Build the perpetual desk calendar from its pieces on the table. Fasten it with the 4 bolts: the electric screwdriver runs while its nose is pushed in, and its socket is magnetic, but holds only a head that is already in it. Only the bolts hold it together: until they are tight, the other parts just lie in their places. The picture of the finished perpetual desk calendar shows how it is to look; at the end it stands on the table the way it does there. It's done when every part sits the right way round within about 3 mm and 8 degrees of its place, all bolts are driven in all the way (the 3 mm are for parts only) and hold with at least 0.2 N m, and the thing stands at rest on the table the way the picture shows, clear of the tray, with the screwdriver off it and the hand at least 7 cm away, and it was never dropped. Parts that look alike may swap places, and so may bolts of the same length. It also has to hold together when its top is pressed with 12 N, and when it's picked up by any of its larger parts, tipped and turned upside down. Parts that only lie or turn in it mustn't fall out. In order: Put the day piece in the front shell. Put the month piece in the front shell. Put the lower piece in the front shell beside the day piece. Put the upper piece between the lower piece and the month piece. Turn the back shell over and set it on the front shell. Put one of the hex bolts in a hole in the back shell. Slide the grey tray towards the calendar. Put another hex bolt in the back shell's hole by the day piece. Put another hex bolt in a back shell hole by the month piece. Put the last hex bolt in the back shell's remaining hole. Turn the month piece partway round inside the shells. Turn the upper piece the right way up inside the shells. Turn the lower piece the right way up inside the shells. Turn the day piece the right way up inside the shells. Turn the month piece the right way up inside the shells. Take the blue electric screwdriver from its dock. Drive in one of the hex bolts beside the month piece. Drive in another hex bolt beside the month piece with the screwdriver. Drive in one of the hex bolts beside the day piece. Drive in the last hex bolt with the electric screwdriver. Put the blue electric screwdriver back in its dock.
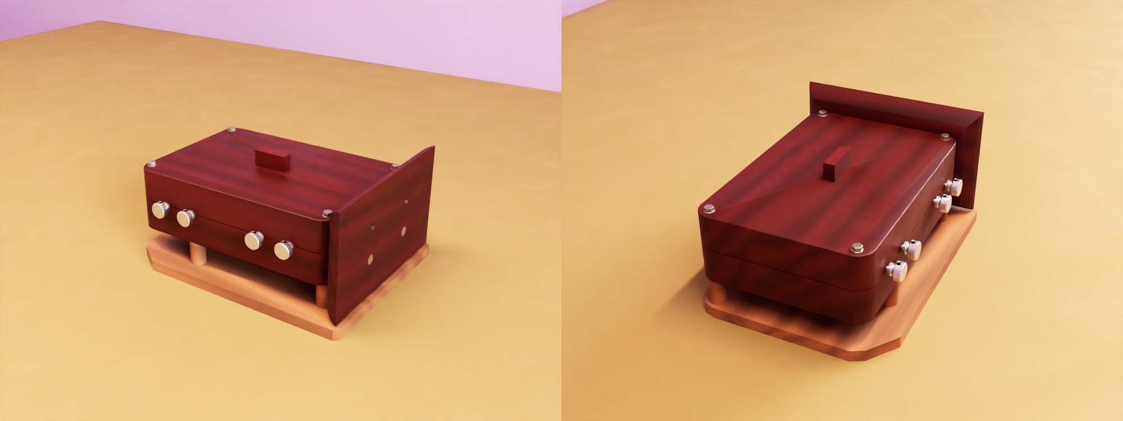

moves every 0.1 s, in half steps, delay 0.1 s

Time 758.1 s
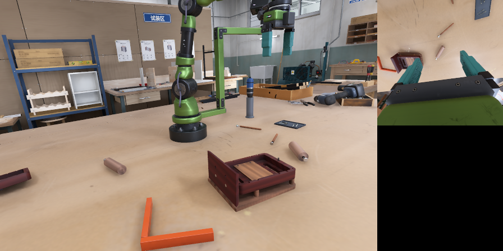C516 R576500437500600500586500551094e507449471

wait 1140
R497500498500500500460
R491502491500500500460
R480504480500498500460
R463508463
R449510448500496500464
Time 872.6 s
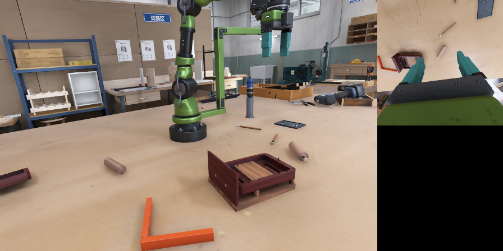C516 R573500434500600500586500551073e505448472

R437514437500496500500
R429516431500496500500
R427516430500496500500
R427516430500496500500
R427514430500496500500
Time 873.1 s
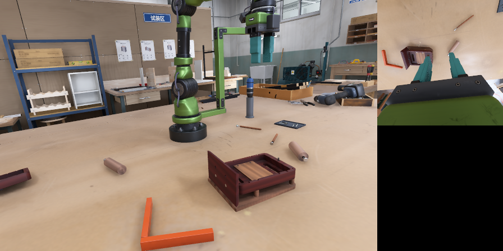C516 R555504416500600501584500555044e500448472

R427512430499494502500
R426514432499494502500
R421518435499496502500
R416518442500496500500
R413516449500494500500
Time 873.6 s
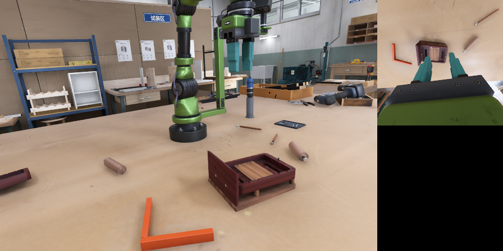C516 R534509398500600501581500558044e501448469

R410516457
R407518468500496500500
R403518477500494500500
R401518487499494502500
R400516494499494502500
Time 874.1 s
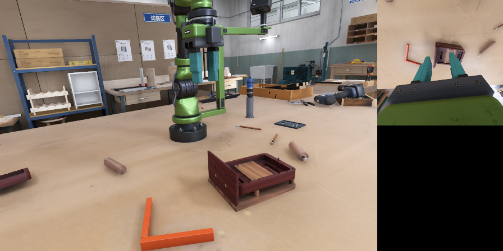C516 R508513389500600501578499563044e499449465

R400516499
R399516506500496500500
R401516514500494500500
R403516521
R404514524499496502500
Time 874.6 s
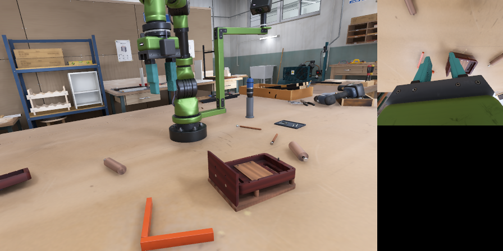C516 R481518390501600501575499566044e496449465

R404514527499494502500
R404516530500494500500
R406520528
R410528526502496501500
R420540521
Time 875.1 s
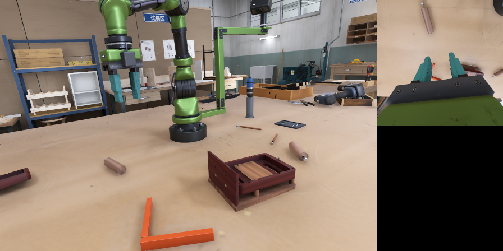C516 R454523398501600501572499569044e493449464

R434548519499498502500
R452552515499498502500
R469554509
R478556506
R486558505500498500500
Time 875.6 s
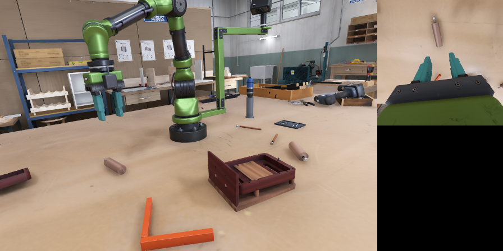C516 R440537402501600501570499571044e491451455

R493558503
R496558499e499514464
R498560499
R500560500
R500560500
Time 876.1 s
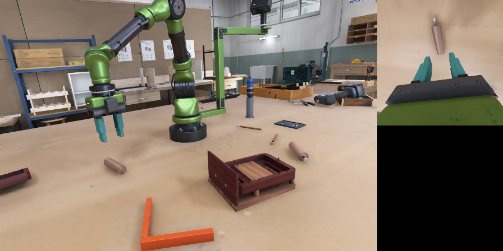C516 R439553402501600501570499572044e490455445

R500556500
R500540500
R500524500
hold
hold
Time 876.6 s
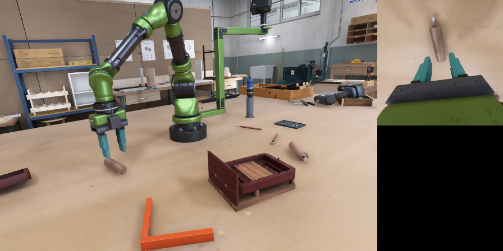C516 R439564403501600501570499572044e488458438

hold
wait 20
R500504500
R500512500
R500524500
R498536499
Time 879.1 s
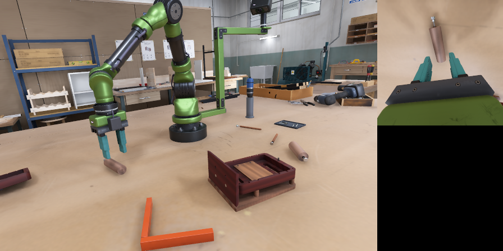C516 R439565403501600501570499572044e487459438

R500542497
R500536500
R500526500
R500518500
R500512500
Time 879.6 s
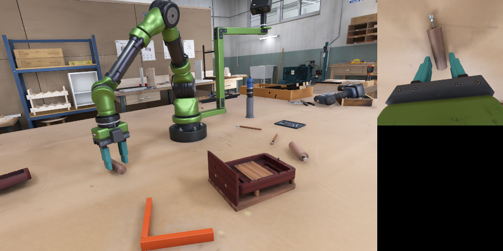C516 R439575402501600501570499572044e485463432

R500506500
hold
hold
R500500500500500500476
hold
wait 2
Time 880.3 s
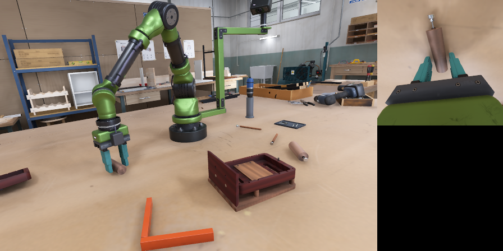C516 R439576402501600501570499572044e484463432

hold
hold
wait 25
R500496500
R500488500
R501476498
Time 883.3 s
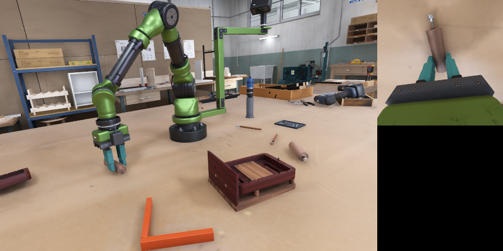C516 R439576402501600501570499572029e484463432

R501454498
R507434497500502500500
R519418491499504502500e534470545
R535416483499506502500
R558432475498508503500
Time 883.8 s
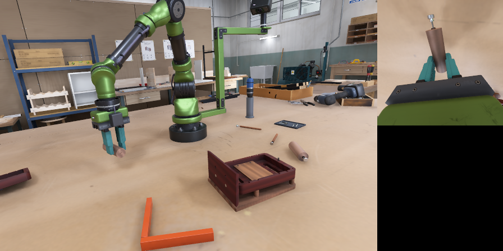C516 R442559401500600500571501570029e489457440

R574454470498510506500
R586478463497512508500
R589492458495512506500
R589500458496512505500
R588500457497514508500
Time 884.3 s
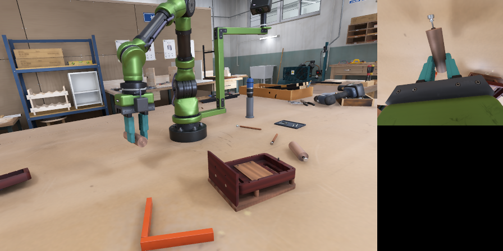C516 R463551391493600497578507563029e499452450

R588500457497514508500
R589500458495514506500
R591498460495514506500
R591498460497512508500
R588498460497512508500
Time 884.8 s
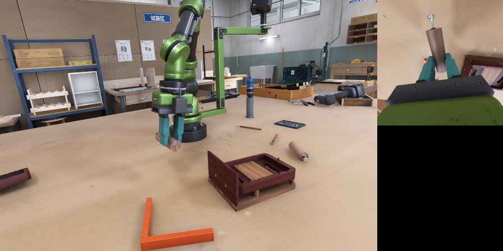C516 R488550380485599495584515552029e509454449

R588498460498514506500e557524482
R588498460498514506500
R588500460497512508500
R588500460497512508500
R583504464500512507500
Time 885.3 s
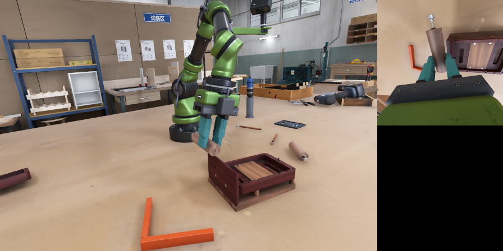C516 R512550369477597495589523540029e524461443

R570516472498510506500
R552530479498506503500
R529540487499504502500
R511544495
R502536497
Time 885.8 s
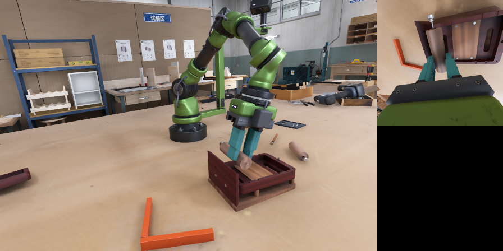C516 R526557363473596496590527534029e535471437

R498524499
R500510500
hold
hold
hold
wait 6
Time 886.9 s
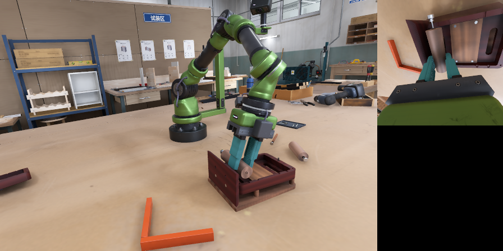C516 R526562363473596496590527534029e536474435

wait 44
R500506500
R503512500
R502516501
R502516501
R499514502
R499510502
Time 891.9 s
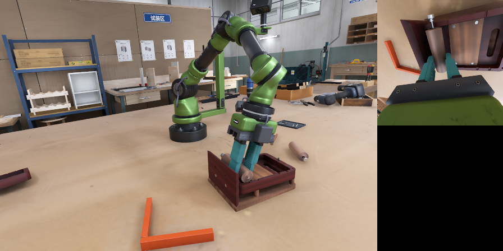C516 R527565363473596496590527534029e537475435

R500508500
R502506501
R500504500
R500502500
hold
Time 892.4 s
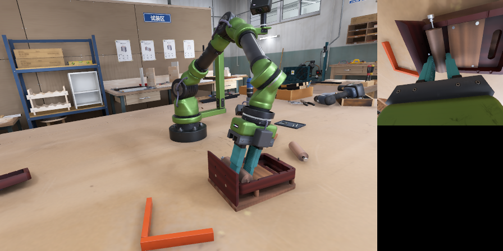C516 R527567363473596496590527534029e537475434

R501500498
R501502496497500500500
R500502497496500499500
R501502498496498499500
R501502498496500499500
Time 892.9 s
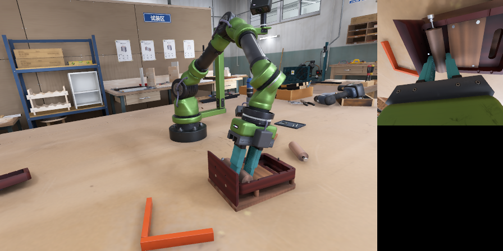C516 R527567363473596494590527533029e537475434

R501502498497500498500
R500502500497500498500
hold
R500502500498500499515
R500502500500500500505
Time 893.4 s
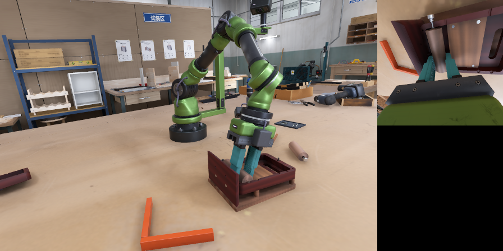C516 R527567362474596491590527533029e537474436

R500500500500500500500
hold
hold
hold
hold
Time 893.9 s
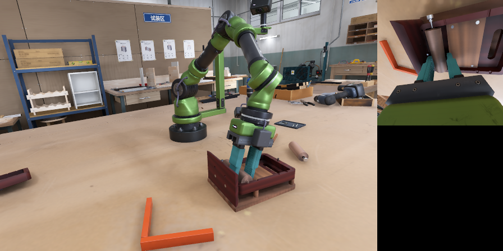C516 R527567362474596491590527533034e537474436

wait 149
R502492501
R506482502500500500510
R512464504500498500500
R519448508500494500500
R524456515501484498500
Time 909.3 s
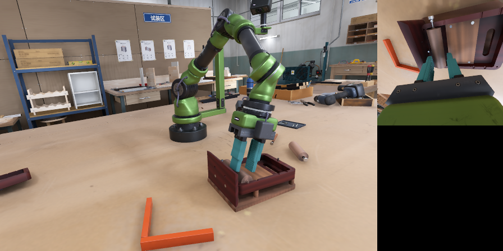C516 R529562363474596490590527534036e536472437

R528476520501472498500
R531492525502464497500e494480528
R531496525502462497500
R530500524502464497500
R527502524502464497500
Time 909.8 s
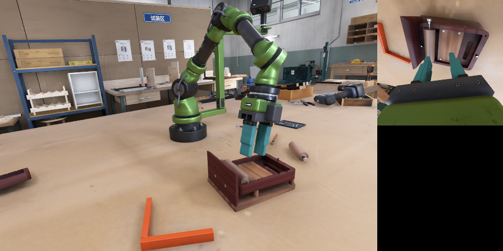C516 R537557369481597485577524559044e534466445

R527502524502464497500
R530500524504464498500
R530500524504462498500
R528502523504462498500
R528500523504464498500
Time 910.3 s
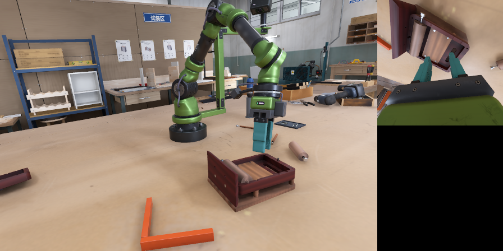C516 R544557376489598483552521583044e530462449

R527500524504464498500
R527500524503464500500
R528502526503464500500
R528502526504464498500
R528500523504464498500
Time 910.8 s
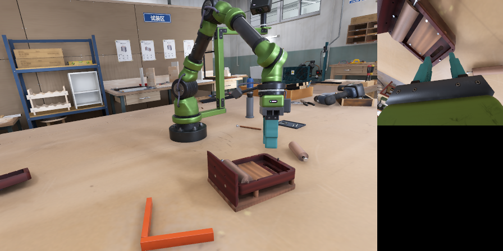C516 R552557382496598483521517596044e527459451

R528502526503464500500
R529504528504464501500
R527502527504462501500
R527502524504462501500
R527502524504464501500
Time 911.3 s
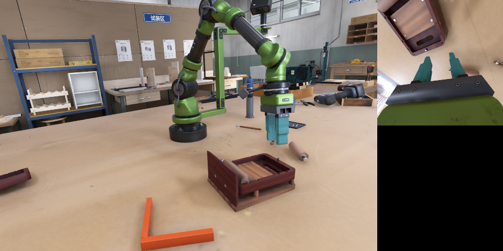C516 R560558389501599487486514598044e525458452

R528500526504464501500
R530500527503464500500
R530500527503464500500
R528500526504464501500
R527500524503464502500
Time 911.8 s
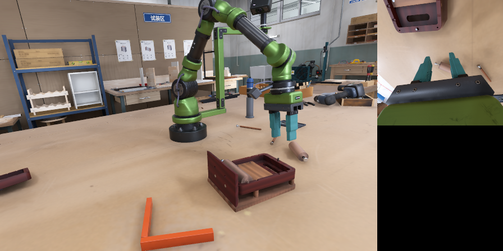C516 R568558397505600491453510588044e524457452

R526502526503462502500
R524502528503462502500
R526500526503464502500
R527500527503464502500
R528500526503464502500
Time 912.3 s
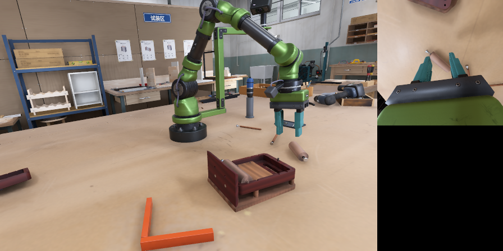C516 R575558404504600496426506566044e525458452

R527500524502464504500e515504503
R526500526502464504500
R524500525500464503500
R523500526500464503500
R526500526502464504500
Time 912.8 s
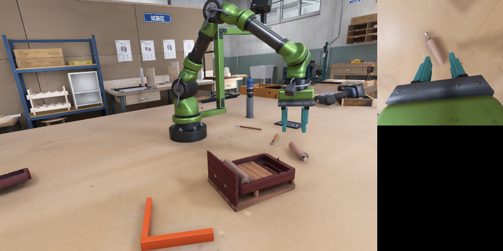C516 R582558411502600499407502537044e528459452

R522510521503468502500
R517524517502474501500
R510528510500486500500
R504526505
R500518500500500500500
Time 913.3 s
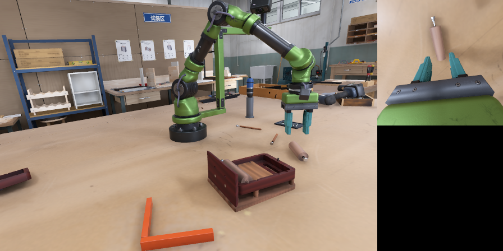C516 R586563415500600500401500515044e531462451

hold
hold
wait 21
R500502500
R500510500
R500520500
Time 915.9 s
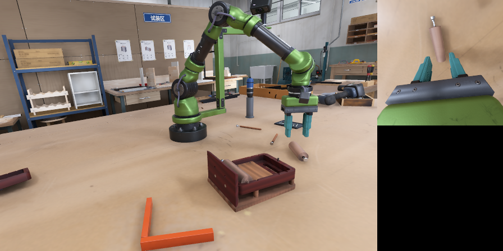C516 R586565415500600500401500515044e532463450

R500532500
R500540500
R502536501
R502528501
R502522501
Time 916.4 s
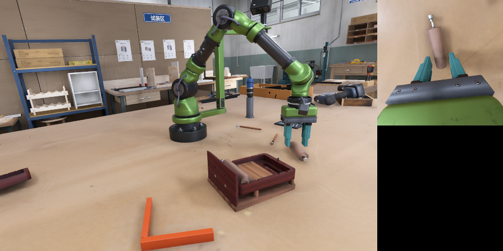C516 R587574415500600500401500515044e536466447

R500516500
hold
hold
R500500500500500500476
hold
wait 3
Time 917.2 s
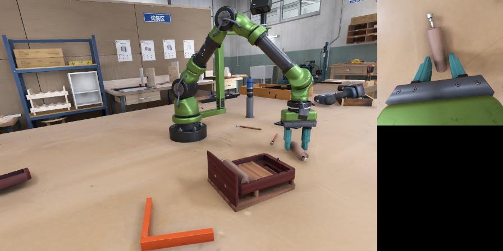C516 R587576415500600500401500515044e537467446

hold
hold
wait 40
R500496500
R500488500
R500474500
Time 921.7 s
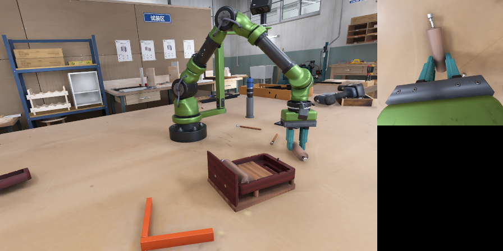C516 R587576415500600500401500515029e537467446

R500452497
R497438493499506502500
R492438487500520503500
R486452482500530503500
R482476480499534504500
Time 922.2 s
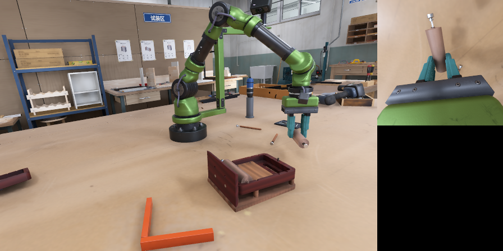C516 R586563414500600500402499522029e532462450

R482494480501536506500
R482500480502536504500
R482498480502536504500e506502502
R482498480502536504500
R482498480500534503500
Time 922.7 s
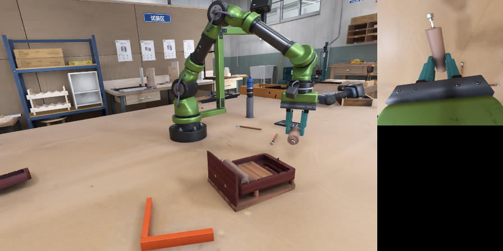C516 R581560408496600502415496553029e532462450

R481498479500534503500
R482496480502536504500
R482498480502536504500
R483498483502536504500
R483498483503536502500
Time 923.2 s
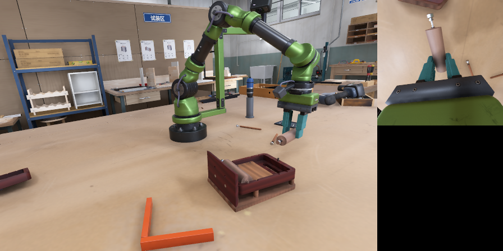C516 R576559403494600505438492578029e532463449

R482496480503534502500
R482496477503534502500
R485498479503536502500
R485498479503536502500
R484498481503536502500
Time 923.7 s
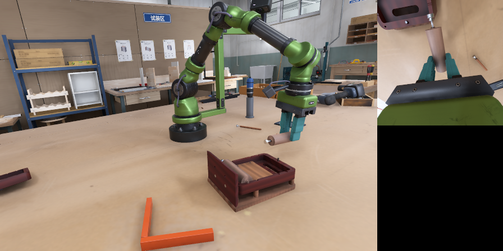C516 R571559397494599510468488594029e532465446

R484496481504536501500
R485496479504534501500
R484496481504534501500
R482498480503536500500
R484498481503536500500
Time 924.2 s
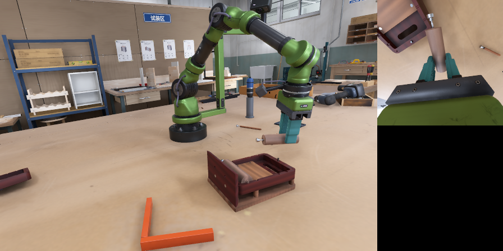C516 R567558392497599515501485599029e532466443

R486500482504536501500
R485498479504536501500
R485496479503536500500
R486496482503534500500e502504494
R485498479504534498500
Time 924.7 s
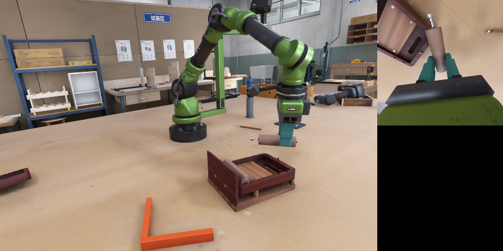C516 R563557387503598519535481592029e531467440

R486498478504536498500
R484496478504536498500
R484496478504536498500
R484498478504536498500
R484498478503534500500
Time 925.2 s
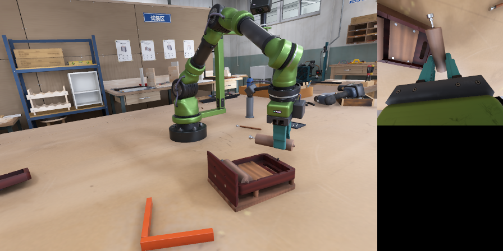C516 R559556381511597520563477574029e530468437

R485496479501534498500
R485496479502536497500
R486496478502536497500
R486498478502534497500
R488502479502532497500
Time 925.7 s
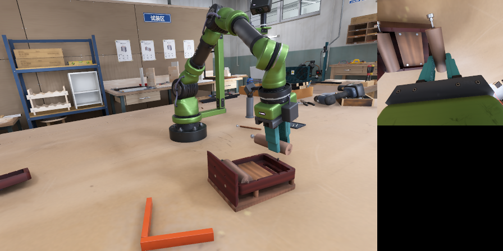C516 R555556375520597517584474549029e528469435

R489516485502526497500
R493528490501516498500
R496528495500508500500
R500520497
R500512500
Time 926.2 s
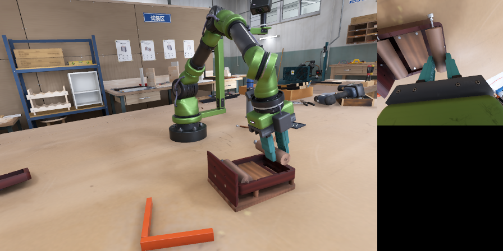C516 R552560371525596514591472530029e528471433

hold
hold
R500498500
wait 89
R500506500
R500512500
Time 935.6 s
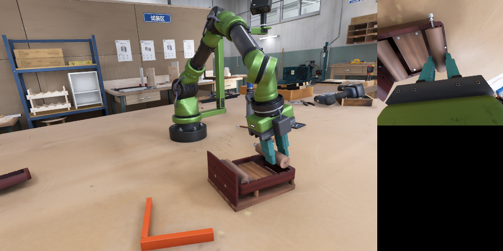C516 R552562371525596514591472531029e528471432

R502516501e510508497
R502514501
R500512500
R497510500
R497508500
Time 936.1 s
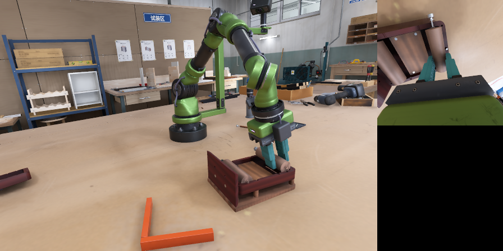C516 R553565371525596514591472531029e530473431

R500506500
R500504500
R500502500
R501500498
R502500497
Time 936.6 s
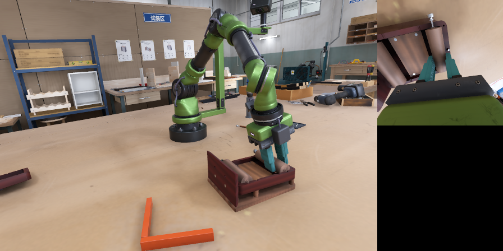C516 R552567371525596514591472531029e530473431

R501500498498500499500
R501502498
R500502500496500499500
R500502500494500498500
R500502500494500498500
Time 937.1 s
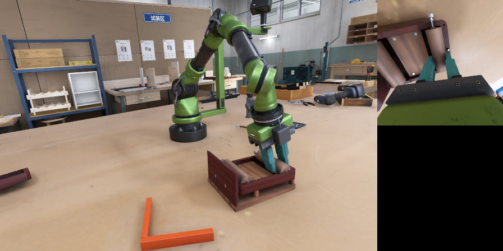C516 R552567371525596512591472531029e530473431

hold
hold
R500500500500500500515
R500500500500500500505
hold
hold
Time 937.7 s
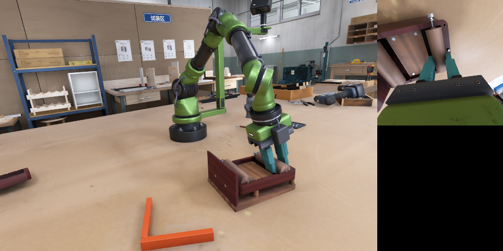C516 R553567371526596509591472532029e529472432

hold
hold
hold
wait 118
R498494499
R497482498500500500490
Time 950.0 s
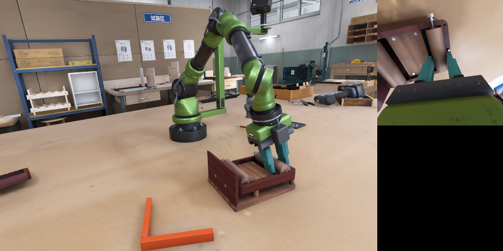C516 R553567371526596509591472532034e529472432

R492464501
R487448508500498500500
R489456536502494504500
R494476573504490508500
R500492596506488509500
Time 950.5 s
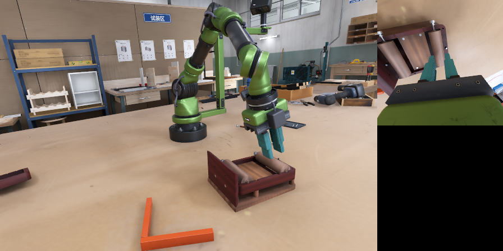C516 R550558374525596510590473534024e526466437

R501500604507486510500
R503502606507484510500
R504500604507484510500
R505500602507486510500
R503502601507486510500
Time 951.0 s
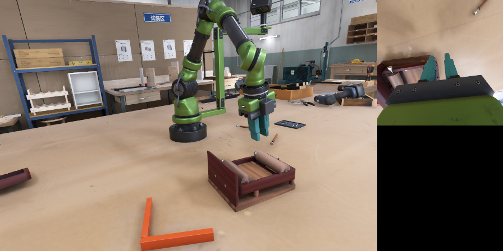C516 R551557402514597518587479544024e523457453

R504502604506486512500
R504502604506486512500
R505504605505486511500
R505502605505486511500
R505502602506486512500
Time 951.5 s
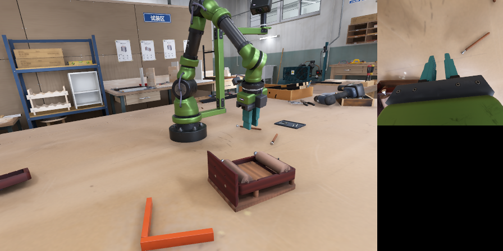C516 R552557430502597523583485554024e516451465

R503502601506486512500
R505502602505486511500
R507500604505486511500
R504500604505486511500
R501500602505486511500
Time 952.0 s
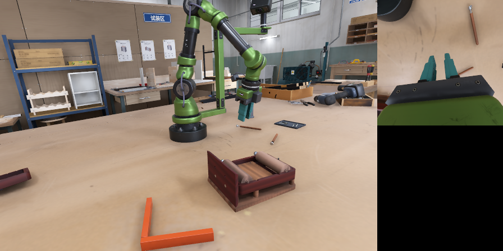C516 R553558458488596526576492565024e511449472

R502502600505486511500
R502502603505486511500e514502508
R505502602503486510500
R505502595503488510500e526506504
R504514580503490510500
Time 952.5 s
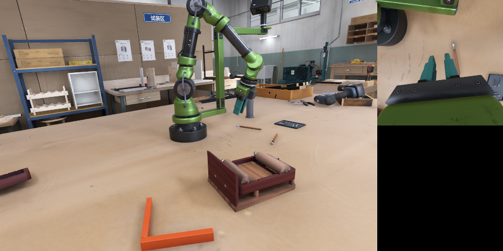C516 R553558486475593526567498574024e513450476

R502528556503492507500e544514497
R502532531
R500528510
R499518502
hold
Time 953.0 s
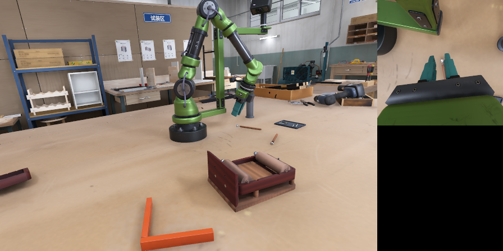C516 R554565499468591525562500578024e523453476

hold
hold
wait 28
R500502500
R500510500
R500520503
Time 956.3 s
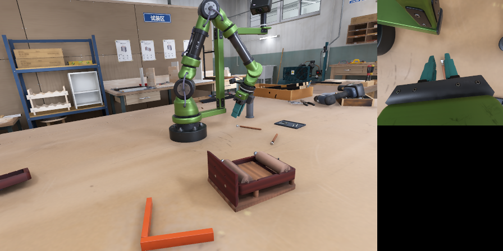C516 R554566499468591526562500578024e523453475

R500532503
R500540503
R500538503
R500532500
R500524500
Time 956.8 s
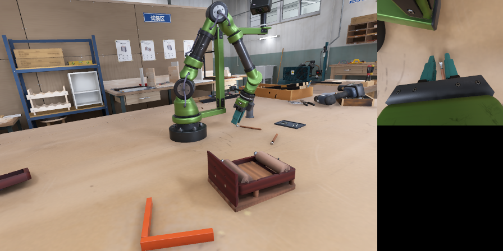C516 R554575500468591526562500578024e531456475

R500516500
hold
hold
R500500500500500500476
hold
hold
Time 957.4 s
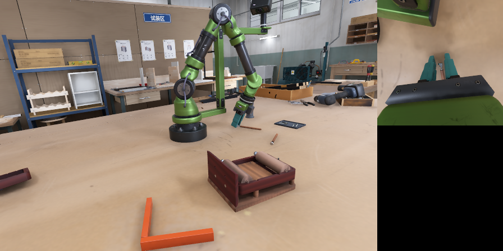C516 R554578500468591526562500578024e534458475

hold
hold
hold
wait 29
R500492500
R500482500
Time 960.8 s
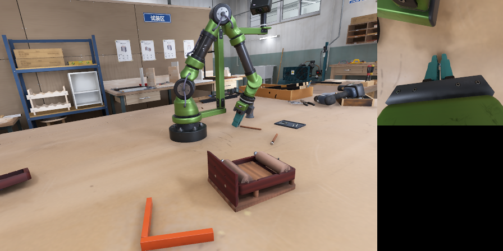C516 R554578500468591526562500578010e534458475

R501464498
R502444494
R510438475498504503500
R522444449495506504500
R532462425494508505500
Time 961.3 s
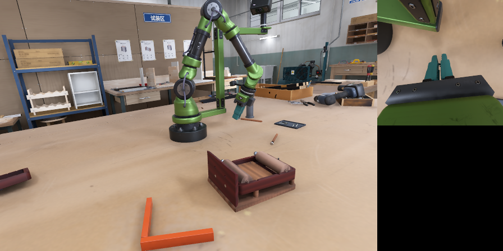C516 R555567498468591525563501577010e525453475

R537482411494510508500
R541494406494512508500
R543498403493512507500
R542496402493512507500
R538496404494512505500
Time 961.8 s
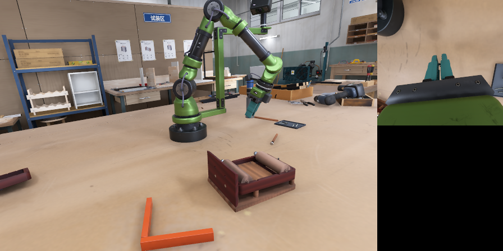C516 R565561474465591524570509571010e529456468

R530494403493512507500
R523494403494512508500
R510494401494512508500
R497494399493512510500
R484496399493512510500
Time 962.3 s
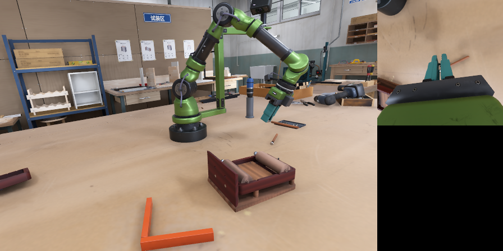C516 R572559447461589523577518561010e537462459

R472498403494512508500
R458496408494514508500
R448494415493514510500
R439496424496512509500
R433500429496510509500
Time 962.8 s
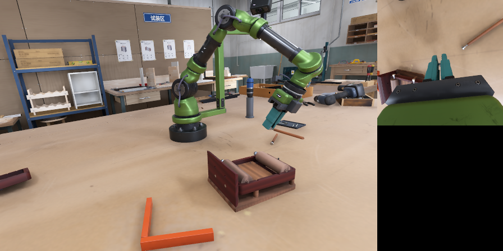C516 R563558421456587523582528550010e538466450

R426498432496510509500
R422494434497510508500
R421492435497510508500
R423492437497510508500
R425492436499510509500
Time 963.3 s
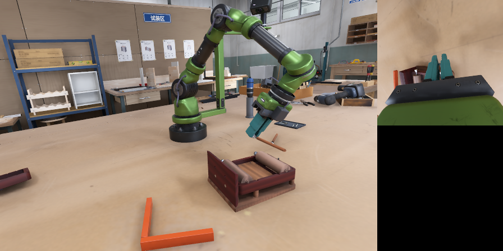C516 R543557403452584525584536541010e533467442

R425494436497510510500
R439504448497508508500
R458520462498506503500
R476528478
R489526492499500502500
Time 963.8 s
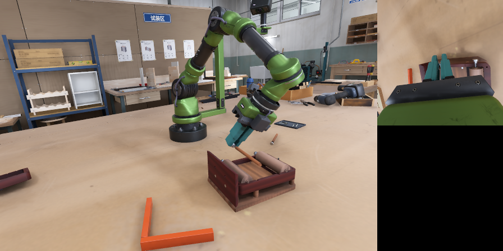C516 R526557388449581528585542533010e530471434

R498518499
hold
hold
hold
hold
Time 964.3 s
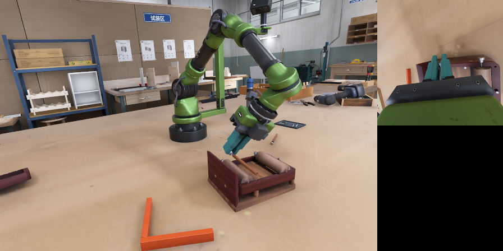C516 R524561387449581528585542532010e531473432

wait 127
R499502502
R498508503
R500510503
R500512503
R499508502
R500504500
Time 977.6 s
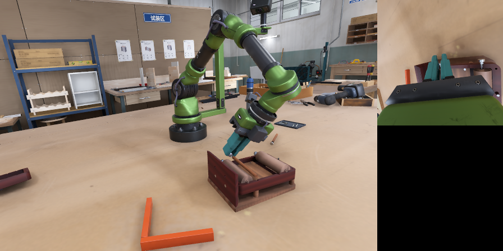C516 R524563387449581528585542533010e531473432

hold
R500500500
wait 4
R499502502
R499506502
R499506502
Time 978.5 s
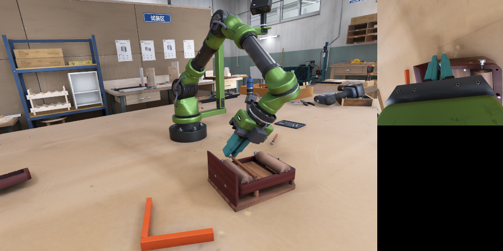C516 R524564387449581528585542532010e531473432

R500504500
R501502498
R502502497
R501502496498498499500
R501504496497498498500
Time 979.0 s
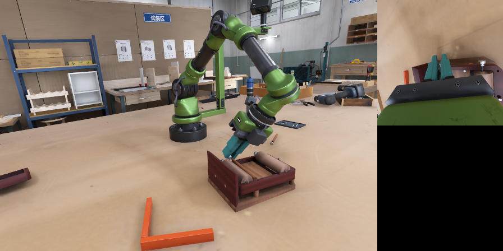C516 R524565388449581528585542532010e532474431

R501506496495500496500
R501506498494500498500
R501506498494498498500
R502508497
R501508496497500498500
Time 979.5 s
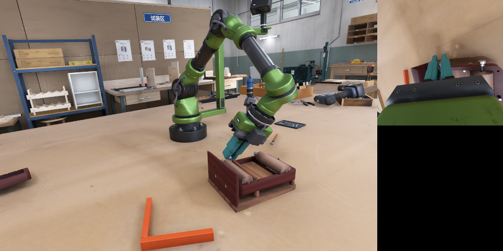C516 R524566387450583525585542531010e531473432

R501508496497500498514
R500506500498500499506
hold
hold
hold
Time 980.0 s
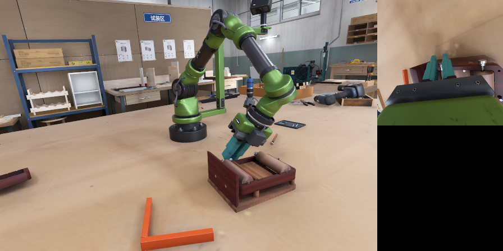C516 R524567387450583524585542530016e531473432

hold
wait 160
R503498500
R507492497
R514480495501500498507
R525466496500502497500
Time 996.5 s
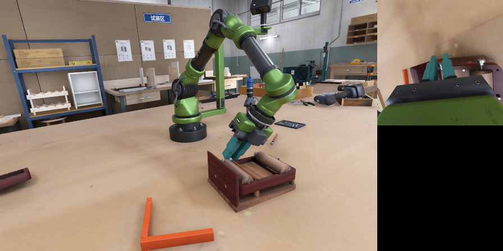C516 R525566387450583524585542530016e531473432

R537462507498506496500
R547476531494516491500
R552490550491524486500
R554498559490526483500
R555500560490528483500
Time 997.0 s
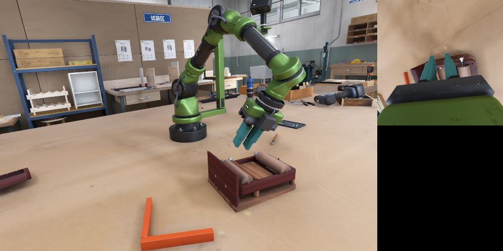C516 R535559392459588525591537519023e530468438

R554502559489528485500
R553500556486528485500
R552500558486528485500
R552500558486528485500
R552502558485528487500
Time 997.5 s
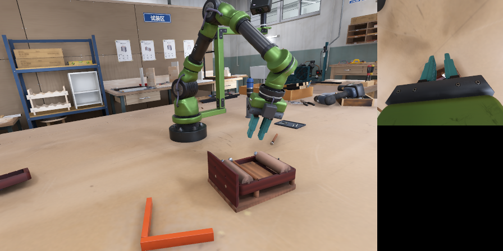C516 R550560408479595522597524490023e527460449

R551502556484528488500
R551502556484528488500
R549500555484528488500
R549500555483528490500
R545506550484526491500
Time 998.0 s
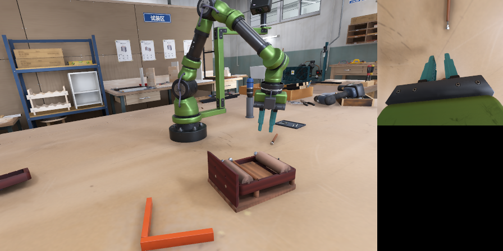C516 R564560424495599510592509463023e523455461

R538522540487520493500
R526530526492514497500
R512528511
R502520501
R500510500
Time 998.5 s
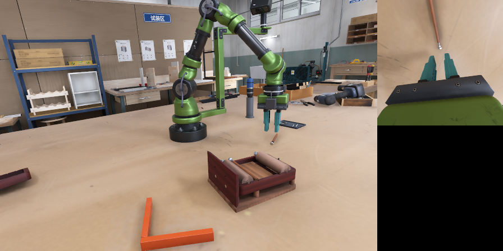C516 R572565433500600500585500448023e526455465

hold
hold
hold
R498500499
hold
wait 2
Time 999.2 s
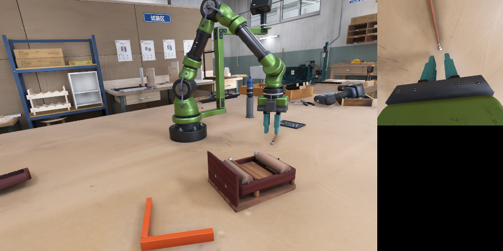C516 R572567433500600501585500448023e527455465

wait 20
R500502500
R502510501
R502522501
R500534500
R500540500
R500536500
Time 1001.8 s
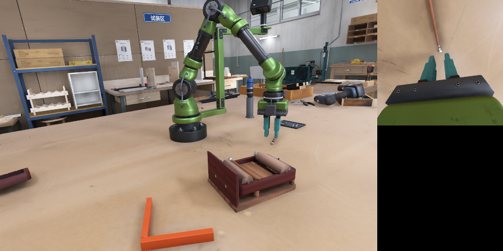C516 R573571433500600501586500448023e529457464

R500528500
R500520500
R500514500
hold
R500502500
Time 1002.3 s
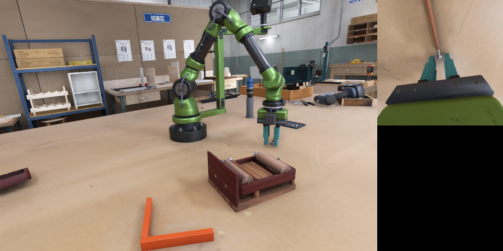C516 R573578433500600501585500448023e534460461

R500500500498500499476
hold
hold
hold
hold
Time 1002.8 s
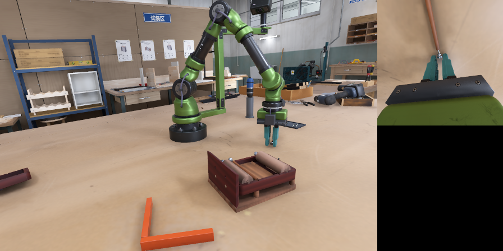C516 R573579433501600500585499448011e534460462

hold
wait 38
R500494500
R500484500
R500462500500502500500
R498442499502504501500
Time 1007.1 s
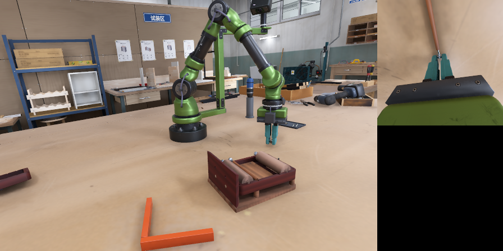C516 R572576433501600500585500448010e533459462

R493436493502512504500
R485442484504524505500
R480460480504532505500
R478482479504536505500
R481494479504536505500
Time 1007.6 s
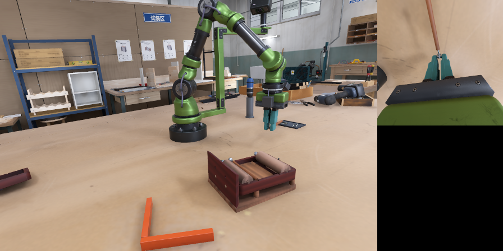C516 R569562430498600503573504432010e524454465

R479498478505536506500
R479498478505536506500
R479498478506536505500
R481498479505536504500
R480498480505534504500e508504496
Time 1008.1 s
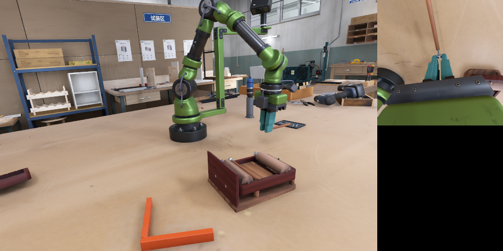C516 R563561423495599509545511412010e525455463

R478496479506534505500
R480496480508536503500
R480496480506536502500
R480496480506536502500
R481498479507536500500
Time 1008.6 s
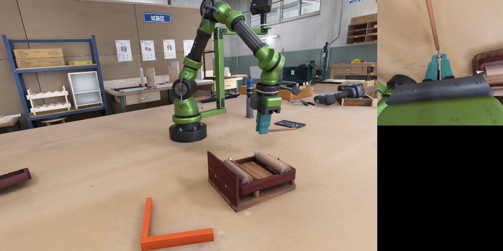C516 R558560418496599517513517402010e526456461

R481498479507536500500
R481498479507536500500
R482496477507534500500
R480496476507536500500
R482496474506536499500
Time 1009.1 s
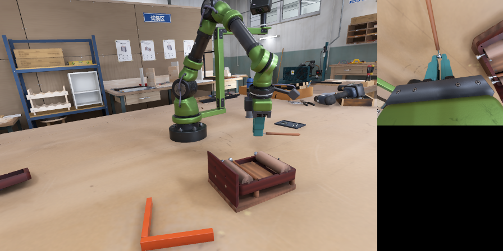C516 R553559412503597524480524405010e527457457

R483496475507536497500
R485496477507536497500
R485496477507534497500
R485496477505534496500
R485496477505536496500
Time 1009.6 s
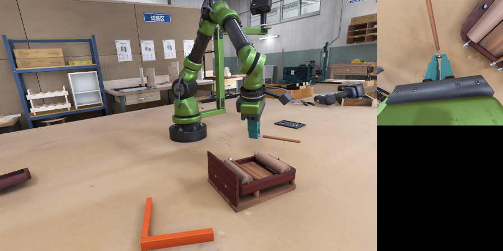C516 R548558405513595527450530419010e526458452

R482496477505536496500
R483496475505536496500
R483496475506536495500
R483496475506536495500
R483498475504536495500
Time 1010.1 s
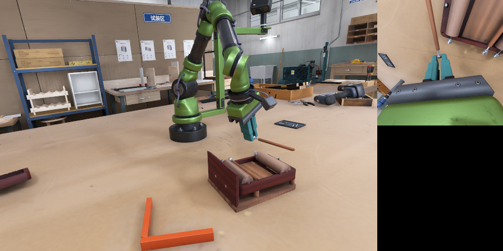C516 R544557399527593525427537443010e524459448

R483498475504536495500
R485496477504534495500
R487506481504528495500
R489522485501522496500
R493528490500514497500
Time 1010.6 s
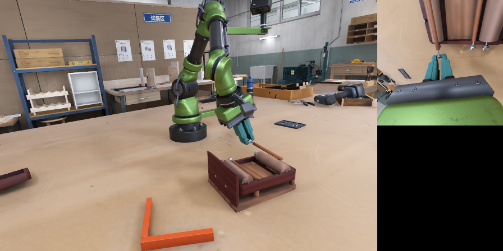C516 R540558393538591519415542468010e523460445

R498524496
R500516500
R500506500
hold
hold
R500500500
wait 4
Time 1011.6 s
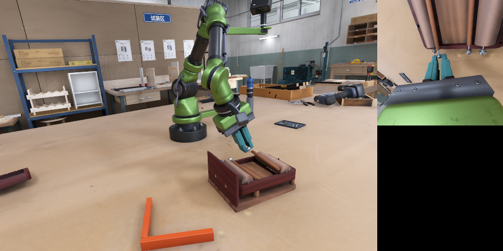C516 R539562392539590517414542472010e524462443

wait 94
R500502500
R500506500
R500508500500498500500
R500508500498498499500
R500508500
R500508500
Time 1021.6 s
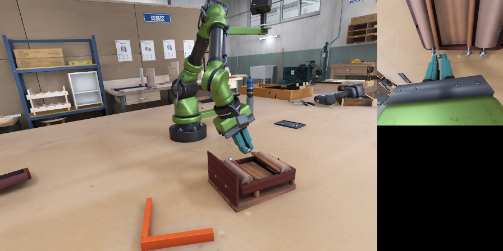C516 R539564392539590517414543471010e525462442

R500506500
R499506502
hold
R500502500
R501502498
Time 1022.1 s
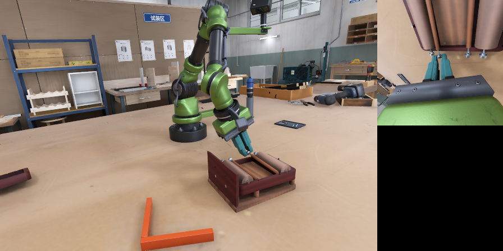C516 R539566392539590517414543471010e525463441

R502502497
R501502496
R500504497497500500500
R500506500496500499500
R500504500494500498500
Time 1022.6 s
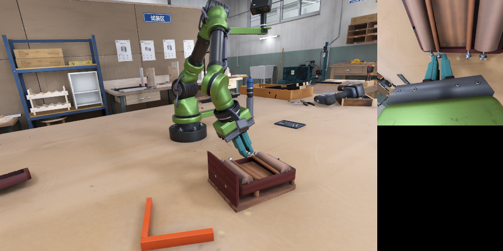C516 R539566392539591516415542470010e525463441

R500504500494500498500
R498506499
R501504498498500499500
R498502499498500499500
R498502499498500499514
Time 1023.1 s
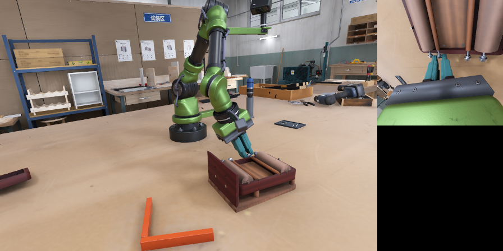C516 R539568392541590513415543468010e525463441

R498502499499500502506
hold
hold
R498500499500500500500
R500500500
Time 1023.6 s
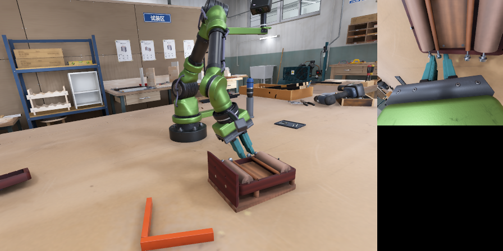C516 R539568391541591512415542468025e525463441

hold
hold
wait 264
R498492499
R492482497500500500509
R481468496
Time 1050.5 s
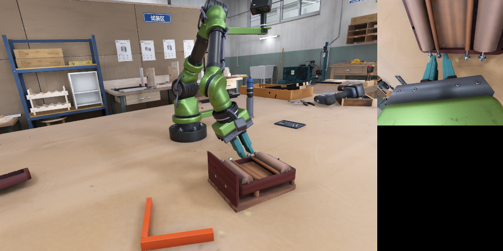C516 R538567391541591512415542468016e525463441

R465458494502498501500
R440464498504496505500
R414482502507494510500
R400494504509490511500
R396498504511490513500
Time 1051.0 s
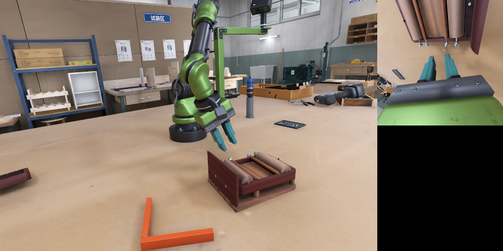C516 R523559391536592517414539467025e519460443

R395500505511490513500
R395502505509490514500
R394502503509490514500
R391502500509488514500
R391502500509488514500
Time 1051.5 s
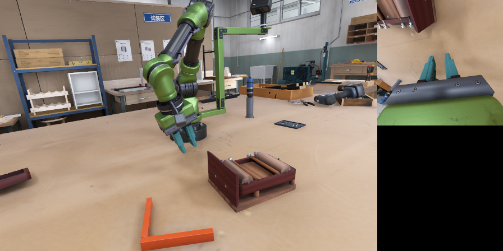C516 R494559392522593528414532461025e513463434

R394502503509490514500
R393502504508490516500
R392500503507490515500
R392500503508490513500
R393502504509490514500
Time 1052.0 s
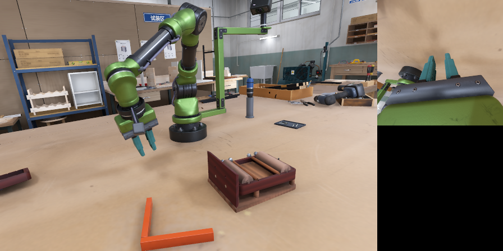C516 R464559393507592537414525455025e505469425

R392500503508490516500
R391498500507490515500
R393500501507488515500
R392504503507488517500
R392502503505490516500
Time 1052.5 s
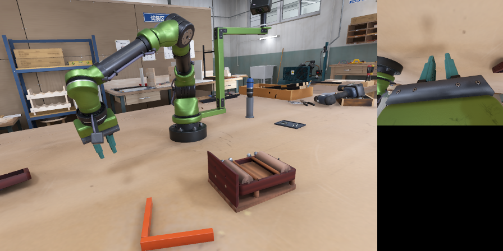C516 R434559393491589545416517448025e495477416

R393500501507490515500
R394500500507490515500
R394500500505488516500
R393500501505488516500
R393500501505490516500
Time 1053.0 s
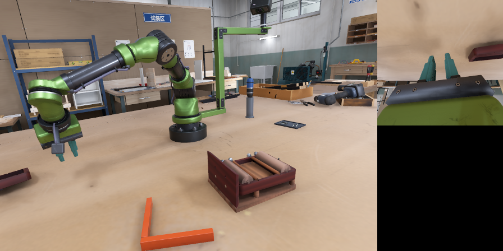C516 R405559394474584548420509441025e481488410

R392500499505490516500
R392500496505488516500
R405506498504490515500
R426516503502492511500
R452520505
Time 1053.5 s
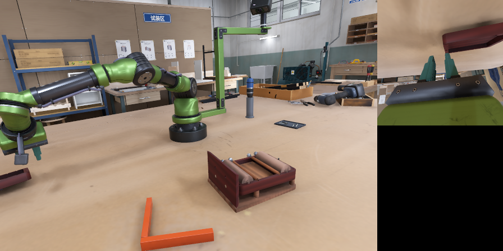C516 R377560394459576550424502435025e464502410

R475520507
R491514506
hold
R500500500
hold
hold
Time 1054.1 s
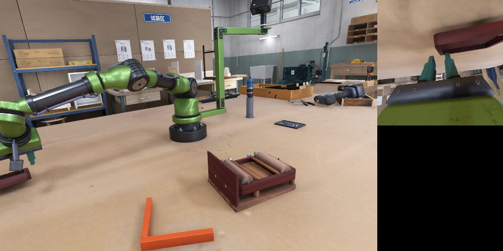C516 R372564396457576549425501433025e460506411

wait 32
R499502502
R495508504
R491516509
R486522512
R484526515500500503500
R488524513
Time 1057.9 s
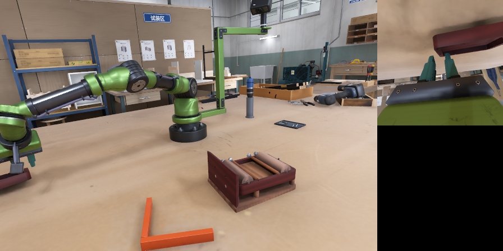C516 R370567397457576549425501433025e458507411

R490518510
R491514509
R494512505
hold
hold
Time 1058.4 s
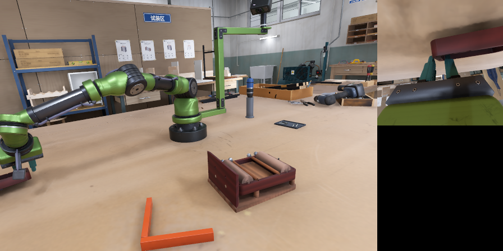C516 R368572400456575549425500434025e457510411

R500498500500500500481
hold
hold
hold
hold
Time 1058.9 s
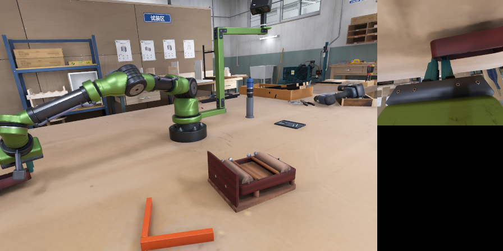C516 R368572400456575549425500434012e457510411

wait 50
R500490500
R500478500
R500458503
R505442504498500499500
R522438496494496495500
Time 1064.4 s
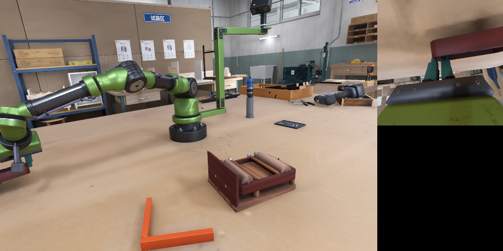C516 R368565401456575549425501433012e458507412

R544446487488490489500
R559468473482484484500
R565488465480482480500
R568500460481482479500
R570504462482482477500
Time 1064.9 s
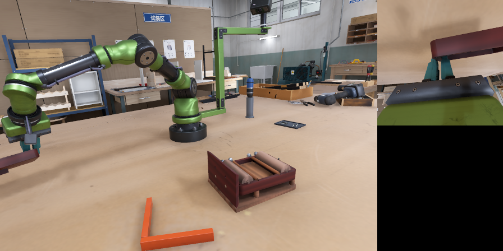C516 R381556395463587533434500424012e467489414

R571504460480482476500
R571500460482482474500
R573500461483482475500
R573500464484482474500
R573500464484482474500
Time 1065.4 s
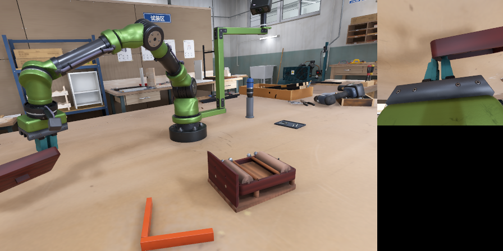C516 R401557384480597512449500414012e472478420

R572500466486482472500
R572500466486482472500
R573500467488482472500
R576500466488480472500
R576500464488480472500
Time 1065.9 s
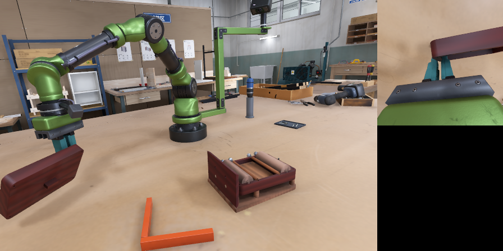C516 R422557375506600499465501406012e472473424

R575498465491482471500
R575498465492482470500
R573498467492482470500
R571496467494482471500
R572496468495482469500e498524479
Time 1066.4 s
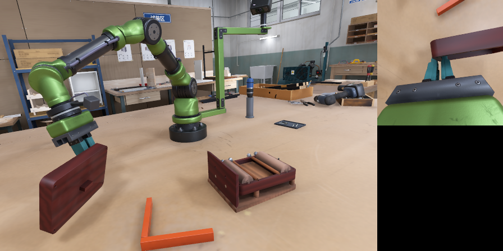C516 R442557365533594495483501401012e470475424

R574496470495482469500
R567502472497482473500
R555506478498486476500
R538520485498490482500
R521534491500494490500
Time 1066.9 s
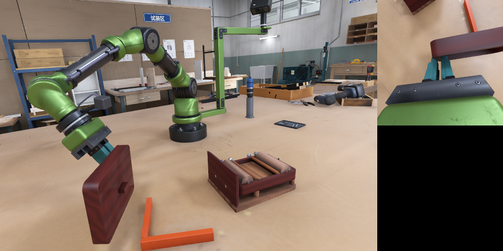C516 R460558358556583500499501400012e469482418

R511534495
R506524499498500499500
R502512501
R499504502
hold
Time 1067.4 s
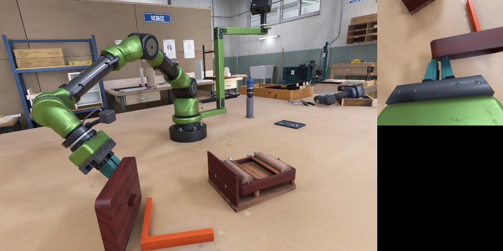C516 R462564357559581501501501400012e468486416

hold
R500500500
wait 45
R498504499
R498508499
R498512499
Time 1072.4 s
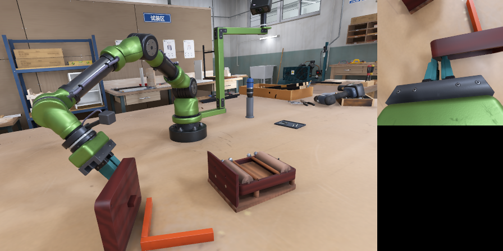C516 R462565358559581501501501400012e468486416

R498512499497500500500
R500510500
R500506500
hold
R500502500500500500514
hold
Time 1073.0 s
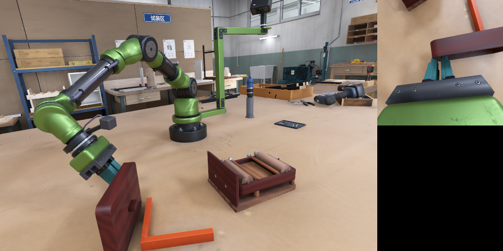C516 R462568358559581500501500400012e467487415

hold
hold
hold
hold
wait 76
R494494498
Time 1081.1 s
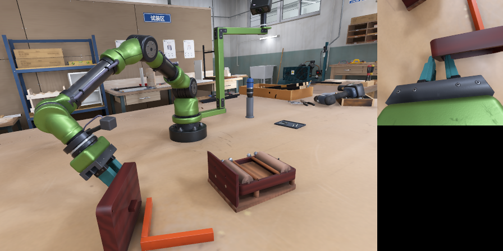C516 R462568358559581500501500400026e467487415

R486486499
R474468501e497502500
R468450499
R477426498
R490408500500500503514
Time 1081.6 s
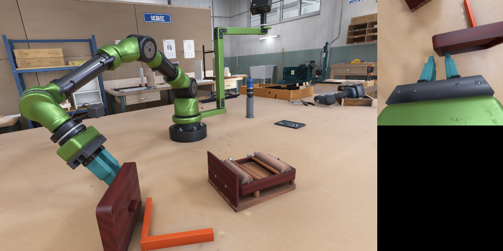C516 R456559357559581500500500400026e466487416

R505418496499500514500
R515440489500500527500
R521468485501500533500
R522488484501500536500
R521500485500500537500
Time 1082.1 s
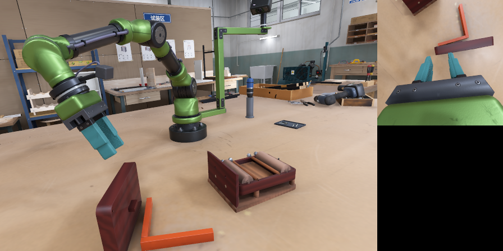C516 R459543355541591500500500400040e474477420

R521502485499500539500
R521502485500500537500
R519502484500500537500
R519502484500500537500
R519500484500500537500
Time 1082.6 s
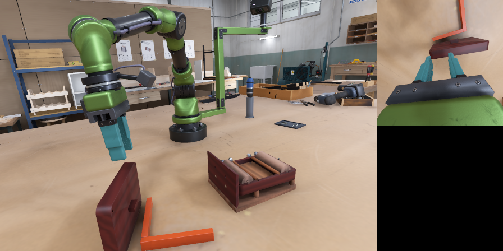C516 R464543351506600500500500400040e490472421

R519500484500500537500
R519500484500500537500
R521498485500500537500
R519498487500500537500
R521498485500500537500
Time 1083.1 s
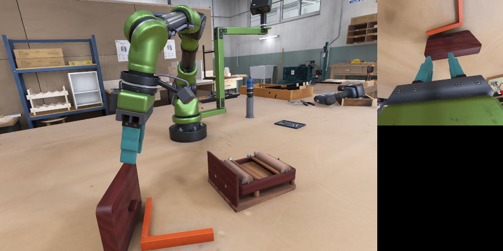C516 R469543346471596500500500400040e505473420

R522496484500500537500
R522494486500500537500
R522496486500500537500
R523496485500500537500
R523496485500500537500
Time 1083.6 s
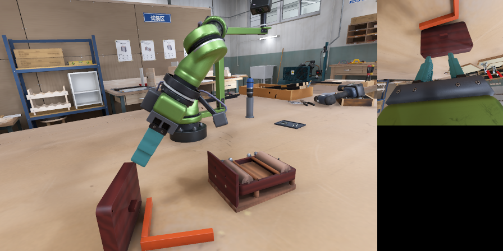C516 R475542342440580500500501400040e520480418

R522500486499500536500
R521512488499500536500
R517542490501500530500
R512570494500500520500
R502580497499500512500
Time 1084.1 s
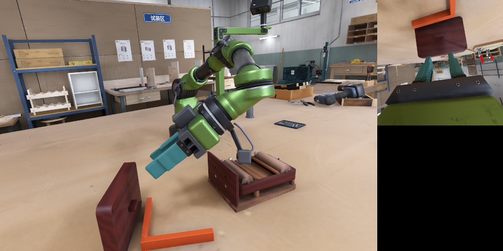C516 R481547339418557500500500400040e531495415

R496574499
R487550501
R483526500
R488510499
hold
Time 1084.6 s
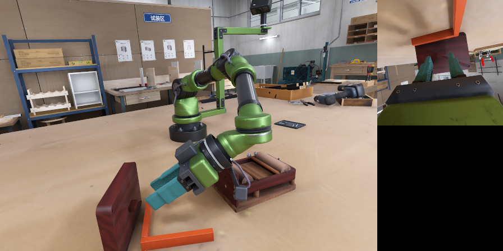C516 R478561339416554500500500400040e533504412

hold
hold
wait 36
R494504498
R487510498
R476516500
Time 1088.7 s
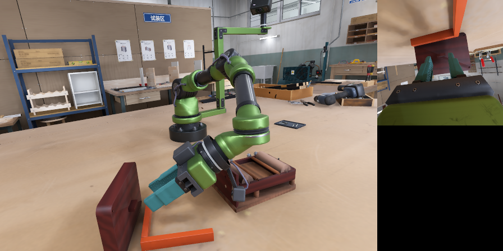C516 R477562339416555500500500400040e532504412

R470520501
R471520499
R477516498
R483512500
R488508499
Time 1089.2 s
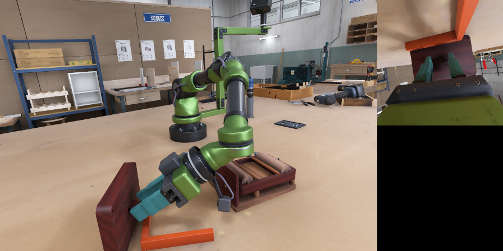C516 R470566338416554500500500400040e530506410

R494504498
hold
R500500500
R500500500500500500476
hold
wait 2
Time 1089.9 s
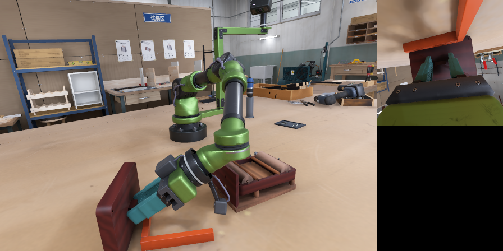C516 R469567338416555500500500400038e529507409

hold
hold
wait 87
R500492500
R499480502
R500458500
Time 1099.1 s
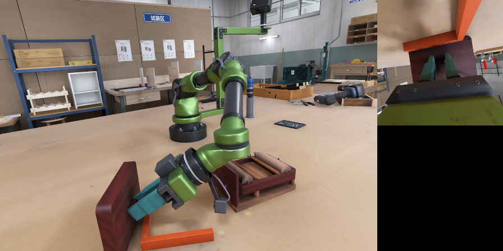C516 R469566338416555500500500400025e529506410

R503436500
R506418499501498498500
R507406500501496496500
R516410502501488491500
R528422506502480484500
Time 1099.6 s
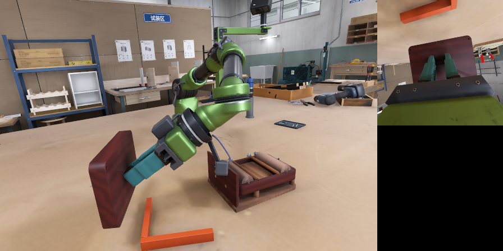C516 R471546338418557498503500400025e529496413

R536448511502474480500
R538474513504472478500
R538492513505472479500
R538500515506472477500
R538504515506472477500
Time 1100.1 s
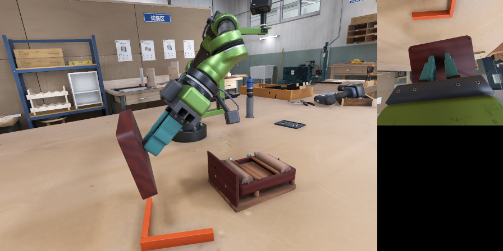C516 R480537341434572481528501404025e527476426

R538504515508472479500
R538504515510472480500
R540502517511472478500
R540502517512472479500
R538502515514472481500
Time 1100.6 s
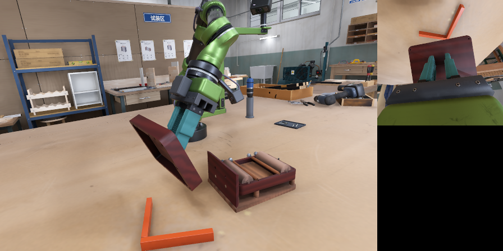C516 R491538346457586473553500415025e520465435

R540500517514472481500
R540500517516472482500
R540502517517472483500
R540502519516472485500
R539502521516470485500
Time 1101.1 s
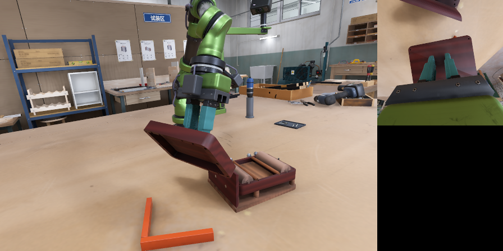C516 R502539350479595478574501433025e513461437

R538502520518470486500
R538500520519472487500
R536500521521472488500
R536500521523472489500
R536500521521472491500
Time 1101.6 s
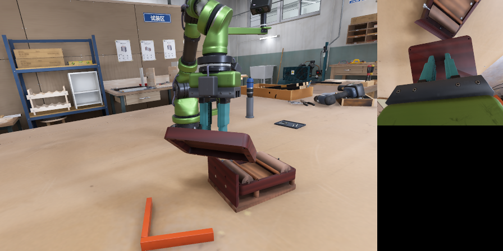C516 R513539356496600493590500456025e509461436

R536500521521472491500
R536500521523472492500
R535502523524470495500
R532500523524470495500
R532498523522472496500
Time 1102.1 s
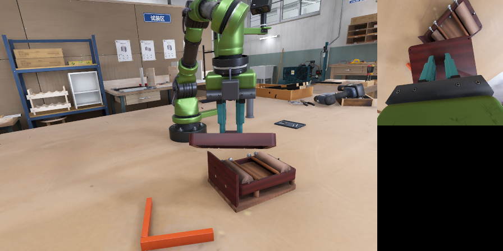C516 R522539362502599515598500482025e510465430

R532498523524472498500
R532498523523472499500
R534496522523472499500
R534496522523472502500
R532498523525472503500
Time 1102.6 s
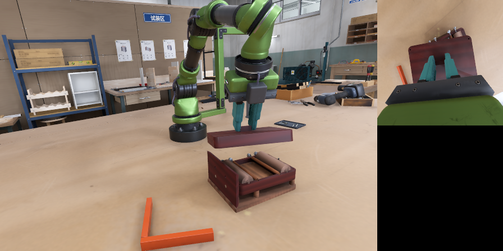C516 R531538369497593536600500509025e513472423

R531500522524472505500
R526502522524472505500
R520520517516478505500
R509546509509488501500
R501556506504494501500
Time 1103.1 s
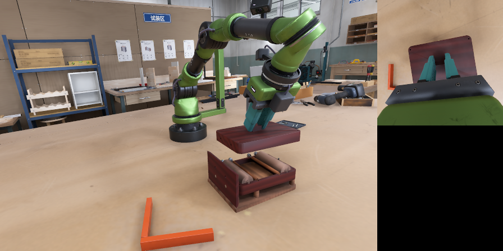C516 R538541374483585551595500532025e520482417

R497554500
R498544499
R498532499
R498516499
hold
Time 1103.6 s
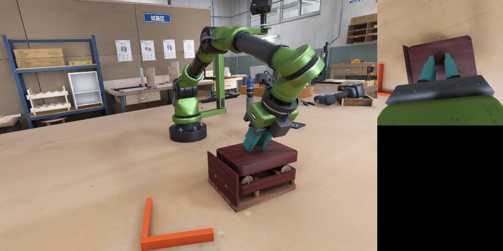C516 R538554374482584552594500534025e521486415

hold
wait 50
R501500498
R501504498
R498508499
R497512498
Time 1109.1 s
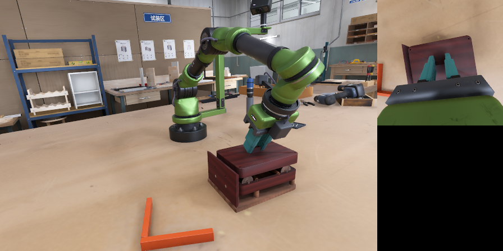C516 R538554374482584551594500534025e521486415

R498510496
R500506497
hold
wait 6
R499500502
R497502500
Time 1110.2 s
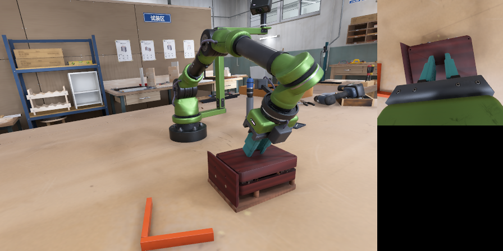C516 R537556373482584551594500534025e521488414

R497504500
R498504499
hold
R498502499502500501500
hold
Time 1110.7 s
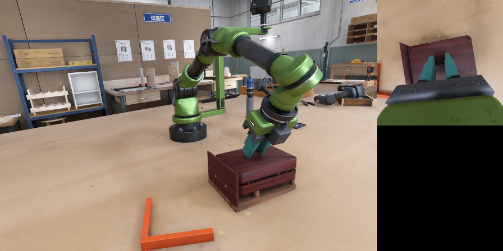C516 R537557373482584551594500534025e521488414

R499502502
hold
hold
R500500500
hold
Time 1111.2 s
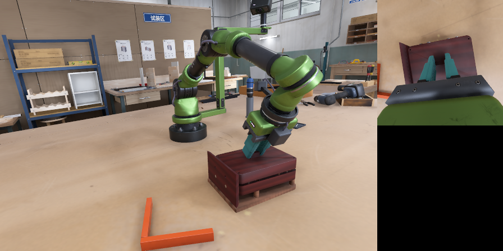C516 R537557373482584552594500534025e521488414

hold
hold
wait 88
R500500500
R500504500
R500506500
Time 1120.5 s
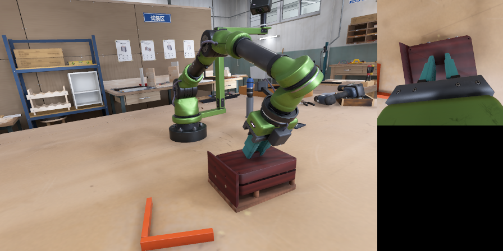C516 R537558373482583552594500534025e521488414

R500508500
R498506499
R497504500
hold
hold
R500502500500500500515
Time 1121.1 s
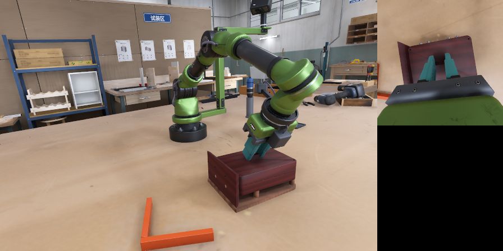C516 R537559373482583552594500534025e522489414

R499502502500500500512
hold
hold
hold
R500500500
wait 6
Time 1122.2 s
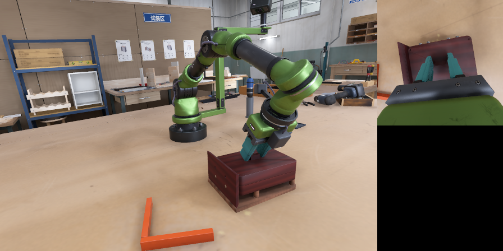C516 R537559373482583552594500534037e521488414

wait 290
R500496497
R501486496
R505472496500500500475
R513454499
R525456520502498501500
R538476553503498502500
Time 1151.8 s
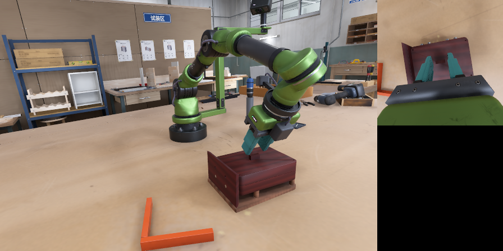C516 R538553373482584552594500534034e522488414

R549494575506498502500
R552502582506498502500
R551504586506500502500
R550506588506498502500
R550506591506498502500
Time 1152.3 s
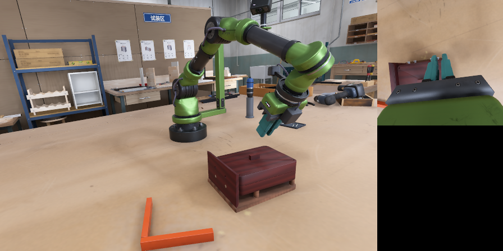C516 R551550392479581555594500535012e526477424

R552504589506498502500
R553504588506498502500
R554504589506498502500
R553504588506500502500
R553502588506500502500
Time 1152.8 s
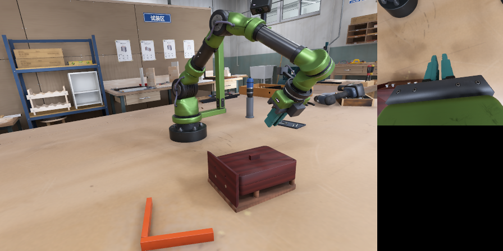C516 R565552417476577559593500537012e532472434

R553502588504498501500
R551502586504498501500
R551500586506498502500
R554502586506498502500
R554504586506498502500
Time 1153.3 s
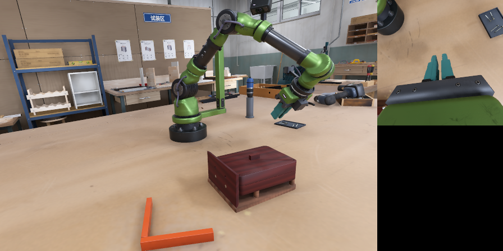C516 R579552441474574562592500539012e538470442

R552504585506498502500
R549504585506500502500
R548504587504500501500
R548504587504498501500
R551502586506498502500
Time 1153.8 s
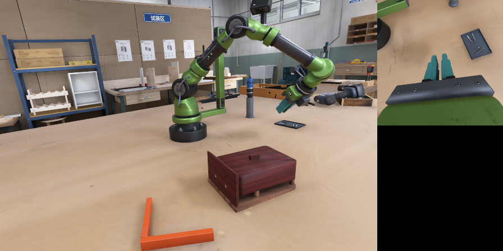C516 R593553464471570565592500540012e546473449

R553502588506500502500
R553502588506500502500
R552508585504498501500
R547514581504498501500
R538526567504500501500
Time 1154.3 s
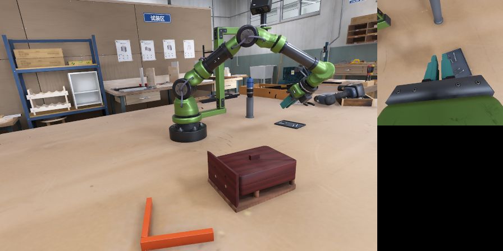C516 R607555488468566568591500542012e556481458

R528538547
R517550527503500500500
R509556511
R504550501
R501536498
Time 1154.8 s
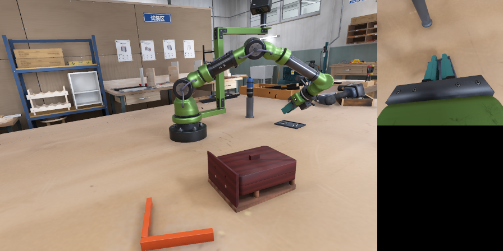C516 R614566500467564569590500543012e564492462

R501520498
R501508498
hold
hold
hold
hold
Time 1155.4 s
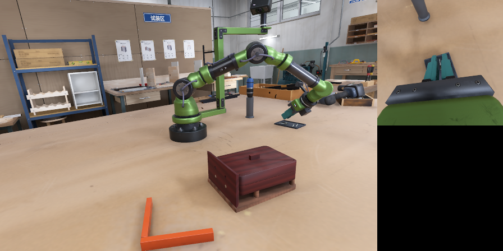C516 R614571500468564569591500543012e565495462

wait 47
R500500500500500500496
hold
hold
R500500500500500500505
R497504500
R496510499500496500500
R496516499
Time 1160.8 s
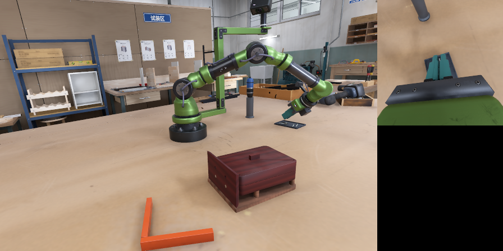C516 R614571500468564569590500543007e565495462

R497518500
R498516499499498502500
R498514499
R500510500
hold
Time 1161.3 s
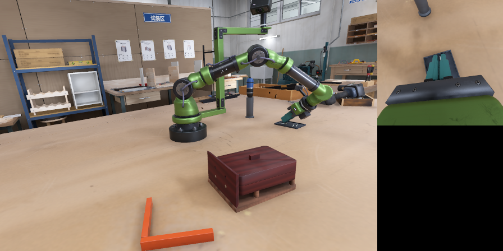C516 R613575499465564568589500545007e567498462

hold
R500500500500500500493
hold
hold
hold
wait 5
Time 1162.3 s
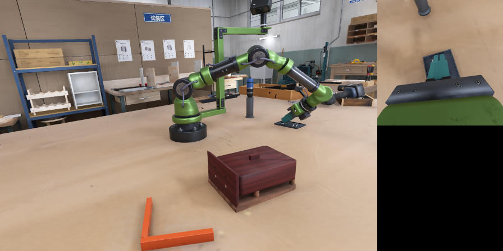C516 R613576499465564568589500545002e567498462

hold
hold
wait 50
R503498502
R505498504
R506500505
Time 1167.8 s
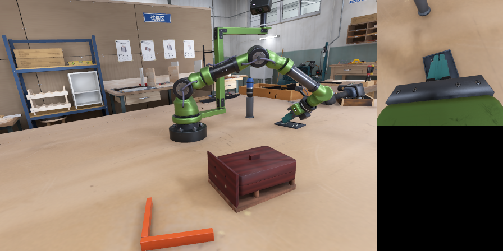C516 R614576500465564568589500545002e567499462

R508502506
hold
R502502501
hold
R500500500500500500514
R500500500500500500510
hold
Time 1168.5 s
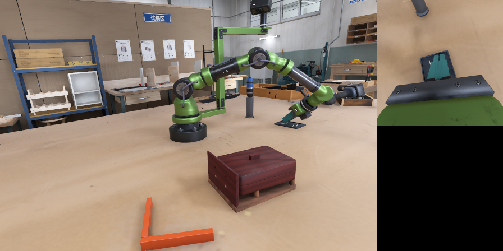C516 R615576501465564568589500545002e568500462

hold
hold
R504500495
R505500489
R507500487
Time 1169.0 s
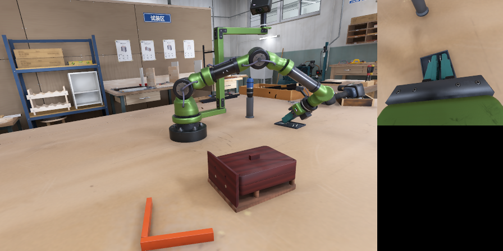C516 R615576500465564568589500545012e568500462

R505500489
hold
hold
hold
R500500500501500498488
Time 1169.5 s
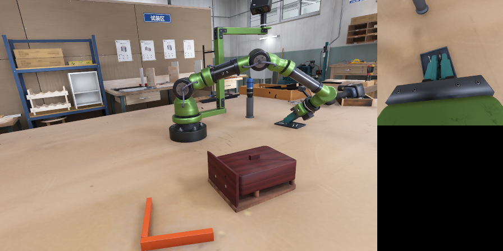C516 R616576498465564568589500545012e568502462

hold
R500500500500500500500
hold
hold
hold
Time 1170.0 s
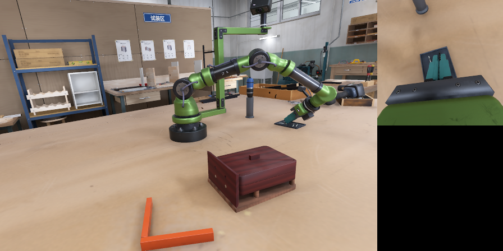C516 R616576498466564568589500545006e568501461

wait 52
R500496500
R500488500
R500472500
R500450497
R494434488497502498500
R483428468491508496500e463422500
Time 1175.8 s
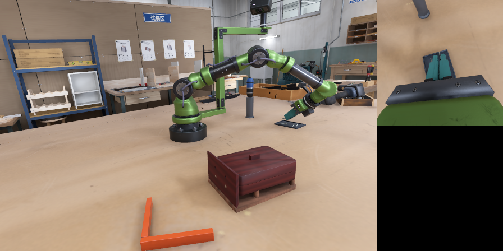C516 R616570498466564568589500545006e566498461

R473436446485514494500
R464460427480516493500
R458482415477518494500
R455494408476520492500
R455498406474522491500
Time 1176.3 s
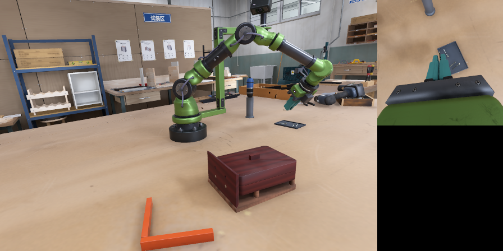C516 R608556482479576561594500533006e553476460

R453500402473520493500
R453500402474520496500
R450498405472522497500
R449496406472522497500
R446494407472522497500
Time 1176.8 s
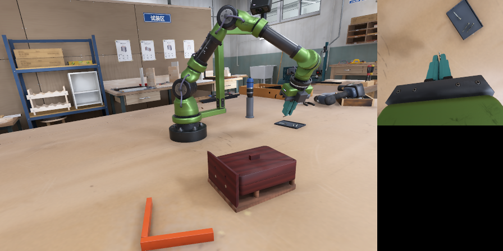C516 R595556456495590543599499513006e538463459

R444494407473522500500
R442494409472522502500
R440496409472522502500
R436496414470522503500
R434496420472522504500
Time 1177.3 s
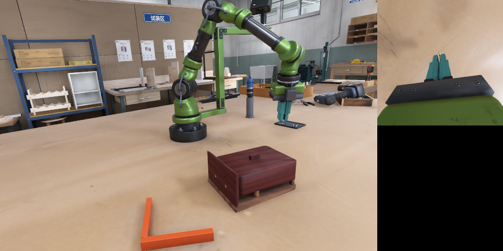C516 R580555430503598519600499492006e527456461

R435494426471522506500
R433492429471524506500
R429492431473522507500
R426492432473522510500
R424492435472524512500
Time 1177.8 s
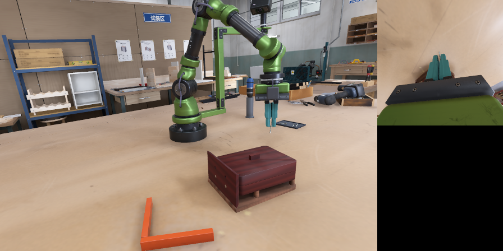C516 R561553410499600492596499471006e519453463

R421492438472524512500
R420492440473522513500
R419492441473522513500
R419492441475522514500
R421492443475522517500
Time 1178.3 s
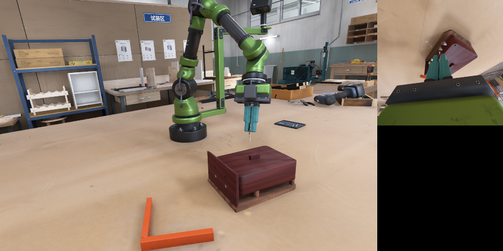C516 R539551393484594469587499451006e516451465

R419490444475522517500
R428494450479520515500e532512493
R443506463483516513500
R463516476489510509500
R481522489496506505500
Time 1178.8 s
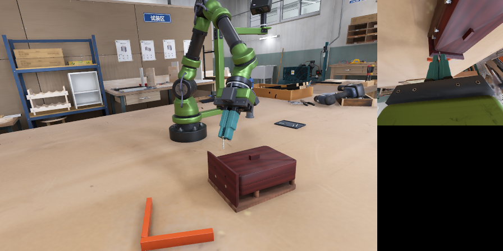C516 R520549379465582456577498436006e522454463

R492518497499502502500
R500510500
hold
hold
hold
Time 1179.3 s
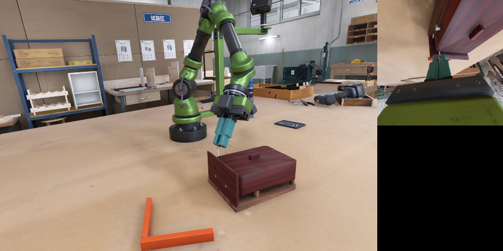C516 R517553377462581455575498434006e526456461

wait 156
R500502500
R499506502
R499508502
R498506499499500502500
R498504499
R500504500
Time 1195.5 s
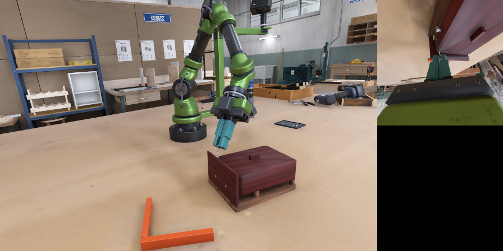C516 R517554377461580455575499434006e527456460

R500504500
hold
hold
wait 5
R502502501
hold
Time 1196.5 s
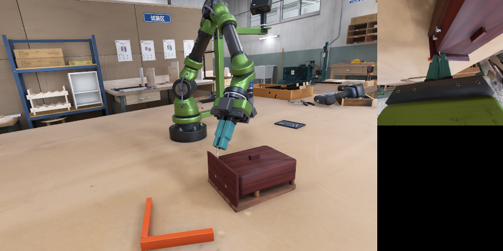C516 R517555377461580454575499434006e528457460

R500502500501500498500
hold
hold
R502502501
R500502503
R499502502
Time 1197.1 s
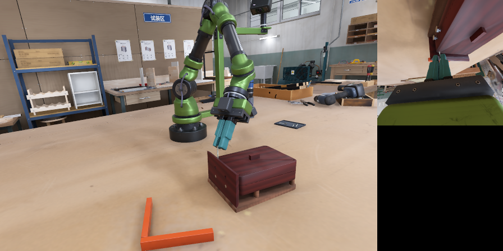C516 R517555377461580454575498434006e527456460

hold
R498500499
hold
hold
R500502500
hold
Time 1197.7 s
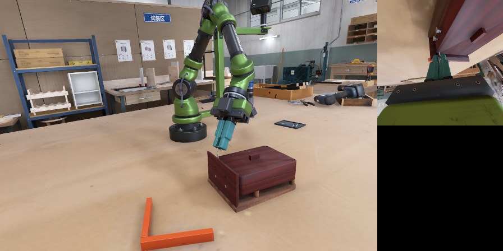C516 R517555378462581455575498434006e527456460

hold
hold
hold
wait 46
R500504500
R500510500
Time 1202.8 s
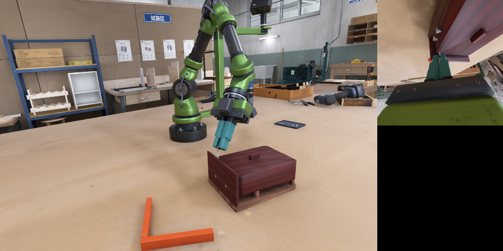C516 R517555377462580455575498434006e528457460

R500512500
R500512500
R500510500500500500514
R500504500500500500506
hold
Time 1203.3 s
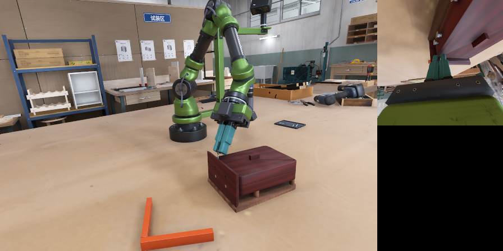C516 R517558377462580455575499434006e530458459

R500500500
hold
hold
hold
hold
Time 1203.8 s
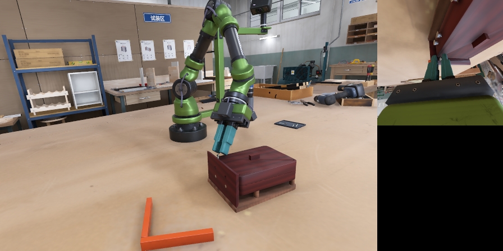C516 R517558378462580455575498434012e530458459

hold
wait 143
R502496501
R504488505
R511478513
R525468520504496498500
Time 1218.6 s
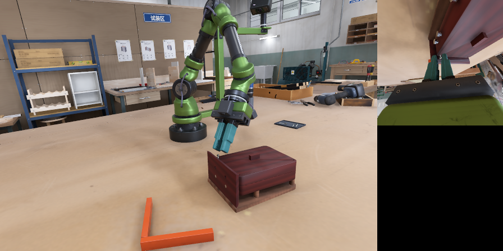C516 R518556378462580455575499434012e529457460

R542468530509490494500
R559486541515482489500
R572504547521476485500
R574508548522474484500
R574506551523476485500
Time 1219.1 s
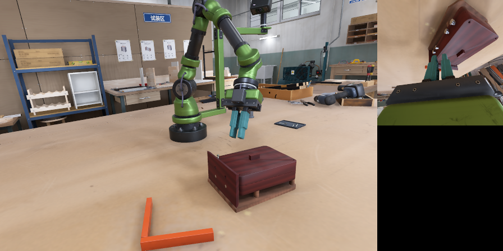C516 R532552389476589461584499446012e520452465

R573506553524476488500
R576506552524474488500
R574506551525474489500
R571508552526474492500
R569506555526474492500
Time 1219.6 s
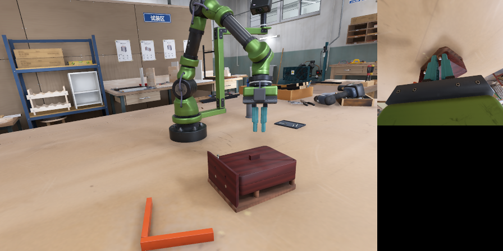C516 R553554403494597479594499467012e517452465

R568504559525476493500
R566504562526476494500
R562504565528474496500
R558504567527474497500
R557504568527474497500
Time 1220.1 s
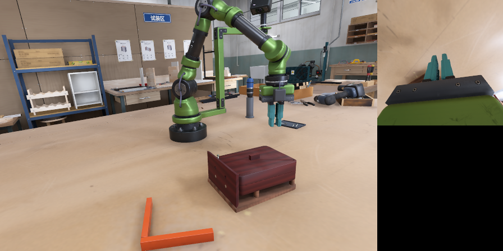C516 R570555420501600503600499490012e522454462

R554504571527476500500
R553504573526476502500
R554504579526474502500
R553502580528474503500
R550500581526476504500
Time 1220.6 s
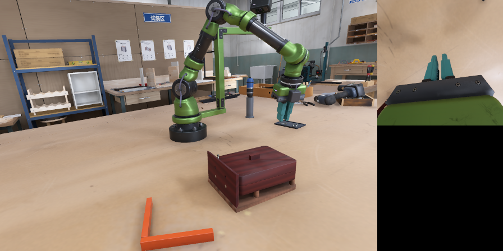C516 R585556440496596527599500515012e531458460

R546498583525476506500
R543500588525476506500
R540502588527474507500
R541500587526474509500
R541500587525476510500
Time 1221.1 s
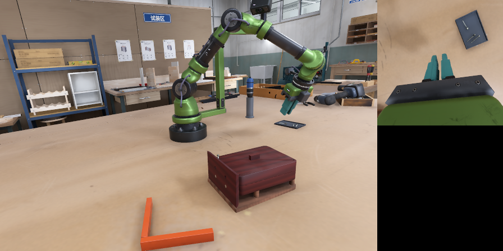C516 R598556464481586548593500538012e543467458

R541500587523476512500
R539502585522476514500
R538504584522476514500
R536512576521478512500
R530528561516482509500
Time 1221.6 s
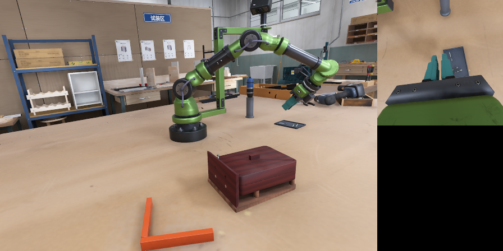C516 R609557487459571557581500558012e559484460

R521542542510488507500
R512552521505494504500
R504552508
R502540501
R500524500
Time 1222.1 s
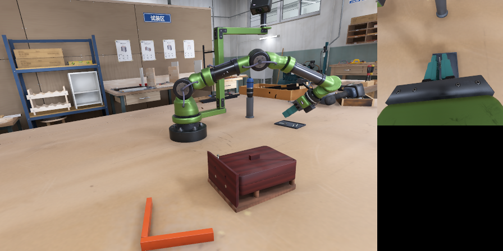C516 R612569495451565558576500565012e568502464

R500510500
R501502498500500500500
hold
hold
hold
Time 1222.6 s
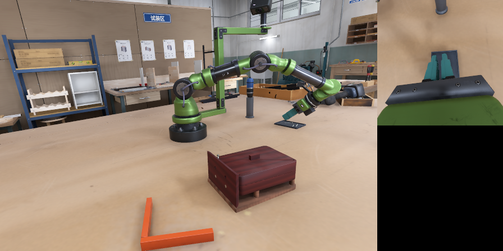C516 R613571495451565558576500565012e569504464

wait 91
R500498500
R500490500
R500478500500500500540
R500466503495502496540
R500460503487502491540
R500472503480502483540
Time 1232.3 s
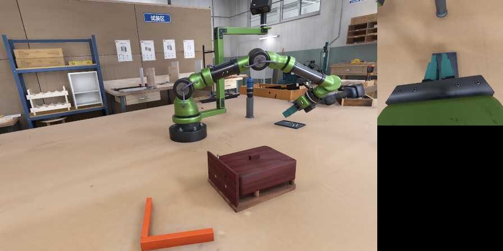C516 R613566495452566558577500564012e568500464

R500492503474504478540
R502502504472506477540
R502502504472504477540
R500500503469504478527
R500500503469504478500e467452515
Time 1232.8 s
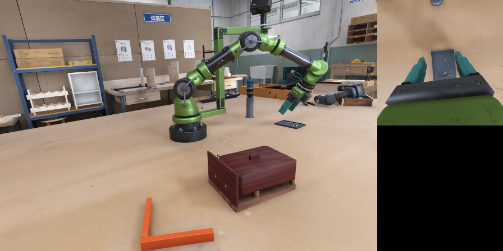C516 R613563496468585541579500561079e560482470

R502500501471504479500e468460504
R502498501471506479500e469464505
R502498504469504478500e471468509
R503500502471504479500e475474511
R502504501474504481500e482482514
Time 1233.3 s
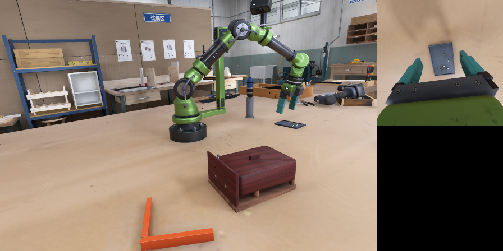C516 R613563497489598515582500558092e551472473

R502512501479504485500e489490512
R500518500487502491500
R500522500e508508496
R498514499
hold
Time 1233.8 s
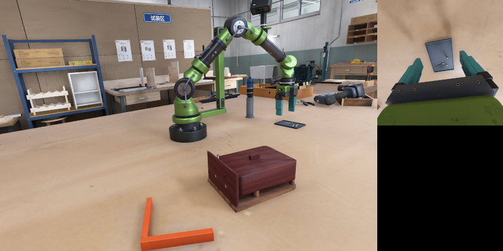C516 R614567497501600500583500556092e550470475

R500500500
hold
hold
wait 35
R500506500
R500514500
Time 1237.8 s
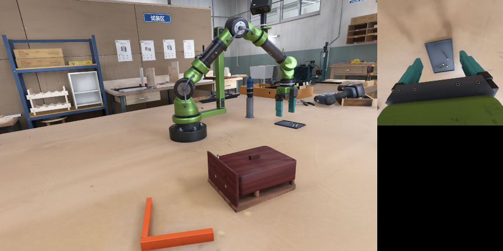C516 R614567497500600500583500556092e550470475

R498526499e513514485
R500538500
R501540498
R500532500502500501500
R500524500
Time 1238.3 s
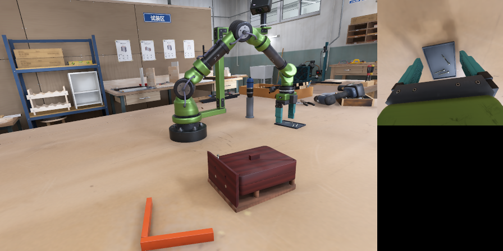C516 R613576497500600500583500556092e553474473

R500520500
R500512500
hold
hold
R500500500500500500476
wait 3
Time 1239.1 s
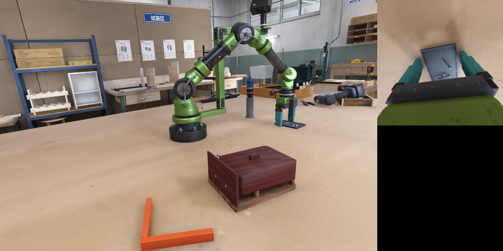C516 R613579497500600501583500556092e555476473

hold
hold
hold
hold
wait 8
R498500499
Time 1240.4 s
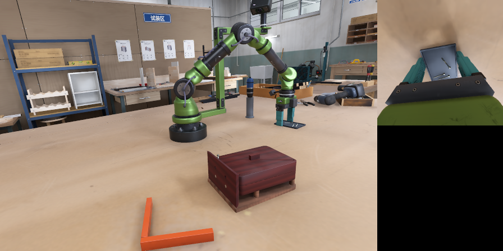C516 R613579497500600501583500556078e555476473

R497500498
R490500493
R482500487
R475500480
R472500474
R468500472
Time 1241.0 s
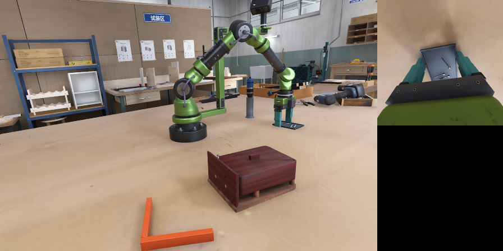C516 R610579494500600501583500556078e553474472

R465500467
R463500466
R461498465
R462498467
R462498467
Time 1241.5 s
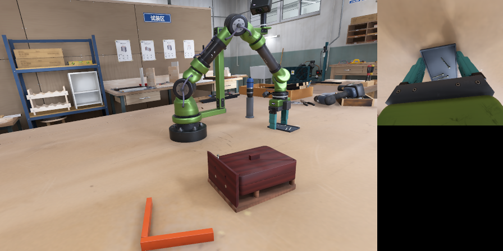C516 R601579486500600501583499556078e548469468

R465498470
R468496469
R471498472
R476498478
R483498483
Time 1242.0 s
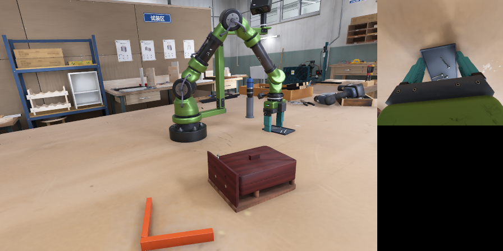C516 R592579479500600501583499556078e542465465

R488498489
R492498494
R497498498497502500514
R498498499497502500512
hold
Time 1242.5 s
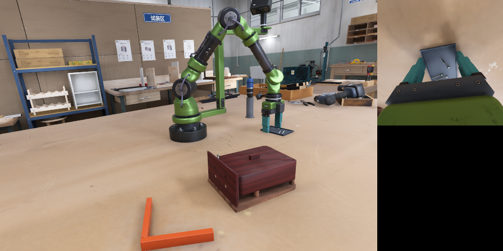C516 R590579477500600501583499556078e540463464

hold
R500500500
hold
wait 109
R500498500
R500488500
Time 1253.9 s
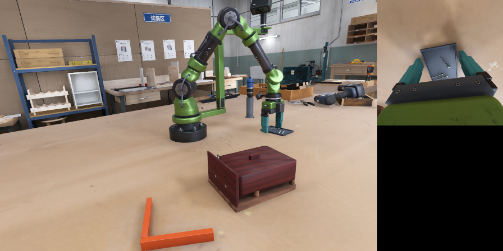C516 R590579477500600500583500556090e540463464

R501476498502498501460
R503458500505496504460
R504446501510494507460
R506462502518488513500e496506465
R506484505524484518460
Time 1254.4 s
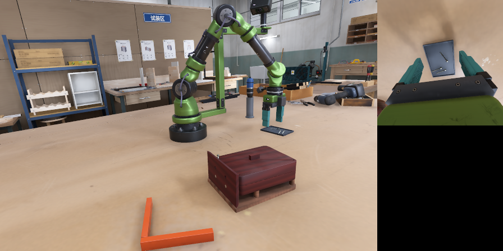C516 R591570477497600504582500558088e536461463

R508494503526482522460
R508496503525482523460
R507496500524482522462
R507496500524482522500
R506496502522484524500
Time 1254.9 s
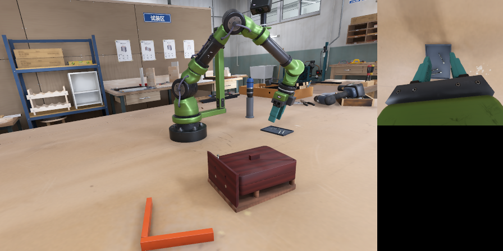C516 R593567478476594524571500570039e543469452

R504496501521482525500
R506494499521482525500
R506492499520482527500
R506492499517482527500
R506496499517484527500
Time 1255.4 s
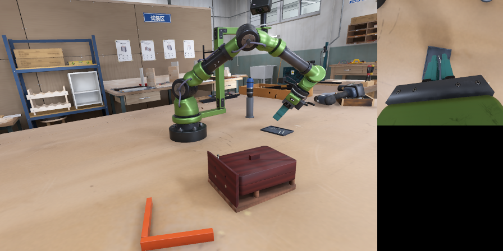C516 R594566478450579536558500581012e555484448

R504508498514488522500
R501520498510490517500
R500526500506494509500
R500524500
R500514500
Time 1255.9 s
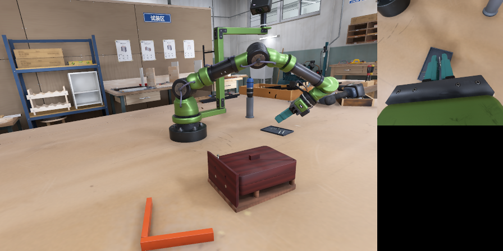C516 R595569477433564538549500587012e564499451

R499504502
hold
hold
hold
hold
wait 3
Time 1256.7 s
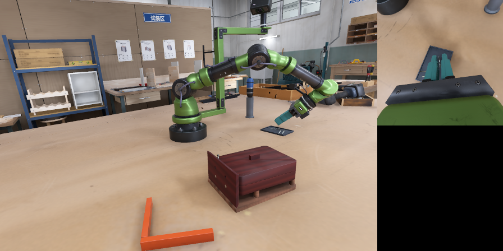C516 R595570477433564537549500587012e564499451

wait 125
R500502500
R500506497
R499512494
R499518494
R498520496500498500500
R498518496
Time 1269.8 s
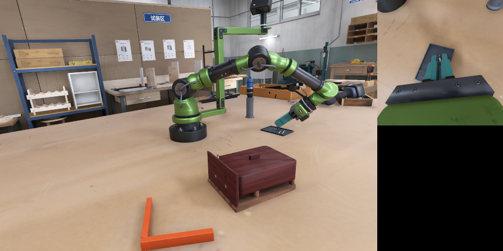C516 R595573476433564537549500587012e564501450

R500514497
R500508500
hold
hold
R500500500500500500488
hold
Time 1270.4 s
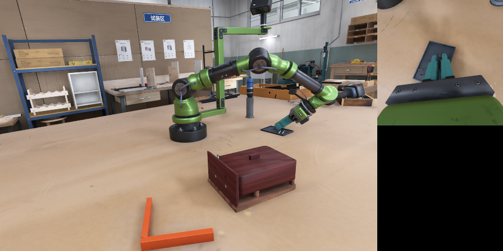C516 R595576476433564537548500588012e565503450

hold
hold
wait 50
R500498500
R500488500
R500472500
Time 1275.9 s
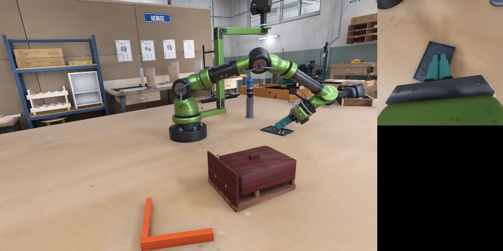C516 R595576476433564537548500588006e565503450

R502450501
R500430500
R498412496498502499500
R494404488498506496500
R486408472496514492500
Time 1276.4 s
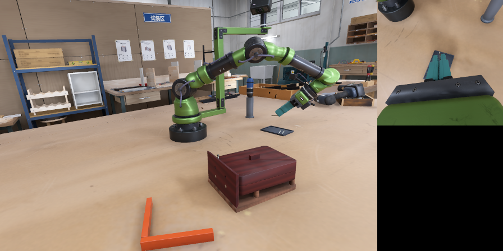C516 R595558475434566537549500587006e561493451

R478424459493520490500e437428474
R474450451489526487500
R470472446487528483500
R471490442485530484500
R472502440485530484500
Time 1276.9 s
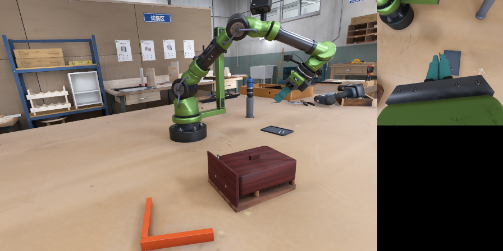C516 R588543463453577543567500574006e544474446

R470504439483530485500
R469502438482530487500
R469502438482528487500
R469504438481528489500
R469502438480530490500
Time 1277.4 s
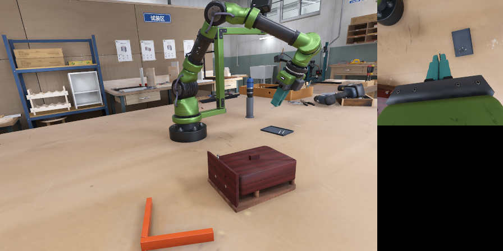C516 R580544446476588540585500552006e528462446

R469500438480530490500
R469500438479530492500
R467502437479530495500
R467502437479528495500
R467500437479528495500
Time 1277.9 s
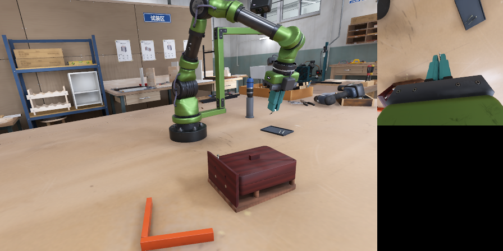C516 R571544429492596526597501525006e517455451

R466500434478530496500
R466500434477530498500
R466500434476530500500
R466500434477530501500
R464502434479530502500
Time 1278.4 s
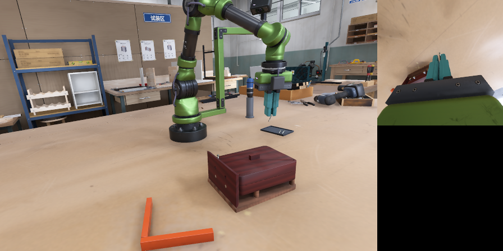C516 R562544411500600506600500497006e511452455

R461502435478530504500
R461500435476528505500
R462498433476528505500
R462498433478530506500
R461498435480530508500
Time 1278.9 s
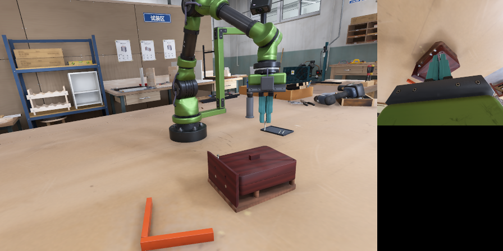C516 R551544393495599486595501469006e510452455

R460498436479530509500
R460498436480530510500
R460498436482530512500
R459500438481528513500
R459500438481528513500
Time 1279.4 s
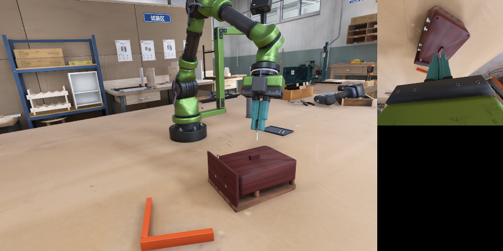C516 R540544375479594472582501443006e513455450

R459498438482530514500
R459498441484530515500
R463500446484528515500
R466510451487524515500e523530462
R474522461491518513500
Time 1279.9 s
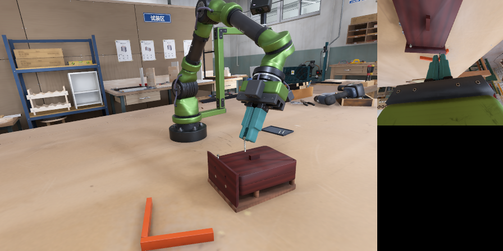C516 R529544359458584466564501423006e521461442

R483536475495512506500
R494540488496504502500
R495534496
R497524500500500500500
R500510500
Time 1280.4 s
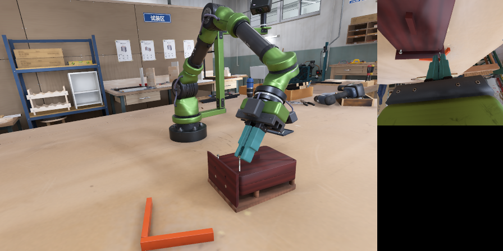C516 R526553354452581466558501419006e525467435

hold
hold
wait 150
R500502500
R500504500
R497506500499500502500
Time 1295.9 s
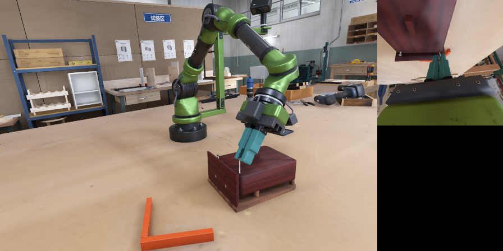C516 R526554354452581467558501418006e525468434

R497506500
R500506500
R500504500
R500504500
R500504500
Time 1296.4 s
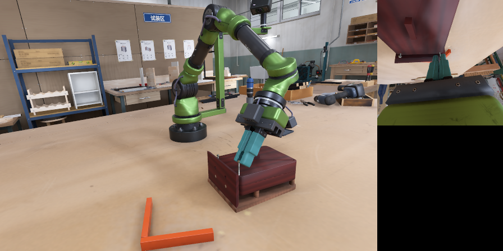C516 R526555354451580466558501418006e526468434

hold
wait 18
R500502500
R500506500
R499510502
R499512502
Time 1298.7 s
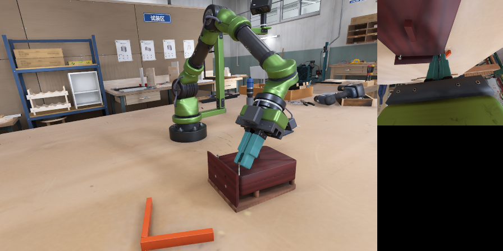C516 R526556354451580466558501418006e526468434

R500510500500500500514
R500506500500500500506
hold
hold
hold
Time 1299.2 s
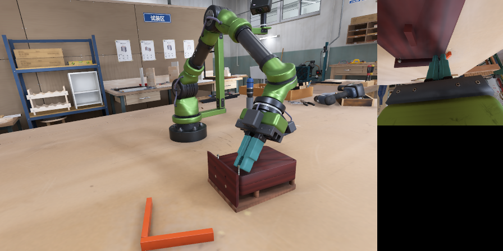C516 R525558354451580466558501418012e527469433

hold
hold
hold
hold
hold
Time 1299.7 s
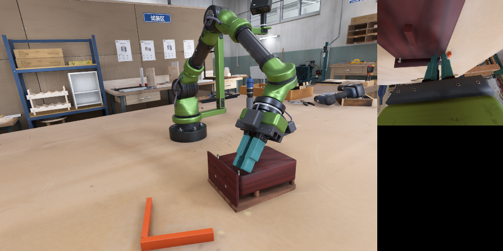C516 R525558354451580466558501418012e527469433

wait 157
R503492502
R506482505
R513470512501496498500
R524462522502490497500
R529474531505480494500
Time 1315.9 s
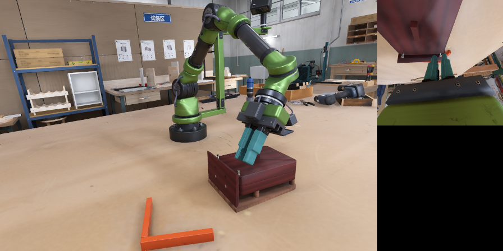C516 R528553356453581465560501420012e526467435

R528494533509472491500
R527504534511468488500
R530506537513466489500
R533504539511466491500
R531504539511466491500
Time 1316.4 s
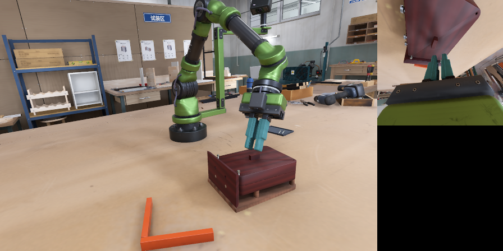C516 R536552366470588462580501440012e520460443

R531502539513466492500
R529502538515466493500
R528504540515466493500
R527504542516466495500
R528504543515466496500
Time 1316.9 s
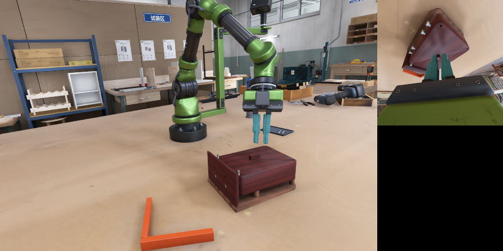C516 R544553377488594467595501468012e513455448

R528504543515466496500
R526504543516466499500
R526504543516466499500
R526504543516466499500
R526502543514466501500
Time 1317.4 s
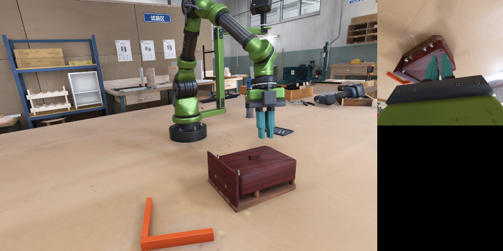C516 R551554389499598479600501501012e510454450

R526502543516466502500
R524504542516466502500
R524504542515466503500
R523502544515466506500
R523500544515466506500
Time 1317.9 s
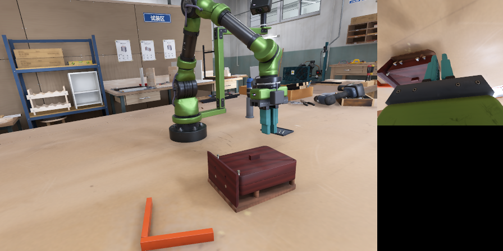C516 R558555401502600493594501533012e510454450

R524502542514466505500
R522502541513466507500
R522502541513466509500
R522504541513466509500
R522504541513466509500
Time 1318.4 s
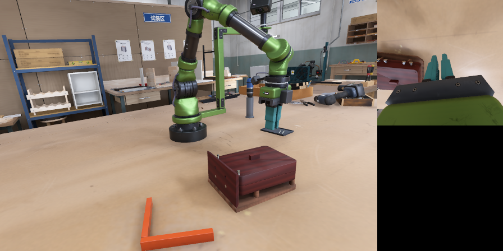C516 R564555412495600506579501562012e513456447

R521502540510466510500
R518502540509466511500
R519502538509466511500
R520500537509466511500e525516486
R520500537508468513500
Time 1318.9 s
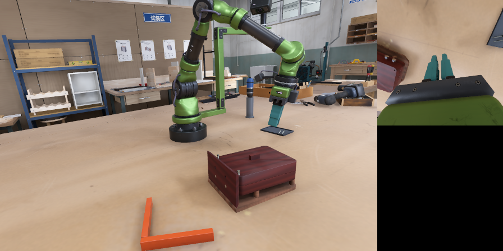C516 R570555423481598512554500584012e519459445

R521502540507468515500
R521502540507466515500
R519502538505466514500
R519500536505466514500
R520500534504466515500
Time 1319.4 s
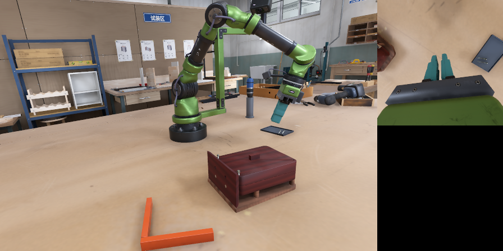C516 R575556434465593509525500597012e528463443

R521500532501466516500
R520498534501466516500
R521500535499466514500
R521500535499466514500
R521500535499466514500
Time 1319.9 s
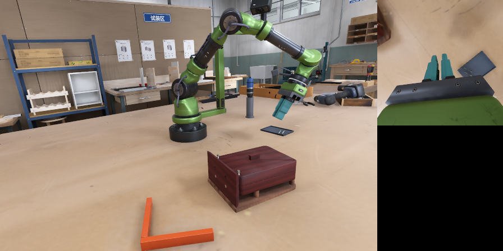C516 R581556443451587496492501600012e539469447

R521500532497466515500
R521502532497466515500
R521500535495466514500
R523500534495466514500
R524500532493466513500
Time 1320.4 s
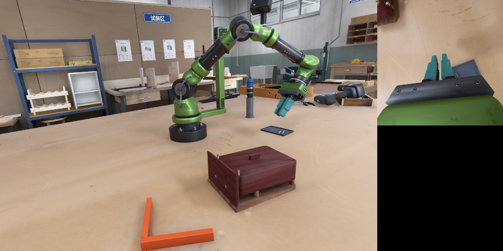C516 R587555452444579476461500592012e550474455

R524500532493466513500
R524500532491466513500
R525500533491466513500
R525502533492466511500
R524516528491470509500
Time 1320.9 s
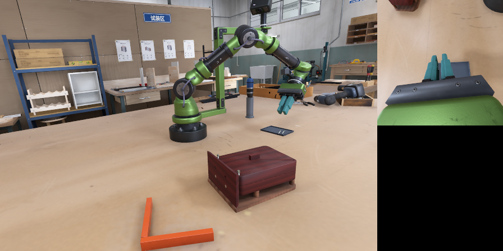C516 R594555461446570452433500575012e558479468

R520534520491476506500
R512548514495484504500
R506556509498492503500e522538501
R502550504
R502536501
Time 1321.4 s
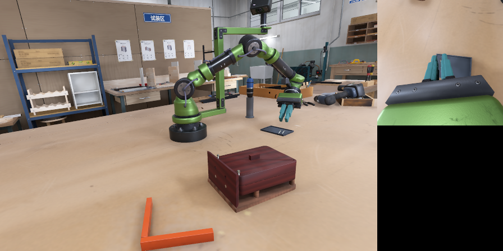C516 R597567466451564440422500563012e564488475

R500520500
hold
hold
hold
hold
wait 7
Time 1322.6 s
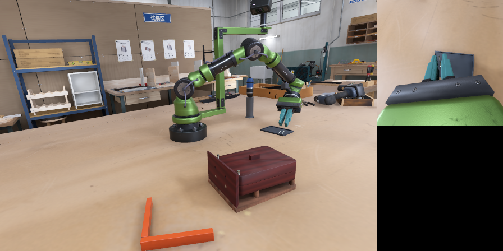C516 R597570466452564440422500563012e565491474

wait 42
R501504498
R504512498500498500500
R505518496500496500500
R504520498
R503518500
R503510500500502500500
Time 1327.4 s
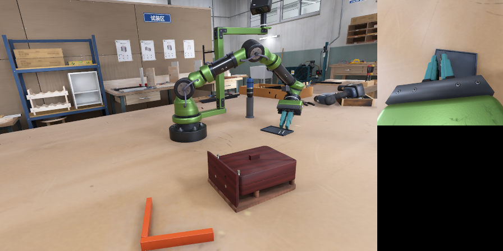C516 R598574465453564440421500561012e566493474

R501502498500504500500
R501500498500506500500
R503502500500506500500
hold
R500504500
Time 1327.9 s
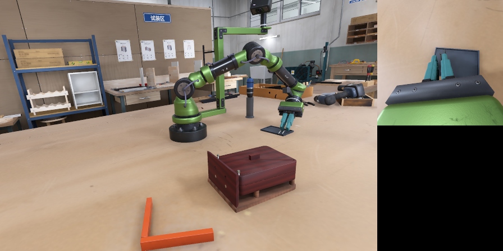C516 R599575465450564441424500564012e567495474

R498506499
hold
R500502500
R500500500501500498488
R500500500
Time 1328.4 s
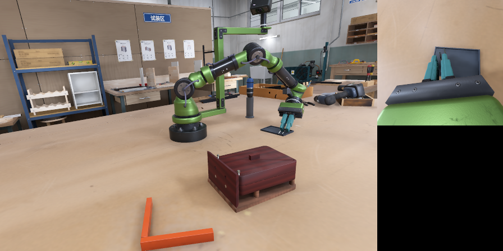C516 R599576465450564441424500565012e567496474

hold
hold
hold
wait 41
R500492500
R500480500
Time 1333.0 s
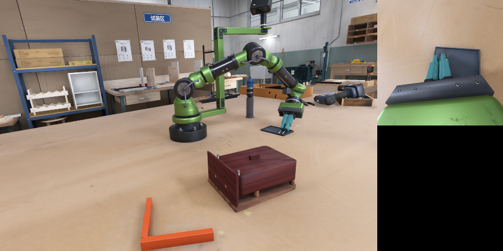C516 R599576465451565442424500565006e567495474

R500458500
R498440499500502500500
R493428493502510497500
R485426487507518493500
R479446478511526488500e468454455
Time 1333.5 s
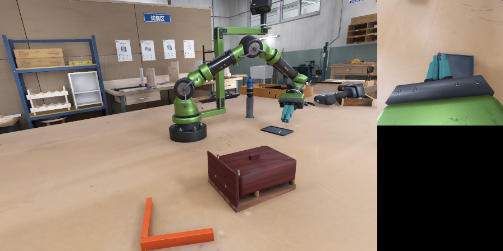C516 R598563464450566444426500567006e563487474

R477474474512530487500
R476492472512530487500
R477498474511530485500
R478500472510530483500
R480500473510532483500
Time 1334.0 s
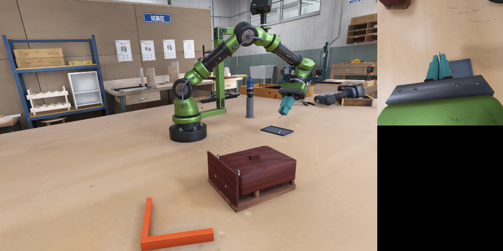C516 R592556457447577465446501584006e554477461

R480498473510532483500
R477498474507530483500
R478500472506530482500
R482500470506530482500
R483498473504530481500
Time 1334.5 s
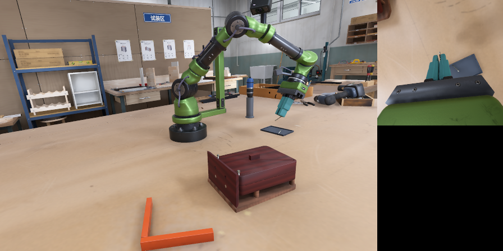C516 R586556450454588487473501596006e543470450

R481498472502530480500
R479496470501530481500
R479494470501530481500e449478485
R482496470501530481500
R483498468500530480500
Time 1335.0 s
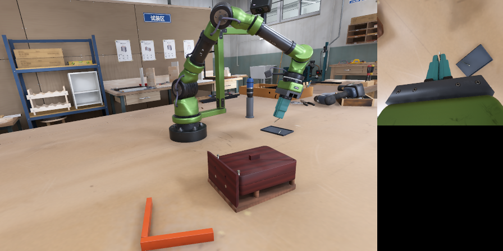C516 R581555442470595500501500600006e530463445

R485498467497530480500
R483496465496530482500
R482494467496530482500
R483496468494530481500
R482496467491530481500
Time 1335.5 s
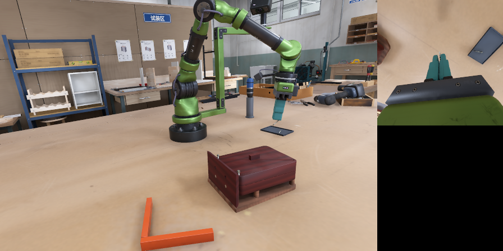C516 R576554433488599504530500595006e518457447

R481496464490530483500
R480496463492530484500
R480496463492530484500
R480494463489530485500
R480494463487530483500
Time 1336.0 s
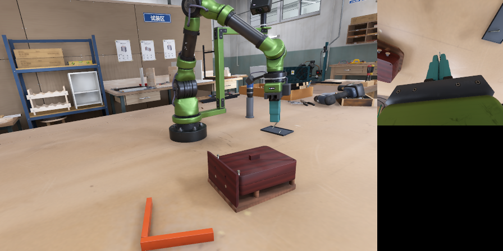C516 R571553423505600497556500583006e509453453

R480494463486530485500
R480494463485530487500
R479496460485530487500
R478496459485530487500
R477494461485530489500
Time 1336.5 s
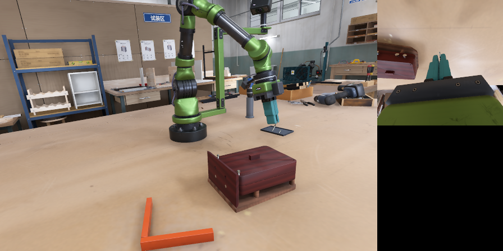C516 R566552413516597480577500563006e505450460

R477492464484530491500
R477494461481532492500
R477494461481532492500
R477492461481530492500
R475492462482530494500
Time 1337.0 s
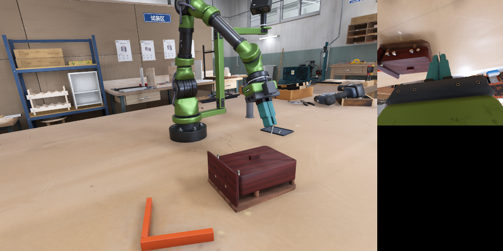C516 R559550402516591461592500538006e504449464

R474492464481530496500
R475494467481530496500
R480504473485524497500
R485516479490518497500
R491522489494510498500
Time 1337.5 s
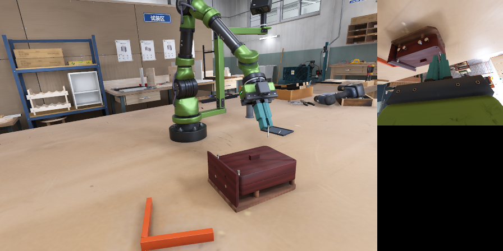C516 R553549393507582443599500513006e505449464

R497524498
hold
hold
R500500500
hold
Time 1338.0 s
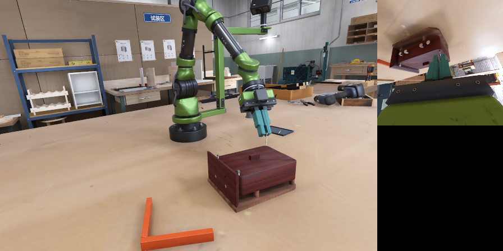C516 R552553391505580441600500509006e508450460

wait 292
R500502500
R500504497500502500500
R500506497
R500506497
R498506499
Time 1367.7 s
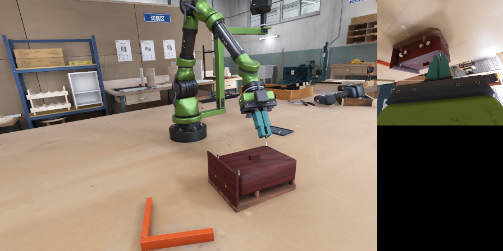C516 R552554391505580441600500508006e509451460

R500506500
R500506500
hold
hold
hold
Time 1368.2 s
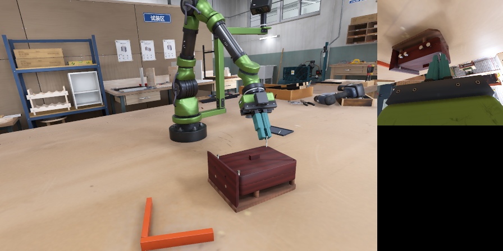C516 R552555391505580441600500508006e509451459

hold
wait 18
R500504500
R500510500
R500514500
R500516500
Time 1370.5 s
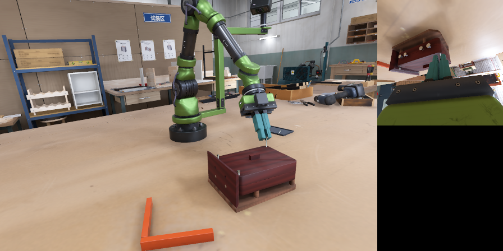C516 R552556391505580441600500508006e510451458

R499516502
R499514502500500500514
R500508500500500500506
hold
hold
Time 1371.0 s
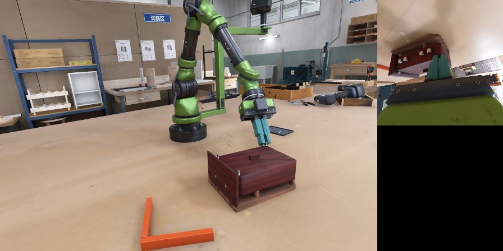C516 R551560391505580441600500508010e512452456

hold
hold
hold
hold
hold
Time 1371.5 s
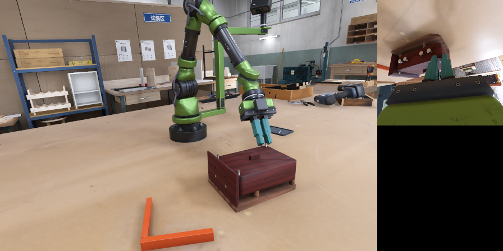C516 R552560391505580441600500508012e512452456

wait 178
R499492504
R499482509
R502472518503496500500
R506464529507490500500
R514474535512482501500
R522492538516472505500
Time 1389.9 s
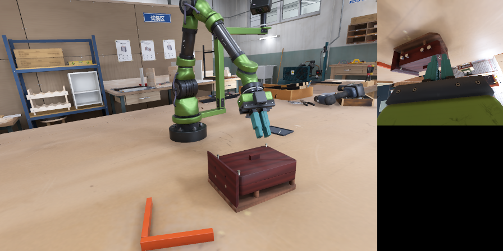C516 R552554395507582443599499511012e507450462

R525504538518468506500
R527506537518468506500
R526506536520468507500
R523506536519468508500
R522506538519468508500
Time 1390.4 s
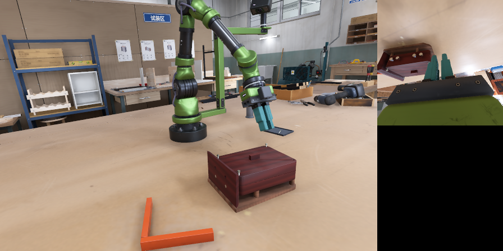C516 R559554405516590461592500538012e504449464

R521506540517468510500
R519506538516468512500
R519504538516468512500
R517504537516468512500
R517504537515468513500
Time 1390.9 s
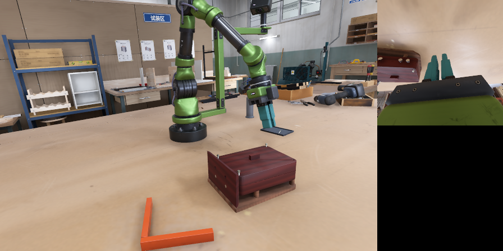C516 R564555416516597481577500564012e505450461

R517504537514468515500
R517504535511468515500e512510469
R517504535511468515500
R516502536510470517500
R516502536510468517500
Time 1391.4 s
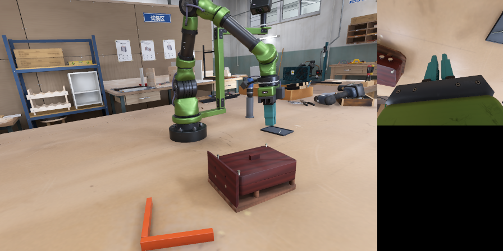C516 R569556426506600497554500584012e508452454

R515504533510468517500
R515504533507470517500
R517502535506470519500
R518500533504468518500
R517500532503468520500
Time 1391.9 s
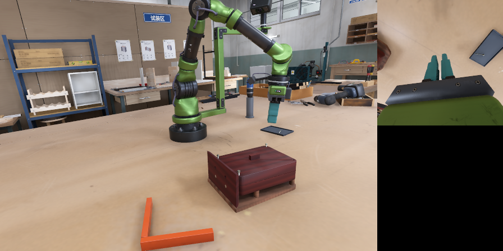C516 R573557435488599504527500596012e517457447

R515502531503470520500
R515502531502470518500
R515502531500468520500
R517502532500468520500
R516500529499470519500
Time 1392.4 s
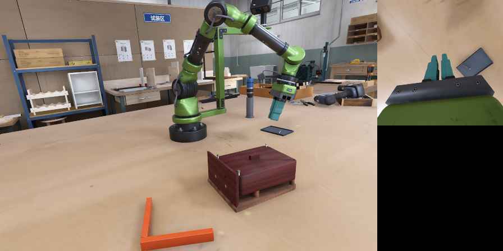C516 R577557444469595499497500600012e528462446

R514500528496468519500
R516502529494468518500
R517502527494470518500
R517500527494470518500
R517498527493468517500
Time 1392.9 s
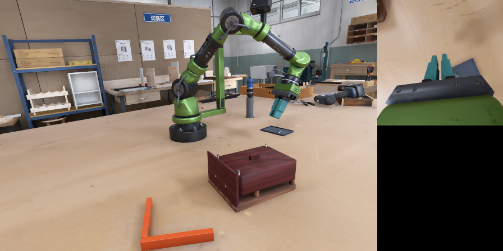C516 R582557452455588485468500595012e541468450

R518498526490468517500
R518500526490468517500
R520500524490468517500
R521498525489470515500
R520498527488470513500
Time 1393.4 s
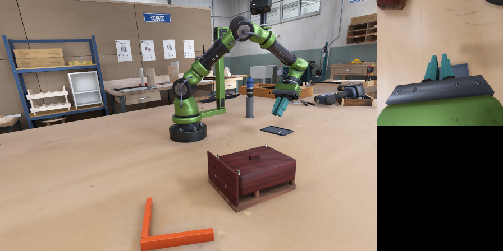C516 R587557459449577463441500581012e552474460

R520500527485468514500
R520516524486472512500
R518532520489476509500
R512548511494484505500
R505556506498492503500e524538500
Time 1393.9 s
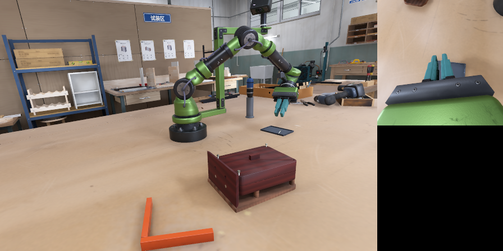C516 R592560466453566441422500562012e559481472

R502548501
R499534502
R500518500
hold
hold
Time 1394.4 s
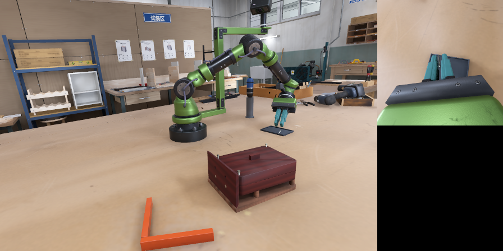C516 R593571466454564438419500559012e564488472

hold
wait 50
R500502500
R501506498
R505512496
R506518495500498500500
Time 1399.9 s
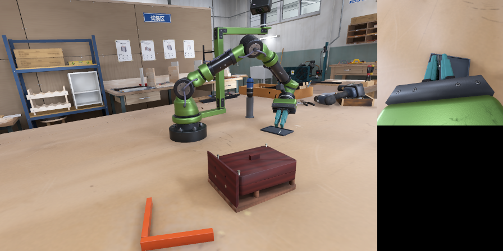C516 R593572466454564438420500559012e564488472

R504520498
R503518500
R502514501
hold
hold
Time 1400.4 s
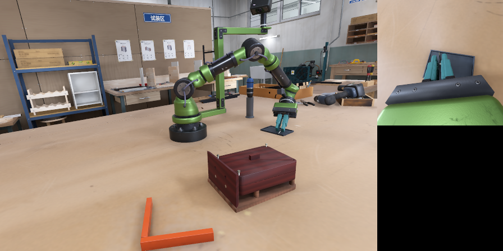C516 R594576466455564438419500559012e565492472

R500500500500500500488
hold
hold
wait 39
R500498500
R500488500
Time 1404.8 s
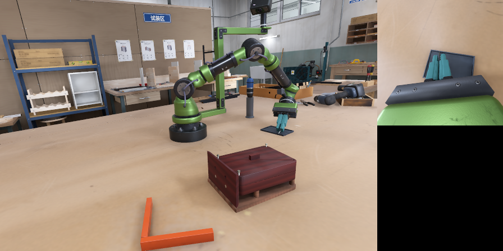C516 R594576466455564438419500559006e565492472

R500474500
R500452497
R498436489502500497500
R492428470510504493500
R482434450518506488500e443432442
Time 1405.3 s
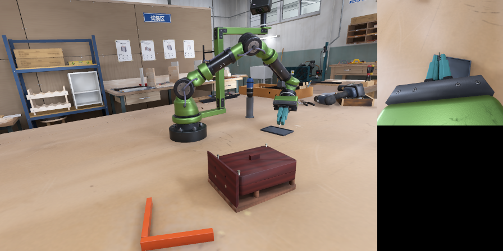C516 R594566465456565438419501559006e562485472

R472456433522508484500
R467478422524508480500
R468490418528508478500
R469496416528510478500
R469496416526510477500
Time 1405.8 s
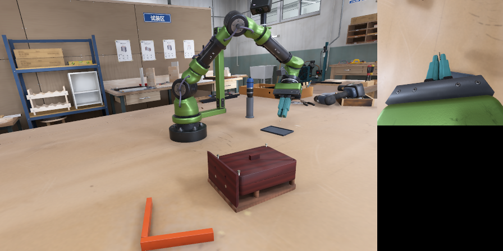C516 R587556446465583457423500564006e543468454

R470496419526508477500e418474450
R470494419528508476500
R468492418526510474500
R470490419525510476500
R470492419525510476500
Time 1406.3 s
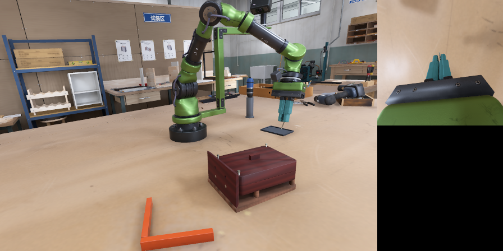C516 R579555424483597484429499570006e521461441

R470492419523508475500
R473492418523508475500
R473492418524510473500
R472492416523510472500
R473492418522508474500
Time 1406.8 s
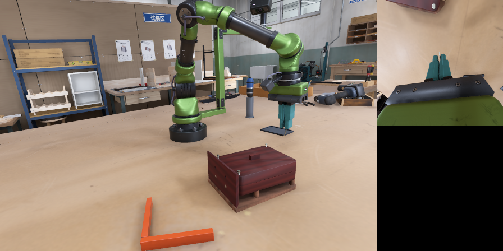C516 R571552402506600507435499576006e504463431

R475492422522508474500e448546445
R473490421523510472500
R473488418521510471500
R473490418520508472500
R478496425519508474500
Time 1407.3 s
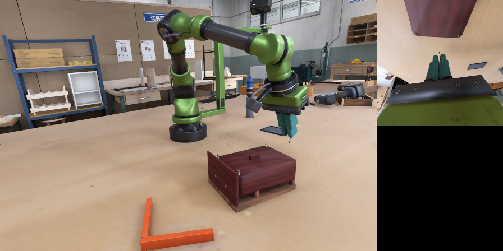C516 R564549379534591526442498581006e491476417

R482508440514506481500
R488518459508504486500
R492522480503502492500
R496520495
R500512500
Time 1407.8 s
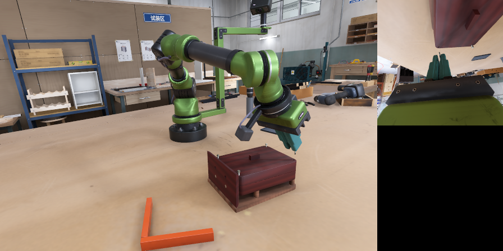C516 R559552365549580534445498584006e487489409

hold
hold
hold
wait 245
R498502499
R495506496
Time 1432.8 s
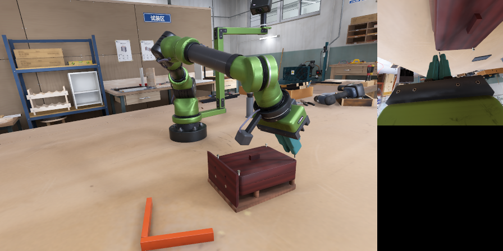C516 R559553365549580534445498584006e487490408

R495506496500498500500
hold
hold
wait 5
R499502502
hold
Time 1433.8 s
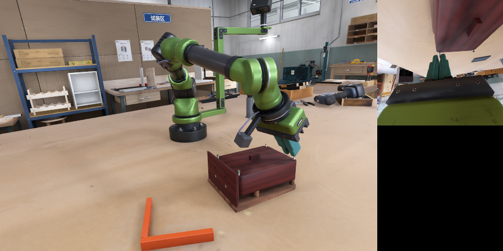C516 R558554365549580534445498583006e487491408

R499502502
hold
R498504499
R498504499
R500504500
hold
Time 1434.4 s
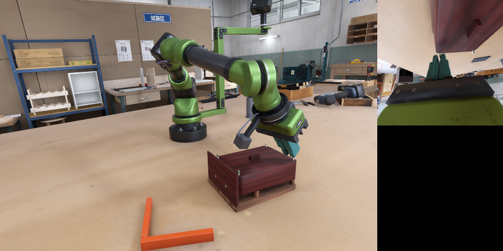C516 R558555365549580534445499583006e487491408

hold
hold
hold
hold
hold
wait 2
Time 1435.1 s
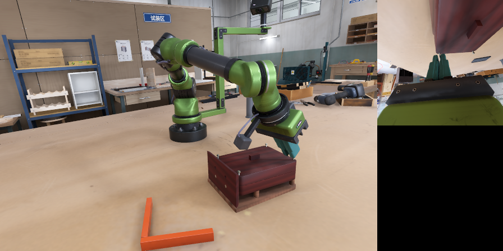C516 R558555365549580534445499583006e487491408

hold
hold
hold
hold
hold
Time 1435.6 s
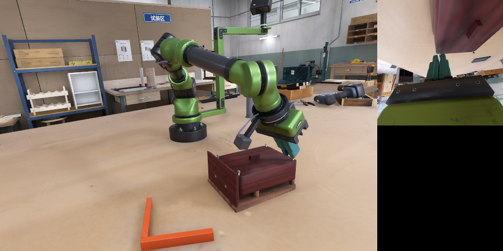C516 R558555365549580534445499583006e487491408

hold
hold
hold
hold
hold
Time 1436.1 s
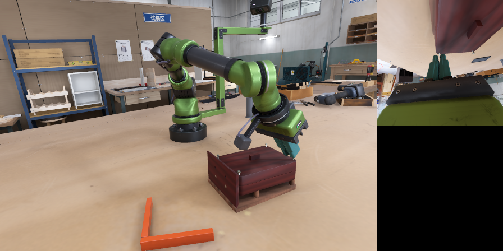C516 R558555365549580534445498583006e487491408

hold
R498504499
R498510499
R498514499
R500514500500500500514
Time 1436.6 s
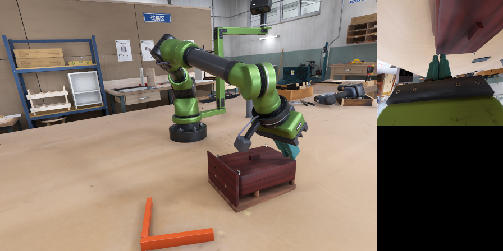C516 R558557365549580534445498583006e487492408

R500510500500500500506
hold
hold
hold
hold
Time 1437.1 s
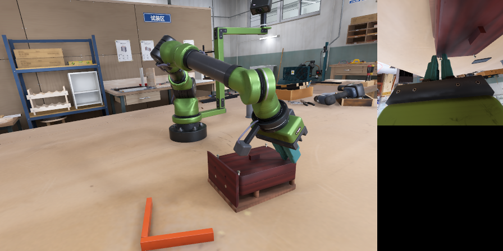C516 R558558365549580534445498583012e486492407

hold
hold
hold
hold
hold
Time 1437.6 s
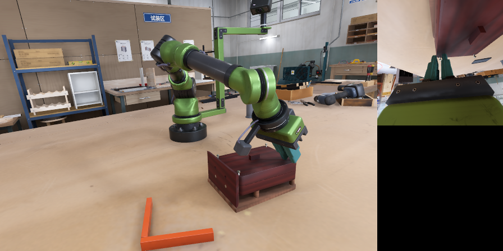C516 R558558365549580534445498583012e486492407

hold
hold
hold
hold
hold
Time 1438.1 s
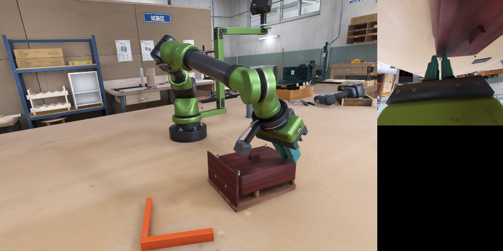C516 R558558365549580534445498583012e486492407

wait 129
R498498499
R495490496
R491480499499502502540
R484468505496502505540
R478462516493504510540
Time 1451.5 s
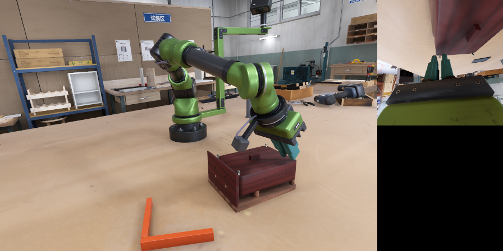C516 R557555365549581533445498584012e486491408

R475474538489508519540
R475490558486510527540
R474500570483512530540
R473502572485512531534
R471502570486512529500e513434571
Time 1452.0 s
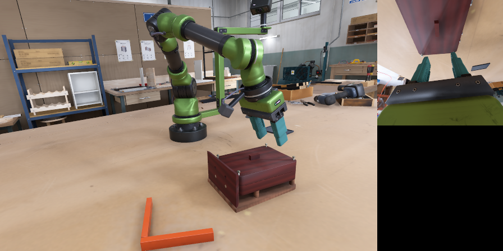C516 R550551379533593518453499588052e483472422

R472500569486512529500
R475498568488512531500
R476500567488510531500
R479508556491510526500
R483516544493508520500
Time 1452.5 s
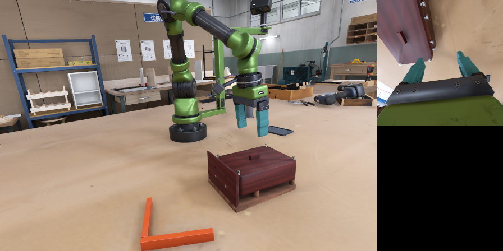C516 R543551397507600504464499593080e490456442

R492520524497504510500
R497518508
R500510500
R502504501
hold
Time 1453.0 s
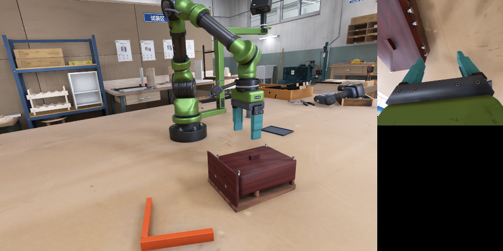C516 R541555401500600502467498594080e493455445

hold
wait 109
R496506502
R495516504
R496530502
R497538500
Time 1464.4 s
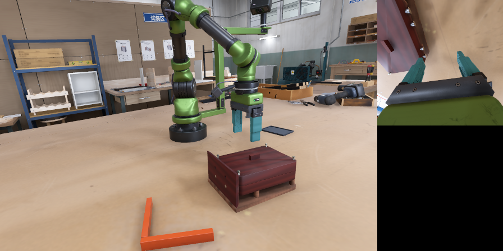C516 R541557402500600502466498594080e493455444

R498534496
R501524496
R501518498
R499516502
R499510502
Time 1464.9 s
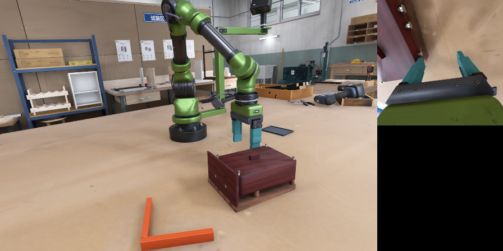C516 R540565401500600502466498594080e494458439

hold
R503504502502500501500
R505504504
R508504506
R510504507
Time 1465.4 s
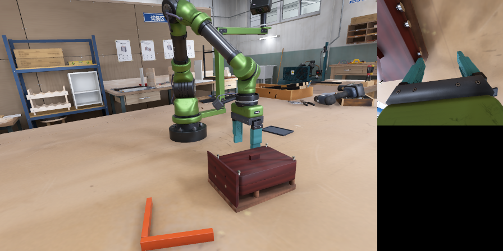C516 R541565402500600501467499594080e494458439

R513504507
R511504505
hold
R500502503
R500494503
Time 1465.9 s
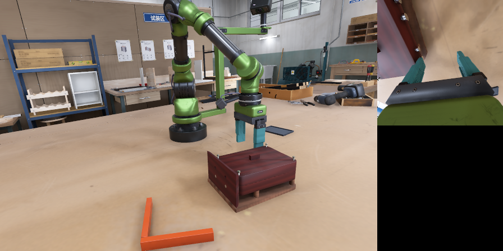C516 R543565403500600501467499594080e496458438

R499488502
R494488498
R486496495
R474500491
R467502488
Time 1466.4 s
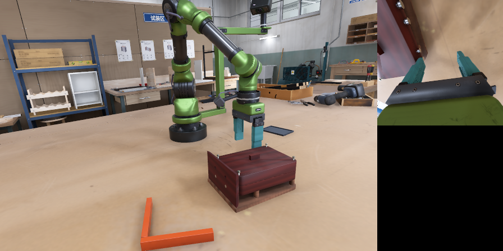C516 R541564402500600502466498594080e495457440

R473500490
R483502493
R491508496
R497514498
R500510500
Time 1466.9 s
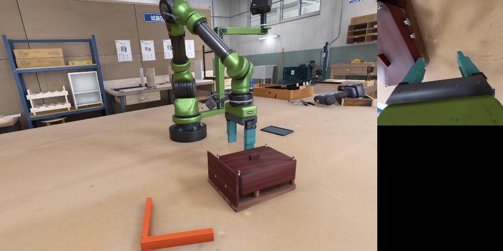C516 R536565400500600502466498594080e492457440

hold
R496502499
R492502497
R488502496
R488502496
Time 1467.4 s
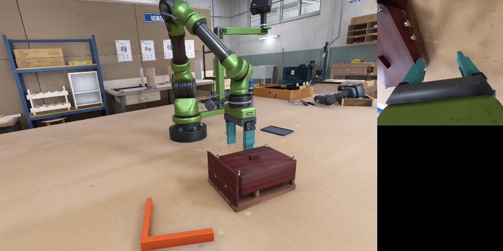C516 R535565400500600502466498594080e492457440

hold
hold
R498494499
R497488500
R492490497
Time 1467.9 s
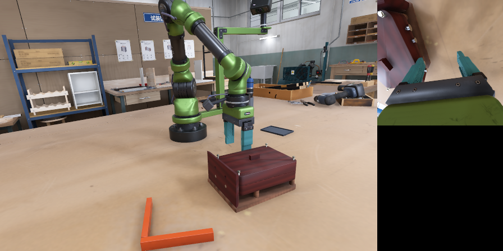C516 R534564399500600502466498594080e491457440

R482496494
R465500490e480500503
R453500486
R461502486
R474504491
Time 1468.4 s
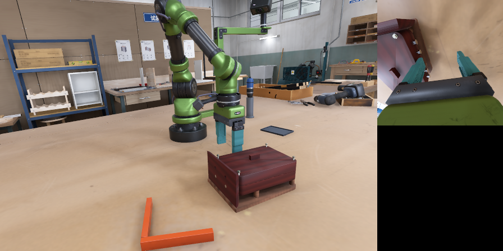C516 R526564397500600502466498594080e488456442

R486508495
R497514498
hold
R500504500
R496504499
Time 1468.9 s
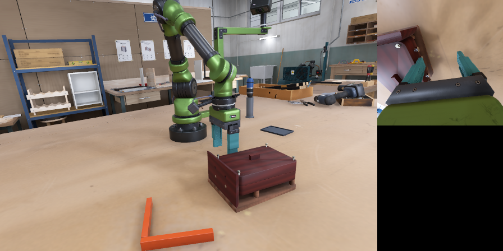C516 R523565396500600502466498594079e487457441

R492504497
R491506496
R488506496
R488506496
R488506496
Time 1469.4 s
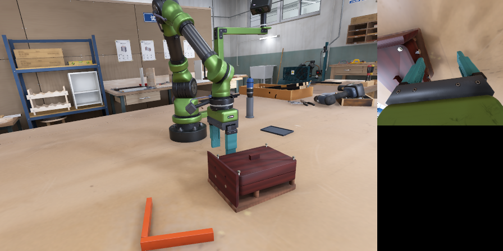C516 R521565395500600501466499594079e486457441

hold
R496504499
R497496500
R496488499
R492490497e509494509
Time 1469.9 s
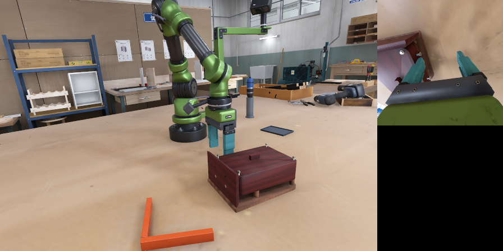C516 R520565395500600502466498594080e485457442

R485496494
R481498492
R483502493e503498502
R491508496
R497512498
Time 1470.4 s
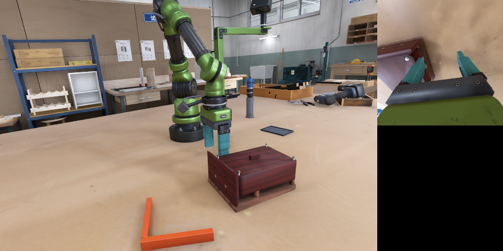C516 R516564393500600502466498594080e486456443

hold
R500504500
R494504498
R488502496
R484502495
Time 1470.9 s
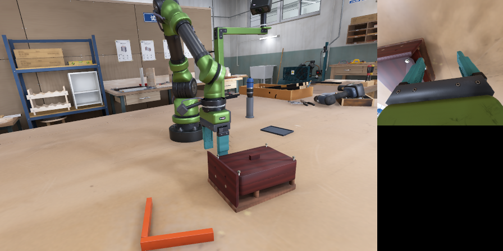C516 R515565393500600502466499594080e486456442

R485502497
hold
R497500500
R500494500
R500486500
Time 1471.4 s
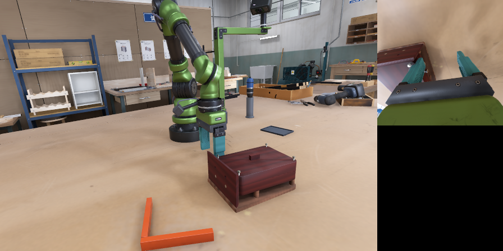C516 R513565392500600502466498594080e485456443

R502480501e513490517
R500478503
R505470504e518488523
R509464501
R512470501
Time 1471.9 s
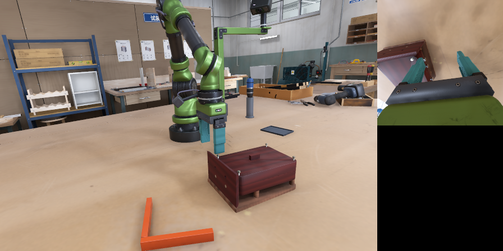C516 R514558392500600502466498594080e488454447

R510482500
hold
R503498500
hold
hold
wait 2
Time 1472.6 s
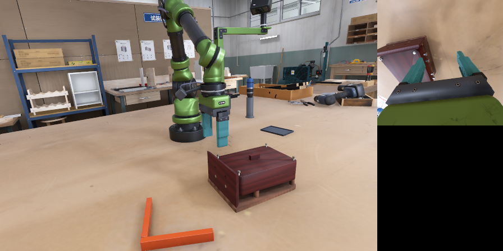C516 R516555392500600502466498594080e490453450

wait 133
R502500501
R508502503
R518504506
R535508513
R549510521
R558510525
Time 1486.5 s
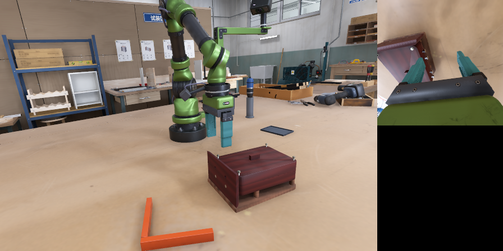C516 R520556394500600502466498594080e491453449

R560510526
R551520522
R538528513
R521528505500500500500
R507522500
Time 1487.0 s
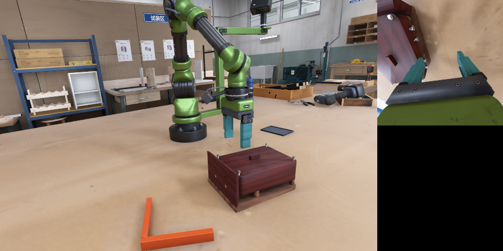C516 R534561400500600502466498594080e495454445

R501520498
R498518499
R500510500
hold
hold
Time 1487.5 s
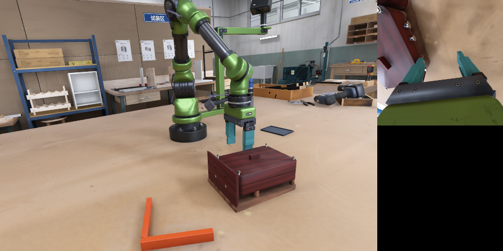C516 R535565400500600502466498594080e496456442

R502504501
hold
hold
R500496500
R500488500
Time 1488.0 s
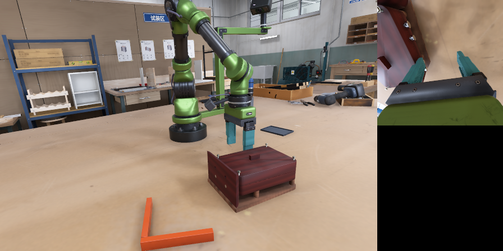C516 R535565400500600501467499594080e496456442

R506490502
R512496504
R520500507
R524500508
R520500507
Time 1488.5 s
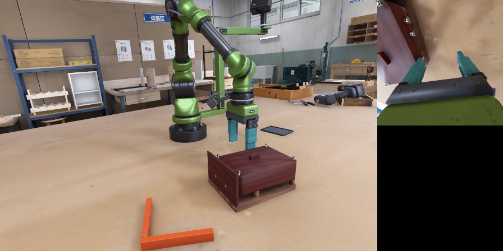C516 R537564401500600502466498594080e497456442

R514502505
R508508503
R503514502
hold
hold
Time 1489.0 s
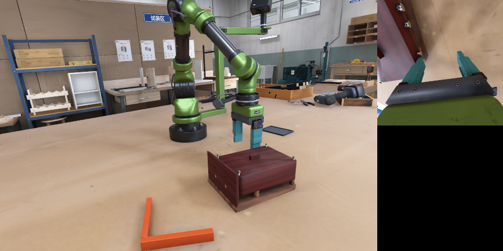C516 R541565402500600502466498594079e499457441

R503504502
R508504503
R511504505
R509504504
R505504504
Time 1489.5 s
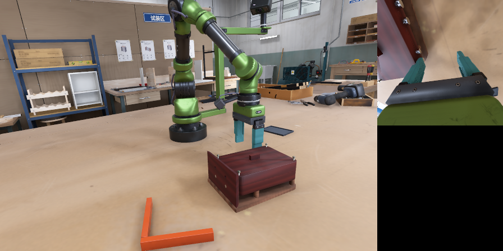C516 R542565402500600501467499594080e499457441

R503502502
R500494503
R500486503
R500482500
R500480500
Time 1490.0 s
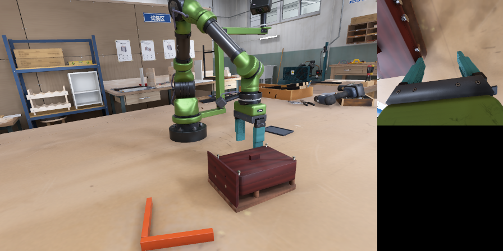C516 R543564403500600502466498594080e499456442

R497472498
R494464495
R495470494
R495480494
R495490496
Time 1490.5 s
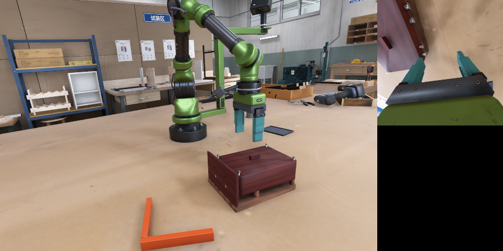C516 R542556402500600502466498594080e498454447

hold
hold
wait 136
R500504500
R499510504
R500522507
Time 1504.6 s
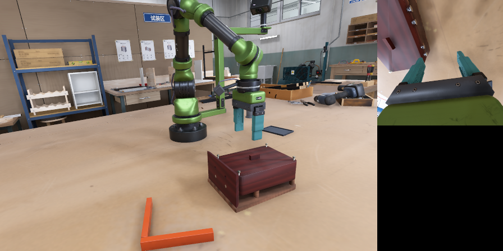C516 R542556402500600502466498594080e498454447

R503534507
R503536502
R501526498
R498520499
R498518499
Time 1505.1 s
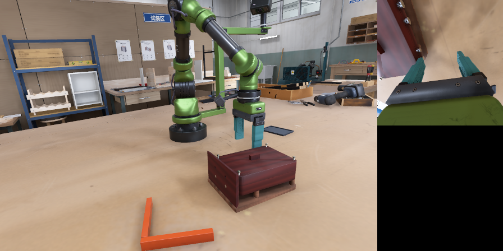C516 R542563402500600502466498594080e499456443

R500514500
hold
R500504500
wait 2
R497504500
R497498500
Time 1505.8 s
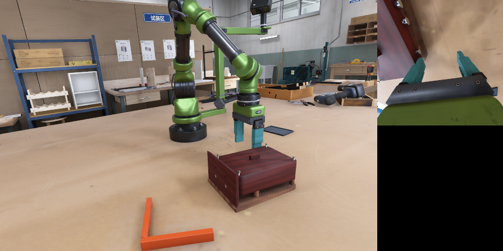C516 R542565402500600501466499594079e499456441

R497490500
R494488498
R485492494
R469498488
R450500481
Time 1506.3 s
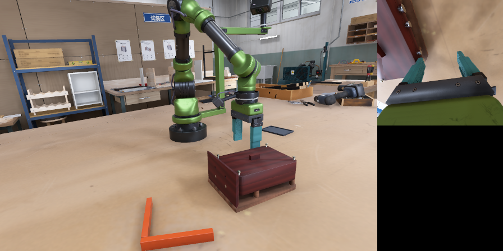C516 R540563402500600502466498594080e498456443

R439500475
R435500478
R444500482
R461500489
R477504494
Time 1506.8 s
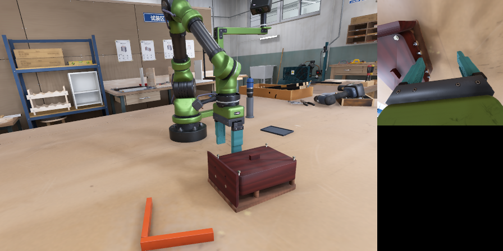C516 R525564396500600502466498594080e493455444

R490512497
R497514500
hold
R500504500
hold
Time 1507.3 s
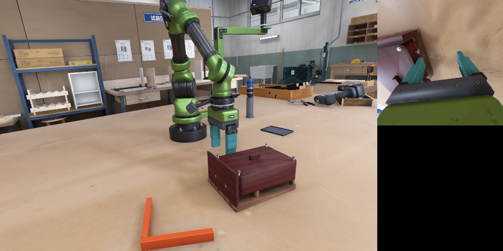C516 R522565395500600502466498594080e492455443

hold
hold
R498498499
R498490499
R500484500
R500482500
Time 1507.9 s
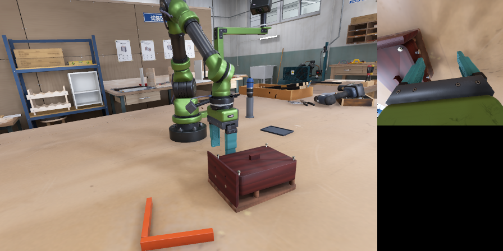C516 R522564395500600502466498594080e492455444

R500476500
R500466497
R498466496
R498476496
R500486497
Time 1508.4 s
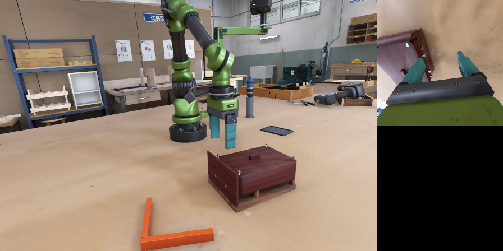C516 R521557395500600502466498594080e492453449

hold
hold
hold
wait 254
R500496500
R498488499
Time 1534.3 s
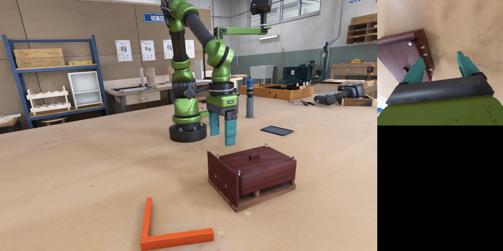C516 R521555394500600502466498594080e492453450

R500472500
R506450502
R516436509501496498478
R538432523502488497500
R558440539503480492500
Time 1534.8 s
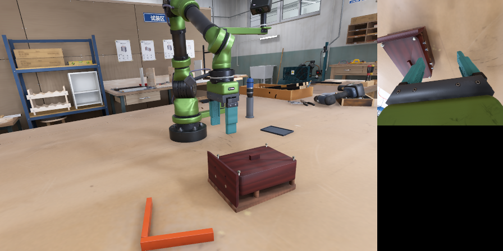C516 R523545395500600502465498594080e494451456

R572462550504476491500
R581482556505472489500
R584492561507472490500
R587494561507472490500
R585494559507472490500
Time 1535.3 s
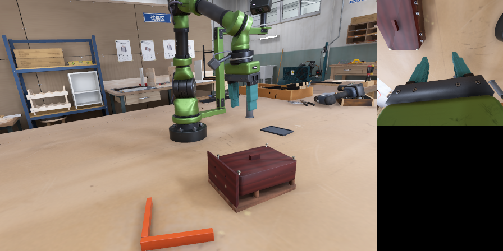C516 R542536409507600507445498583058e498449464

R584492561508470489500e501504481
R582492564508470489500
R580492567509472491500
R576492575510470493500
R570492578511470491500
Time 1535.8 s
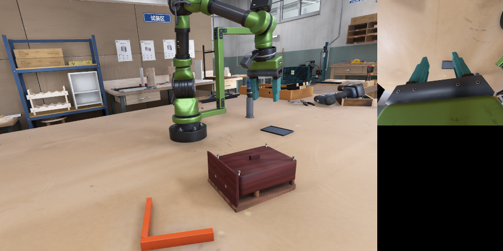C516 R565534426512598517424498565058e499450460

R562492585511470491500
R555492591510468493500
R550492595510468493500
R543492598512470494500
R532492599514470495500
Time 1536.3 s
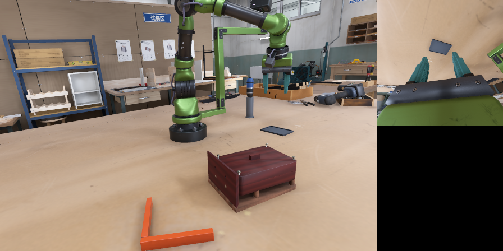C516 R582531450512595530408499539058e504452454

R522492602514470495500
R515494605512472497500
R508496605511472498500
R502494603511472498500
R497494604511474498500
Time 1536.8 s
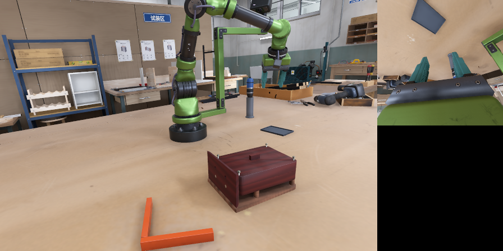C516 R588530479504590543401499512058e511454450

R494494604511474498500
R493494606513474499500
R492494603512474501500
R493494601512474501500
R498494602512474501500
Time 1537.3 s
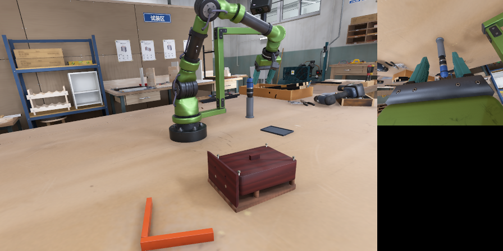C516 R586528507492585552401499487058e521457450

R499494600512476501500
R495498588509480501500
R494502570506486502500
R494510543504492501500
R498512520
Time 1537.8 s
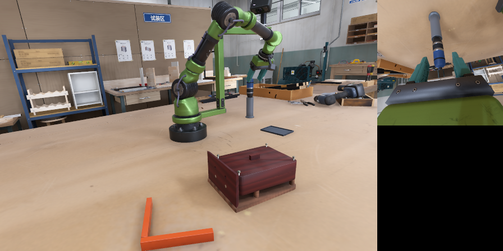C516 R585527532479580556406499466058e536463454

R500508507
hold
hold
R500500500
hold
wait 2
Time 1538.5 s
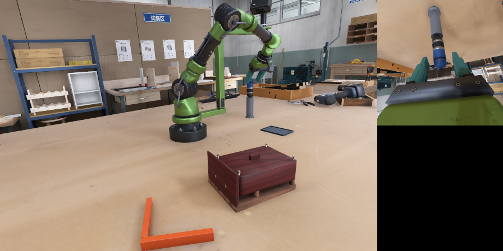C516 R584529535479580557406500465058e538464455

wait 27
R498506503
R499512509
R496526519
R492540529
R489542529
R491538526
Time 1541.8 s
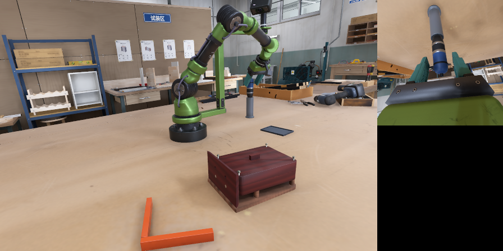C516 R583535539479580556406500465058e541466456

R493528520
R494520515
R497510508
R500504503
hold
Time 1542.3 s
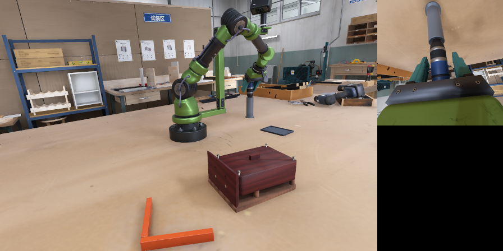C516 R581542544479580557406500465058e544468458

R500500500500500500462
hold
hold
hold
hold
hold
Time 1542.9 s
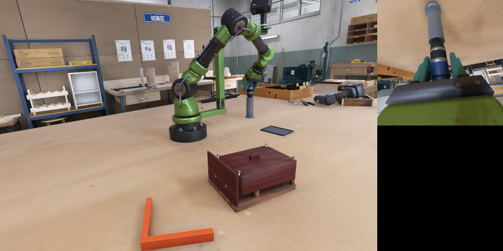C516 R581542544479580557406500465040e544468458

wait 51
R500494500
R500484500
R500464503
R502440501
R502424501
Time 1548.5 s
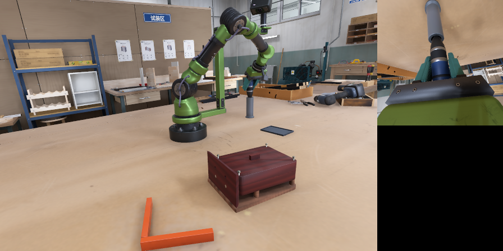C516 R581538544479580556406500465040e543467458

R500416500
R500414500
R500412500
R503426482500506500500
R510452448500518500500
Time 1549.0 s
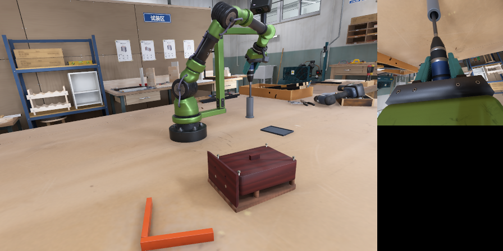C516 R582516544479580556406500465040e535461461

R516476420502526501500
R519492405500532500500
R518500400500534500500
R517502399500532500500
R517500399500532500500
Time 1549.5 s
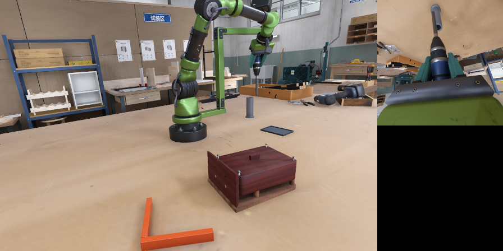C516 R586509523494580560401500490040e519454456

R518500400499534502500
R518502400499534502500
R516504400500534500500
R514504399500534500500
R509504398500534500500
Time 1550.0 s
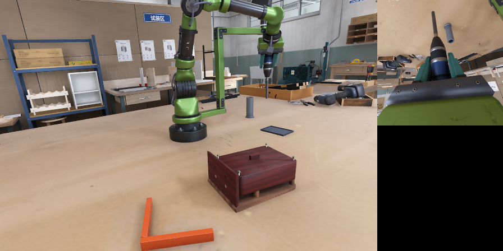C516 R590510495513580559402500522040e506451456

R502502398500534500500
R496500396499536502500e476492522
R491500397499536502500
R487500399500536500500
R481500400500536500500
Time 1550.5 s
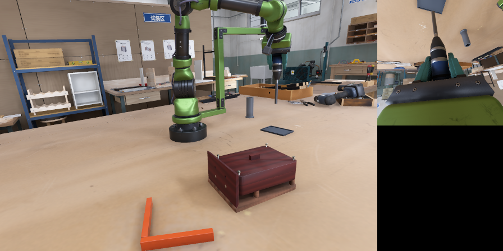C516 R590511467532580552415499553040e499450459

R476500401500536500500e497494532
R470500402500536500500e508494540
R466502401500536500500e514496532
R460502402500534500500
R454500403499534502500e502500504
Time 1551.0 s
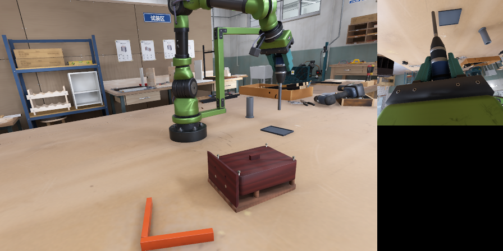C516 R583511440548579538438499579040e498448467

R452502403499536502500
R451502408500534500500
R446504407500534500500
R446502411500534500500
R449500414500534500500e495502484
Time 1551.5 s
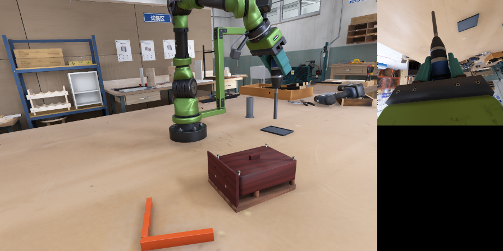C516 R570512413557579521467499594040e497448466

R453498412500534500500
R459504423500530500500
R465512440500524500500
R478520462500514500500
R488528479500508500500
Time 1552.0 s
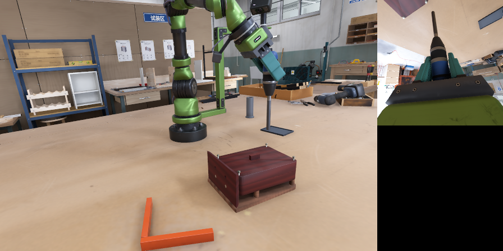C516 R558514392561579504495498600040e494450460

R494530491
R498526496
R500516500
hold
hold
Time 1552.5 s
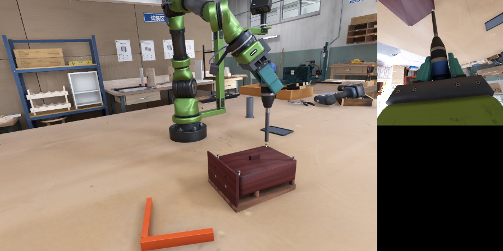C516 R556521389561579502498498600040e492451456

hold
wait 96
R500500500
R501504498
R500506497
R498504499
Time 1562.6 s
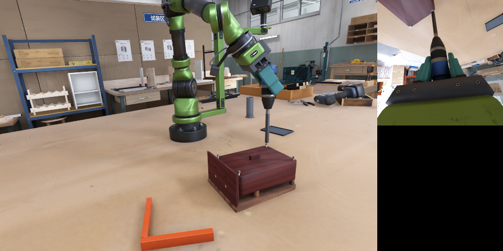C516 R556522389561579502498498600040e492451456

R500502500
R500502500
R498502499
hold
hold
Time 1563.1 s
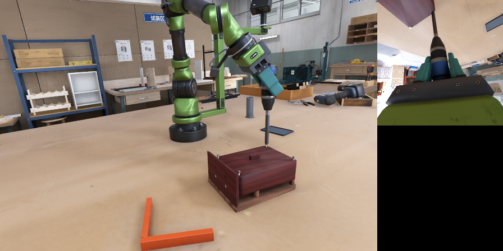C516 R556522389561579502498498600040e492451455

hold
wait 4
R499502502
R499500504
R499500502
R498500499
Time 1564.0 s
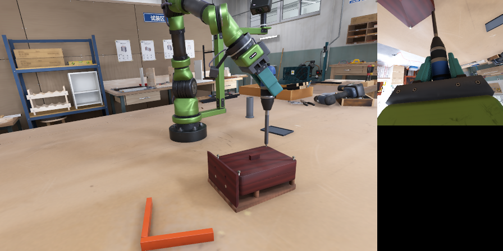C516 R556522389561579502498499600040e492451456

R498500496
hold
R502500497
R504498498
R503498500
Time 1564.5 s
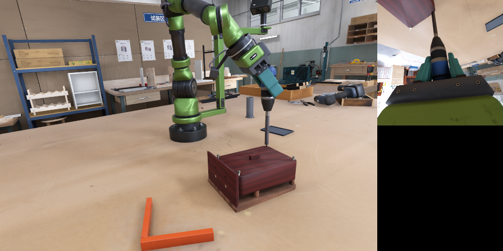C516 R556523389561579503498498600040e492451455

R502496501
R502498501
R500500500
hold
hold
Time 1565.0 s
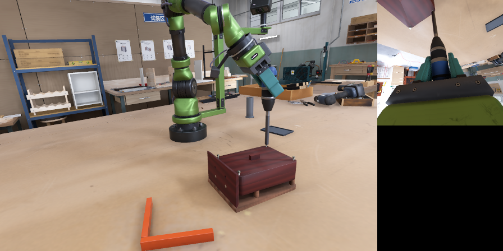C516 R556523389560580503498498600040e492451455

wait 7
R498500499
R498504499
R498506499
R499508502
R499510502
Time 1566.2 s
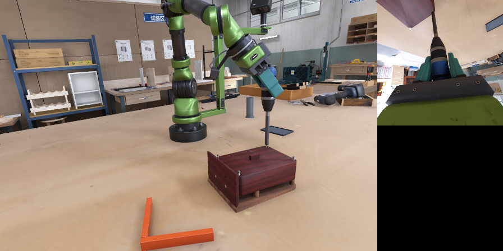C516 R556523389561579503498498600040e492451455

R499510502
R500510500
hold
hold
R499510502
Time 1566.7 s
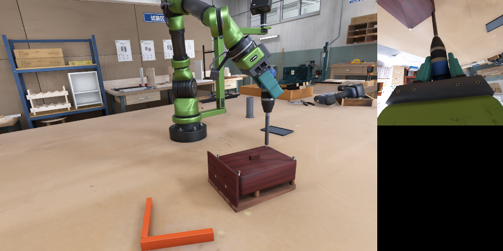C516 R556524389561579503498498600040e492451455

hold
hold
hold
hold
R500510500
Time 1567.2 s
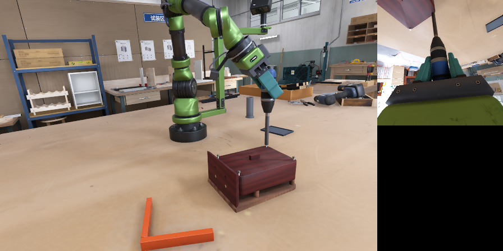C516 R556524389561579503498498600040e492451455

hold
hold
hold
hold
hold
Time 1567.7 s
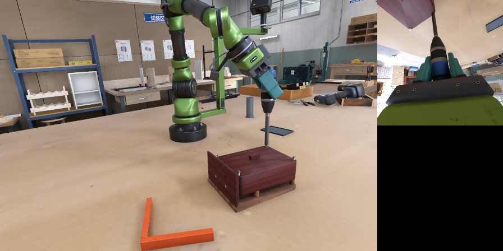C516 R556524389561579503498498600040e492451454

hold
R499510502
hold
hold
R500510500
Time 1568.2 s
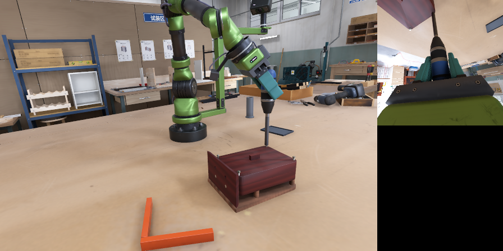C516 R556524389561579503498498600040e492451454

hold
hold
hold
hold
hold
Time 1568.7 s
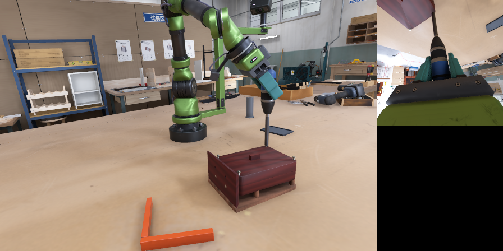C516 R556524389561579503498498600040e492451454

hold
hold
R500510500
hold
R499510502
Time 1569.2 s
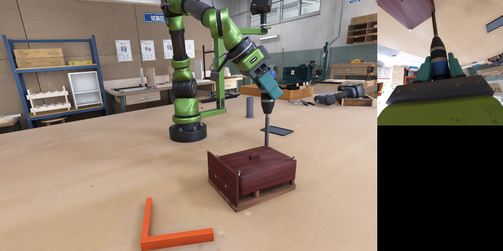C516 R556525389561579503498498600040e492451454

hold
hold
hold
hold
hold
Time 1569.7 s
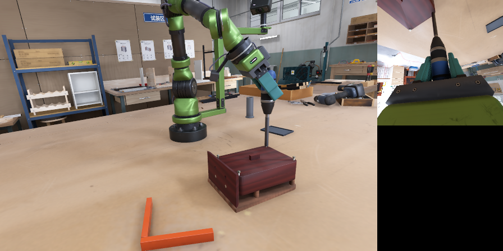C516 R556525389561579502498498600040e492451454

hold
R500510500
hold
hold
hold
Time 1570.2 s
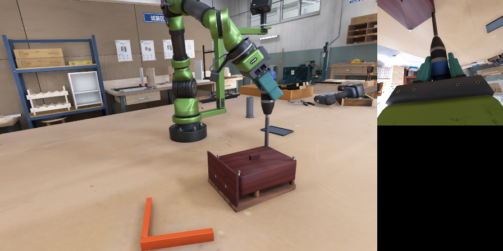C516 R556525389561579503498498600040e492451454

R499510502
hold
R500510500
R500510500
hold
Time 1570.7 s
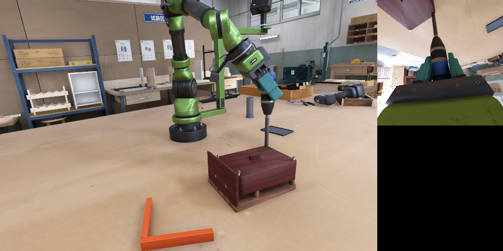C516 R556525389561579502498498600040e492451454

hold
R500510500
hold
hold
hold
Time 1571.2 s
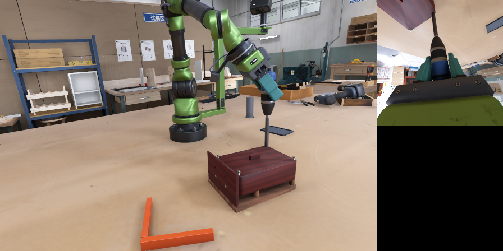C516 R556525389561579503498498600040e492451454

hold
hold
hold
R500510500
R500510500498502499500
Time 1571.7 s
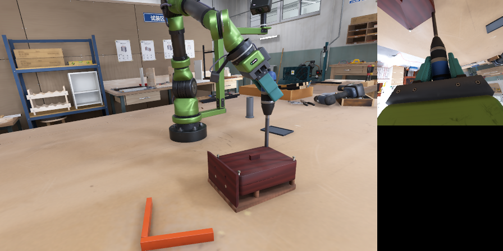C516 R556525389561579503498498600040e492451454

hold
hold
hold
hold
hold
hold
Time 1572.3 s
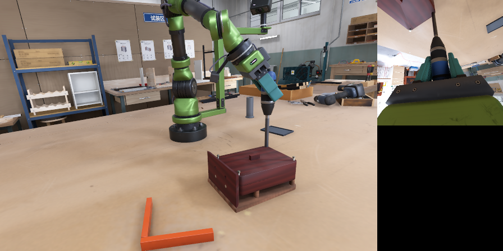C516 R556526389561579502499498600040e492451454

hold
hold
hold
hold
hold
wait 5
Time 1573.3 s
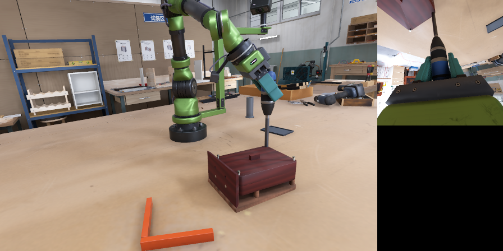C516 R556526389561579502499498600040e492451454

hold
hold
hold
hold
hold
hold
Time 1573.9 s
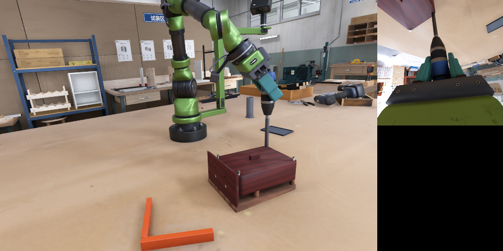C516 R556526389561579502499498600040e492451454

hold
hold
hold
hold
hold
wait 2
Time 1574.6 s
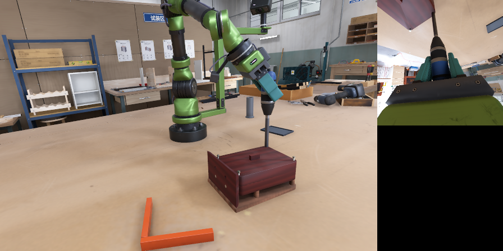C516 R556526389561579502499498600040e492451454

hold
hold
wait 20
R500508500
R501502498502500501500
R503496492505500504500
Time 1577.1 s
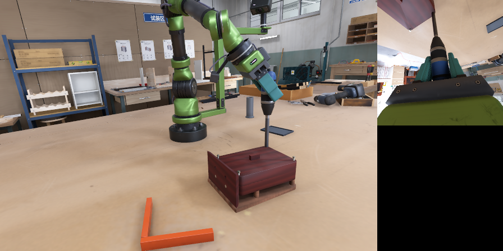C516 R556525389561579502499498600040e492451454

R507500480514500505500
R509504470524500508500
R511506464527500510500
R511508464526500509500
R511510464524502508500
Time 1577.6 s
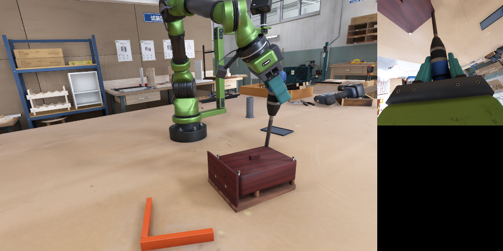C516 R558525382554582519499479598040e492457440

R512510467523502506500
R511510471519500504500
R508504481512500501500
R502492494500502497500
R502478501491502496500
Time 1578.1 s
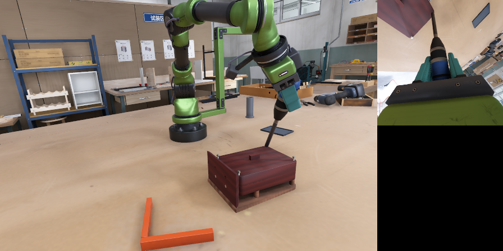C516 R560527376549580534501460592040e496469424

R501470498488500496500
R505470489486500495500
R507474480480500493500
R507478473474500491500
R508484471471500489500
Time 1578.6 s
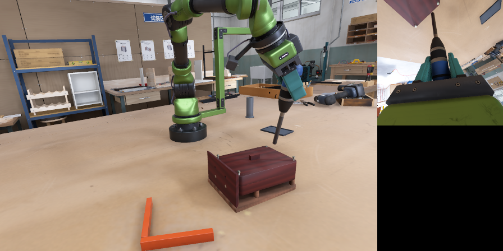C516 R562521373553582521500475597040e495465429

R510490473471500489500
R508498476474500491500
R506504482480500493500
R503508490
R501506496496500499500
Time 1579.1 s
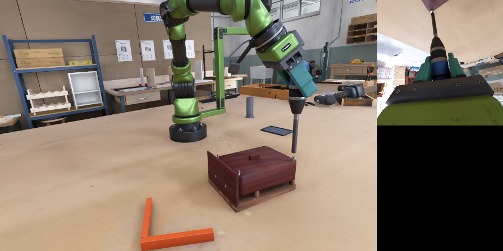C516 R564520366560580503498498600040e493462433

R501504498
hold
hold
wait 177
R499498502
R498498503
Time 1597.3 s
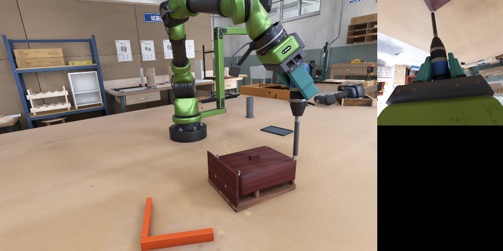C516 R564521366560580502498499600040e493462432

R495500504
R498502503
R500504500
R501504498
R500504500
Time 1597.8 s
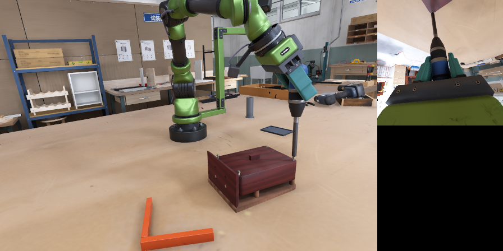C516 R564522367560580502498499600040e492461433

R499502502
R499504502
hold
hold
hold
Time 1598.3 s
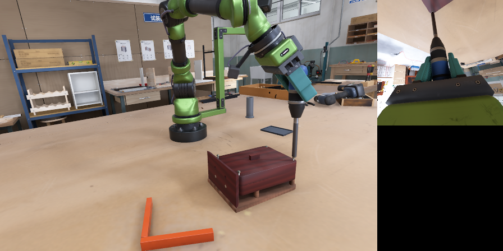C516 R564522367560580502498499600040e492461433

hold
hold
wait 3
R497502500
hold
R500502497
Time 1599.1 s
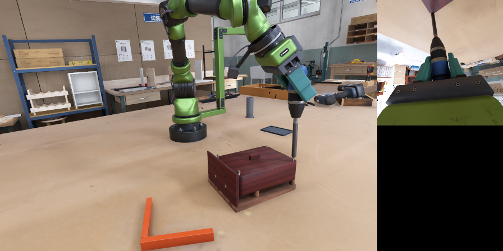C516 R563522367560580502498499600040e492461433

hold
R502496497
R503496500
R503498502
R502498504
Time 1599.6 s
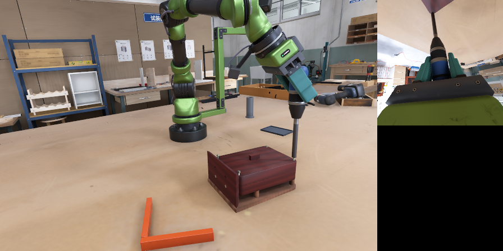C516 R564523367560580502498498600040e492462432

R498496503
R497498500500500497500
R498502499
hold
hold
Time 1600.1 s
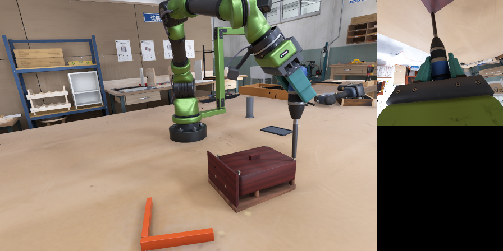C516 R564523367561580502498499600040e492461433

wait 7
R501502498
R501504498
R500506500
R500508500
R500510500
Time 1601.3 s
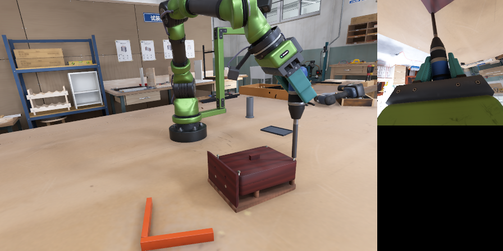C516 R564523367561580502498499600040e492462433

R500512500
hold
R502510501
hold
R500510500
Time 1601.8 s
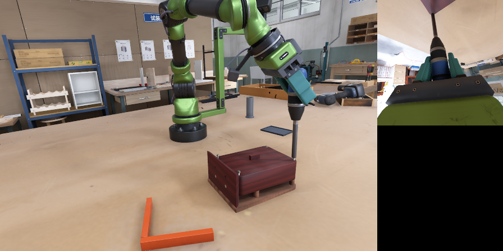C516 R564524367561580502498499600040e492462433

hold
hold
hold
hold
hold
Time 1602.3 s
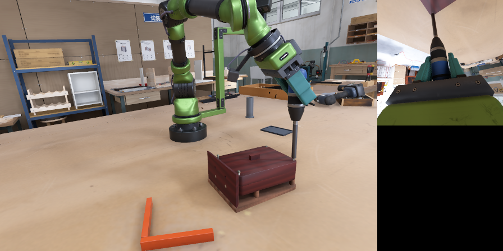C516 R563524367561580502498499600040e492462433

R500510500
hold
hold
hold
hold
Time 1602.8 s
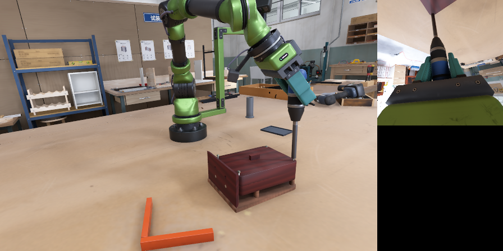C516 R563524367561580502498499600040e492462433

hold
hold
R500510500
hold
hold
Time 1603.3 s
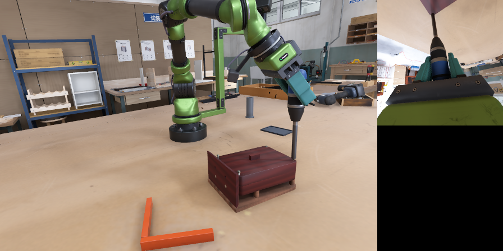C516 R563524367561579502498499600040e492462433

R501508498
hold
hold
R500510500
hold
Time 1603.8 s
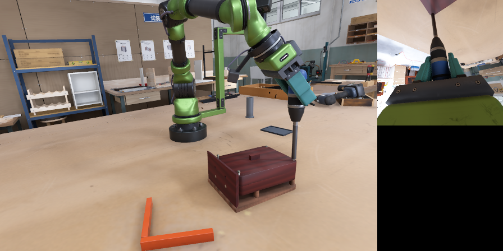C516 R564524367561580502498499600040e492462432

hold
hold
hold
hold
hold
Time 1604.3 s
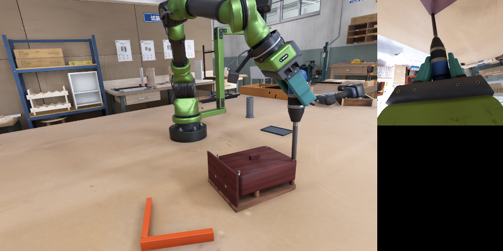C516 R563525367561580502498499600040e492462432

R500510500
hold
hold
R500510500
hold
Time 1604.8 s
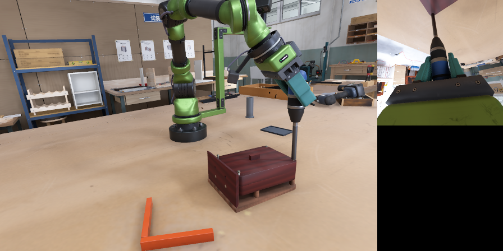C516 R563525367561579502498499600040e492462432

hold
R500510500
hold
hold
hold
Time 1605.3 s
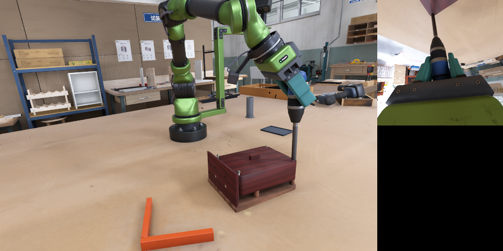C516 R563525367561579502498499600040e492462432

R500510500
hold
hold
hold
R501510498
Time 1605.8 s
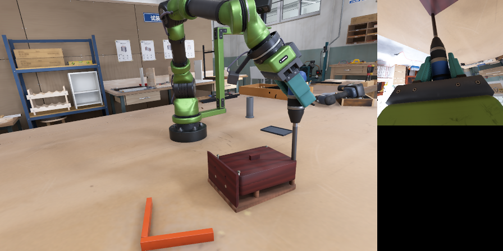C516 R563525367561579502498499600040e492462432

hold
R500510500
hold
hold
hold
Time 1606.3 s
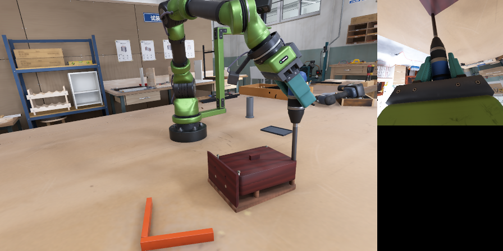C516 R563525367561579502498499600040e492462432

hold
hold
hold
R500510500
hold
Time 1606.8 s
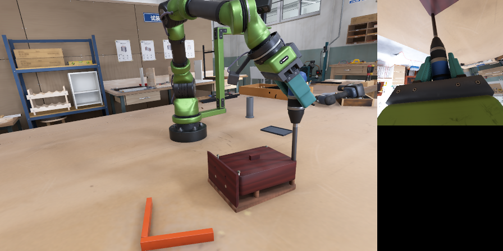C516 R564526367561580502498499600040e492462432

hold
hold
hold
hold
hold
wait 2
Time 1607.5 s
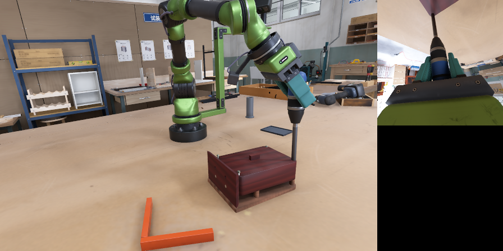C516 R563526367561579502498499600040e492462432

hold
hold
hold
hold
hold
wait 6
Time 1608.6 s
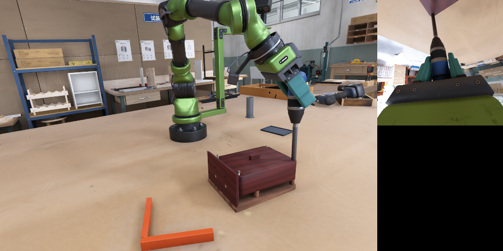C516 R563526367561579502498499600040e492462432

hold
hold
hold
hold
hold
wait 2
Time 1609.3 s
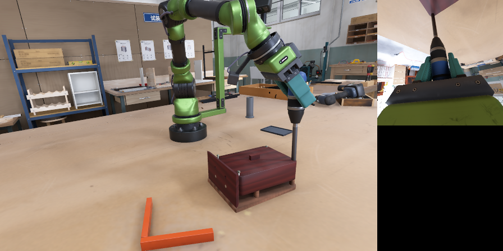C516 R563526367561579502498499600040e492462432

hold
hold
hold
hold
hold
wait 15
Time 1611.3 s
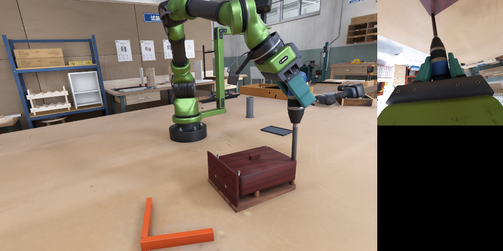C516 R564526367561579502498499600040e492462432

hold
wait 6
R501506498503500500500
R499500494
R489498492506498492500
R475498490508498481500
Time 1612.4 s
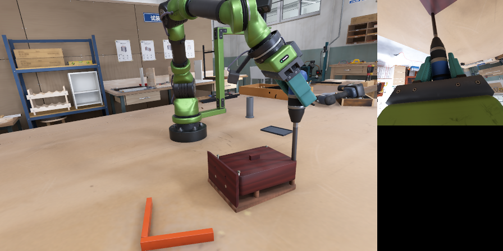C516 R563525366561579504498497600040e492462432

R467500488510500473500
R463504486511500471500
R465504487510500473500
R467504488509500474500
R473504490509500477500
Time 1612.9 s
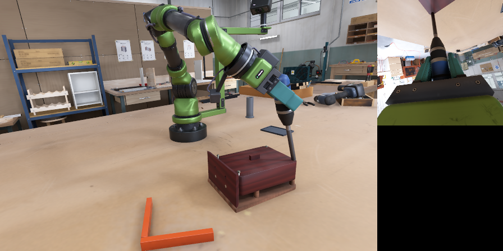C516 R554525363579560510496489599040e481468427

R478502489507500480500e481520486
R492494494503500492500
R503482500499500502500
R500474500497500508500
R488474496496500509500
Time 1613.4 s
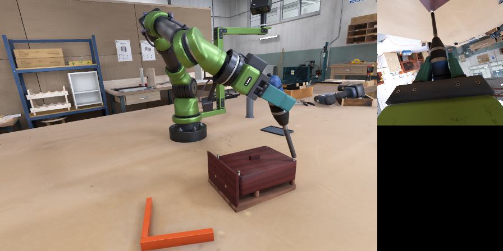C516 R551523361584553512494486599040e477471425

R473476490496500512500
R457482484494502518500
R450488481492500521500
R445492480491500523500
R444494482492500524500
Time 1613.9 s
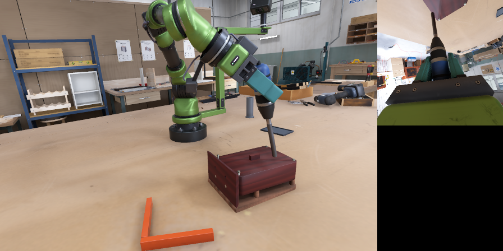C516 R541519358574566509496491599040e479468427

R447496481492500524500
R456504483492500521500
R465510487493500517500
R479512492496500509500
R488512496499500504500
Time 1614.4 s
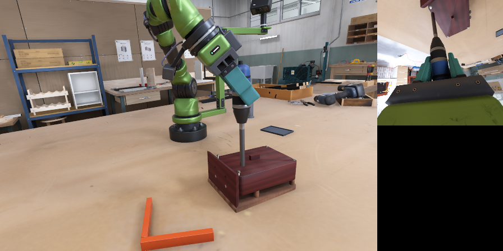C516 R529520353560580504498497600040e481467428

R496510499
hold
hold
hold
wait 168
R498502499
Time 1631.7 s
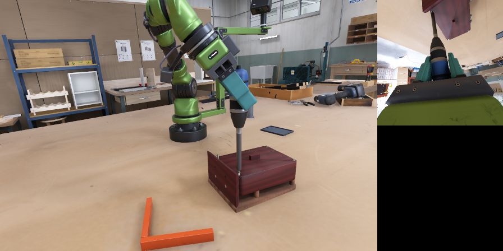C516 R528521353559580504498497600040e480467428

R500504500
R500504500
R500504500
hold
R500504500
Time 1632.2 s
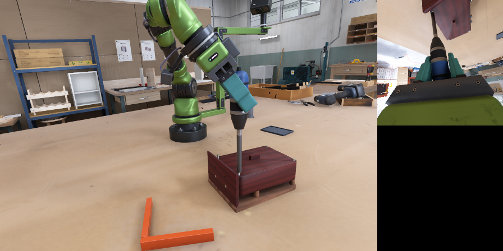C516 R528522353559580504498497600040e480467427

hold
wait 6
R497502500
hold
hold
R498502499
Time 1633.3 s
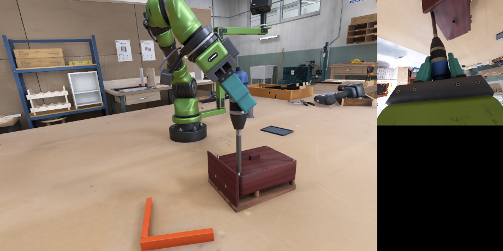C516 R528522353560580504498497600040e480467428

R501502498
hold
R503502502
hold
R500500503
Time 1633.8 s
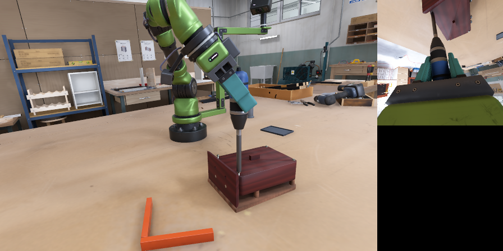C516 R528522353559580504498497600040e480467427

R498502503
R497502500500500500500
R500502497
hold
R500504500
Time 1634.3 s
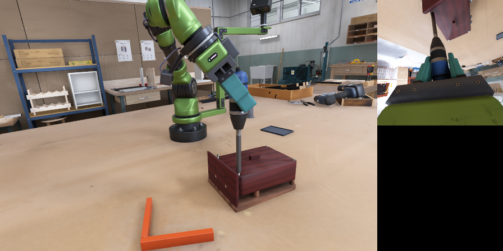C516 R528522353559580504498497600040e480467428

hold
R500502500
hold
hold
hold
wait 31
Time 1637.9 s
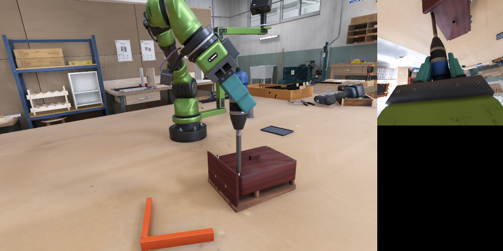C516 R528522353559580503498497600040e480467428

hold
hold
hold
hold
hold
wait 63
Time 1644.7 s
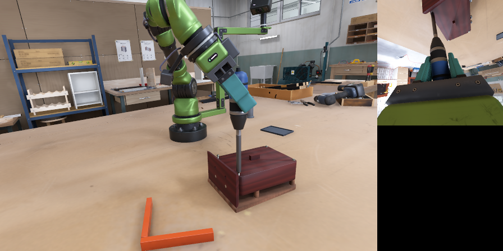C516 R528522353559580504498497600040e480467428

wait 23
R500504500
R500508500
R500510500
R500510500
R500512500
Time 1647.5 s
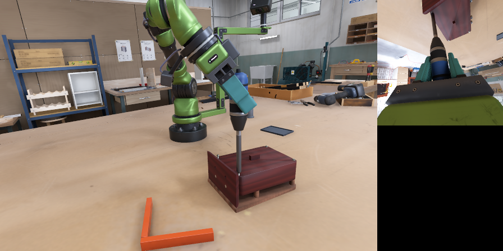C516 R528523353559580503498497600040e480467428

R500512500
hold
R498510499
hold
hold
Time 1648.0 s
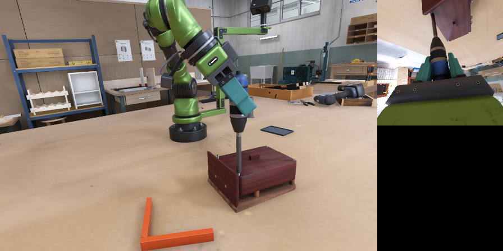C516 R528524353560580504498497600040e480467427

hold
hold
R500510500
hold
hold
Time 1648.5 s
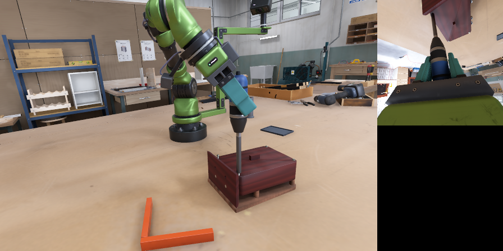C516 R528524353560580504498497600040e480468427

hold
hold
hold
hold
hold
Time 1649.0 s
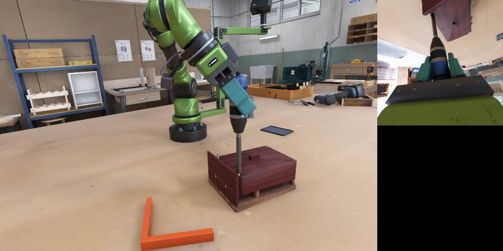C516 R528524353560580504498497600040e480468427

hold
R500510500
hold
hold
hold
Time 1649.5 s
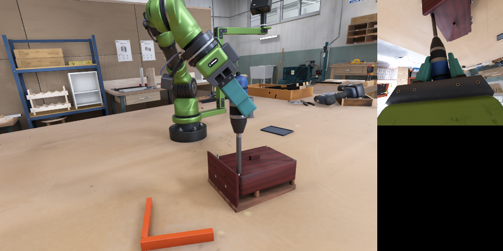C516 R528524353559580504498497600040e480467427

hold
hold
R500510500
hold
hold
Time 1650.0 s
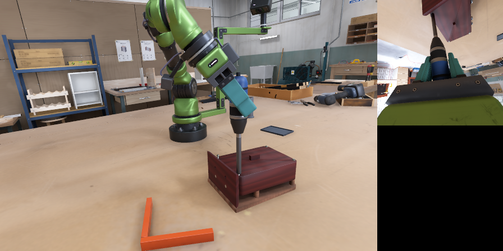C516 R528525353559580503498497600040e480467427

hold
hold
hold
hold
hold
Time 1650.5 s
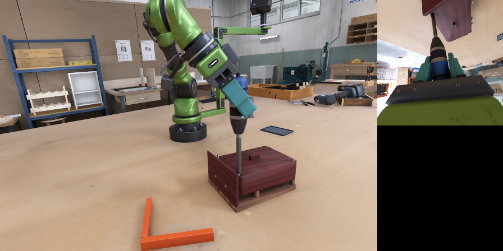C516 R528525353559580503498497600040e480467427

R501510498
hold
R500510500
hold
hold
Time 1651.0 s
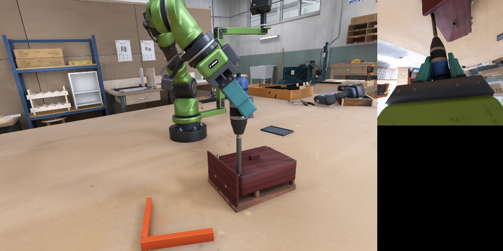C516 R528525353559580504498497600040e480468427

hold
hold
hold
R500510500
hold
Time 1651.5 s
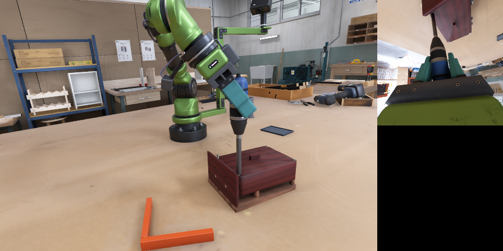C516 R528525353559580504498497600040e480468427

hold
R500510500
hold
hold
R500510497
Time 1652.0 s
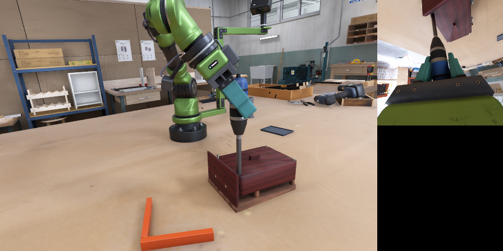C516 R528525353559580503498497600040e480468427

hold
R500510500
hold
hold
hold
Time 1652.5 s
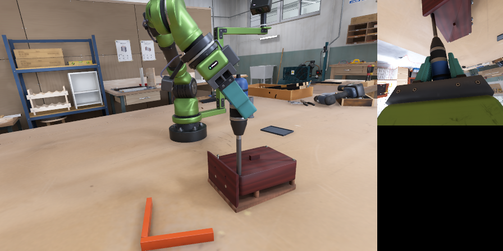C516 R528525353559580504498497600040e480468427

hold
hold
hold
hold
hold
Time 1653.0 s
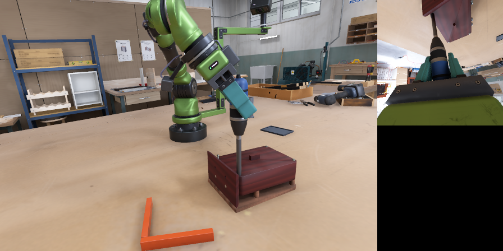C516 R528526353559580504497497600040e480468427

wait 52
R500506500
R499502502497500500500
R499498509491500499500e503482520
R498498520482500497500e507464545
R495500531475500497500e510454561
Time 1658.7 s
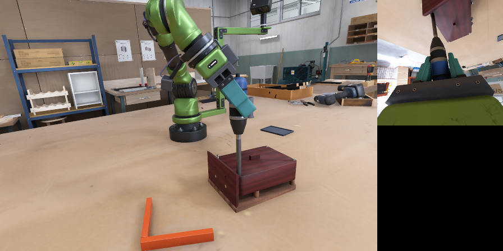C516 R528525354560580502498500600040e480466429

R496502536471500496500e513452571
R495504538470498498500e518458570
R494508535471498499500
R493508530477500498500e521476552
R494506525480500500500
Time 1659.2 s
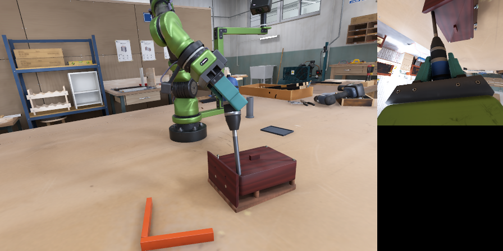C516 R527526364564574480498527596040e483455447

R497502518486500502500
R498488503498500503500
R498476496508500503500e513498499
R498472503510500503500
R498472513515500503500
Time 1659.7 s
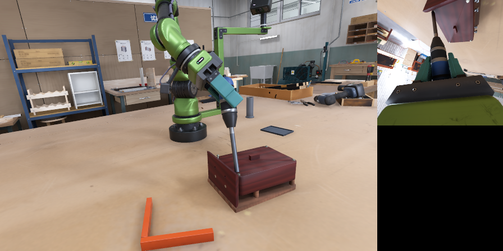C516 R526524367564573474499534594040e487452453

R492476521522500504500
R488482526528500503500
R482488529532500503500
R478494526531500505500e502506484
R480500520526500504500
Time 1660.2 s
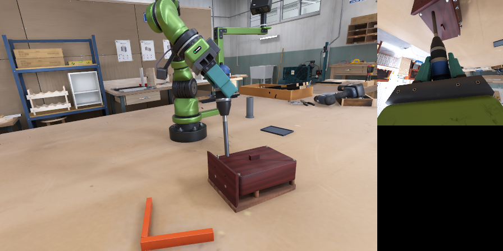C516 R523519373561579491498513599040e488452453

R484506515519500501500
R490510507512500501500
R496508502
R500504500
hold
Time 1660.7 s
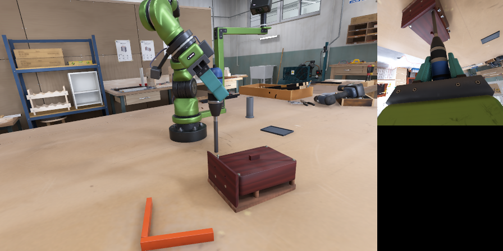C516 R520521376559580504498497600040e487453449

hold
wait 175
R503498500
R506500499
R504502498
R503504500
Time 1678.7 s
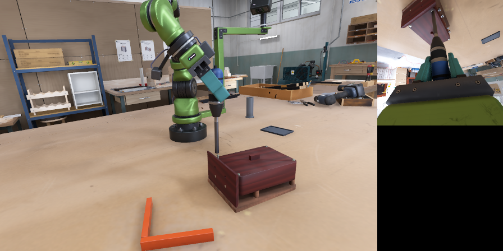C516 R520521376559580503498497600040e487453449

R501504498
R500504500
R500502500
R500502500
R500502500
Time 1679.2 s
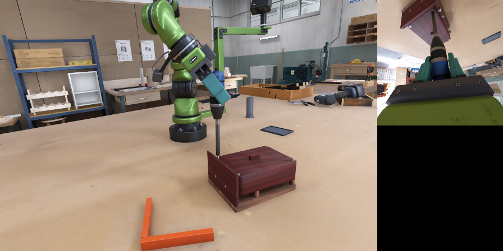C516 R521522376559580503498497600040e487454448

hold
hold
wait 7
R500502500
R500504500
R500508500
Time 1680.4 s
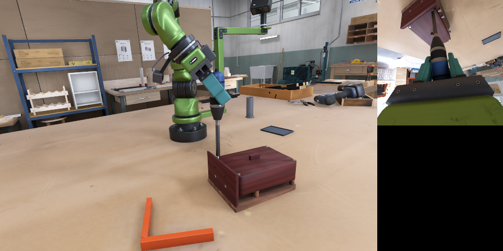C516 R521523376559580503498497600040e487454448

R500510500
R500510500
R499510502
R499510502
hold
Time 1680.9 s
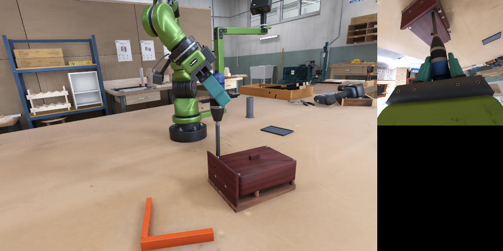C516 R521524376559580504498497600040e487454448

hold
hold
R500510500
hold
hold
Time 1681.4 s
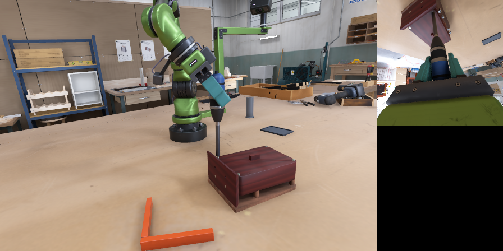C516 R521524376559580503498497600040e487454448

hold
hold
hold
R499510502
hold
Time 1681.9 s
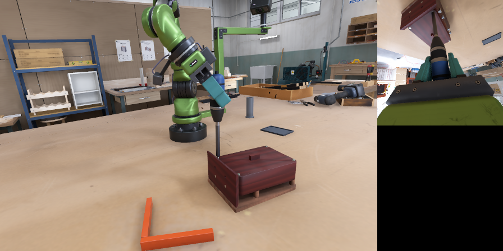C516 R521524376559580504498497600040e487454448

R500510500
hold
R500510500
hold
hold
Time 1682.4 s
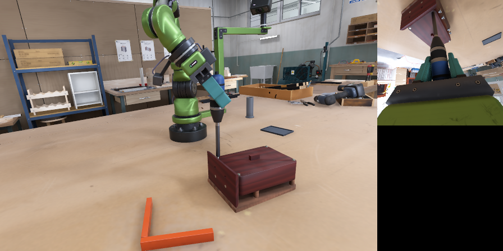C516 R521524376559580503498497600040e487454448

hold
hold
hold
hold
hold
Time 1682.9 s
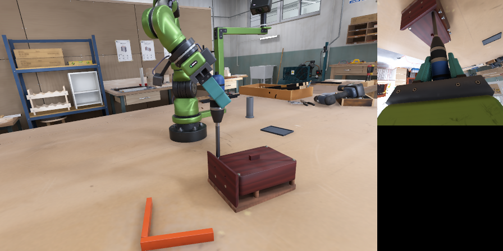C516 R521525376560580503498497600040e487454448

R499510502
hold
hold
hold
R499510502
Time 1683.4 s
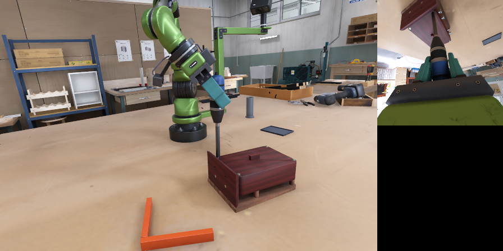C516 R521525376560580503498498600040e487454448

hold
R500510500
hold
hold
hold
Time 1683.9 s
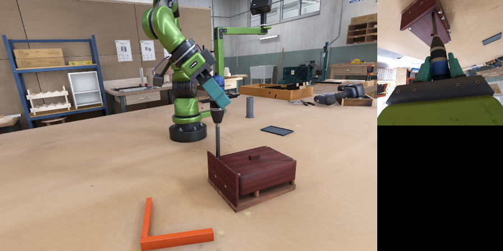C516 R521525376560580503498498600040e487454448

hold
R500510500
hold
hold
R497510500
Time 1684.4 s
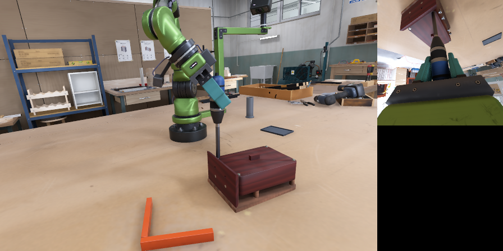C516 R521525376559580503498497600040e487454448

hold
hold
R500510500
hold
R500510500
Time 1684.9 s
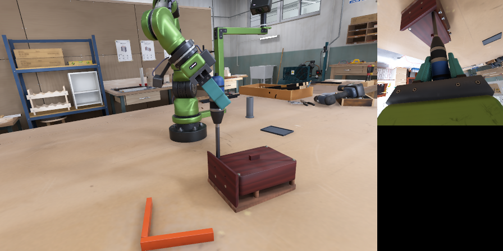C516 R520525376560580503498497600040e487454448

hold
R500512500
hold
hold
hold
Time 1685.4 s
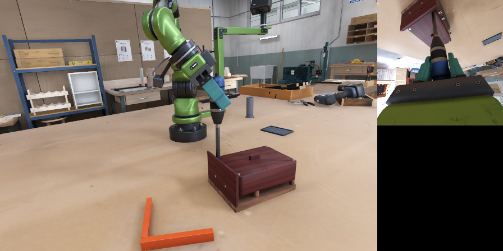C516 R521525376560580504498497600040e487454447

hold
hold
hold
hold
hold
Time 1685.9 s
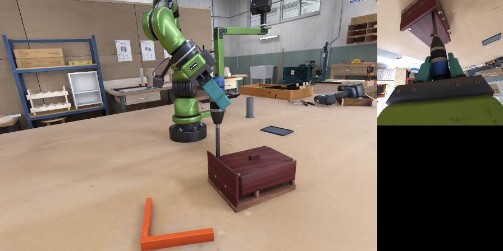C516 R521526376559580504497497600040e487454447

hold
hold
hold
hold
hold
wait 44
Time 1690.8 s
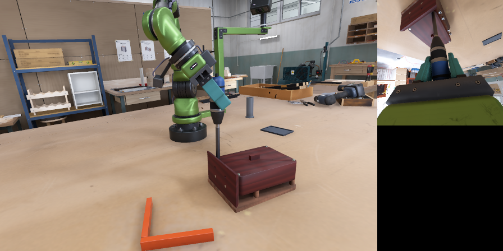C516 R521526376559580504498497600040e487454447

hold
hold
hold
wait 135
R498506503498500499500
R497500508494502498500
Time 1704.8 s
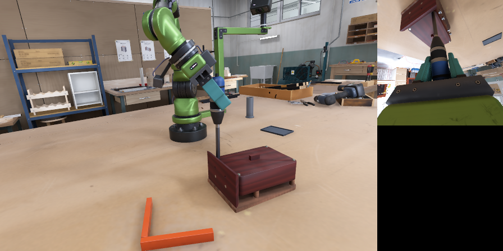C516 R521526376560580503498497600040e487454447

R501500516488502503500
R508502526480500508500
R514506532475500511500
R514508535472500512500
R514508532472498512500
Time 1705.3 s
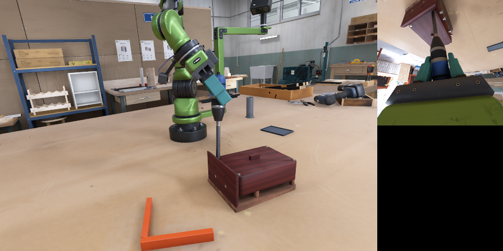C516 R522525382555582488499515599040e491450459

R511510530475498511500
R510508524477500511500
R508508520481500509500
R503496510
R498482499502500501500
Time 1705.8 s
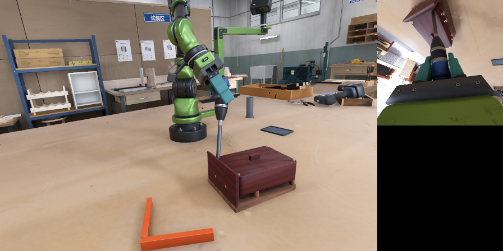C516 R525528389549583471496535594040e498448476

R497474493
R498474496
R506462505501496498500
R519448514501492498500
R543454533503484500500
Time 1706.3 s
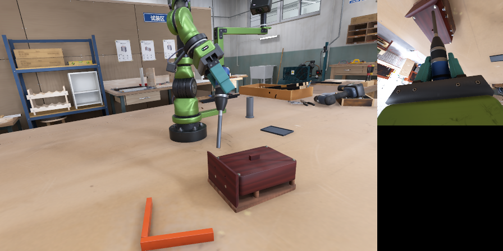C516 R526519389549583474494533594040e498448478

R566474552506474499500
R579488565506468499500
R583494570507468497500
R584496571507468497500
R586496572506468499500
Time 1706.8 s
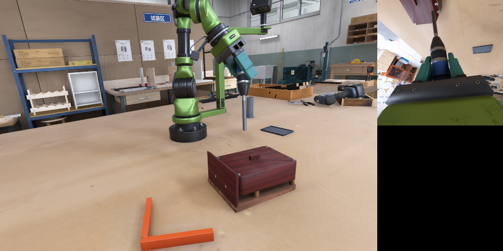C516 R545514405555583492471528591040e500448484

R585496574507468500500
R580496570507466500500e504500495
R576494572507466500500
R571494576506466502500
R567494581506466502500
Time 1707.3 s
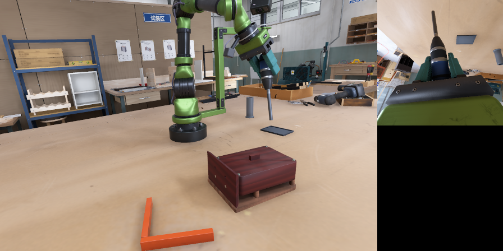C516 R567513425553584514443522579040e500448484

R559494585507466500500
R552496589506466502500
R546496593506466502500
R541496597506466502500
R536498597506464505500
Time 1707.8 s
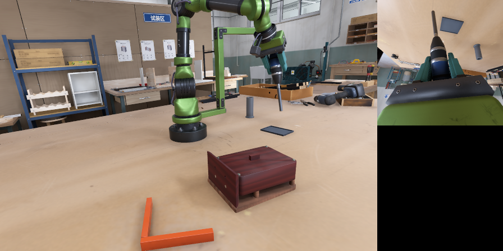C516 R583513449543583535420517558040e500448480

R527498599506464505500
R518496602505466504500
R511492604505468504500
R508492605505468504500
R504494604505468504500
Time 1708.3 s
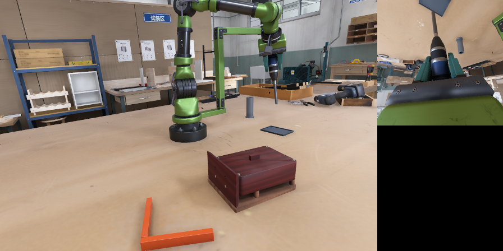C516 R588512478525583550405511530040e502448475

R498492605505470504500
R491492602504470505500
R488492598504470505500e525506466
R486496598504470505500
R484498600504470505500
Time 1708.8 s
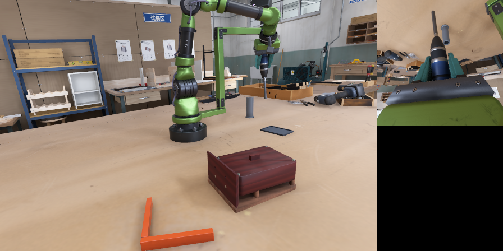C516 R587510506505582558400506501040e506449469

R484498604504470505500
R487496604502472504500
R490496599502472504500
R490496592501474506500
R490500572502480504500
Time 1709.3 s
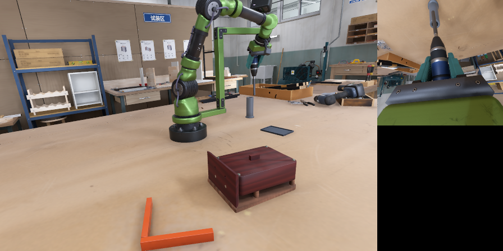C516 R583510534484580558404501473040e522454462

R492508549502486501500
R497516525502494501500
R500524510
R502534501500498500500
R500544500
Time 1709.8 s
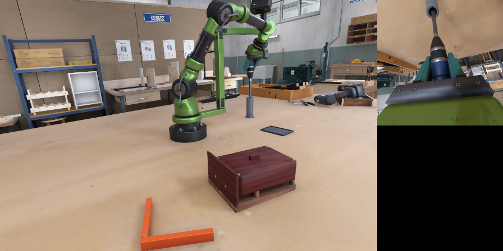C516 R581515544478579557406499465040e532458464

R500556500
R500568500
R500570500
R500568500
R501556498
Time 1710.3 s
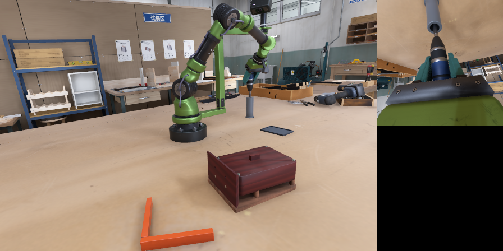C516 R581532544477579556407499464040e538462462

R501540498
R501526498
R500520500
R500512500
hold
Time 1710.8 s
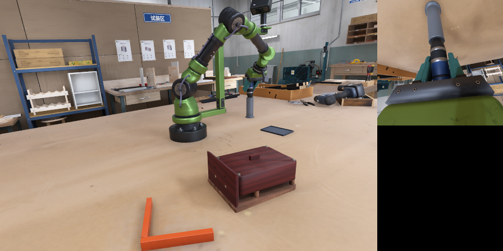C516 R581542544478579557407499464040e543466462

hold
hold
hold
R500502497499502502518
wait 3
R500500500
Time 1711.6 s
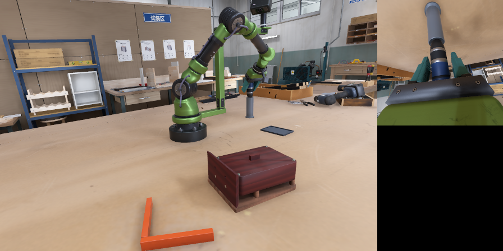C516 R581542544478579557406499465058e543466461

hold
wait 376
R501494496
R504486491
R508474481
R510466473
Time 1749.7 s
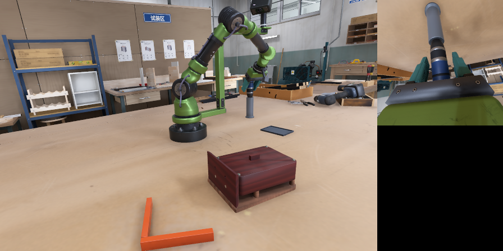C516 R582541543478579556406499465058e542465461

R511460471
R513460472
R508468479
R505480486
R502492494
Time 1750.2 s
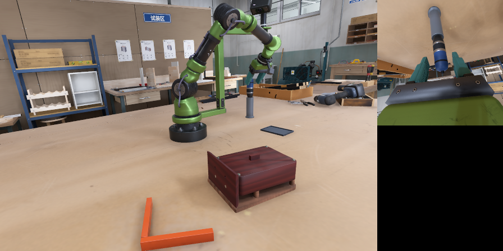C516 R585531536478579557406499465058e537463459

hold
hold
hold
hold
hold
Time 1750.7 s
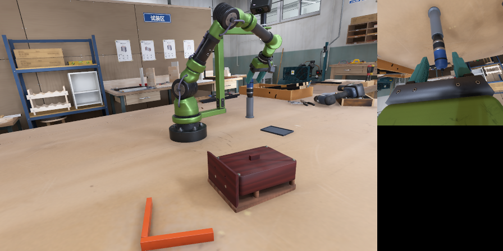C516 R585530535478579556406499465058e537462459

hold
hold
hold
hold
hold
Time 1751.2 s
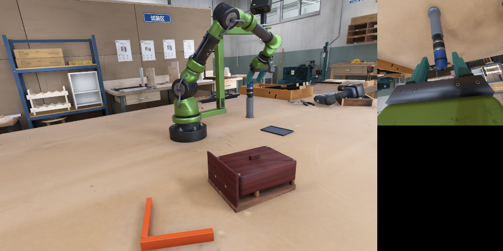C516 R585530535478579556406499465058e537462459

done
